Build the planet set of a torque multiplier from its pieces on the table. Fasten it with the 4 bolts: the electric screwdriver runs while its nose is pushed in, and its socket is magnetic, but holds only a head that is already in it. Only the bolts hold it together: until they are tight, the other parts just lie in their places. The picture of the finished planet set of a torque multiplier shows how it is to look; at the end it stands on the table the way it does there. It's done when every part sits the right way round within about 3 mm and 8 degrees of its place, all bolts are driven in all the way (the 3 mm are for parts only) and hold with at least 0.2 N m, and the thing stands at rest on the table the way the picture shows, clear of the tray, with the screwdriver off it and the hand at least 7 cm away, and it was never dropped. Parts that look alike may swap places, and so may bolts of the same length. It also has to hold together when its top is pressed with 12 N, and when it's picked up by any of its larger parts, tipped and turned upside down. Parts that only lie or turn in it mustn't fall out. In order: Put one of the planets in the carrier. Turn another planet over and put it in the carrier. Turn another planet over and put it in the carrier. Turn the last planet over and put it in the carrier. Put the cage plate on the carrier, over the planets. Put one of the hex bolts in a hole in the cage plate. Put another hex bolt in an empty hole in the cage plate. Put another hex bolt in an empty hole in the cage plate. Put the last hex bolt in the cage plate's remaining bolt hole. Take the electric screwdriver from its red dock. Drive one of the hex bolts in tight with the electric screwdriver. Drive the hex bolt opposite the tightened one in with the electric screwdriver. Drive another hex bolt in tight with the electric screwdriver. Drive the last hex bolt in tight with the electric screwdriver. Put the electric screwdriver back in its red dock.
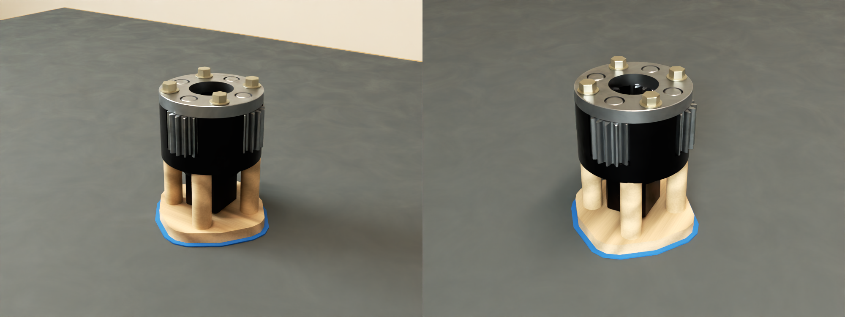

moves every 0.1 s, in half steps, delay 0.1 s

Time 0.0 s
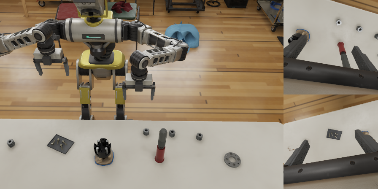C545 R407694471500600499600500499110e347671493 L503708447500600500600500499110e550677496

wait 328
R502500500 L502500502 B500500505
R510500496500498500500 L511500506500498500500 B501500515
R521500492500494500500 L526500512500494500500 B501500528
R533500488500490500500 L538500520500490500500 B502500541
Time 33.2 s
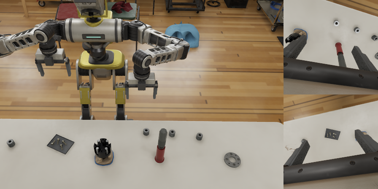C545 R411694469500600499600500503110e349671490 L508708450500600500600500503110e552678499

R537500490500488500500 L543500525500488500500 B502500552
R537500492500490500500 L541500527500490500500 B503500561
R534500494500492500500 L535500526500492500500 B503500568
R528500495500492500500 L526500524500492500500 B503500574
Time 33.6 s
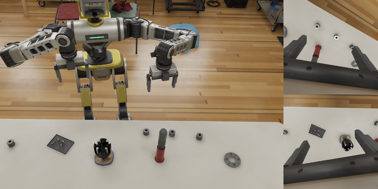C545 R435694463500600500596500527110e367670474 L533708467500600500596500527110e565679521

R522500498498492500500 L520500521500492500500 B503500577
R514500502 L513500516 B503501577
R508500501500498500500 L508500509 B504501576
R500500500 L500500500 B503500572
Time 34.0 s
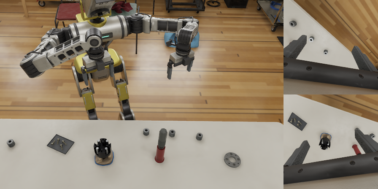C545 R462694462500600499586500551110e394670457 L556708493501600500586500552110e574679554

R494500499500502500500 L494500491 B503500566
R483500497500504500500 L489498484500504500500 B502500558
R479500494500506500500 L488500476500506500500 B502500549
R474500492500508500500 L486500468500508500500 B502500538
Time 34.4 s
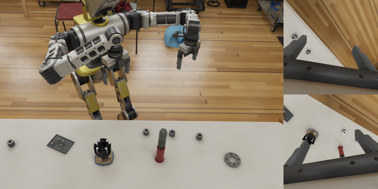C545 R479694466500600500575500566110e416670448 L567708511500600500576500565110e573679577

R470500489500510498500 L483500462500508500500 B502500526
R465500488500510500500 L482500456500510500500 B501500512
R463500486500510500500 L480500455500512500500 B506500503
R466500490500510500500 L481500459500510500500 B519500499
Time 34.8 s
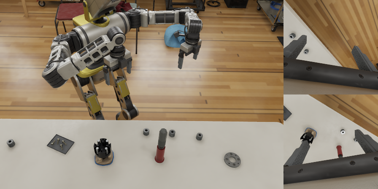C545 R479694465500600499576500565110e419671444 L567708510500600500576500565110e572679579

R480502491 L489502469502506500500 B535500500
R495504493 L499504482 B547500500
R499502496502502502500 L501502494500502500500 B552500500
R498500498500502500500 B549500500
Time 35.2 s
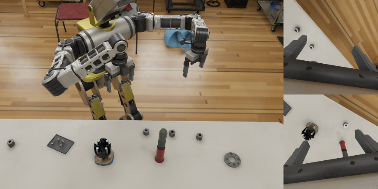C545 R485694451500600499578500562110e422671433 L575708493500600501578499562110e579678562

B539500500
B523500500
R499498504 B508500498
R492496503 L493496497 B501500490
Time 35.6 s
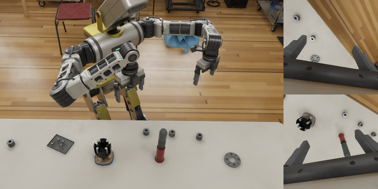C545 R494694439500600500579500561110e432672420 L584709481500600500579500562110e589678549

R482498499500504500500 L489498482500504500500 B503500477
R472502491500508500500e468496501 L481500463500508500500 B509500464
R465502488502512500500 L476502455500512500500 B513499452
R462500492502512500500 L475500458500512500500e485490460 B516499442
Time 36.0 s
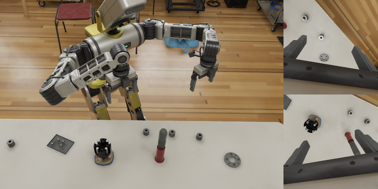C545 R483694435500600499586500552110e423671421 L577708465500600500585500552110e590678536

R463498498500510500500 L473498462500510500500 B518499434
R471500499500508500500e471496507 L477500470500508500500 B519499428
R478500500500506500500 L480502477500506500500 B520499424
R482500503500506500500 L483500485500506498500 B521499423
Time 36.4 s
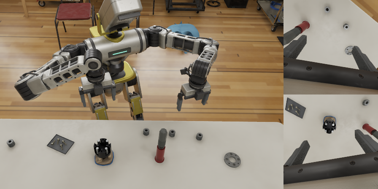C545 R460694428500600500596500527110e398671427 L558708431500600500596500527110e587676499

R490500502 L488500492 B520499424
B519498427
R502500500500498500500 L503500504498498500500 B518498432
R508500499500496500500 L512500508498496500500 B516499439
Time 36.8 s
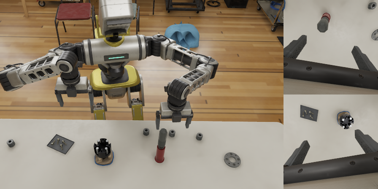C545 R438694425500600499600500503110e377671438 L535708405501600500600499503110e577676463

R517500493500494500500 L522500510500494502500 B513500448
R525498492500494502500 L533500515500494502500 B510500460
R531500489500492502500 L538500518500492500500 B508500472
R534500484500490500500 L544500521500490500500 B504500485
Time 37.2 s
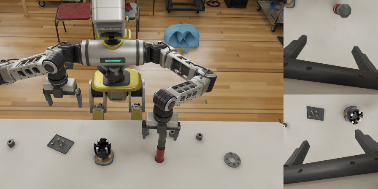C545 R429694423500600500600500493110e369671446 L524708394500600500600500493110e571676444

R534500484500488500500 L546500521500488500500
R533500488500490500500 L542500521500490500500
R525500492500492500500 L529500515500492500500
R511500494 L514500508
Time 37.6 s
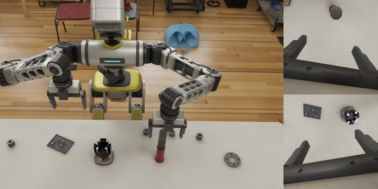C545 R435694421500600500600500499110e373670443 L531708397500600500600500499110e577677445

R504500497 L504500501
L502500502
hold
hold
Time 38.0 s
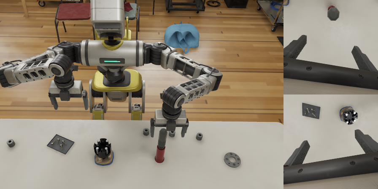C545 R436694420500600500600500500110e375670442 L532708397500600500600500500110e578677447

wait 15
R492504501502502500500
R482512503504506497495e480500516
R463526506505514495500e457498536
R445536509507522493495e440500553
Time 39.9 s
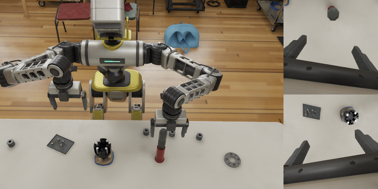C545 R434695420501600501600499498105e373670443 L532708397500600500600500500110e578678447

R429544512510528490500e431502569
R421550513512532490496
R417554512514534489500
R415556513514534489495
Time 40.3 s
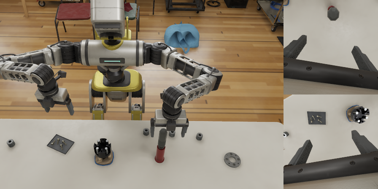C545 R420704422508599507597494478096e359672456 L532708397500600500600500500110e578677447

R415558513514534489500
R415558513512534490495
R417556512512534490500
R417554512514534489495
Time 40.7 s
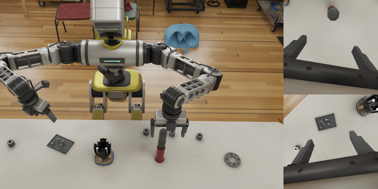C545 R402716425519597515588490454086e348681472 L532708397500600500600500500110e578677447

R417554512515534491500
R417554512513532492496
R417556510512532490500
R417556510512534490495
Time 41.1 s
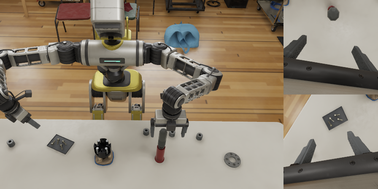C545 R384728427530594518573490432077e344685485 L532708397500600500600500500110e578677447

R417554510512534490500
R415554513514534489495
R415554511515534491500
R417554510513534492495
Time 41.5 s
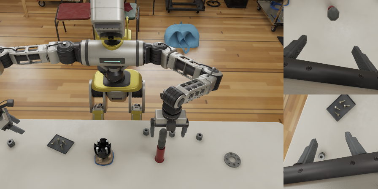C545 R366740430543588519553492415067e343686491 L532708397500600500600500500110e578677447

R424554507510532490500
R430556508511528492500
R446556505509520494500
R466558504506514497500
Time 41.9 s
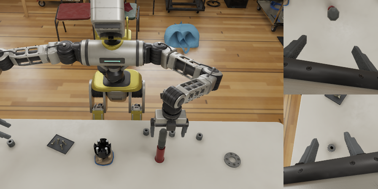C545 R349752431553583515531498405062e343689489 L532708397500600500600500500110e578677447

R484550503e505508479
R496536501
R500518498
R500508500
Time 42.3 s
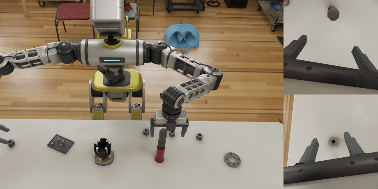C545 R345762432556582514525500403062e345691484 L532708397500600500600500500110e578677447

hold
hold
hold
hold
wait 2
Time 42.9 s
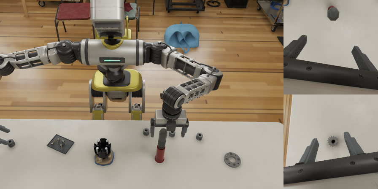C545 R345763432555582514525500403062e345691484 L532708397500600500600500500110e579677447

R500500500500500500492
R502508500
R502518500
R504530501
R504538501
R502536502
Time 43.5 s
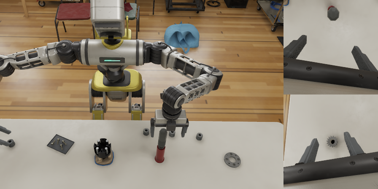C545 R345766432555582514525500403062e345692483 L532708397500600500600500500110e578677447

R502526500
R500514498
hold
hold
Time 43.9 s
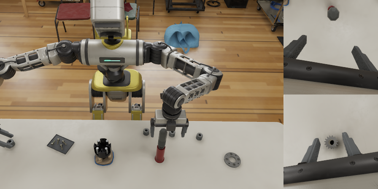C545 R345772432555582514525500403054e346695481 L532708397500600500600500500110e578677447

R502500502502500500460
R500500500502500500460
R500500500500500500460
R500500500500500500490
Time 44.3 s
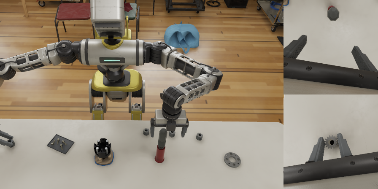C545 R345772432556582515525500403032e346695480 L532708397500600500600500500110e578677447

R500500500500500500490
R500500500500500500490
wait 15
R500498500
R500488500
R500476500
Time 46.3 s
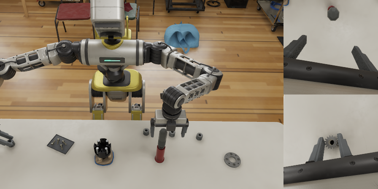C545 R345772432555582515525500403031e346695480 L532708397500600500600500500110e578677447

R504458499
R510444498
R534444496500496500500
R559454492500492500500
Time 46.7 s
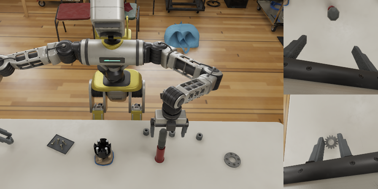C545 R346764432555582514525500403031e345691484 L532708397500600500600500500110e578677447

R583466490500490498500
R598474489500490498500
R604476488500490498500
R604476488500490500500
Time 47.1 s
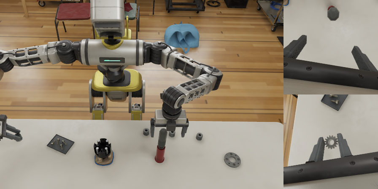C545 R363757430554582518532500405031e344689488 L532708397500600500600500500110e578677447

R604478488502488500500
R604478490502488498500
R604476488500490498500e506498466
R604474488500490498500
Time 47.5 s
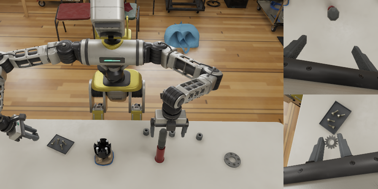C545 R385752428552582523540501408031e344689484 L532708397500600500600500500110e578677447

R602476489500488500500
R602478489500488500500
R602476489500490498500
R602476489500490498500
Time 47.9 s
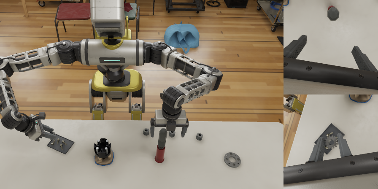C545 R407747426550582527547500412031e347690474 L532708397500600500600500500110e578677447

R602476489500490500500
R604474488500488500500e540496428
R604474488500488500500
R602476489500490500500
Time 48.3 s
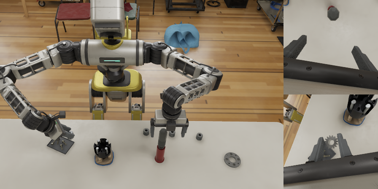C545 R429742424548582531554500416031e355690460 L532708397500600500600500500110e578677447

R602476489500490498500
R598480489500490498500
R578496491500492498500
R554516495500494500500
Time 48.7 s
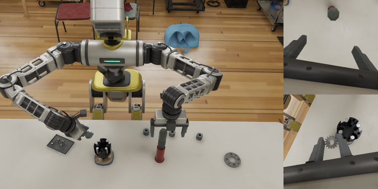C545 R451737422546582535561500421031e368690445 L532708397500600500600500500110e578677447

R528526497
R508526499
R500516500
hold
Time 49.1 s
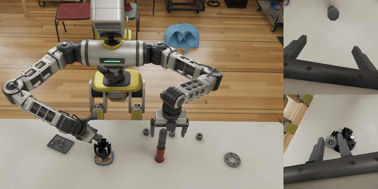C545 R458741421544582537563501422031e374692441 L532708397500600500600500500110e578677447

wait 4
R500500500
hold
hold
R500502500500502500500
R502506498500506500500
R502510498500506500500
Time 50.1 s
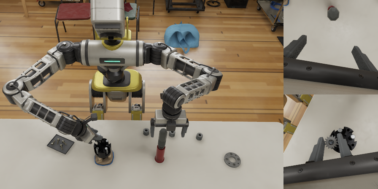C545 R458742421545582536562500422031e374693441 L532708397500600500600500500110e578677447

R502510500500504500500
R500510500
R500512500
R500512500
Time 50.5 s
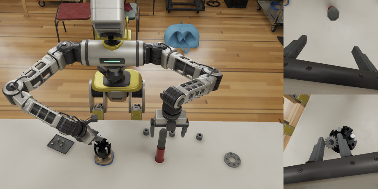C545 R458744421546582535560500420031e373694441 L532708397500600500600500500110e578677447

R500512502
R500510500
R500512500
R500512500
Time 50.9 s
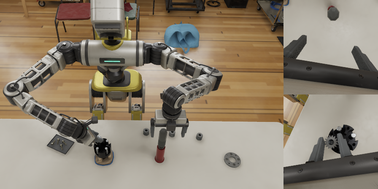C545 R458747421546582534560500420031e373695441 L532708397500600500600500500110e578677447

R500512500
R500510500
R500510500
R500510500
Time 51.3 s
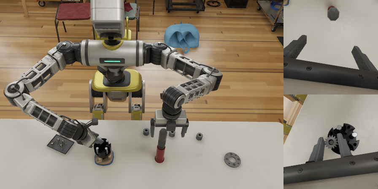C545 R459750421546582535560500420031e374696441 L532708397500600500600500500110e578677447

R500510500
R500512500
R498512502
R498512502
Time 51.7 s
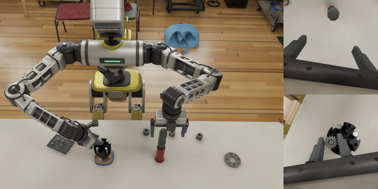C545 R459752421546582535560500420031e374697441 L532708397500600500600500500110e578677447

R500510502
R500508500500500502500
R500506500
hold
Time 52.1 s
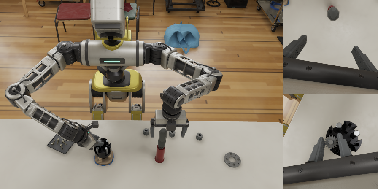C545 R459754421546582534560500420031e374698442 L532708397500600500600500500110e578677447

hold
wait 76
R500504502500500500514
R500504502500500500507
hold
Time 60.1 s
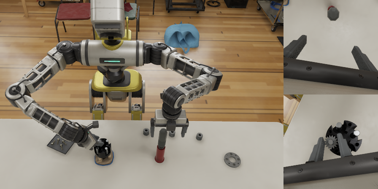C545 R458754421546582534560500420040e374698442 L532708397500600500600500500110e578677447

hold
R500496500 L499500504500498500500
R500486498 L498502514502494502500
R500470498 L495504531505488503490e515490516
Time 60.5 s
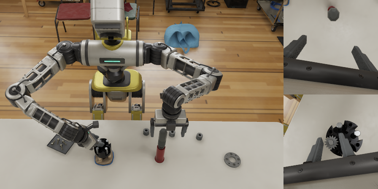C545 R459754421546582534560500420038e374698442 L532708398500600500600500501110e578677447

R500452500501500496500 L491506552509480507500e525482526
R500444502502502489500 L488508571512472510483
R501446506503504481500 L486510582514468510500
R503454508505506473504 L486510586514468510491
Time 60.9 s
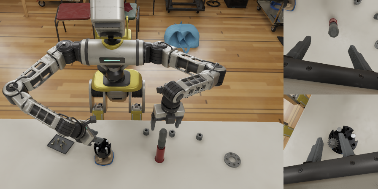C545 R459744421550579535559498419038e373695442 L530710410494600506598505518091e583676452

R504458510506506466500 L486508584514468512500
R504460511506506464500 L486508582514468512493
R504460511506508462500 L485514578516466511500e528506544
R504460510508508462504e473520533 L482520572516466509494
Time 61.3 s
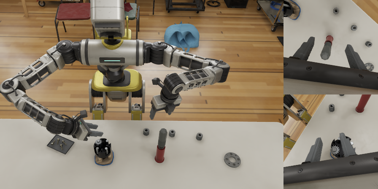C545 R459735423569563535553488416042e366698448 L526712428484598513591509541075e590678460

R502458510508506462500 L483526566516468509500
R502456510506506462500 L483532558514468512493
R502462510508508462500 L484542549514466512500
R502460510508508462504 L482546540514468512500
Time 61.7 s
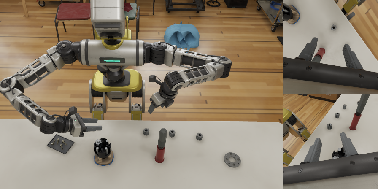C545 R460726425585540534544479413046e361702455 L522718441473595518577510563062e595680470

R499458508506506462500 L481554534514468510500
R499456508506506462500 L482560527514468510500
R498456511508508462500 L483566519514468512500
R498458511508508462505 L484570511514466512500
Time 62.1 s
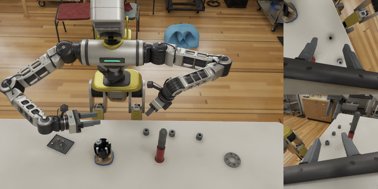C545 R460717427594513530533473410050e358707462 L518730448461590519559508581062e599684478

R497458509506506462500 L483574507514466510500
R497458509506506462500 L483576507512468510500
R497458509508506462500e497522519 L485576507512472508500
R495458509508506462507 L487574504509476507500
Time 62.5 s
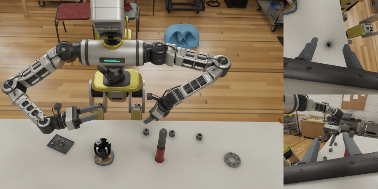C545 R459708429596485525520470407055e357713467 L515746450449584517537503593062e600689482

R493458507506508462500 L490570502507484505500
R493458507506508462500 L494560501503490504500
R493458509506506464500 L498544500
R493464507507506468500 L500526500
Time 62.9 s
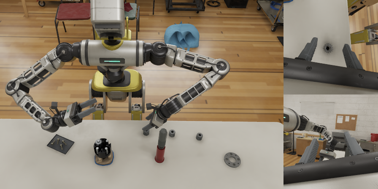C545 R458699431589459519507471405062e357718471 L513760450445582515527500596062e599693482

R495474505506504477500 L500510500
R496484503504502485500
L500500500
R500498500500500498500
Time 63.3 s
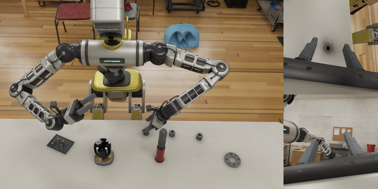C545 R456694432582445515500474403062e359723473 L513763450445582515527500596062e599694481

hold
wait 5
L500502500500500500492
L500510500
L500522500
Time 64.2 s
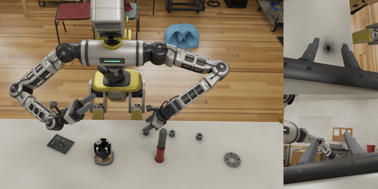C545 R457694432582445515500474404062e359724473 L513763450445582515527500596054e599694481

L502534500
L502540500
L500534500
L500522500e496502489
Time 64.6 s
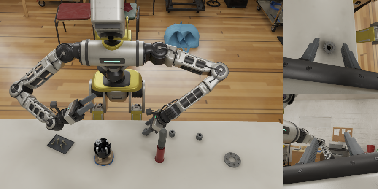C545 R457694432582445515500474404062e359724473 L513770450445582515527500596054e598696479

L500512500
hold
hold
L500500500502500500460
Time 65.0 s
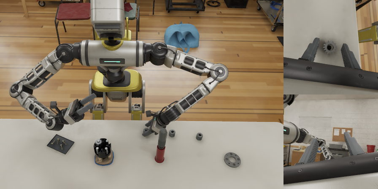C545 R457694432582445515500474404062e359724473 L513772450445582515527500596054e598697478

L500500500502500500460
L500498500500500500460
L500498500500500500490
L500500500500500500490
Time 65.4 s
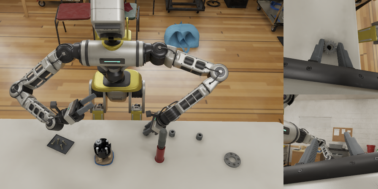C545 R457694432582445515500474404062e359724473 L513772450445582516527500596031e598697478

L500500498500500500490
L500500500
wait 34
L500498500
L500490500
L500478500
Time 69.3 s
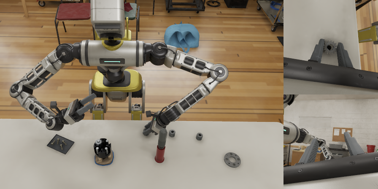C545 R457694432582445515500474404062e359724473 L513772450445582516527500596031e598697478

L500456500
L500434500
L498420500500500502500
L494414499501500506500
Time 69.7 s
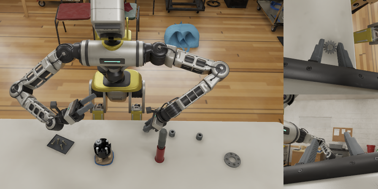C545 R457694432582445515500474404062e359724473 L513764450445582515527500596031e599694480

L489412496502498512500
L485414494501498518500
L480420491502498524500
L476424490503498528500
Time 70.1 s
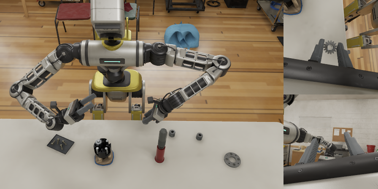C545 R456694432582445515500474404062e359724473 L511745449439578515526501597031e601690485

L471428487503498532500
L469430485504496534500
L469432485504496536500
L469432485504496538500
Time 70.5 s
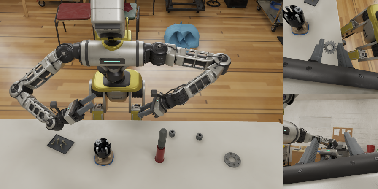C545 R457694432582445515500474404062e359724473 L505729447423562515523505597031e601689486

L469432483504496538500
L469432485504496538500
L469430485504496538500e498498488
L471430485504496538500
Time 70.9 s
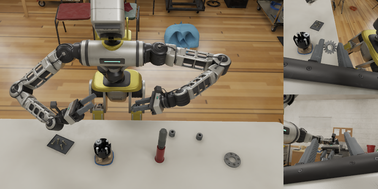C545 R457694432582445515500474404062e359724473 L499715443409538515519508598031e601689485

L473430484504498538500
L473432486504498538500
L471430487504496538500
L473430486504496536500
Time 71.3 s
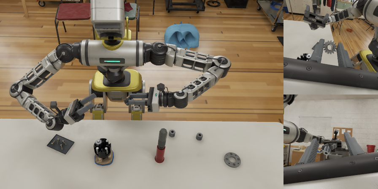C545 R457694432582445515500474404062e359724473 L493700440402511514515509598031e600690482

L473430486504496536500
L475430484504496538500
L475432486504496538500e484520468
L477434486504496538500
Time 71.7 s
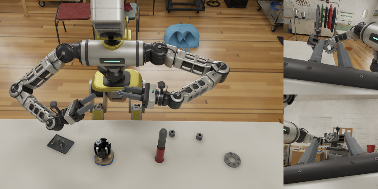C545 R457694432582445515500474404062e359724473 L487685437402484511509510599031e597694476

L477442486504496536500
L477452486503496532500
L480470489505498528500
L480488491504498524500
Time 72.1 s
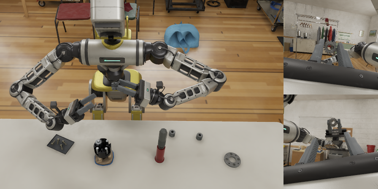C545 R457694432582445515500474404062e359723474 L482672434409460507504509600031e593701468

L478510492501498520500e472548476
L477528494501498516500
L479548495502498512500
L480564499501500508500
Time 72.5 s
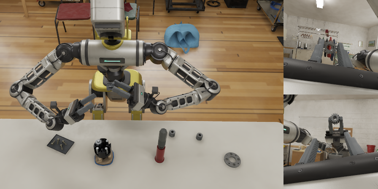C545 R457694432582445515500474404062e359724473 L477674432416446505501508600031e587711463

L480574499e479538497
L482574499
L486558500500500500500
L490536502
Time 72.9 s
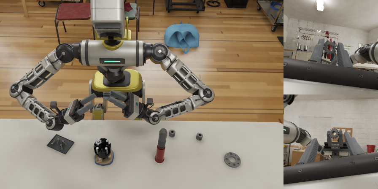C545 R456694432582445515500474404062e359724473 L473688431418443505501507600031e582720463

L494518501
hold
hold
hold
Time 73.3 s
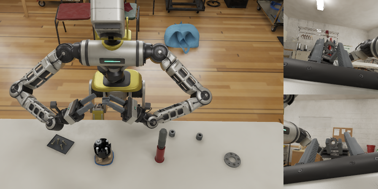C545 R456694432582445515500474404062e359724473 L472694432418443505501507600031e580723463

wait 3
R500500500500500500492
R510500500
R522500500
R533500501
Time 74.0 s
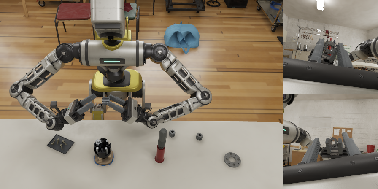C545 R457694432582445515500474404054e360724473 L472694432418443505501507600031e580722463

R539502501500502500500
R533502501
R522500500 L500500500
hold
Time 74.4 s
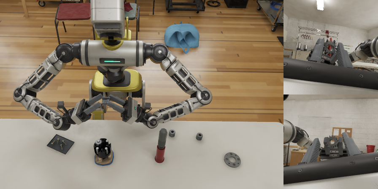C545 R464694432582445514499474403054e364728470 L472694432418443505501507600031e580722463

R504500499
R500500500500500500460
R500500500500500500460
R500500500500500500460
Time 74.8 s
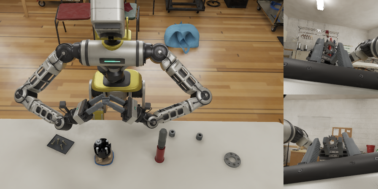C545 R466694432582445514499474404043e365728469 L472694432418443505501507600031e580722463

R500500500500500500490
R500500500500500500490
R500500500500500500490
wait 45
L500500500500500500523
hold
hold
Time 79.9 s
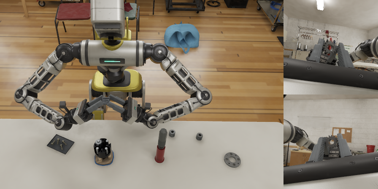C545 R466694432582445514499474403031e365728469 L472694432418443505501507600049e580722463

hold
R498498500 L500498500
R488498500e490488502 L502488500
R476500500 L504474499
R469506499497498507500 L510452500
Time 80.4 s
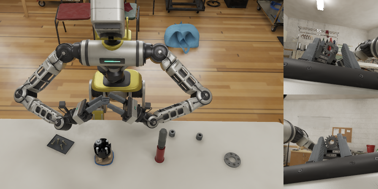C545 R465694432582445514499474403031e364727470 L472693432418443505501507600054e581722463

R471514497496496513500 L516430499e517466495
R486520490494492521500 L520414499
R504528485491490528500 L520410499
R511532484490490534500 L522416500500500498500
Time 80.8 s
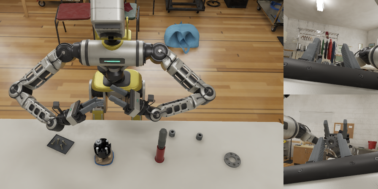C545 R460696431586453518505471404031e360722470 L475679432418443505501507600054e584716462

R512532486490490536500 L525426502499500496500e525448502
R511532484490490534500 L527438504499500492500
R511532484490490534500 L529452505498500490500
R511534484490490534500 L529466505498502488500
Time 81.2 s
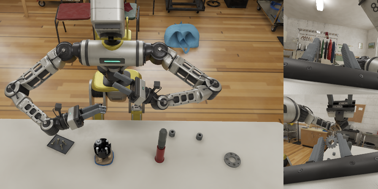C545 R462703428593478528520467408031e360715463 L480663432416446505501508600054e589705463

R511534484490490536500 L531480505500502486500
R509534484490490534500 L533496504499502482500
R509532482490490534500 L536508508498502478500
R507532485490488534500 L538522508496502476500
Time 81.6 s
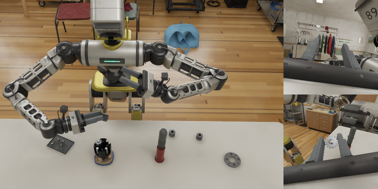C545 R464711424593505536536467413031e363709456 L487658433411456507503508600054e595696469

R507532485490488536500e522462462 L540536507496502474500
R507532483490490536500 L542550509497504472500
R507532483490490534500 L544562511497504468500
R505534483490490534500 L547576512496504466500
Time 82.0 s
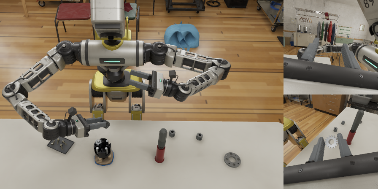C545 R466718421585531542551472419031e368702448 L495665435404474509507509599054e599689480

R505532481490490534500 L549588514496504464503
R503530481490490534500 L549594516496504462500
R503532481490490534500 L551598516496504462500
R503530481490490534500 L551598514496504462500
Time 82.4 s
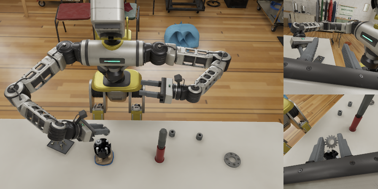C545 R467725417571555545563480425031e375697441 L506683438401500512512509599057e602687490

R505530481490488534500 L553596511495504460500
R503530481490490534500 L555596511495504460500
R503532481489490532500 L555598513495504460500
R502536486492492526500 L555598513496504462500
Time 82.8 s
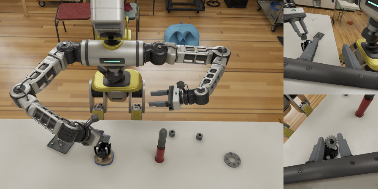C545 R468732413551574545572492431031e385691434 L517704441405528514517508598057e602685497

R501540492495494517500e528494487 L557598513496504462500
R499538496497498509500 L557598513495504460500
R500528498 L557596513495504460505
R500514500 L557594513496504462500
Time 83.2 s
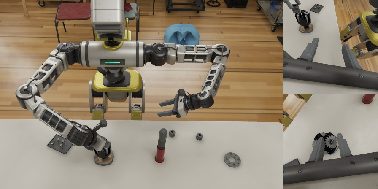C545 R468740410538582543576500435031e391690431 L529725444417553515521506598057e602686501

R500506500 L557596513496504462500
L555594513496504462500
L551590512496504466500
L538580508498502476500
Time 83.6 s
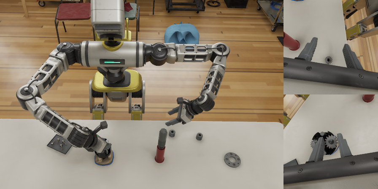C545 R468742410538582543576499435031e391691431 L541746446435574516526502597062e602685502

L523570504498502486500
L511554502499500492500
L502536502
L500516500
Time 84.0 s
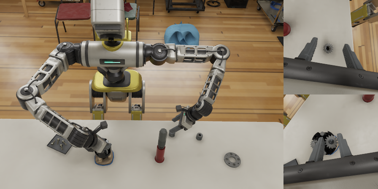C545 R468742410538582543576499435031e391691431 L547761448445582516527500596062e602687500

hold
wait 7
R500500500
R500504500
R500508500
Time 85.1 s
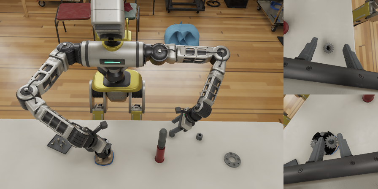C545 R468742410538582543576499435031e391691431 L547763448445582515527500596062e602687500

R500510500
R500510500
R500510500
R500512500
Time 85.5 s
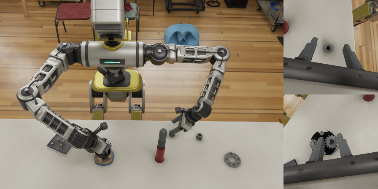C545 R468744410538582543576499435031e391692431 L547763448445582515527500596062e602687500

R500512500
R502510500
R502510500
R500510500
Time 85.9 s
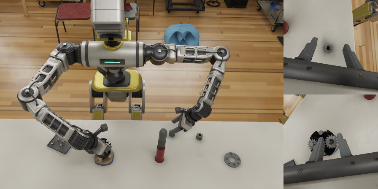C545 R468746410538582543576500435031e392693431 L547763448445582515527500596062e602687500

R500512500
R500512500
R500512500
R500510500
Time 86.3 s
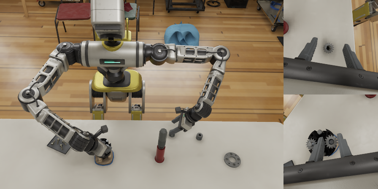C545 R468749410538582543576500435031e392694432 L547763448445582515527500596062e602687500

R500510500
R500510500
R500510500
R500510500
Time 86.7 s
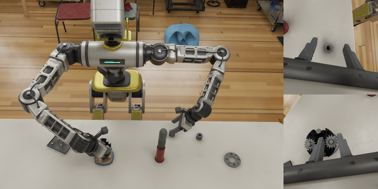C545 R468751410538582543576499435031e392696432 L547763448445582515527500596062e602687500

R500510500
R500510500
R500508500
hold
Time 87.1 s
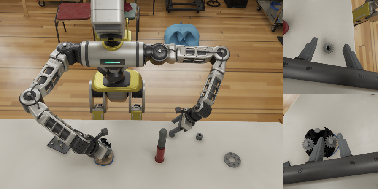C545 R468754410538582543576499435031e392697432 L547763448445582515527500596062e602687500

hold
hold
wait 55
R500504500500500500515
R500504500500500500507
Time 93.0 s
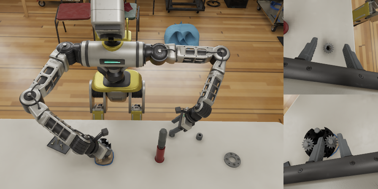C545 R468754410538582543576500435034e392697432 L547763448445582515527500596062e602687500

R500500500 L500502500500500500492
R500488500 L500510500
R500476500 L500522500
R500460500500502498500 L500532498
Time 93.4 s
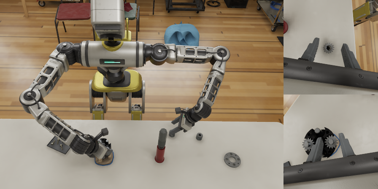C545 R468753410538582543576500435038e392697432 L547764448445582515527500596054e602687499

R499448504503502493500 L500538498
R497446509506506487500 L500532500
R498452513509510480503 L500522502500500500460
R497460517512512474500 L500510500500500500460
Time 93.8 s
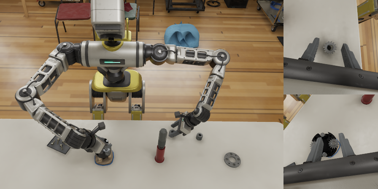C545 R468742411545578544573496432038e389694433 L547771448445582515527500596051e602690497

R497464519515512469500 L500504500500500500464
R497464519515514467500
R497464519515514467504e454518530
R497462517515514467500
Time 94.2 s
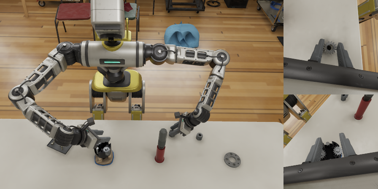C545 R467734416565561546564488425046e379698438 L547772448445582515527500596031e602690496

R497462517515514467500
R495462517515514467500
R495464517517514467504
R493462515517516469500
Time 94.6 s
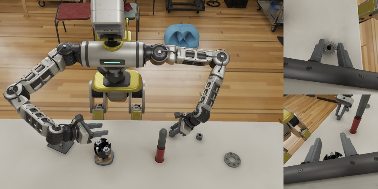C545 R466726419582538543552482417050e371702445 L547772448445582515527500596031e602691496

R493462515515514469500
R493460515515514467500
R493462515515514467504
R491462516515514467500
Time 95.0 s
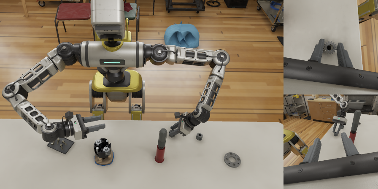C545 R464717423592513537539482410054e364708453 L547772448445582515527500596031e602691496

R491460516515514467500
R490462514515514467500
R490462514515514467504
R488462514515516467500e484516539
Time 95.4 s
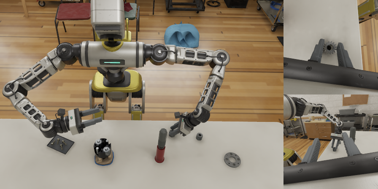C545 R462709426595487527525484404058e359713461 L547772448445582515527500596031e602691496

R488462514515516469500
R488462512515514469500
R488462512515514467505
R486462515513514467500
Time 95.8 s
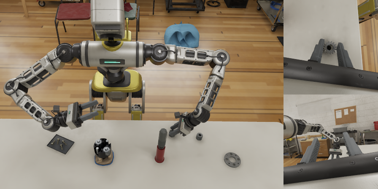C545 R459701429592463513511491401063e356717470 L547772448445582515527500596031e602690496

R486466515513512469500
R488474510510510476500
R493482505507508483500
R496490503
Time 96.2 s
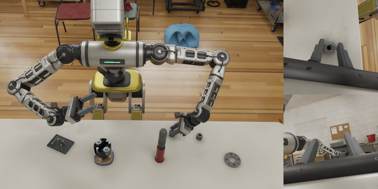C545 R457694432583445502501498400062e356722477 L547772448445582515527500596031e602690496

hold
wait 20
L502500500
L500490500
L500472500
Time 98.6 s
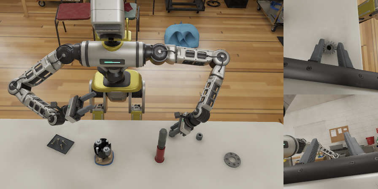C545 R456694432582443500500499400062e356723478 L547772448445582515527500596031e602690496

L496448501500500502500
L490432504501500508500
L477426510503498516500
L464426516504496526500
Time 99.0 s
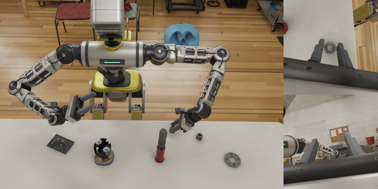C545 R456694432582443500500499400062e356723478 L546762448443581516527500596031e602687500

L453424520506496534500
L447424521506496535500
L443424522506494537500
L443424524507494539500
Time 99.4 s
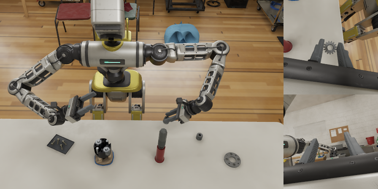C545 R456694432582443500500499400062e356723478 L537746452427566516523502597031e602683505

L447424523505494540500
L449424521504494538500
L448426517506496537500
L447428513507496539500
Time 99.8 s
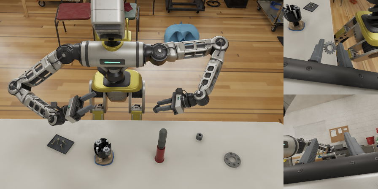C545 R456694432582443500500499400062e356723478 L525730457411543514518505598031e602680510

L446432505507494539500
L445436497506494537500
L443442489506494537500
L444446479506494537500
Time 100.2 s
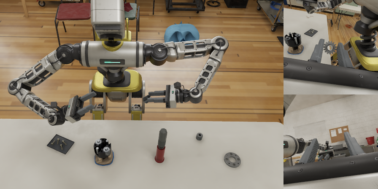C545 R456693432582443500500499400062e356723478 L513715458402516512513505599031e602681509

L442452471506494537500
L443456463504494538500
L442462455505494540500
L442466447507494539500
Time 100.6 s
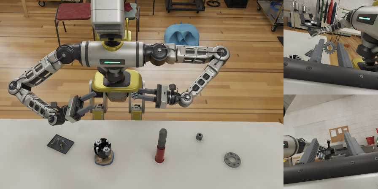C545 R456694432582443500500499400062e356723478 L501704452401488508508503600031e602689497

L442470443506494537500e473556403
L442472443506494537500
L440472445506494535500
L441476449505494532500
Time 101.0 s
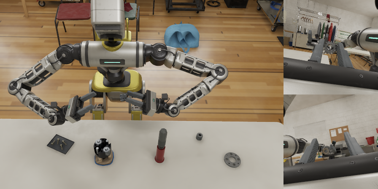C545 R456694432582443500500499400062e356723478 L489698440408460504504501600031e597701477

L441480461504494526500
L445488475503496518500
R500500500 L458494489
L473498496
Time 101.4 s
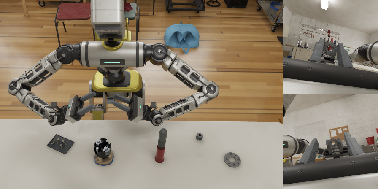C545 R456694432582443500500499400062e356723478 L476693432418443499501498600031e586714463

L488498500
hold
hold
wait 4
R504500499500500500492
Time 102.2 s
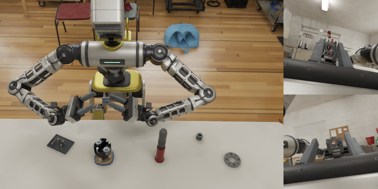C545 R456694432582443500500499400062e356723478 L473693431418443499500498600031e583716461

R514498500
R524498500
R534500498 L500500500
R538500500
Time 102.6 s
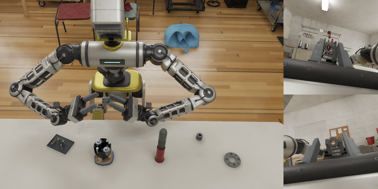C545 R460693432582443500500499400054e358725476 L473693431418443499500498600031e583716461

R530500499
R518500501
hold
R502500500
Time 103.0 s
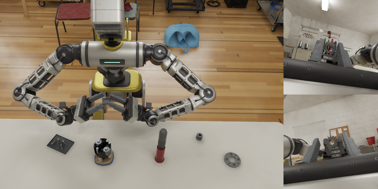C545 R466693432582443500500499400054e362729473 L473693431418443499500498600031e583716461

R500500500500500500460
R500500500500500500460
R500500500500500500460
hold
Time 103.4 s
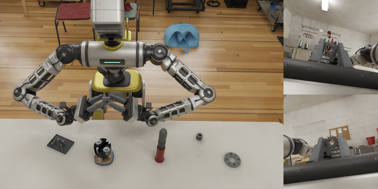C545 R466693432582443500500499400031e362729473 L473693431418443499500498600031e583716461

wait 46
L500500500500500500523
hold
hold
hold
hold
R490500500 L502492500
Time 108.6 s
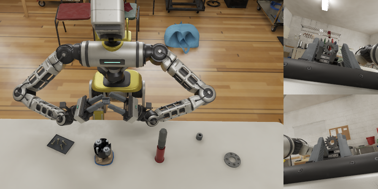C545 R466693432582443500500499400031e362729473 L473693431418443499500498600054e583716461

R476500500e484482511 L506480501e508484499
R467504498503500504500 L514456502
R467508496504498511500 L524434500
R481516493508496521500 L532426499500500498500
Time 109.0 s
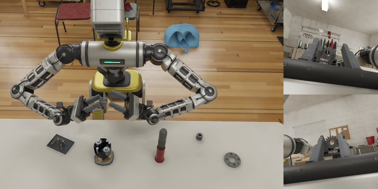C545 R461694431583444500500500400031e359725475 L474688432418443499500498600054e585713461

R496522489511494529500 L536428500499500496500
R504528487512492534500 L543442501499500492500
R504530485512492536500 L549460504500500488500
R504530485510494537500 L556482505499500484500
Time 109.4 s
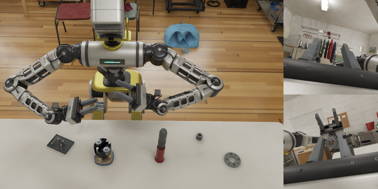C545 R459698429592461501503507400031e353716475 L482674432416446499500498600054e592704466

R506530485510496537500 L558500506499500480500
R504532485508498537500 L562522506500500476500
R502532486508500537500 L566540507499502472500
R504532485508500537500 L572558508498502466500
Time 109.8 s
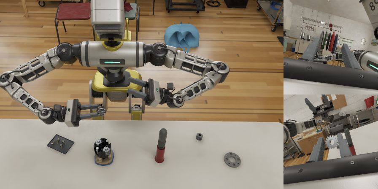C545 R460705426599488502504515401031e351707472 L494673433409459499500498600054e599694480

R503532483506502537500 L576572507498502464500
R501534484504504538500 L580578507500500462500
R499534482504508536500 L580580507500500462503
R499532482504510536500e503454481 L581580509500502462500
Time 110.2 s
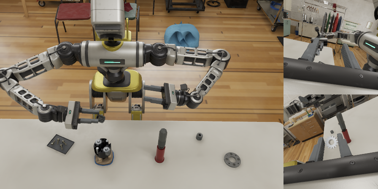C545 R461712423599516500497520402031e351699468 L510688435401484499500499600054e602688496

R499530482502512536500 L579580509500502462500
R499530482502514536500 L581580509498502462500
R499532482502516534500 L580580507498502462500
R499530480501518532500 L582580506500502462500
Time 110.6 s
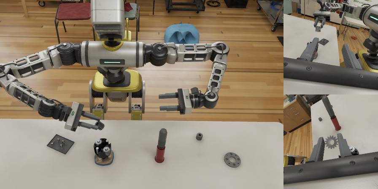C545 R461719419591541492483519403031e352689464 L528705437401512500500499600057e602685505

R497528480501520532500 L583580508500502462500e499500516
R495528481503524530500e522438474 L583580510500500462500
R495528481503526530500 L583580510499500460500e500498510
R495528483503526530500e535438470 L585578508497502460500
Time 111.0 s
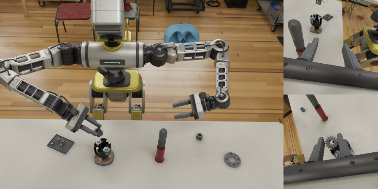C545 R460726414577561480465514407031e356679459 L546722439408539500500499600057e602683508

R495530483503526528500 L587578508500502462505
R495522481502528526500 L589576509500500462500
R493526483502528526500 L587578510500500462500
R496530487501524520500 L582576506498500464500
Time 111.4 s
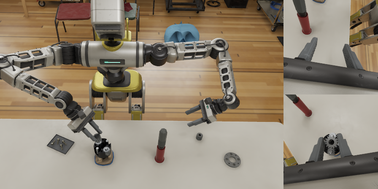C545 R459732410558576469446506416031e364668453 L564738441423563501501500600062e602683509

R498538490500516514500 L576576505498502466500
R497538494501508508500 L558572504500502474500
R498532498e510510488 L537568504501500482500
R500520500 L518554501
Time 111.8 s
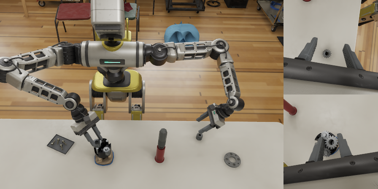C545 R459739408544582463436500423031e370668447 L580755442440580501501500600062e602683507

L506536501
L500518500
hold
hold
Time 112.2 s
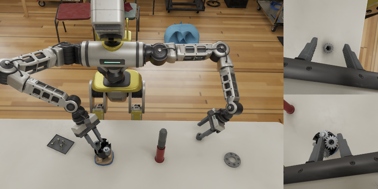C545 R459742408544582463436500423031e370669446 L582763442443582501501500600062e602685505

L500500500
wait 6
R498504500
R498506498
R498510498500502500500
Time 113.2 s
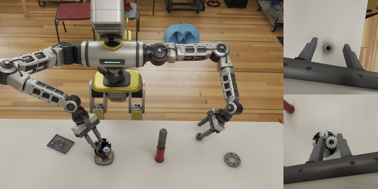C545 R458742408544582463436500423031e370669446 L582763442443582501501500600062e602685505

R500510498
R500512500
R500512500
R500512500
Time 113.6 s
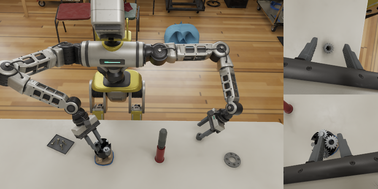C545 R458745408544582463435500424032e370670446 L582763442443582501501500600062e602685505

R500510500
R500510500
R500512500
R500512500
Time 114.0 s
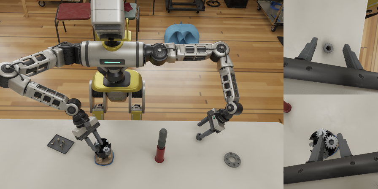C545 R458747408544582463435500424031e370672445 L582763442443582501501500600062e602685505

R500512500
R500510500
R500510500
R500510500
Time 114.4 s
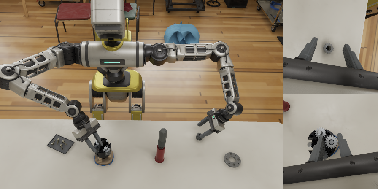C545 R458750408544582463435500424031e371674444 L582763442443582501501500600062e602685505

R500512500
R500512500
R500512500
R500510500e504500497
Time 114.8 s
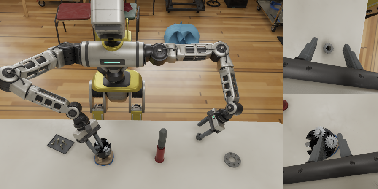C545 R458752408544582463435500424031e371676444 L582763442443582501501500600062e602685505

R500508498
R500506498 L500500500
hold
hold
hold
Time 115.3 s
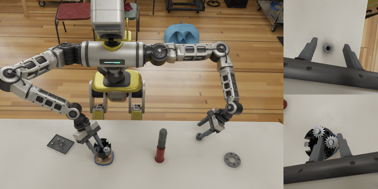C545 R458753408544582463435500424031e371677443 L582763442443582501501500600062e602685505

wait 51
R500502500500500500515
R500502500500500500506
hold
hold
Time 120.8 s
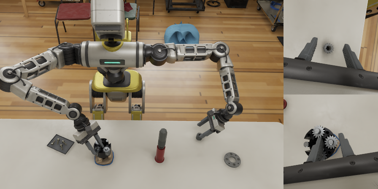C545 R458754408544582463435500424037e371677443 L582763442443582501501500600062e602685505

L500502500500500500492
R500490500 L500510500
R500478500 L500522500
R500462502500498498500 L502534498
R503450504499496496507 L502538498
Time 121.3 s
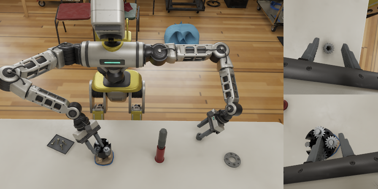C545 R458752408544582463435500424037e371675444 L582765442443582501501500600054e602685504

R503450508500490490500e484468523 L500530500
R502456512501484484508 L500520502500500498460
R503464516502480477500e465502532 L500510500498500498460
R505468517504478473505e459522535 L500502498498500500460
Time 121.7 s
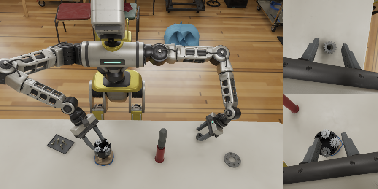C545 R459742409552578466441504419051e367670449 L583772442443582501501499600052e602687501

R505470517503478471500 L500500500500500500490
R505468517501480471506 L500500500500500500490
R505466517501480471500 L500500500500500500490
R503468520503480469500
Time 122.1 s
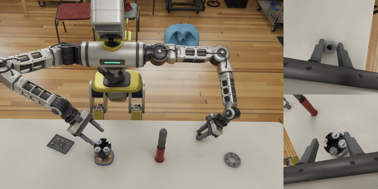C545 R460735413571566477456517412062e359675456 L583772442443582501501500600031e602688501

R501466520502482467500
R501464520502484467500
R501462520502484467500
R501462520502488465500
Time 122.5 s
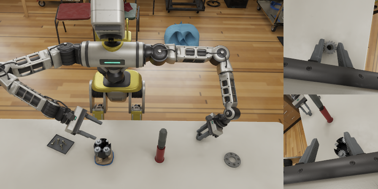C545 R460727417587549489473527408062e353687463 L583772442443582501501500600031e602688501

R501462520502492465500
R501462520500492465500
R501460516500494464500
R498460514500498464500
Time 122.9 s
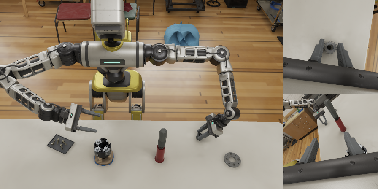C545 R460719422597526496488533407062e351696468 L583772442443582501501500600031e602687501

R499462516500500464500
R499462518498502464500
R496462515498504464500
R496462513496506464500e499526520
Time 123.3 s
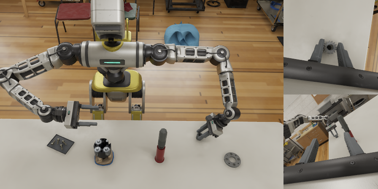C545 R460711425600499497497535406062e350703473 L583772442443582501501500600031e602687501

R496462513494508465500
R496464513494508465500
R496466513494510466500
R494464513492510467500
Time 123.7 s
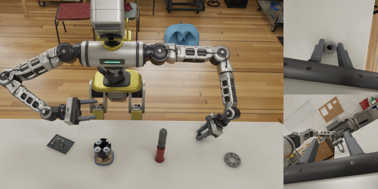C545 R459703428596473492501532405062e350709477 L583772442443582501501500600031e602687501

R494466513492510467500
R494468511493510469500
R493476509494510477500
R495484505495506485500
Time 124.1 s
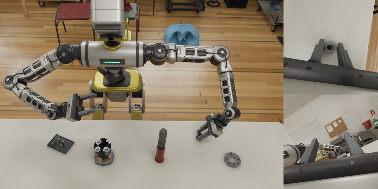C545 R457695430586451487501527404062e352718481 L583772442443582501501500600031e602687501

hold
R500498500500502498500
hold
hold
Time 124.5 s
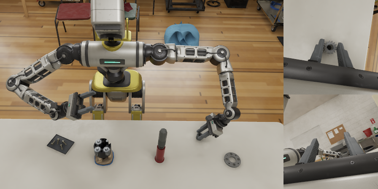C545 R456693431582445485500525403062e353721482 L583772442443582501501500600031e602687501

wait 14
L500498500
L500488500
L500474500
L496454501500500502500
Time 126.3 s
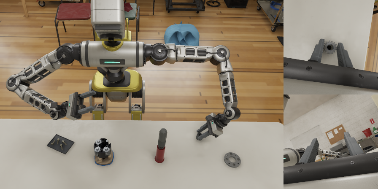C545 R457693431582445485499526403062e353721482 L583771442443582501501500600031e602687501

L490436500501500504500
L469426497500500512500
L446426493500500522500
L428426492501500530500e500502512
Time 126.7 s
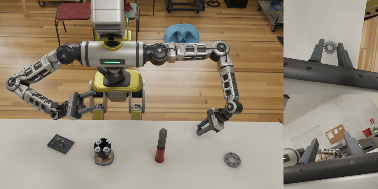C545 R457693431582445485499526403062e353721482 L580759442440580500501500600031e602684506

Re499496496 L419424491500500535500
L416422494500500536500
L414422494500500536500
L413422492500500536500
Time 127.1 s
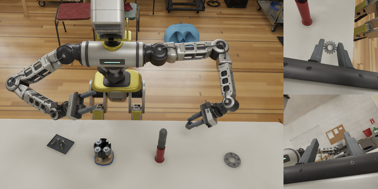C545 R457693431582445485499526403062e353720482 L563743440423564500501500600031e602683508

L415422492500500536500
L417420492500500536500
L417420492500500538500
L417422492500500538500
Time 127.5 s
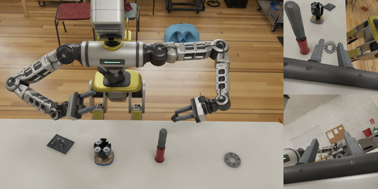C545 R457693431582445485499526403062e353720482 L545726438409541500501501600031e602684507

L418422494500500536500
L419420491500500535500
L419418491500500536500
L421420491500500536500
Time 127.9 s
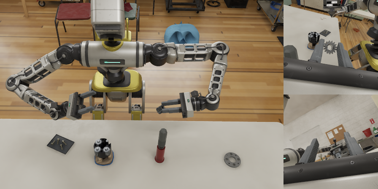C545 R457693431582445485499526403062e353720482 L527709437401516501501501600031e602685503

L421420491500500536500
L421420491500500536500
L421420491500500536500
L422422493500500536500e489516437
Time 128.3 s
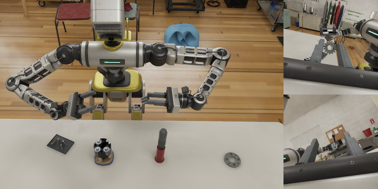C545 R457693431582445485499526403062e353720482 L510692435401489501501501600031e602688495

L424424493500498536500
L428434492500498535500e479522424
L432448493499500531500
L438464492498500527500
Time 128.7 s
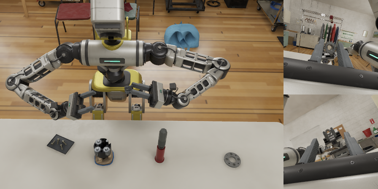C545 R457693431582445485499525403062e353720482 L494676433407463501501501600031e599693480

L444482493500498524500
L450506494501498520500
L455526496501500516500
L461548499500500510500e466546467
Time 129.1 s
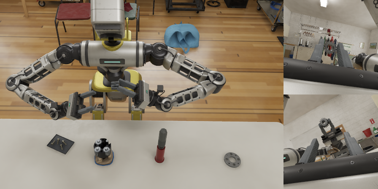C545 R457693431582445485499526403062e353720482 L481672432415448501500501600031e592702466

L467564499499500506500
L474574500
L478574502
L486558502
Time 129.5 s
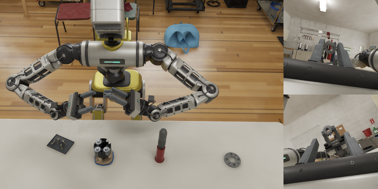C545 R457693431582445485499526403062e353720482 L474685431418443501500502600031e585712461

L492536501e491512495
L496516501
hold
hold
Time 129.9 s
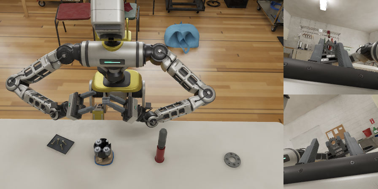C545 R457693431582445485499526403062e353720482 L472693431418443501500502600031e583716460

hold
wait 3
R502500500500500500492
R512502500
R524502500500498498500
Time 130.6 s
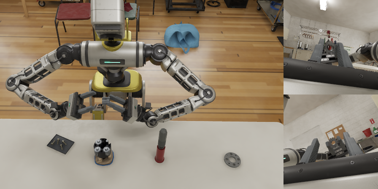C545 R457693431582445485499526403054e353720482 L472693431418443501500502600031e583716460

R535502500
R538502500500500500500
R532500499
R520500501
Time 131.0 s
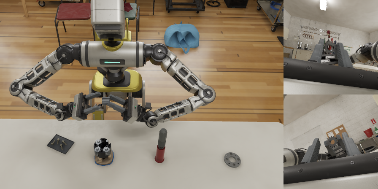C545 R463694431582444485500525403054e358726478 L472693431418443501500502600031e583716460

R510500500
hold
R500500500
R498500500500500500460
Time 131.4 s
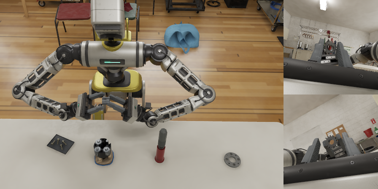C545 R466694431582444485500525403054e360728477 L472693431418443501500502600031e583716460

R500500500500500500460
R500500500500500500460
R500500500500500500490 L500500500
R500500500500500500490
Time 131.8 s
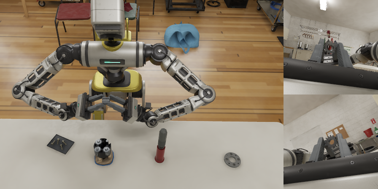C545 R466694431582444485500525403032e360728477 L472693431418443501500502600031e583716460

R500500500500500500490
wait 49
L500500500500500500523
hold
hold
hold
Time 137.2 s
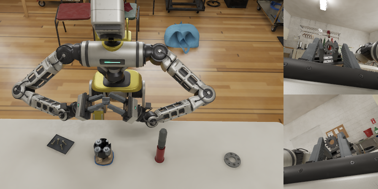C545 R466694431582444485500525403032e360728477 L472693431418443501500502600054e583716460

R498500500 L500498500
R486500500 L504488499
R476500500500500502500 L508472501
R468504505503496506500 L516450499
R471510511504492510500 L524432500
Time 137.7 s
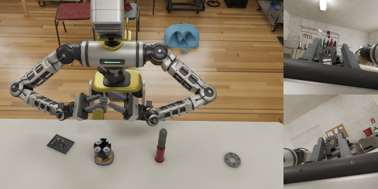C545 R462694431582445485500526403032e358726478 L473689431418443501500502600054e584715460

R487516516507486517500 L533426501502498498500e529452515
R503520520510480525500 L538428498503498495500
R510524523511478529500 L544442495503498493500
R512526524511480531500 L548458494504498489500
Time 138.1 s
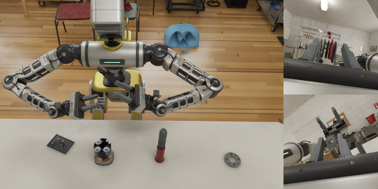C545 R460698435591459493507532405032e352716480 L480674431416445500499500600054e590706464

R513526526509480531500 L551476491507496485500
R511524527509480531500 L555494491509494480506
R509526527507480531500 L559514488510494478500
R511528527505482532500 L562528485512494474500
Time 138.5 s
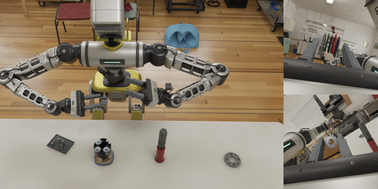C545 R463703440598481504512541409032e349707477 L492670429410456494495495600060e597695475

R511528527505482532500 L568542484515494469500
R509530527504484534500 L573552486515492467506
R508532525502484534500e502466477 L574560483515492467500
R509532519500488535500 L574562483517492467500
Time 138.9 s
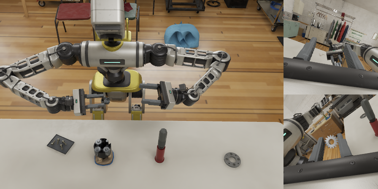C545 R465710446598505517513546412032e349701474 L507680426403479485488486598066e602689491

R509532507498492535500 L576562483516492465500
R508532499496494535500 L577562485516492465506
R506530487494498536500 L577560485514492465500
R506530477492504534500 L577562485515492467500
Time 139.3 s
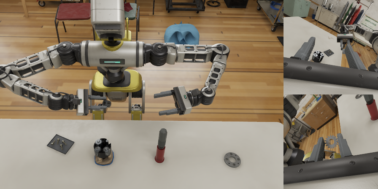C545 R467717447593530522506546411032e351694468 L523693423403506478477479595072e602686501

R505528469489510532500 L579562485517492467500
R506526462489514532500 L579560485516492465506
R503524461489516530500 L579560487514492465500
R503522461489520528500e522444472 L579560487514492465500
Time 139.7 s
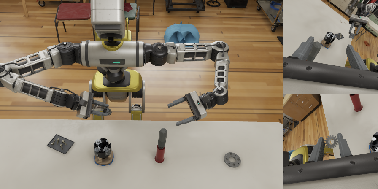C545 R468723440584553512489538408032e354687461 L540706420409532475466475591078e602684505

R501520461488524524500 L579560487516492465500
R502520463488526524500 L579558487516492465507
R502520465490528522500 L581558486514492465500
R501518467490530522500 L583558486515492467500
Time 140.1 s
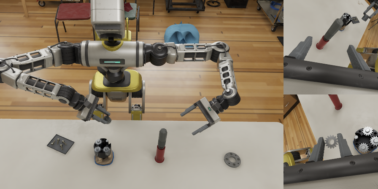C545 R468728432573568493467526409032e360675455 L557719417422557475454475585085e602684503

R501516467492532522500e538458473 L581558488515492467500
R498516466493532519500 L581558488514490465506
R499514468493532517500 L581558488516490465500
R499514468493534517500 L581556488516492465500
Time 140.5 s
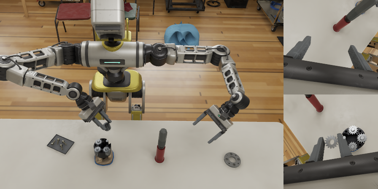C545 R468731425558577473444514418032e368667449 L575732415440577478443478579091e602686499

R499516470493534517500e549490463 L581556488514492465500
R499518472494530515500 L583556490514492465506
R499526480496524511500 L584556492516492465500
R498534486497516509500 L583554490516492465500
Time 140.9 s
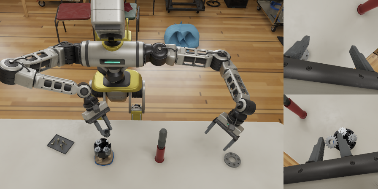C545 R468735419541581458426502433032e377665442 L593743413462591485434485573097e602689493

R499534494499508504500 L585554487514492465500e491510459
R500528500 L583554490514492465507
R500516502 L578554491513492467500
L567556491511492472500
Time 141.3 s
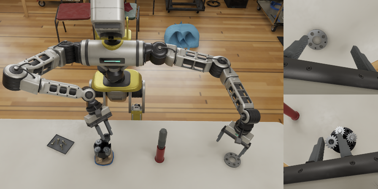C545 R468742418536582455422500437032e382669438 L611755411487599495427494568104e600691484

L550556494508496478500
L530556497506498487500
L514546498
L504532497
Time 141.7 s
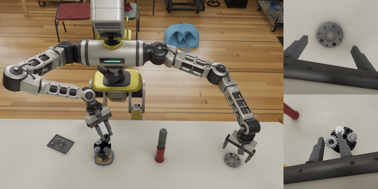C545 R468742418536582455422500437032e382670438 L620767410500600501424499565104e597696477

hold
L498504500
hold
hold
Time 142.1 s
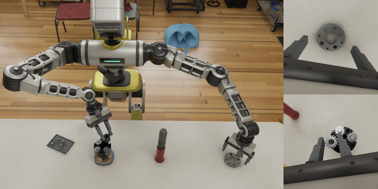C545 R468742418537582455422500437032e382670438 L620770410500600500424500565104e597698475

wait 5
R500500500
R498504500
R498508500
R500510500
R500512500
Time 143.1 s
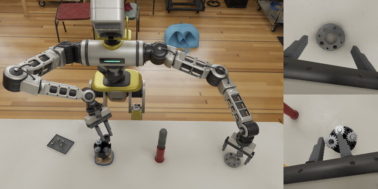C545 R468743418537582455422500437032e381670437 L620770410500600500424500565104e597698476

R500512500
R500512500
R500510500
R500510500
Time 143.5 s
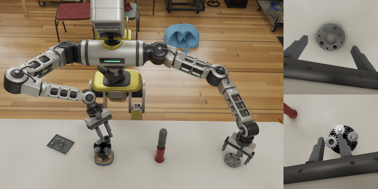C545 R468746418537582455422500437032e382673437 L620770410500600500424500565104e597698476

R500512500
R500512502
R500510502
R500510500
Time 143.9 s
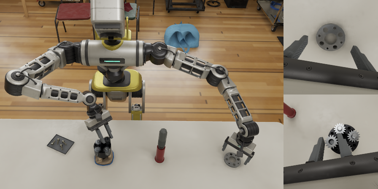C545 R468748418536581455422500437032e382675436 L620770410500600500424500565104e597698476

R500512500
R500510500
R500510500
R500510500
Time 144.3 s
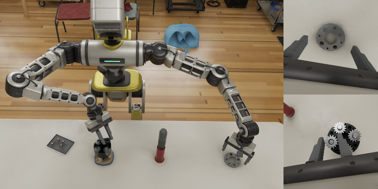C545 R468750418537582455422500437032e382677436 L620770410500600500424500565104e597698476

R500512500e504502497
R500512500
R500510500
R500508500
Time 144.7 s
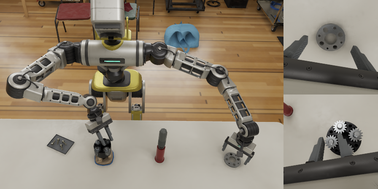C545 R468753418537582455422500437032e383678435 L620770410500600500424500565104e597698476

R500506500
hold
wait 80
R500502500500500500514
R500502500500500500506
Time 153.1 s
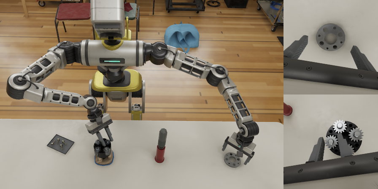C545 R468754418537581455422500437032e383679435 L620769410500600500424500565104e597698476

R500502500
hold
L500500500500500500494
R500492500 L500508500
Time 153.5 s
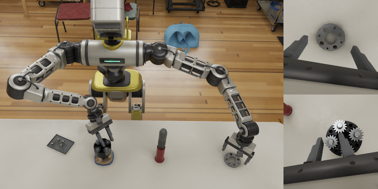C545 R468754418537581455422500437038e383679435 L620770410500600500424500565104e597698476

R500480500 L500520500
R496462499 L500532500
R489450496502504500500 L500538498
R468450489506512501500e474452525 L500534498
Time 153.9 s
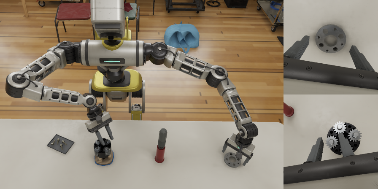C545 R468750418537581455422500437038e382676436 L620773410500600500424500565098e596699475

R440458482509520503495 L500524500500500498460
R418468473513526502500 L500510500500500498460
R406476471515530504500e442478553 L498502500500500500460
R404484474515534504500 L500500500500500500490
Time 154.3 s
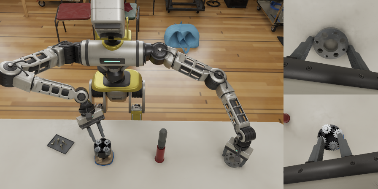C545 R457741414530584456415503448033e373668444 L620779410500600500424500565079e595701473

R408490481515534504494 L500500500500500500490
R408502493515532504500e455500548 L500500500500500500490
R409510501515532504500
R413518513515534504500
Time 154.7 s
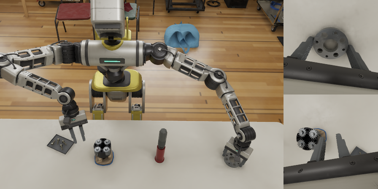C545 R436739410518590460405505470027e362667455 L620779410500600500424500565080e595701473

R417528522515534504500
R418538532515532504500
R420546540515532504500e462544551
R421552546515532504500e463554557
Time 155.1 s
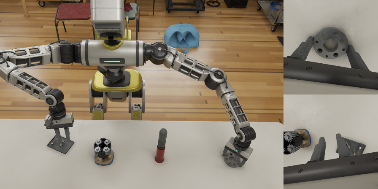C545 R418744414507594467400505495027e353672465 L620779410500600500424500565080e595701473

R423554550515532504500
R429556547515530504500
R436556543513528504500
R453556532509522503500e489528532
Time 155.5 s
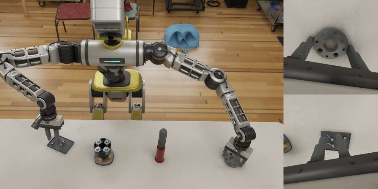C545 R402756424498597476402502518027e347681477 L620779410500600500424500565080e595701473

R471556519504512501500 Le500500500
R487546508502506502500e501514496
R496532501 Le498496498
R498520500e501508496
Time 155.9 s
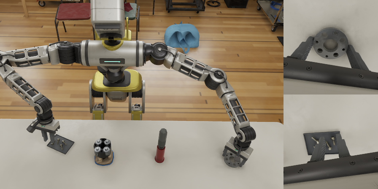C545 R394767428494598481404500529027e345685480 L620779409500600500424500565080e595702473

Le500496498
R500502502e499508504
hold
hold
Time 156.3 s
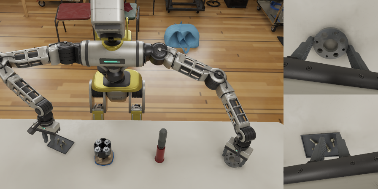C545 R394769428494598481404500529027e346685479 L620779409500600500424500565080e595702473

hold
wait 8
L500498500
L500488500
L500474500
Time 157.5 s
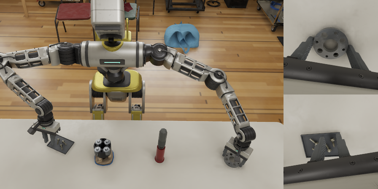C545 R394769429494598481404500529027e346686479 L620779410500600500424500565080e596702474

L498454498
L489442496500498500500
L467446485500494500500
R500500500 L443460475500492500500
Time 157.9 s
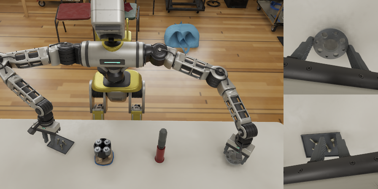C545 R394769429494598481404500529027e346686479 L619770409500600500424500565080e597699476

L423474466500490500500
L412480460500488500500
L408484459500488500500
L406482459500488502500
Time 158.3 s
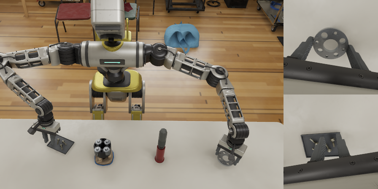C545 R394769429494598481404500529027e346686479 L605764402501600500419501559080e596698473

L406482461500488502500
L406484459500488500500
L406484459500486500500
L406484459500486500500
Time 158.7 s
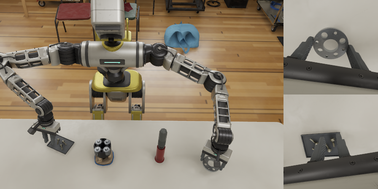C545 R394769429494598481404500529027e346686479 L585761394501600500414500551080e592700465

L406484459500488500500
L406484461500488500500
L404484464500488500500
L407484467500486500500
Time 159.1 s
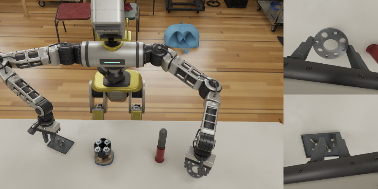C545 R394769429494598481404500529027e346686479 L565758385500600500409500542080e584701454

L407484475498486500500
L408482485498488500500e461494464
L408482497500488500500
L408482508500488502500
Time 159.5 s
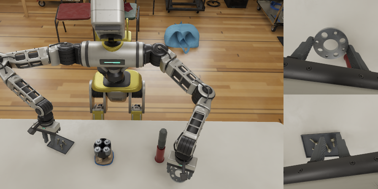C545 R394769429494598481404500529027e346686479 L545754379501600500406501533080e575701445

L408482518500488502500
L408482530500488500500
L407484540500486500500
L408484546500486500500
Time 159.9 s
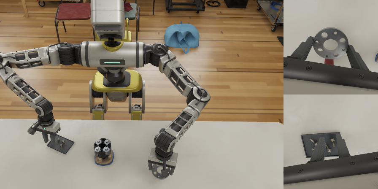C545 R394769429494598481404500529027e346686479 L525751382500600500403500524080e568701440

L411484548500488502500
L409484548502488502500
L411484548502486500500
L410484546500486500500
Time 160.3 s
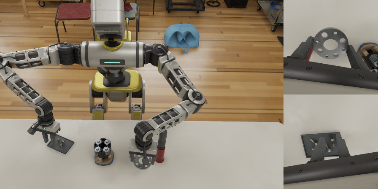C545 R394769429494598481404500529027e346686479 L505748392500600500401500515080e562702436

L410484546500488500500
L408484546500488500500
L409484548500488500500e439482478
L411484548500486500500e438474480
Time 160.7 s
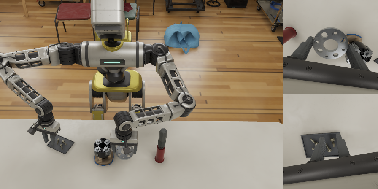C545 R394769429494598481404500529027e346686479 L486744402500600500400500505080e550702432

L411486548500486502500
L416490543500488502500
L438506531500492500500
L461520519500494500500
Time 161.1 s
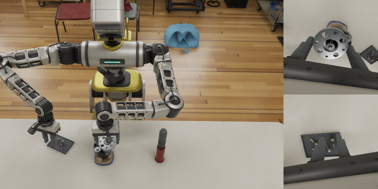C545 R394769429494598481404500529027e346686479 L467742412500600500400500495080e536699428

L481528509
L494524503
L502512500
hold
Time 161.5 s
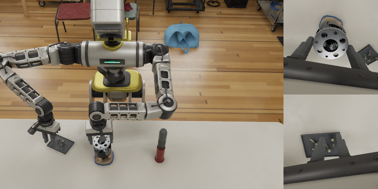C545 R394769429494598481404500529027e346686479 L462747414500600500400500493080e532701428

L500500500
hold
hold
hold
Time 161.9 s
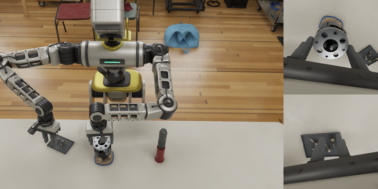C545 R394769429494598481404500529027e346686479 L462748414500600500400500493080e532702428

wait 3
L500500500
L502504500
L502508500
L502510500
L500510500
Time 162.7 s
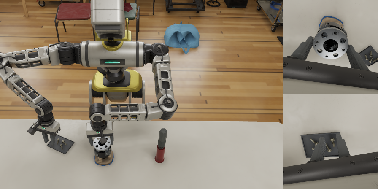C545 R394769429494598481404500529027e346686479 L462749414500600500400500493080e532702428

L500510500
L500510500
L500510500
L500510500
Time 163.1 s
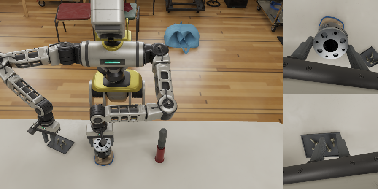C545 R394769429494598481404500529027e346686479 L462751414500600500400500493080e532703429

L500508500
L500504500
hold
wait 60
L500504500502500500514
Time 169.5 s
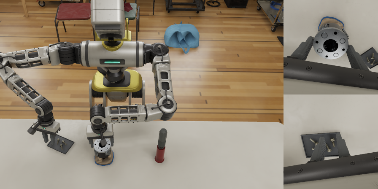C545 R394769429494598481404500529027e346686479 L462753414500600500400500493080e532704429

L500504500502500500512
hold
hold
R500504500502498500492 L500496500
R500516500 L500484500
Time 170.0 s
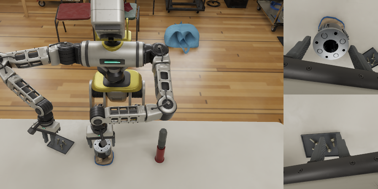C545 R394769429494598481404500529027e346686479 L462753414500600501400500493092e532704429

R500524500502498500500e503512493 L502468500498498500500
R500528500502498498500 L508452499498496500500e507474495
R500524500e501514496 L526442500500490500496
R500518500 L550442497500480500500e548450498
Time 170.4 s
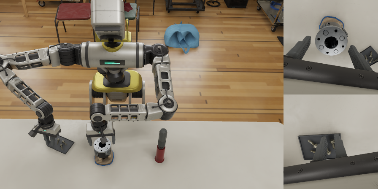C545 R394774429495598483404500528019e346687478 L463747414500600500400500491092e533702428

R500512502500500502481e500514500 L575452497502472500496
L588450495500466500500e583450512
R500502502e499506504 L597454498502464500496e591448521
L599450495500462500500
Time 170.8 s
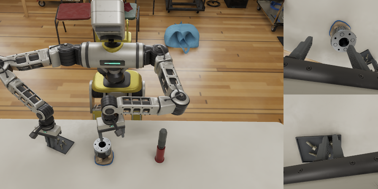C545 R394776429495598483404500528010e346689477 L477736414500600500404500473084e546693429

L599454495500462498496
L596452494500462498500e578460539
L596454494502462500496
L597456496502464500500e571470549
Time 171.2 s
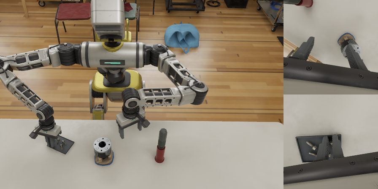C545 R394776429495598483404500528010e346689477 L498725413500600499415500447076e565684436

L597456496500464498494
L594454494500464498500e557474551
L588460495500466500500e549472550
L574476495500470500500
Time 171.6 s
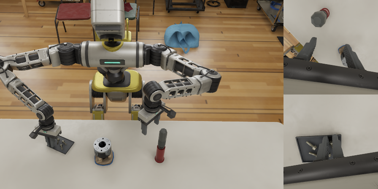C545 R394776429495598483404500528010e346689477 L518715412500600499433500426066e579678447

L552496497500478498500
L524514500
L506520501
L500512500
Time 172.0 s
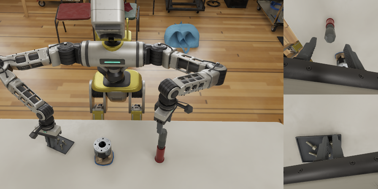C545 R394776429495598483404500528010e346688477 L530714412500600499445500416066e585677454

hold
hold
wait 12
R500496500
R500486500
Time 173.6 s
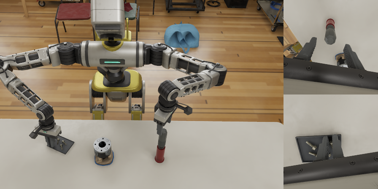C545 R394776429495598483404500528010e346688477 L530715412501600499445500416066e585678454

R500470498500498498500
R502454498500496498500
R508444497497494496500
R518448497497488492500
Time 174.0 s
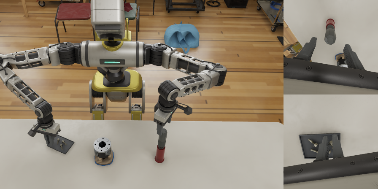C545 R394770428496598483404501526010e345687480 L530715412501600499445500416066e585678454

R525456494494480489500
R533464492493474485500
R539468491491470483500
R539468491491468483500
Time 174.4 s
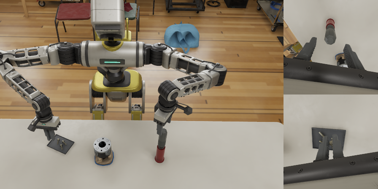C545 R400760428506598479401509513010e344686485 L530715412501600499445500416066e585678454

R541468489491468481500
R541468489491470481500
R539468489488472480500
R539468491488472480500
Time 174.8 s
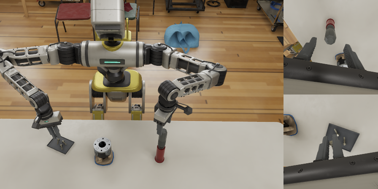C545 R408754426524594476403522489010e344686487 L530715412501600499445500416066e585678454

R541468491488472480500
R543468491488472480500
R543468491486472478500
R543466493486474478500
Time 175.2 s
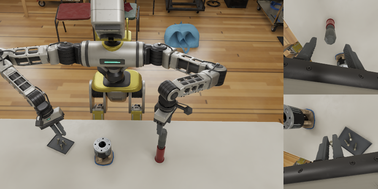C545 R417747424542587475412534467010e344686488 L530715412501600499445500416066e585678454

R541466493486476478500
R543468493484476476500
R543472493483476474500
R543474491482478477500
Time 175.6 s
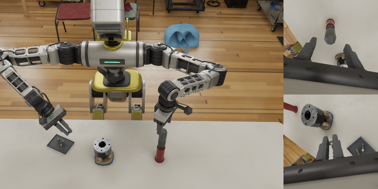C545 R426739422561576476426543448010e344686487 L530715412501600499445500416066e585678454

R545476490480480477500
R547480492480480475500
R547484490480482475500
R545488488478482477500
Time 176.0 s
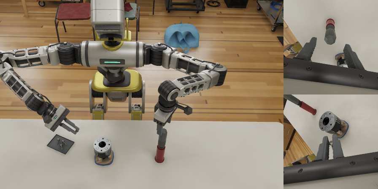C545 R436734421577560478444546431010e345687483 L530715412501600499445500416066e585678454

R547492490476484478500
R547496490474486478500
R547500490472486478500
R547502492472486478500
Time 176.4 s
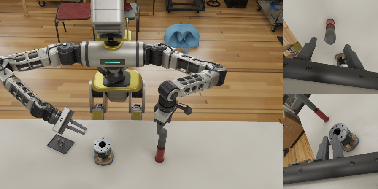C545 R446733418588543479460541418010e346690477 L530715412501600499445500416066e585678454

R547502492472488478500
R547500490470488481500e520550472
R545500490468488481500
R543500491468488481500
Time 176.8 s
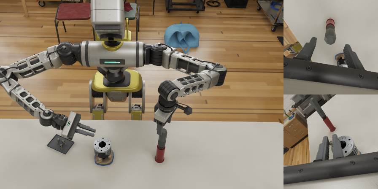C545 R456733416595524481474528408010e350701471 L530715412501600499445500416066e585678454

R543502493468490481500
R543502493469490483500
R537508494473492484500
R528520495480494489500
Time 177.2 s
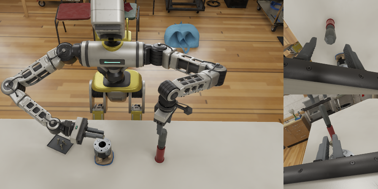C545 R466733415599507486485509402010e356714467 L530715412501600499445500416066e585678454

R518528497487496494500
R508530499493498497500
R502524500
hold
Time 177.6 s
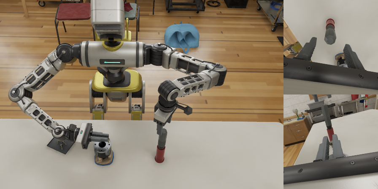C545 R470738414599500488488499401010e362723466 L530715412501600499445500416066e585678454

hold
hold
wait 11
R500502502
R502504502
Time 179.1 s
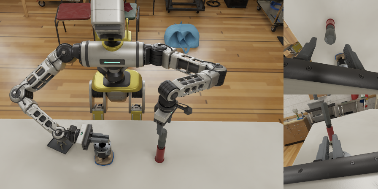C545 R470739414599500488488499401010e362723466 L530715412501600499445500416066e585678454

R502508502
R502510500
R500510500
R500508500
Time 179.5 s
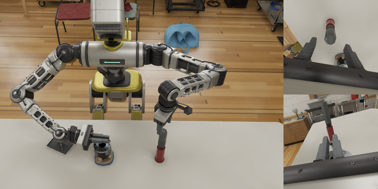C545 R470741414599500488488499401010e362724466 L530715412501600499445500416066e585678454

R500508500
R500508500
R500510500
R500510500
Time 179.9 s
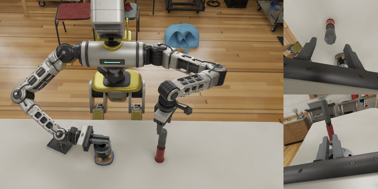C545 R470743414599500488488499401010e363725467 L530715412501600499445500416066e585678454

R500510500
R500508500
R500508500
R500512500
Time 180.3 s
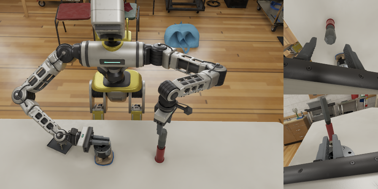C545 R470745414599500488488499401010e364726467 L530715412501600499445500416066e585678454

R500512500
R500510500
R502510500
hold
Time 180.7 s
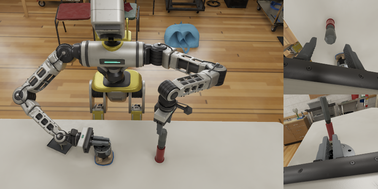C545 R470746414599499489489499401010e364727467 L530715412501600499445500416066e585678454

hold
hold
Re517544530
hold
hold
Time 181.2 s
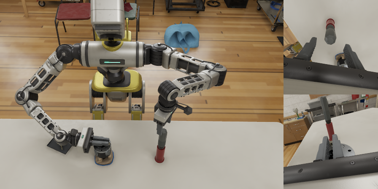C545 R470746414599499489489499401010e365730469 L530715412501600499445500416066e585678454

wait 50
R502508500
R500504500502500502514
R500502500500500502509
hold
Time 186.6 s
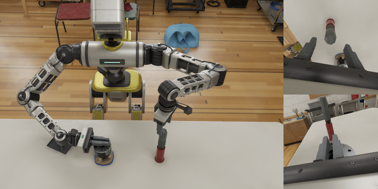C545 R470746414599499489489500401019e366733471 L530715412501600499445500416066e585678454

L500500500
hold
R498490500
R496478501
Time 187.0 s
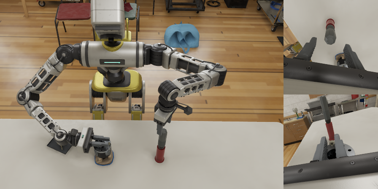C545 R470746414599500489489499401019e366732471 L530715412501600499445500416066e585678454

R489470504498496502500
R479470508495492507500
R472482513490486512500
R467498518485480517500
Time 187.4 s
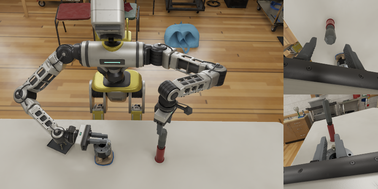C545 R467741415600502491491497400019e363728470 L530715412501600499445500416066e585678454

R461510521483476521500
R459514523481474521500
R459516523481474521500
R461516521481474521500
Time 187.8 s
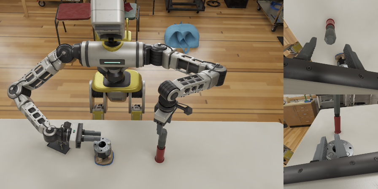C545 R460742419599516506509485402019e359721469 L530715412501600499445500416066e585678454

R461516519481474521500
R459516519481474521500
R459514519481474521500
R459514519484474523504
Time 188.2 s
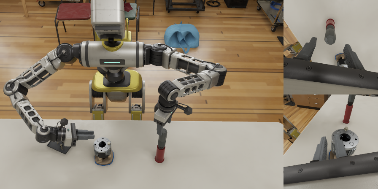C545 R451745424592533521530474408019e356716468 L530715412501600499445500416066e585678454

R459516519484474523500
R457518520481474521500
R457516520481474521500
R459514519481474521500
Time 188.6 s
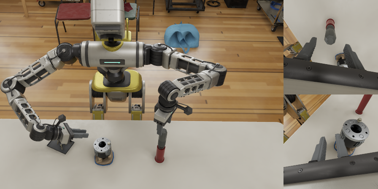C545 R442748428580551532551470420023e355712468 L530715412501600499445500416066e585678454

R458514517481474521500
R456516518481474521500e492476499
R454514518481474521500
R454514516481474521500
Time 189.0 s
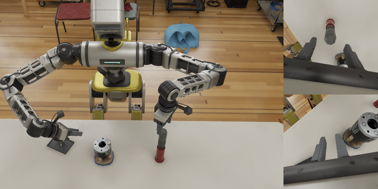C545 R432752431564567537570469436023e353708468 L530715412501600499445500416066e585678454

R454514516482474523500
R456514516482476523500
R456514514481476521500
R456514514481474521500
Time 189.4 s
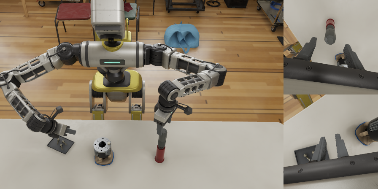C545 R423755435545581537585474454023e352704469 L530715412501600499445500416066e585678454

R456512514481474521500
R454510514483474521504
R454512514483474521500
R455512512482476523500
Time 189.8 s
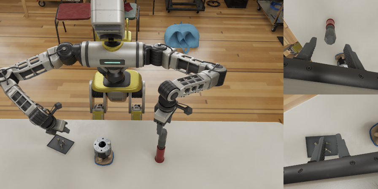C545 R413757438525592532595483475027e350702472 L530715412501600499445500416066e585678454

R459514511481476521500
R461518511485478519500
R471530509490484514500
R483542505493490509500
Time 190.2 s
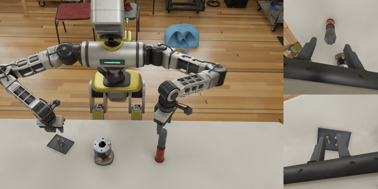C545 R404760440505597522600496493027e348700476 L530715412501600499445500416066e585678454

R492540503495494505500
R496532503
R500520500
hold
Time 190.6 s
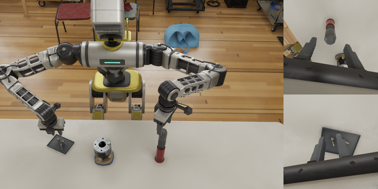C545 R401768441500598518600500499027e348701477 L530715412501600499445500416066e585678454

hold
hold
hold
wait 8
R500502500500500500491
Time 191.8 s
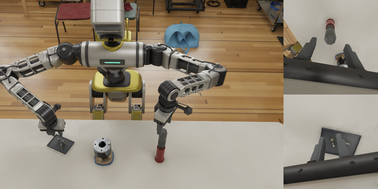C545 R401769441500598518600500498027e348702477 L530715412501600499445500416066e585678454

R500512500
R500522500
R500528500
R498528500
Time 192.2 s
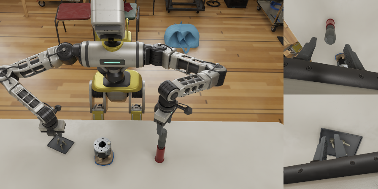C545 R401772440500598518600500498018e348703477 L530715412501600499445500416066e585678454

R500522500
R500514500
hold
R500502500
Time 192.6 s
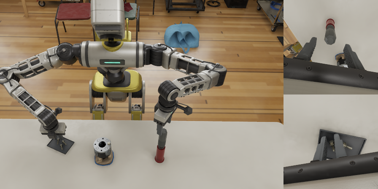C545 R401776441500598518600500498018e349704476 L530715412501600499445500416066e585678454

R500500500498500500482
hold
R500500500
hold
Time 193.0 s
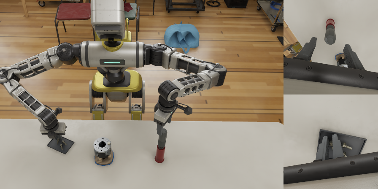C545 R401777440500598517600501498010e349704477 L530715412501600499445500416066e585678454

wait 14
R500498500
R500488500
R502474500
R506456499504502497500
R510446498508504497500
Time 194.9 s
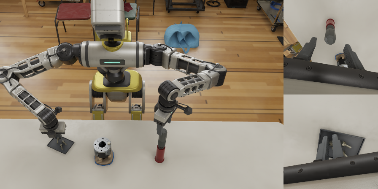C545 R401774440500598517600500498010e348703477 L530715412501600499445500416066e585678454

R518448497511506494500
R529458493517510491500
R539470489525512490500
R547476488530514487500e524510451
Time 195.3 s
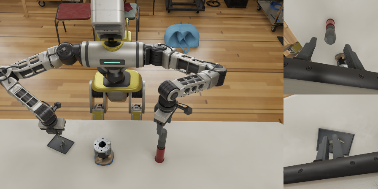C545 R405763440505597525600496493010e349702474 L530715412501600499445500416066e585678454

R551478489532516484500
R551478489530518485500
R553476487530516487500
R552476485530516487500
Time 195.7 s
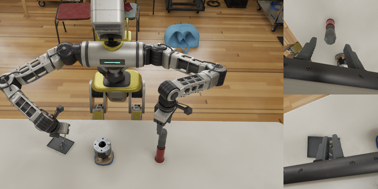C545 R416758438519587545597489480010e355705464 L530715412501600499445500416066e585678454

R550476485530516485500
R549474488530518485500
R551474487530518485500
R552474485532516484500
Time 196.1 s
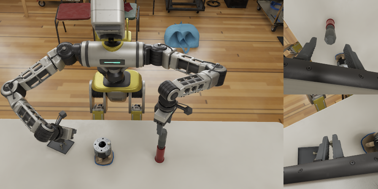C545 R426753435534573560593485466010e361709456 L530715412501600499445500416066e585678454

R552474485532516484500
R550474485530516487500
R550474483530516487500
R552474483530518485500
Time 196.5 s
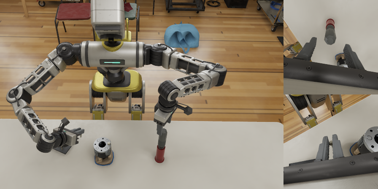C545 R438747432548553570586486452010e368713451 L530715412501600499445500416066e585678454

R552474483530518485500
R552472483530516485500
R550474481530516485500
R550474481530518485500
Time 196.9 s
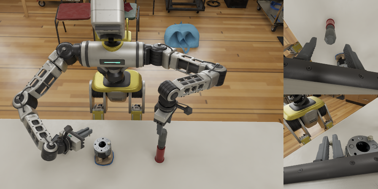C545 R449741428561531573578489439010e375717448 L530715412501600499445500416066e585678454

R547474480530518487500
R543480480530516487500
R536494484522512488500e522516496
R525512490515508491500
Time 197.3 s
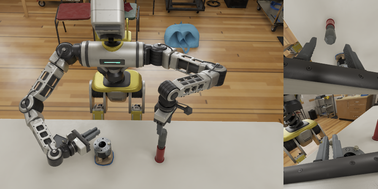C545 R459736424572508569569497428010e381722446 L530715412501600499445500416066e585678454

R513520496508504497500
R504522499
R500516500
hold
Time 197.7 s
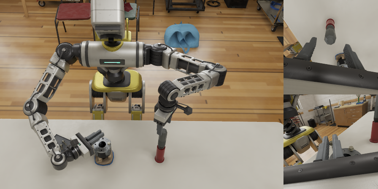C545 R462739423575500566566500425010e384725446 L530715412501600499445500416066e585678454

hold
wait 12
R502502502
R502506502
R502510502
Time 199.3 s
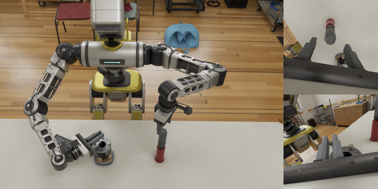C545 R462740423575501566566500425010e384725446 L530715412501600499445500416066e585678454

R500510500
R500508500
R500508500
R502508500
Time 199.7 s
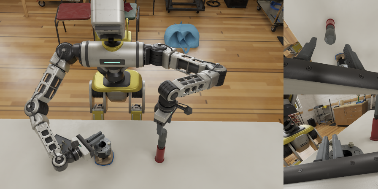C545 R462742423575500566566500425010e385726446 L530715412501600499445500416066e585678454

R500508500
R500508500
R500508500
R500508500
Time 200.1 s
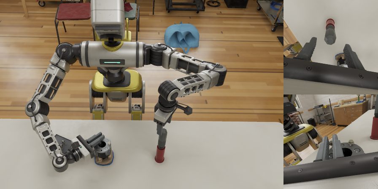C545 R462744423575500566566500425010e386727446 L530715412501600499445500416066e585678454

R500510500
R500508500
R500506500
hold
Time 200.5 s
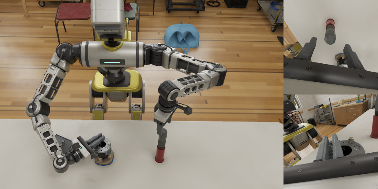C545 R462746423575500567567500425010e386727446 L530715412501600499445500416066e585678454

hold
hold
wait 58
R500502502500500500515
R500502502500500500509
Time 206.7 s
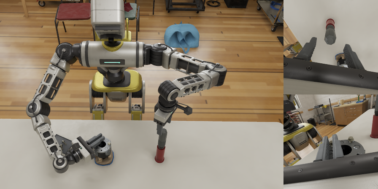C545 R462746423575500566566500425010e386727446 L530715412501600499445500416066e585678454

R500500500
R499492496
R497480496
R489472498498500502500
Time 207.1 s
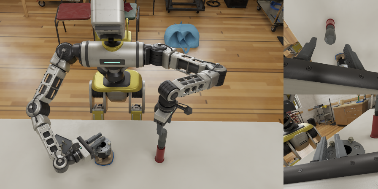C545 R462745423575500567567500425019e386727446 L530715412501600499445500416066e585678454

R482470499493498505500
R471480507486496511500
R460500517478494516500
R453516524475492520500
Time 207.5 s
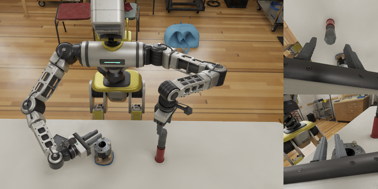C545 R458741423573510567568498427019e381723447 L530715412501600499445500416066e585678454

R451522525473490521500
R451522525471490521500
R449522525471492521500
R449520523471492523500
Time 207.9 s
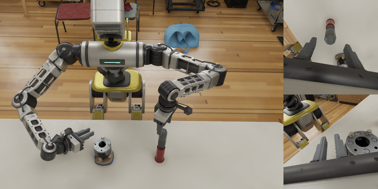C545 R447745429566535567573494432019e372718450 L530715412501600499445500416066e585678454

R449520523471490523504
R449520523471490523500
R449522523471492521500
R449522521471492521500
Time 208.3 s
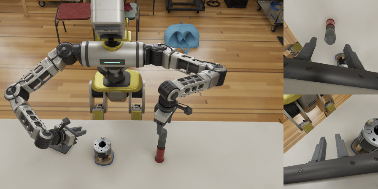C545 R436749433554559561578493438023e363712456 L530715412501600499445500416066e585678454

R447520521471490523500e467468530
R447518521471490523500
R448518519471492523500
R448518519473492521500
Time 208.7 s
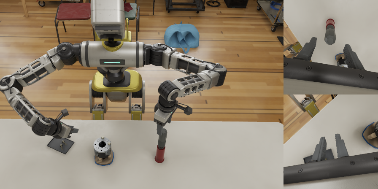C545 R425754438539578549583493445023e356706463 L530715412501600499445500416066e585678454

R446516519473490521500
R446518519471490523500
R446518519471492523504
R450520519473492521500
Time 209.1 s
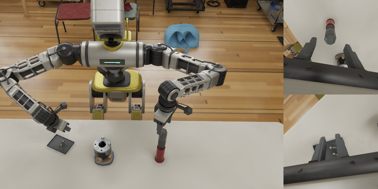C545 R414758442522592532587496452023e350701472 L530715412501600499445500416066e585678454

R456522516477492518500
R466530512482494515500
R477540508488496510500
R489540506493498505500
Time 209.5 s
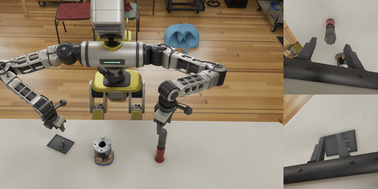C545 R405763445509598518590499456027e346698481 L530715412501600499445500416066e585678454

R494534503
R498522500
hold
hold
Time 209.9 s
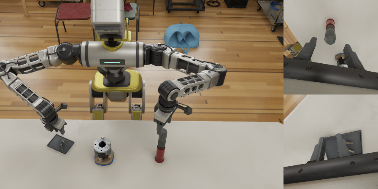C545 R404770445508598516590500457027e346699482 L530715412501600499445500416066e585678454

hold
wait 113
R501492496500496500500
R500480490500492500500
R501460482500482500500
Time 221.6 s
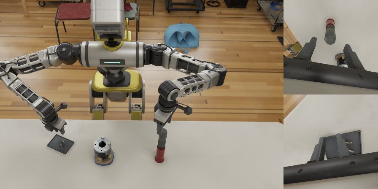C545 R404768445508598516591500459027e346699482 L530715412501600499445500416066e585678454

R499442472500474500500
R500428465500468500500
R502422463500464500500
R502422463500464500500
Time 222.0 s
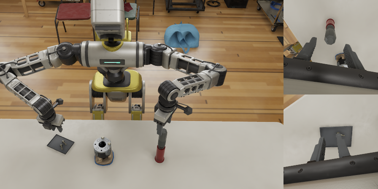C545 R404755438504598517597500477027e347698477 L530715412501600499445500416066e585678454

R502424463500464502500e515484457
R500432465500464502500
R501442471500462500500
R501460480502462500500
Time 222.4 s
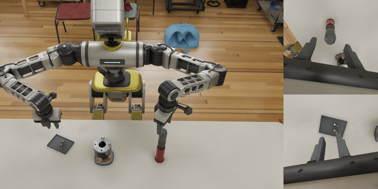C545 R404740431499598517600500504027e350695469 L530715412501600499445500416066e585678454

R502478486500464500500
R503496491500464500500
R502512500500464500500
R503530508500464500500
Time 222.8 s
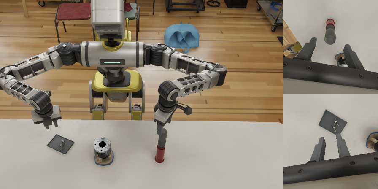C545 R405736428494598517595500532027e353695464 L530715412501600499445500416066e585678454

R502546514500464500500
R502562522500464500500
R503574528500464500500
R503578528500466500500
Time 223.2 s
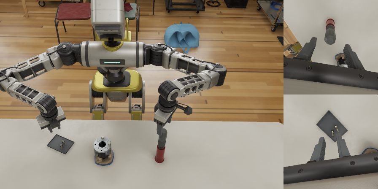C545 R405747432490598515583500556027e353698465 L530715412501600499445500416066e585678454

R502576526500470500500
R503572518500480500500
R502564510498488500500
R501550504498494500500
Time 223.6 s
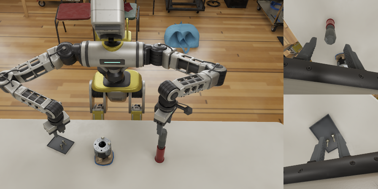C545 R406763436487598513571500571027e352703468 L530715412501600499445500416066e585678454

R500534502
R500516500
R500506500
hold
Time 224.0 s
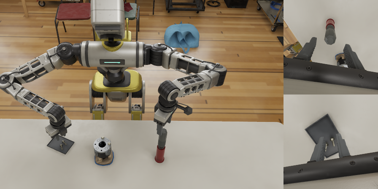C545 R406769437487598512570501572027e353706468 L530715412501600499445500416066e585678454

hold
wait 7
R500500500500500500491
R500508500
R500520500
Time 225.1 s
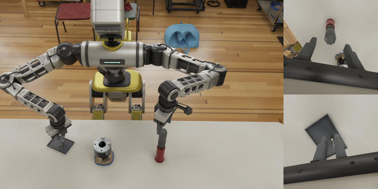C545 R406769437487598512570501572018e353706468 L530715412501600499445500416066e585678454

R500530500
R500532500
R500526500
R500516500
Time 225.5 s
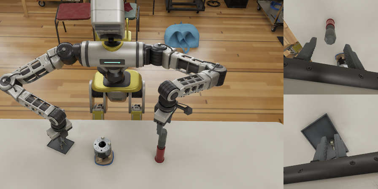C545 R406775437487598512570501572018e353708468 L530715412501600499445500416066e585678454

R500508500
hold
hold
R500500498500500500482
hold
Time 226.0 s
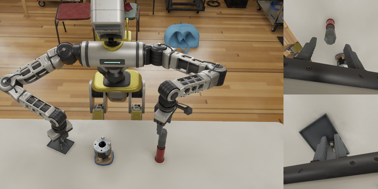C545 R406777437487598512570501572018e354708468 L530715412501600499445500416066e585678454

hold
hold
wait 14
R500496500
R500486500
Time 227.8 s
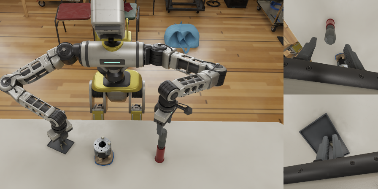C545 R406777437487598512570501572010e354708468 L530715412501600499445500416066e585678454

R500474500
R502456500502502500500e495478495
R506446497506504499500
R513450494512510498500
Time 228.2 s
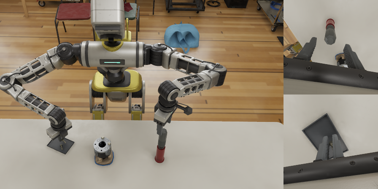C545 R406771437487598512570500571010e353706468 L530715412501600499445500416066e585678454

R521462492518516497500
R527474489522522496500
R531480489526524498500
R532484486528526497500
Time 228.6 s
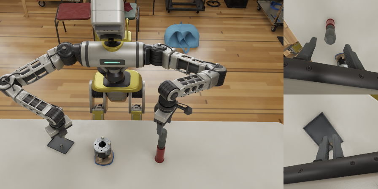C545 R410763435491596525577491563010e356705462 L530715412501600499445500416066e585678454

R532484486528526495500
R532484486528528495500
R534484486526528498500
R536482486526526498500e529502469
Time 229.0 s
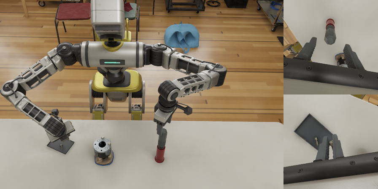C545 R417759432501589545587478543010e362707454 L530715412501600499445500416066e585678454

R534482486528526495500e527492469
R534482484528526495500
R534482484526526496500
R534482484526526496500
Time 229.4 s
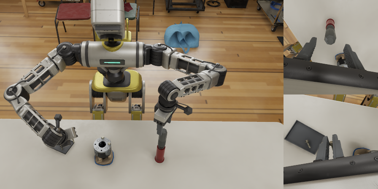C545 R424755429513578561593469520010e368707448 L530715412501600499445500416066e585678454

R536482484528528495500
R536482484528528497500
R535482482528526497500
R535480482528526495500
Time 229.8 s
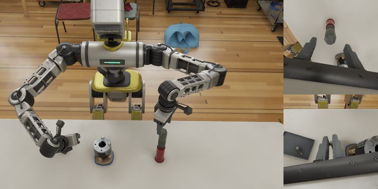C545 R432751426528564572594465494010e374709444 L530715412501600499445500416066e585678454

R535480482528526495500
R535480480526526496500
R535480480526526496500
R535480480528528497500
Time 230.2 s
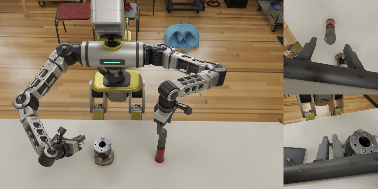C545 R440747422544547576589466469010e379712442 L530715412501600499445500416066e585678454

R535480478528528497500
R537480477528526495500
R535480478528526495500
R535480478528528495500
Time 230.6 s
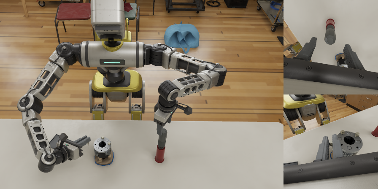C545 R447743417560531574580473446010e383715441 L530715412501600499445500416066e585678454

R534480476526528496500e504506501
R534482476528526497500
R534482476528526497500
R534482476528528495500
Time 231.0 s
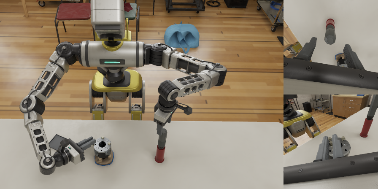C545 R455738412574515565567484427010e385716441 L530715412501600499445500416066e585678454

R530484477526526496500
R523500480520520497500
R518516485514514498500
R509526492
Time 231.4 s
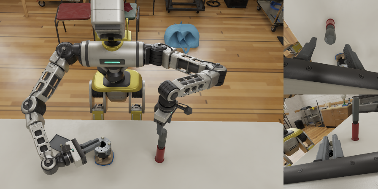C545 R461736408585502552552497415010e385720443 L530715412501600499445500416066e585678454

R504524497502502500500
R500516500
hold
hold
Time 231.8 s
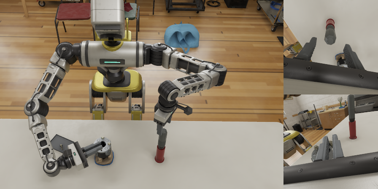C545 R462740407587499550550500413010e387722443 L530715412501600499445500416066e585678454

hold
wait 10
R500502502
R502504502
R502506502
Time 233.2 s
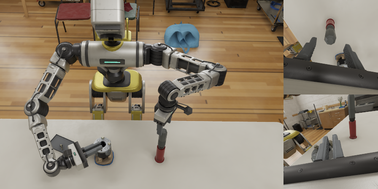C545 R462741407587500550550500413010e387722443 L530715412501600499445500416066e585678454

R500508500
R500510500
R500512500
R500512500
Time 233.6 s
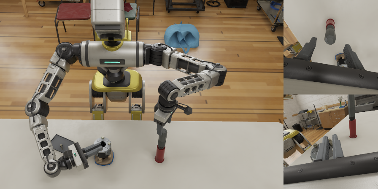C545 R463742407587500550550500413010e387723443 L530715412501600499445500416066e585678454

R500508500
R500506500
R500508502
R500508502
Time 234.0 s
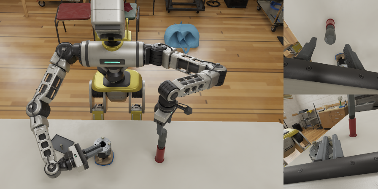C545 R463744407587500550550500413010e388724443 L530715412501600499445500416066e585678454

R500508500
R500508500
R500508500
R500506500
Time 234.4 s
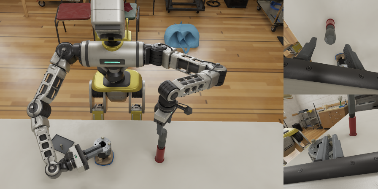C545 R463746407587500550550500413010e389724443 L530715412501600499445500416066e585678454

hold
hold
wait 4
Re511534516
hold
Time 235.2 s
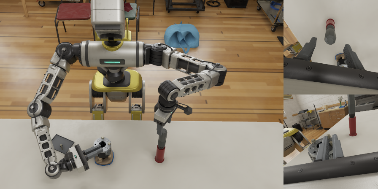C545 R463746407587499550550499413010e389724443 L530715412501600499445500416066e585678454

hold
hold
hold
hold
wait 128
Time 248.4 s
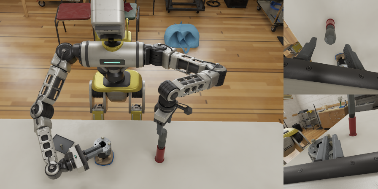C545 R463746407587499550550499413010e391729445 L530715412501600499445500416066e585678454

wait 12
R500502500
R500500500500500502514
R500500500500500502509
hold
hold
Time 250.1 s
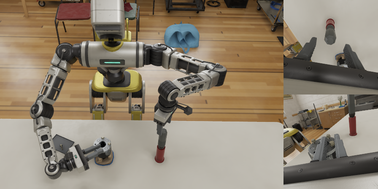C545 R463746407587500550550500413019e391729445 L530715412501600499445500416066e585678454

R500496500
R496484499
R491474497498500500500
R484470499494496501500
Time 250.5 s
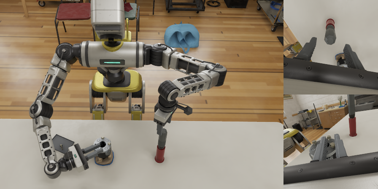C545 R462744407587500549549500413019e390728445 L530715412501600499445500416066e585678454

R477476506489490504500
R470492515481482507500
R465506522475478508500
R463514523471476509500
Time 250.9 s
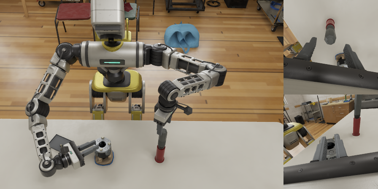C545 R457741409582509557557493418019e387725444 L530715412501600499445500416066e585678454

R461516523471476509500
R462518525471476511500
R461518523471474511500
R461516521471474511500
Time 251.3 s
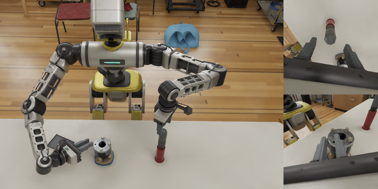C545 R448744414570528566571481433019e384721444 L530715412501600499445500416066e585678454

R463516521473476509500
R461516521473476509500
R461516521471476511504e472474505
R461516519471476511500e468464505
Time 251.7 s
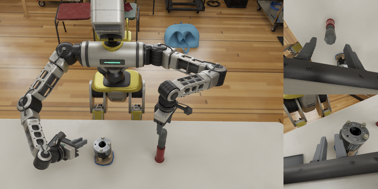C545 R440748418555546570584474452019e380718444 L530715412501600499445500416066e585678454

R461516519471476509500e468462505
R461516519471476509500
R462514517471476511500
R460514517473476511500
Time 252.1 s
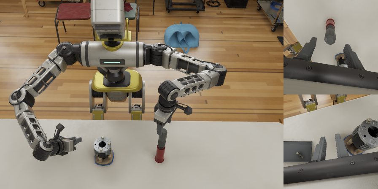C545 R432751422539564566592472473023e373711446 L530715412501600499445500416066e585678454

R460514515473476509500
R460516515473476509500
R462516515471474511500
R462516515471476511500
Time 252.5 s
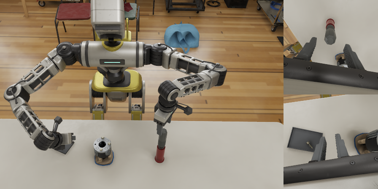C545 R423754425522579557597476496023e367708450 L530715412501600499445500416066e585678454

R462514515471476509500
R460512515473476509500
R462512515473476511504
R462512515471476511500
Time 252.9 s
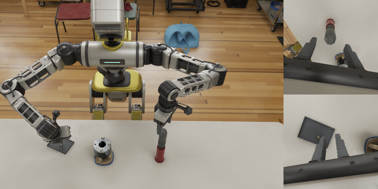C545 R415757428507591541597484518023e361705456 L530715412501600499445500416066e585678454

R464514512473476509500
R466518512475478508500
R473526509479482508500
R481536507485488507500
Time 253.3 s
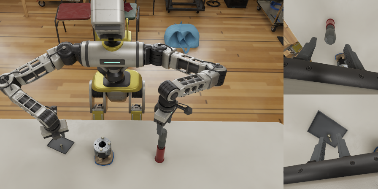C545 R407761431495597522593496536027e355703463 L530715412501600499445500416066e585678454

R489540504492492503500
R494536503496496501500
R498526500
R500514500
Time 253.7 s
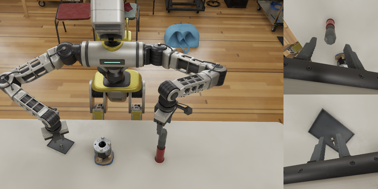C545 R405768431492598516591500541027e353704466 L530715412501600499445500416066e585678454

hold
hold
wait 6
R500504500500500500491
R500514500500498500500
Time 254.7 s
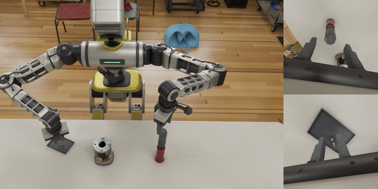C545 R405769431493598516591500540027e353705467 L530715412501600499445500416066e585678454

R500524500
R500528500500498500500
R500528500
R500522500
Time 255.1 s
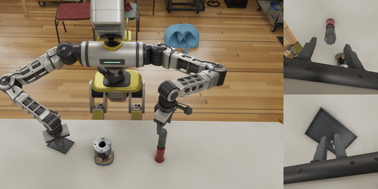C545 R405774431492598516591500542018e354706466 L530715412501600499445500416066e585678454

R500512500
R500504500
hold
R500500500500500500482
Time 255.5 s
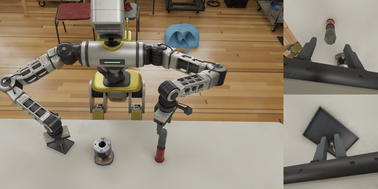C545 R405777431492598516591500542018e354708466 L530715412501600499445500416066e585678454

R500500500
hold
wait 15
R500494500
R500484500
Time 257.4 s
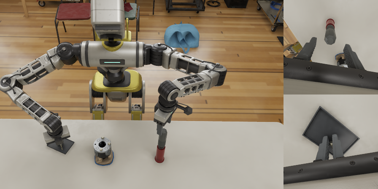C545 R405777431492598516591500542010e354708466 L530715412501600499445500416066e585678454

R502470500
R504454499502502500500
R508448499508506499500
R514452498513510496500
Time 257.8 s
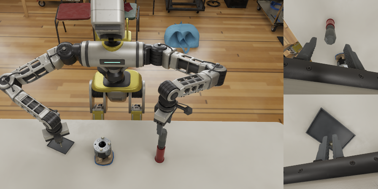C545 R406769431493598517591500541010e354706466 L530715412501600499445500416066e585678454

R520464497517514493500
R525474494523518492500
R531480493527522491500
R533482492527524491500e523502468
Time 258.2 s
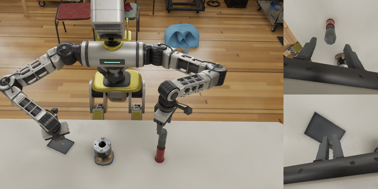C545 R410762430501595532595490529010e356705462 L530715412501600499445500416066e585678454

R534482494527524491500
R532482495527522491500
R533480492527522491500
R533480492527524491500
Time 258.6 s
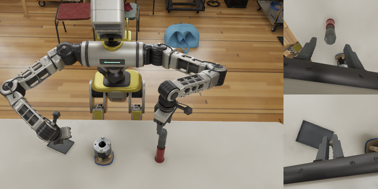C545 R417758429513586549597480509010e361706456 L530715412501600499445500416066e585678454

R533480492527524491500
R533482490527524489500
R533480490527524489500
R533480490527522491500
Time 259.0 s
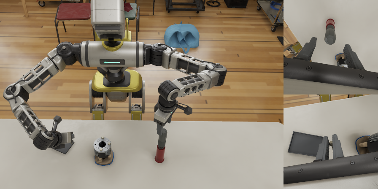C545 R425754427529573562595473487010e366708451 L530715412501600499445500416066e585678454

R533480490527522491500
R533480488527524491500
R533480488527524491500
R534478488527524491500
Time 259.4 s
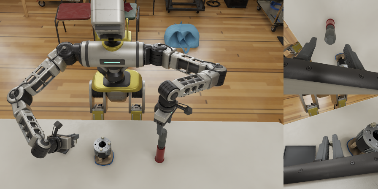C545 R432749425544557569590472466010e370711449 L530715412501600499445500416066e585678454

R534478488527524491500
R532478486527522491500
R532478486527522489500
R532478486527524489500
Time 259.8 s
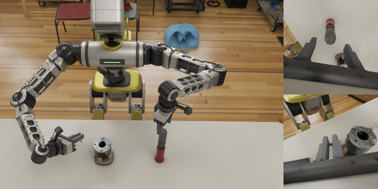C545 R439744422559540570581476446010e373714447 L530715412501600499445500416066e585678454

R532480486527524491500
R532478484527524491500
R531478482527524491500
R531480482527524491500
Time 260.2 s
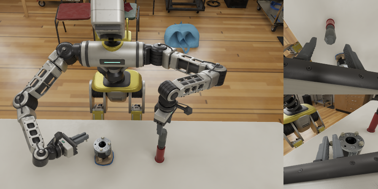C545 R446740419573522565568484429010e374717448 L530715412501600499445500416066e585678454

R531480482527524489500
R532480484527522489500e497510509
R528490487523520492500
R520508488517516495500
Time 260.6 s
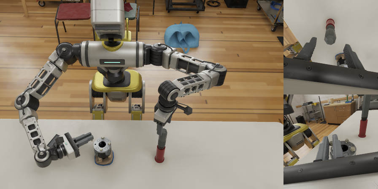C545 R453735416584505554554495416010e375720449 L530715412501600499445500416066e585678454

R511520494510510496500
R504524497
R500520498
R500510500
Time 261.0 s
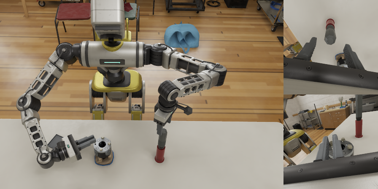C545 R455739415587500549549499413010e375723451 L530715412501600499445500416066e585678454

hold
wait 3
R500500500502500500500
hold
hold
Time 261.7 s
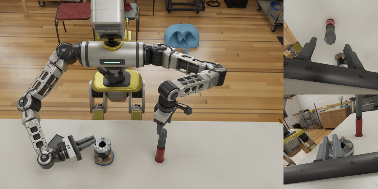C545 R455740415587500549549500413010e376723451 L530715412501600499445500416066e585678454

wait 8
R500502500
R500506500
R500510502
R500514502
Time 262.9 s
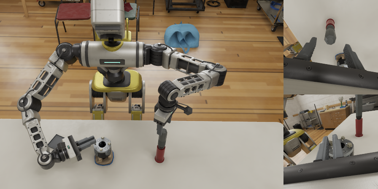C545 R455741415587499549549500413010e376724451 L530715412501600499445500416066e585678454

R500514500
R500514500
R500512500
R500508500
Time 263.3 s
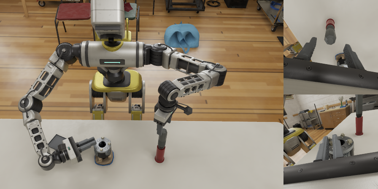C545 R455744415587499549549500413010e377725451 L530715412501600499445500416066e585678454

R500506500
R500508500
R500508500
R500508500
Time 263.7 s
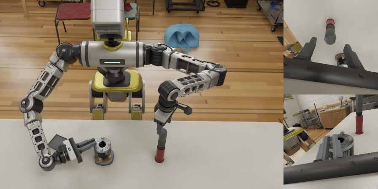C545 R455745415587499549549500413010e378725451 L530715412501600499445500416066e585678454

R500508500
R500510500
hold
hold
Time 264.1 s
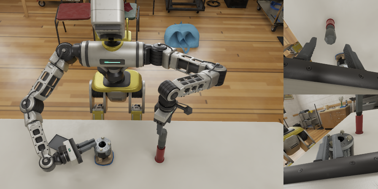C545 R455746415587499549549499413010e378726451 L530715412501600499445500416066e585678454

R500508500
hold
hold
hold
Re518540519
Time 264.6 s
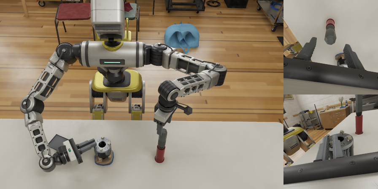C545 R455746415587498549549499413010e378726450 L530715412501600499445500416066e585678454

hold
hold
hold
hold
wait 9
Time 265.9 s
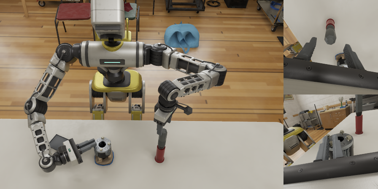C545 R455746415587498549549499413010e381731453 L530715412501600499445500416066e585678454

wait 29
R500506502
R500502502499500504515
R500502500498500502509
hold
R500500500500500500500
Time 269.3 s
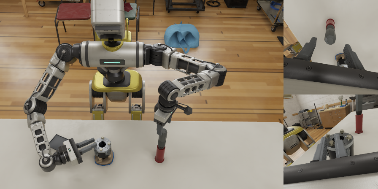C545 R455746415587500549549500413019e380731453 L530715412501600499445500416066e585678454

R500498500 L500500500500500500486
R498492498 L500512500
R495480497 L500528500502502502500
R484466501 L502542502
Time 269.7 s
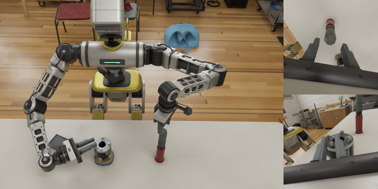C545 R454745415587500549549500413019e380730453 L530717412501600499445500417052e585678454

R471456507 L502550502500502500500
R449456523 L500554500
R427464539 L500556500
R413470549 L500554500
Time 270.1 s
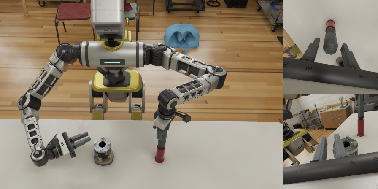C545 R446736418587500549549500413019e373727456 L530728412500600500444500417052e586682455

R412472554 L500554500
R413472551 L500544500
R413472549 L500532500500500500460
R417472549 L500518502500500500460
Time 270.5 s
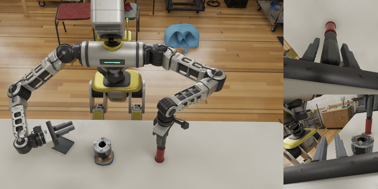C545 R427730429587500549549500413019e359721468 L530738412500600500444500417049e587687456

R427474545 L500506500500500500466
R447482531
R467488520e483474519
R484494511
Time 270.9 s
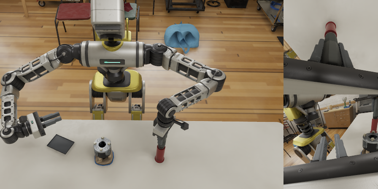C545 R413726437587500549549500413019e351714479 L530739412500600500444500417032e587687456

R492498503
hold
hold
hold
hold
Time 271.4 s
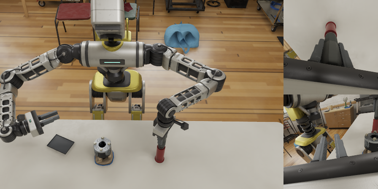C545 R412725438587500549549500413019e350711480 L530739412500600500444500417032e587687456

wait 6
L500502500
L500492500
L500472500
L500440500
L498416500
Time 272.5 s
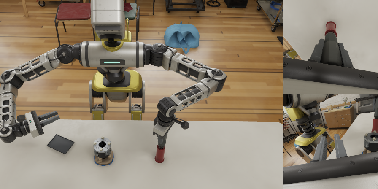C545 R412725437587500549549500413019e350712480 L530735412500600500444500417032e587687456

R500500500 L498406500e493460495
L500400500
L498400500e489452494
L484412501500504500500e482446491
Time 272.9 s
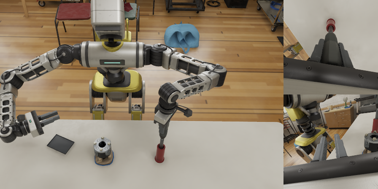C545 R412725438587500549549500413019e350712480 L530715412500600500444500417032e586679455

L456438501500510500500e468446481
L428466504500516500500e456452469
L407482504500520500500
L399490505500522500500
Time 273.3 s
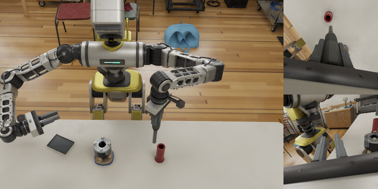C545 R412725437587500549549500413019e350711480 L519704412500600500437500422032e579668451

L395494504500522500500
L395492504498522500500
L395494506498524502500
L395494506500524502500
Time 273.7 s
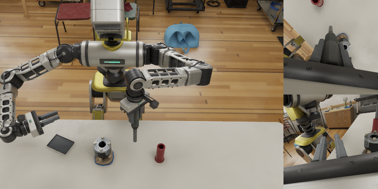C545 R412725438587500549549500413019e350711480 L497702413501600500425500434032e564664440

L395494504500522500500
L401498505500520500500
L417506504500518502500
L441516502498514502500
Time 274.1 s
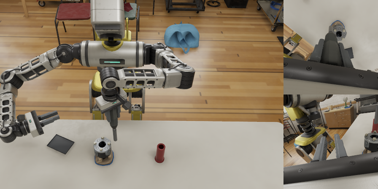C545 R412725438587500549549500413019e350711480 L475702414501600501415501447032e545662433

L471524499
L494522499
L502512500
hold
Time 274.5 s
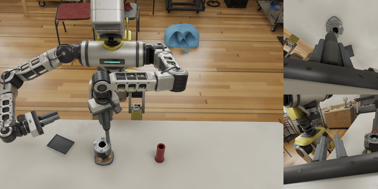C545 R412725437587500549549500413019e350711480 L470707414500600500413500451032e539664431

hold
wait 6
L500504502
L500510502
L502512502
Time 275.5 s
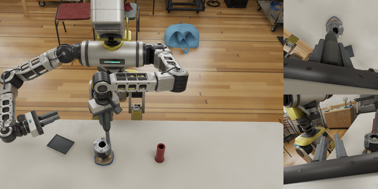C545 R412725438587500549549500413019e350711480 L470708414500600500413500451032e539664431

L500512502
L500514500
L500516500
hold
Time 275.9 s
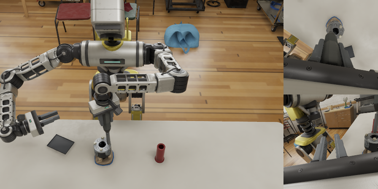C545 R412725438587500549549500413019e350711480 L470710414500600500413499451032e539665431

L502514498
hold
L499516496
L495518497
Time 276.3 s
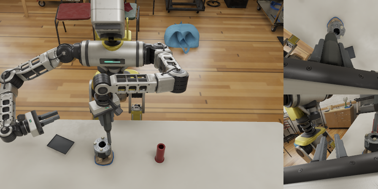C545 R412725438587500549549500413019e350711480 L470710414501600500413501450032e539665431

L500516500
hold
L500510500
L500512500
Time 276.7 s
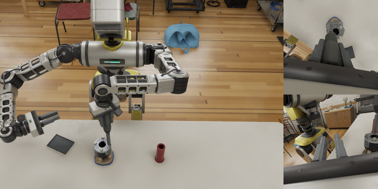C545 R412725438587500549549500413019e350711480 L470711414500600500413500451032e539666431

L500514498
L500514498
L498516500
L498516500
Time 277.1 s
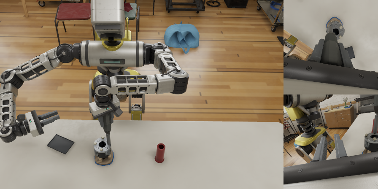C545 R412725438587500549549500413019e350711480 L470711414500600500413500451032e540666431

hold
L500518498
hold
hold
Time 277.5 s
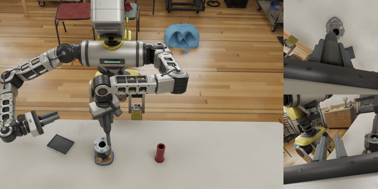C545 R412725438587500549549500413019e350711480 L470712414500600499413500451032e539666430

hold
L500518500
hold
L500518498
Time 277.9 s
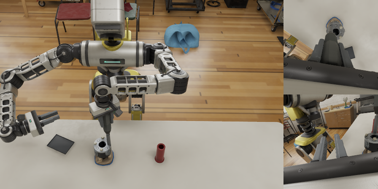C545 R412725438587500549549500413019e350711480 L470712414500600499413500451032e540666430

hold
hold
hold
hold
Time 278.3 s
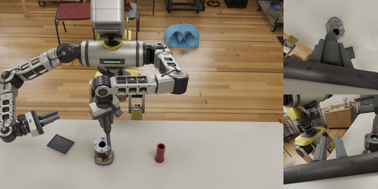C545 R412725438587500549549500413019e350711480 L470712414500600500413500451032e540667430

L500518500
hold
hold
hold
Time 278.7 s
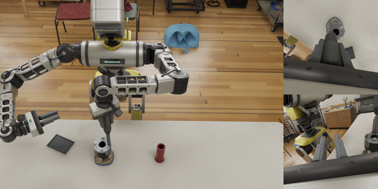C545 R412725438587500549549500413019e350711480 L470712414500600499413500451032e540667430

hold
hold
L500516498
hold
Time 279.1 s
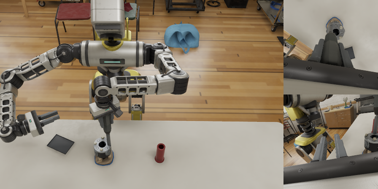C545 R412725438587500549549500413019e350711480 L470713414500600500414500450032e540667430

L498518500
hold
hold
hold
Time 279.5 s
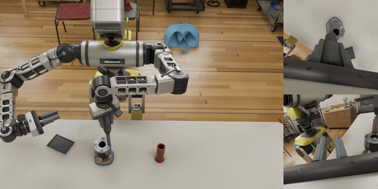C545 R412725438587500549549500413019e350711480 L470713414500600499413500450032e540667430

hold
Le501520496
hold
L500514498
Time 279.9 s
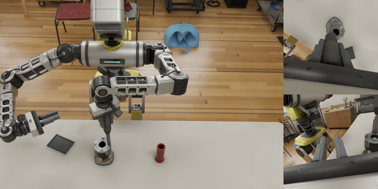C545 R412725438587500549549500413019e350711480 L470713414500600499413500450032e539667430

L500504500
L500488500
L498470500
L488464500
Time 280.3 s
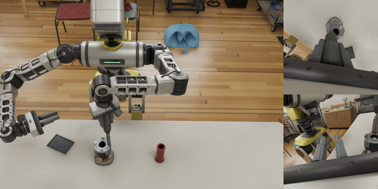C545 R412725437587500549549500413019e350711480 L470711414500600500413500451032e539668430

L466472502
L448490503
L437500501
L441502500500500500500
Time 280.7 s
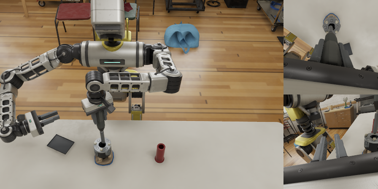C545 R412725438587500549549500413019e350711480 L462707414500600500413500451032e533665430

L458502501
L476500500
L490498500
hold
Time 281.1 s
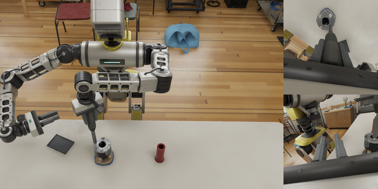C545 R412725438587500549549500413019e350711480 L454707414500600500413500451032e523665430

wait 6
L500500500
L500506500
L500510502
L500512502
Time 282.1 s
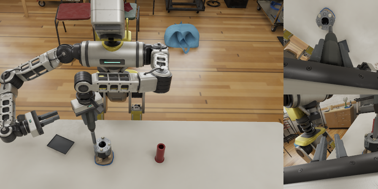C545 R412725438587500549549500413019e350711480 L454708414500600500413500451032e523665430

L500512500
L500516500
hold
L502512498
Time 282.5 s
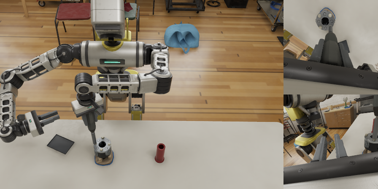C545 R412725438587500549549500413019e350711480 L454710414500600500413500451032e523666430

hold
L500512498
L498514500
L500508500
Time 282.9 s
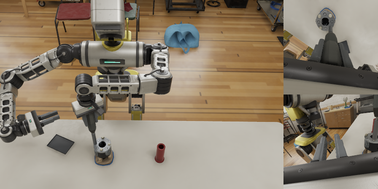C545 R412725438587500549549500413019e350711480 L454711414500600500413500451032e524666430

L500510500
hold
L500510498
L500510500
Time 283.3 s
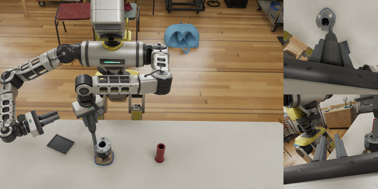C545 R412725438587500549549500413019e350711480 L454711414500600500413500451032e524666430

L500510500
L500510500
L500512498
hold
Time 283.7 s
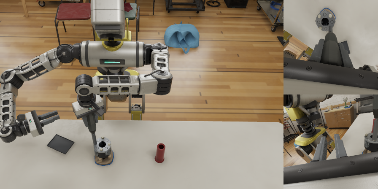C545 R412725438587500549549500413019e350711480 L454711414500600500413500451032e524667430

hold
L498512500
hold
L500512500
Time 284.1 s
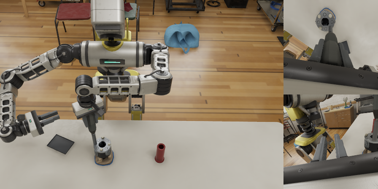C545 R412725438587500549549500413019e350711480 L454712414500600500413500451032e524667430

hold
L500512498
hold
L500512500
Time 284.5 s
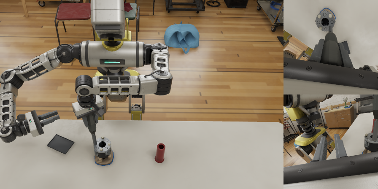C545 R412725438587500549549500413019e350711480 L454712414500600500413500451032e524667430

L500512500
hold
L500512498
hold
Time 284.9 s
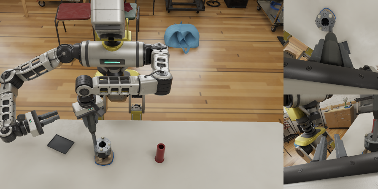C545 R412725438587500549549500413019e350711480 L454712414500600500413500451032e524667430

L500514500
hold
hold
L500512498
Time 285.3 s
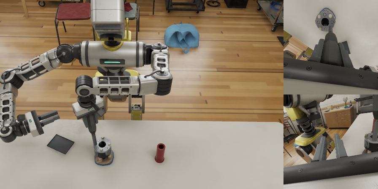C545 R412725438587500549549500413019e350711480 L454712414500600499413500451032e524667430

hold
hold
hold
hold
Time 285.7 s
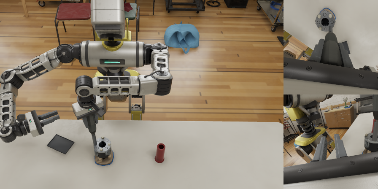C545 R412725438587500549549500413019e350711480 L454713414500600500413500451032e524667430

hold
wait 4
Le500496502
hold
L500508500
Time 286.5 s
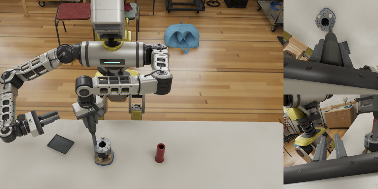C545 R412725438587500549549500413019e350712480 L454713414500600500413500451032e524667430

L500502500
L500488500
L500474500
L505468505
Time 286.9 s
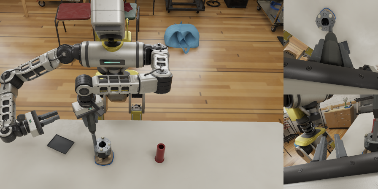C545 R412725438587500549549500413019e350712480 L454711414500600500413500451032e524665430

L515468514
L524482524
L534494531
L532500531
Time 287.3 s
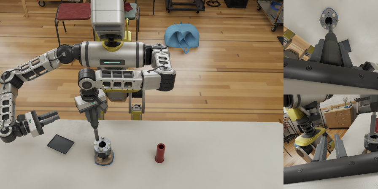C545 R412725437587500549549500413019e350712480 L458706418500600500413500451032e527663431

L524502522
L512500512
hold
L500498502
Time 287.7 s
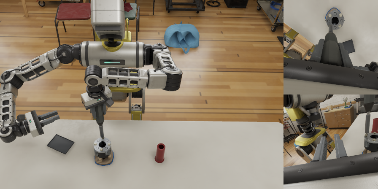C545 R412725438587500549549500413019e350712480 L462707422500600500413500451032e533663431

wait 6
L500500500
L500506500
L500512500
L502512500
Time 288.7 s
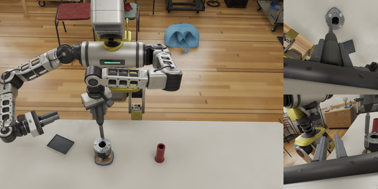C545 R412725438587500549549500413019e350712480 L462708422500600500413500451032e533663431

L502512502
L500516502
hold
L500510500
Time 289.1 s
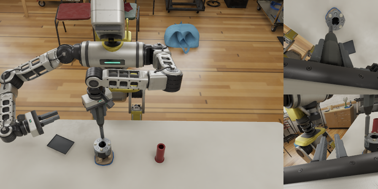C545 R412725438587500549549500413019e350712480 L462710422500600499413499451032e533664431

L500510498
L500512498
hold
hold
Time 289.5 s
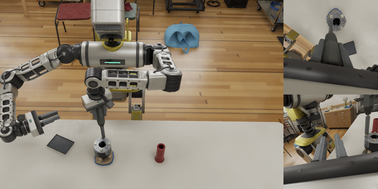C545 R412725438587500549549500413019e350712480 L462710422502600499413501450032e533664431

hold
L503514504
hold
hold
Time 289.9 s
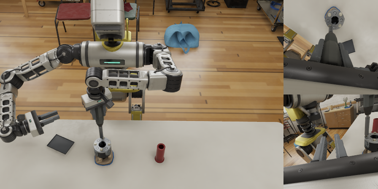C545 R412725438587500549549500413019e350712480 L461710423498600500413499451032e533664431

hold
L497516494
hold
L500514500
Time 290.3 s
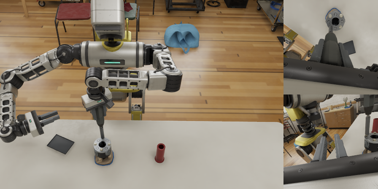C545 R412725438587500549549500413019e350712480 L462710422500600499413499451032e533664431

hold
hold
hold
hold
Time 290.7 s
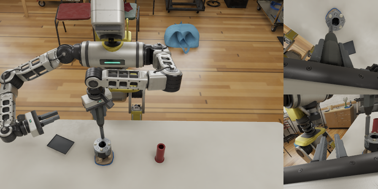C545 R412725438587500549549500413019e350712480 L462710422500600499413499451032e533664431

hold
hold
hold
hold
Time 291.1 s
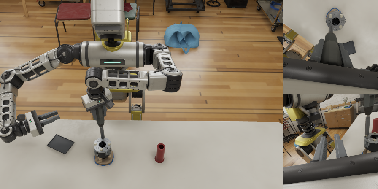C545 R412725438587500549549500413019e350712480 L462710422500600499413500451032e533664431

hold
L502514498
hold
hold
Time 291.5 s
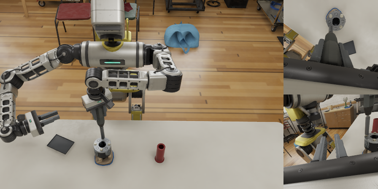C545 R412725438587500549549500413019e350712480 L462710422500600499413500451032e533664431

L502514500
hold
hold
hold
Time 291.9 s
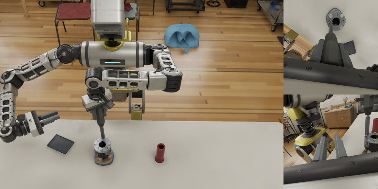C545 R412725438587500549549500413019e350712480 L462710422500600499413500451032e533664431

hold
hold
hold
hold
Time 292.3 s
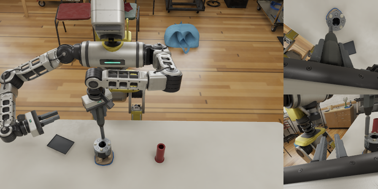C545 R412725438587500549549500413019e350712480 L462710422500600499413500451032e533664431

hold
hold
hold
hold
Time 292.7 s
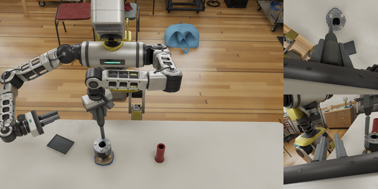C545 R412725438587500549549500413019e350712480 L462710422500600499413500451032e533664431

hold
hold
L499514496
hold
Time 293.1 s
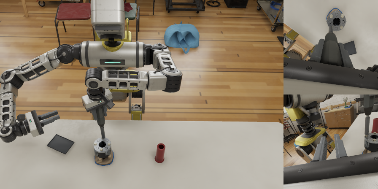C545 R412725438587500549549500413019e350712480 L462710422501600499413500451032e533664431

L500516500
hold
L500518498
hold
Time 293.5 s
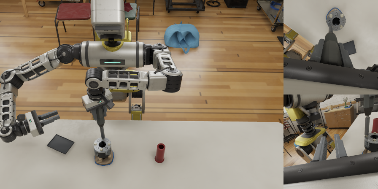C545 R412725438587500549549500413019e350712480 L462711422500600499413500451032e533664431

hold
hold
hold
hold
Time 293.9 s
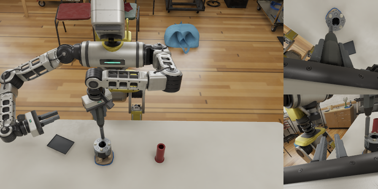C545 R412725438587500549549500413019e350712480 L462711422500600499413500451032e533664431

L500508498
L500512500
L500514500
L500514500
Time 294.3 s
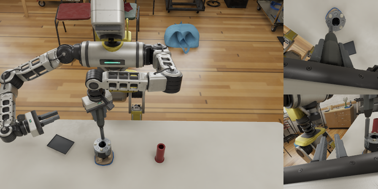C545 R412725438587500549549500413019e350712480 L462712422500600500413500451032e533665430

L500516500
hold
L500516498
L500516498
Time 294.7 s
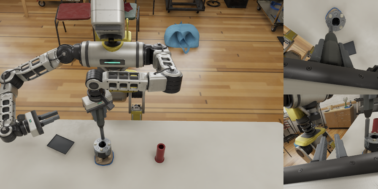C545 R412725438587500549549500413019e350712480 L462712422500600499413500451032e533665430

hold
L500516500
L500516500
hold
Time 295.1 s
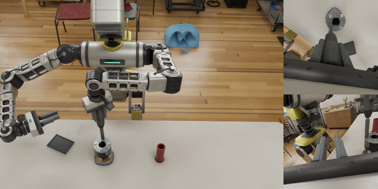C545 R412725438587500549549500413019e350712480 L462713422500600500413500450032e533665430

L500518500
hold
hold
hold
L500516500
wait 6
L500518500
hold
hold
L500516498
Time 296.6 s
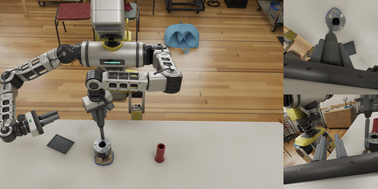C545 R412725438587500549549500413019e350712480 L462713422500600499413500451032e533665430

hold
hold
hold
L500518500
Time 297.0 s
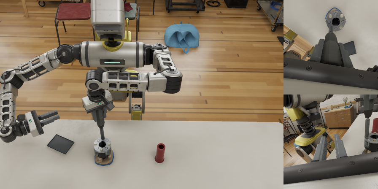C545 R412725438587500549549500413019e350712480 L462713422500600500413500451032e533665430

hold
hold
hold
hold
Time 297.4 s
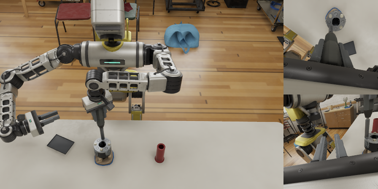C545 R412725438587500549549500413019e350712480 L462713422500600500413500451032e533665430

hold
hold
L500516500
hold
L500518500
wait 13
L500510498
L500500500
L500484500
L500466500
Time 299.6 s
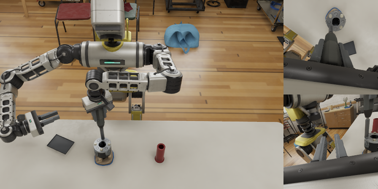C545 R412725438587500549549500413019e350712480 L462712422500600500413500451032e533665430

L500464486
L498474464
L499492445
L499502435
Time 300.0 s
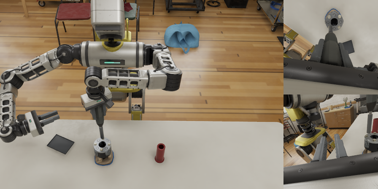C545 R412725438587500549549500413019e350712480 L462706419500600500413500451032e532663431

L498504443
L499502460
L501498480
L501498492
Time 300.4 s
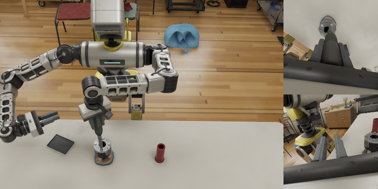C545 R412725437587500549549500413019e350712480 L462707407500600500413500451032e529664430

hold
hold
hold
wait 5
L500500502
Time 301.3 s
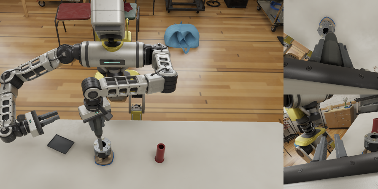C545 R412725438587500549549500413019e350712480 L462707406500600500413500451032e529665430

L500506502
L500512500
L500512500
L498512500
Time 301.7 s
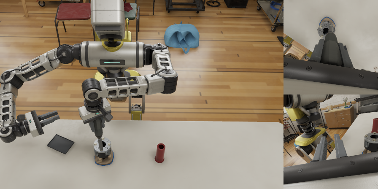C545 R412725438587500549549500413019e350712480 L462709406500600500413500451032e529665430

L500516500
L500516500
L500514500
L498514500
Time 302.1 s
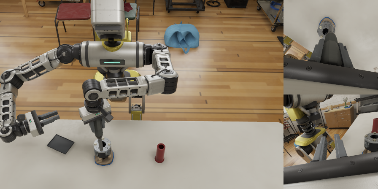C545 R412725438587500549549500413019e350712480 L462710406500600499413500451032e529666430

L500512500
L500512500
L500512500
L500514500
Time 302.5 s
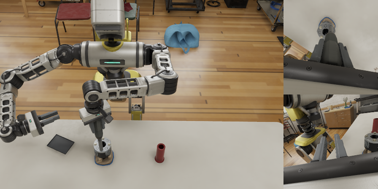C545 R412725438587500549549500413019e350712480 L462711406500600499413500451032e529666430

L500516500
hold
L500518500
hold
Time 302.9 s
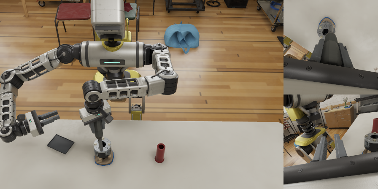C545 R412725438587500549549500413019e350712480 L462711406500600499413500451032e530667430

hold
hold
L500518498
hold
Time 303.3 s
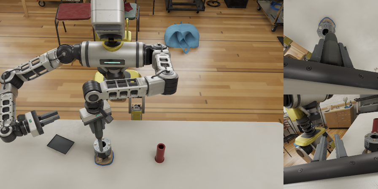C545 R412725438587500549549500413019e350712480 L462712406500600499413499451032e530667430

hold
L498518500
hold
hold
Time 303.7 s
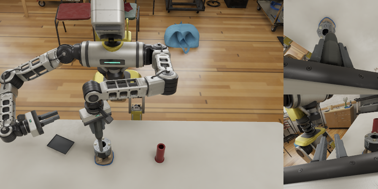C545 R412725438587500549549500413019e350712480 L462712406500600499413500451032e529667430

hold
L500518500
hold
hold
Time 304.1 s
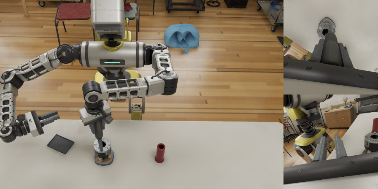C545 R412725438587500549549500413019e350712480 L462712406500600499413500451032e529667430

L500518498
hold
hold
L500518500
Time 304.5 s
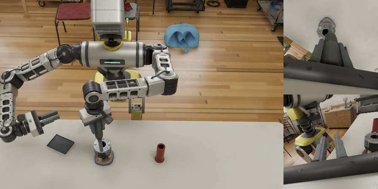C545 R412725438587500549549500413019e350712480 L462712406500600500413500451032e530667430

hold
hold
hold
hold
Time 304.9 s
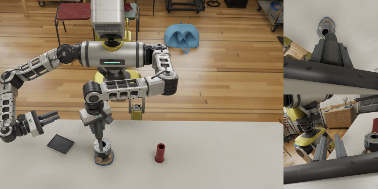C545 R412725438587500549549500413019e350712480 L462713406500600499413500450032e530667430

L498518500
hold
hold
L500518500
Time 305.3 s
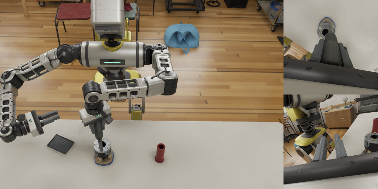C545 R412725438587500549549500413019e350712480 L462713406500600499413500451032e529667430

hold
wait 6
L500514500
L500504500
L500486500
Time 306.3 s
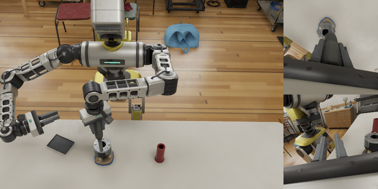C545 R412725438587500549549500413019e350712480 L462713406500600499413500451032e530667430

L504464501
L523456502
L560466506
L590488507
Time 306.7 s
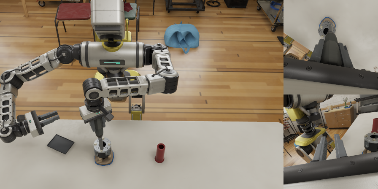C545 R412725437587500549549500413019e350712480 L464707406500600500413500451032e531665430

L605498506
L605500506
L605500506
L609500508
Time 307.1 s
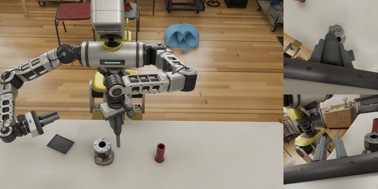C545 R412725437587500549549500413019e350712480 L484706408500600500413499451032e550665434

L609500508
L607500508
L607500510
L605502510
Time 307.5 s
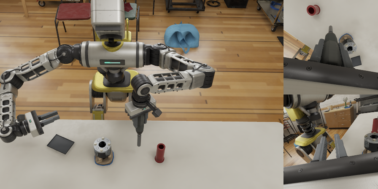C545 R412725438587500549549500413019e350712480 L507706410500600500413499451032e570669442

L601504509
L582508506
L547518504
L516522499
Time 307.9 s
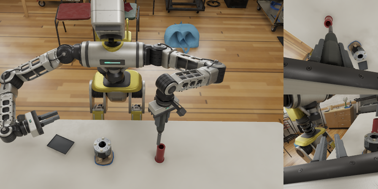C545 R412725438587500549549500413019e350712480 L528707412500600500413500451032e583673454

hold
L498502500
hold
hold
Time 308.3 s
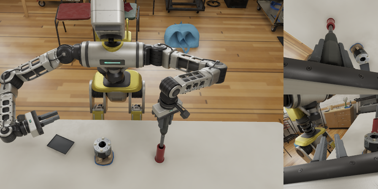C545 R412725438587500549549500413019e350712480 L530711412500600500413500451032e585675455

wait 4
L500500500
L500508500
L500520500
L500534500
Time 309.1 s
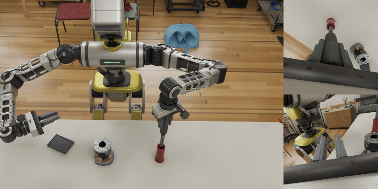C545 R412725438587500549549500413019e350712480 L530712412500600500413500451032e585675455

L500546500
L500552500
L500554500
L500554500
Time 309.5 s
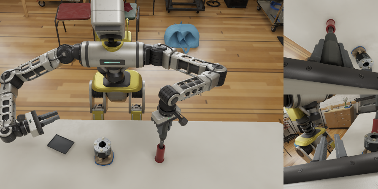C545 R412725438587500549549500413019e350712480 L530723412500600500413500451032e586679456

L498554500
L498552500e502512500
Re500498500 L498544500
L500532500e500508502
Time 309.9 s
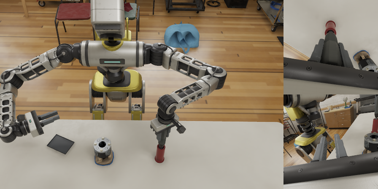C545 R412725437587500549549500413019e350711480 L530734412500600500413500451032e587683456

Re498506500 L500522502
L500508498e500500500
L500506500
L500504500
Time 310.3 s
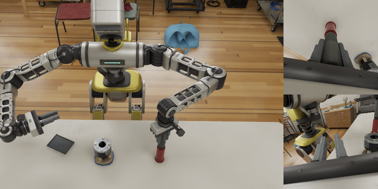C545 R412725438587500549549500413019e349711480 L530739412500600500413500451032e587684456

hold
hold
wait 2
L500506500500500500524
hold
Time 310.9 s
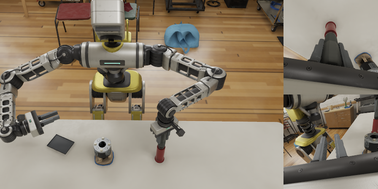C545 R412725438587500549549500413019e349712480 L530739412500600500413500451034e587685456

hold
hold
L500496500
L500486500
L500470500
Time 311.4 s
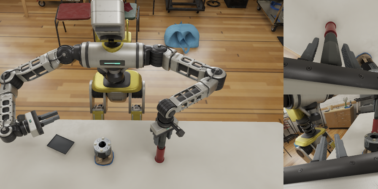C545 R412725438587500549549500413019e349712480 L530739412500600500413500451056e587685456

L498452500
L498436500
L500426500
L502422500
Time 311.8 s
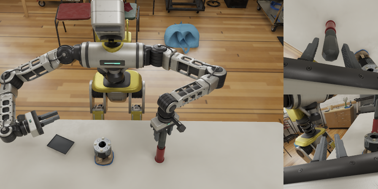C545 R412725438587500549549500413019e349712480 L530730412500600500413500451056e587682456

L502424500
L500434500
L500454500
L500474500
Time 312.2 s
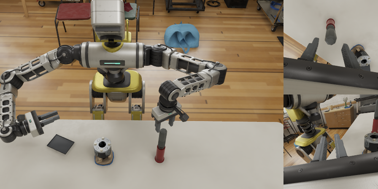C545 R412725438587500549549500413019e349712480 L530714412500600500413500451056e585676455

L500490498
hold
L500500500
hold
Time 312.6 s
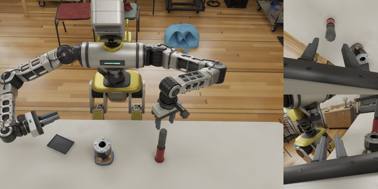C545 R412725438587500549549500413019e349712480 L530710412500600500413500451056e584675455

hold
hold
hold
hold
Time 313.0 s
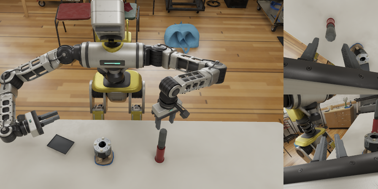C545 R412725438587500549549500413019e349712480 L530710412500600500413500451056e585675455

hold
hold
hold
hold
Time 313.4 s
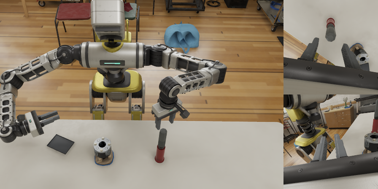C545 R412725438587500549549500413019e349712480 L530710412500600500413500451056e585675455

done
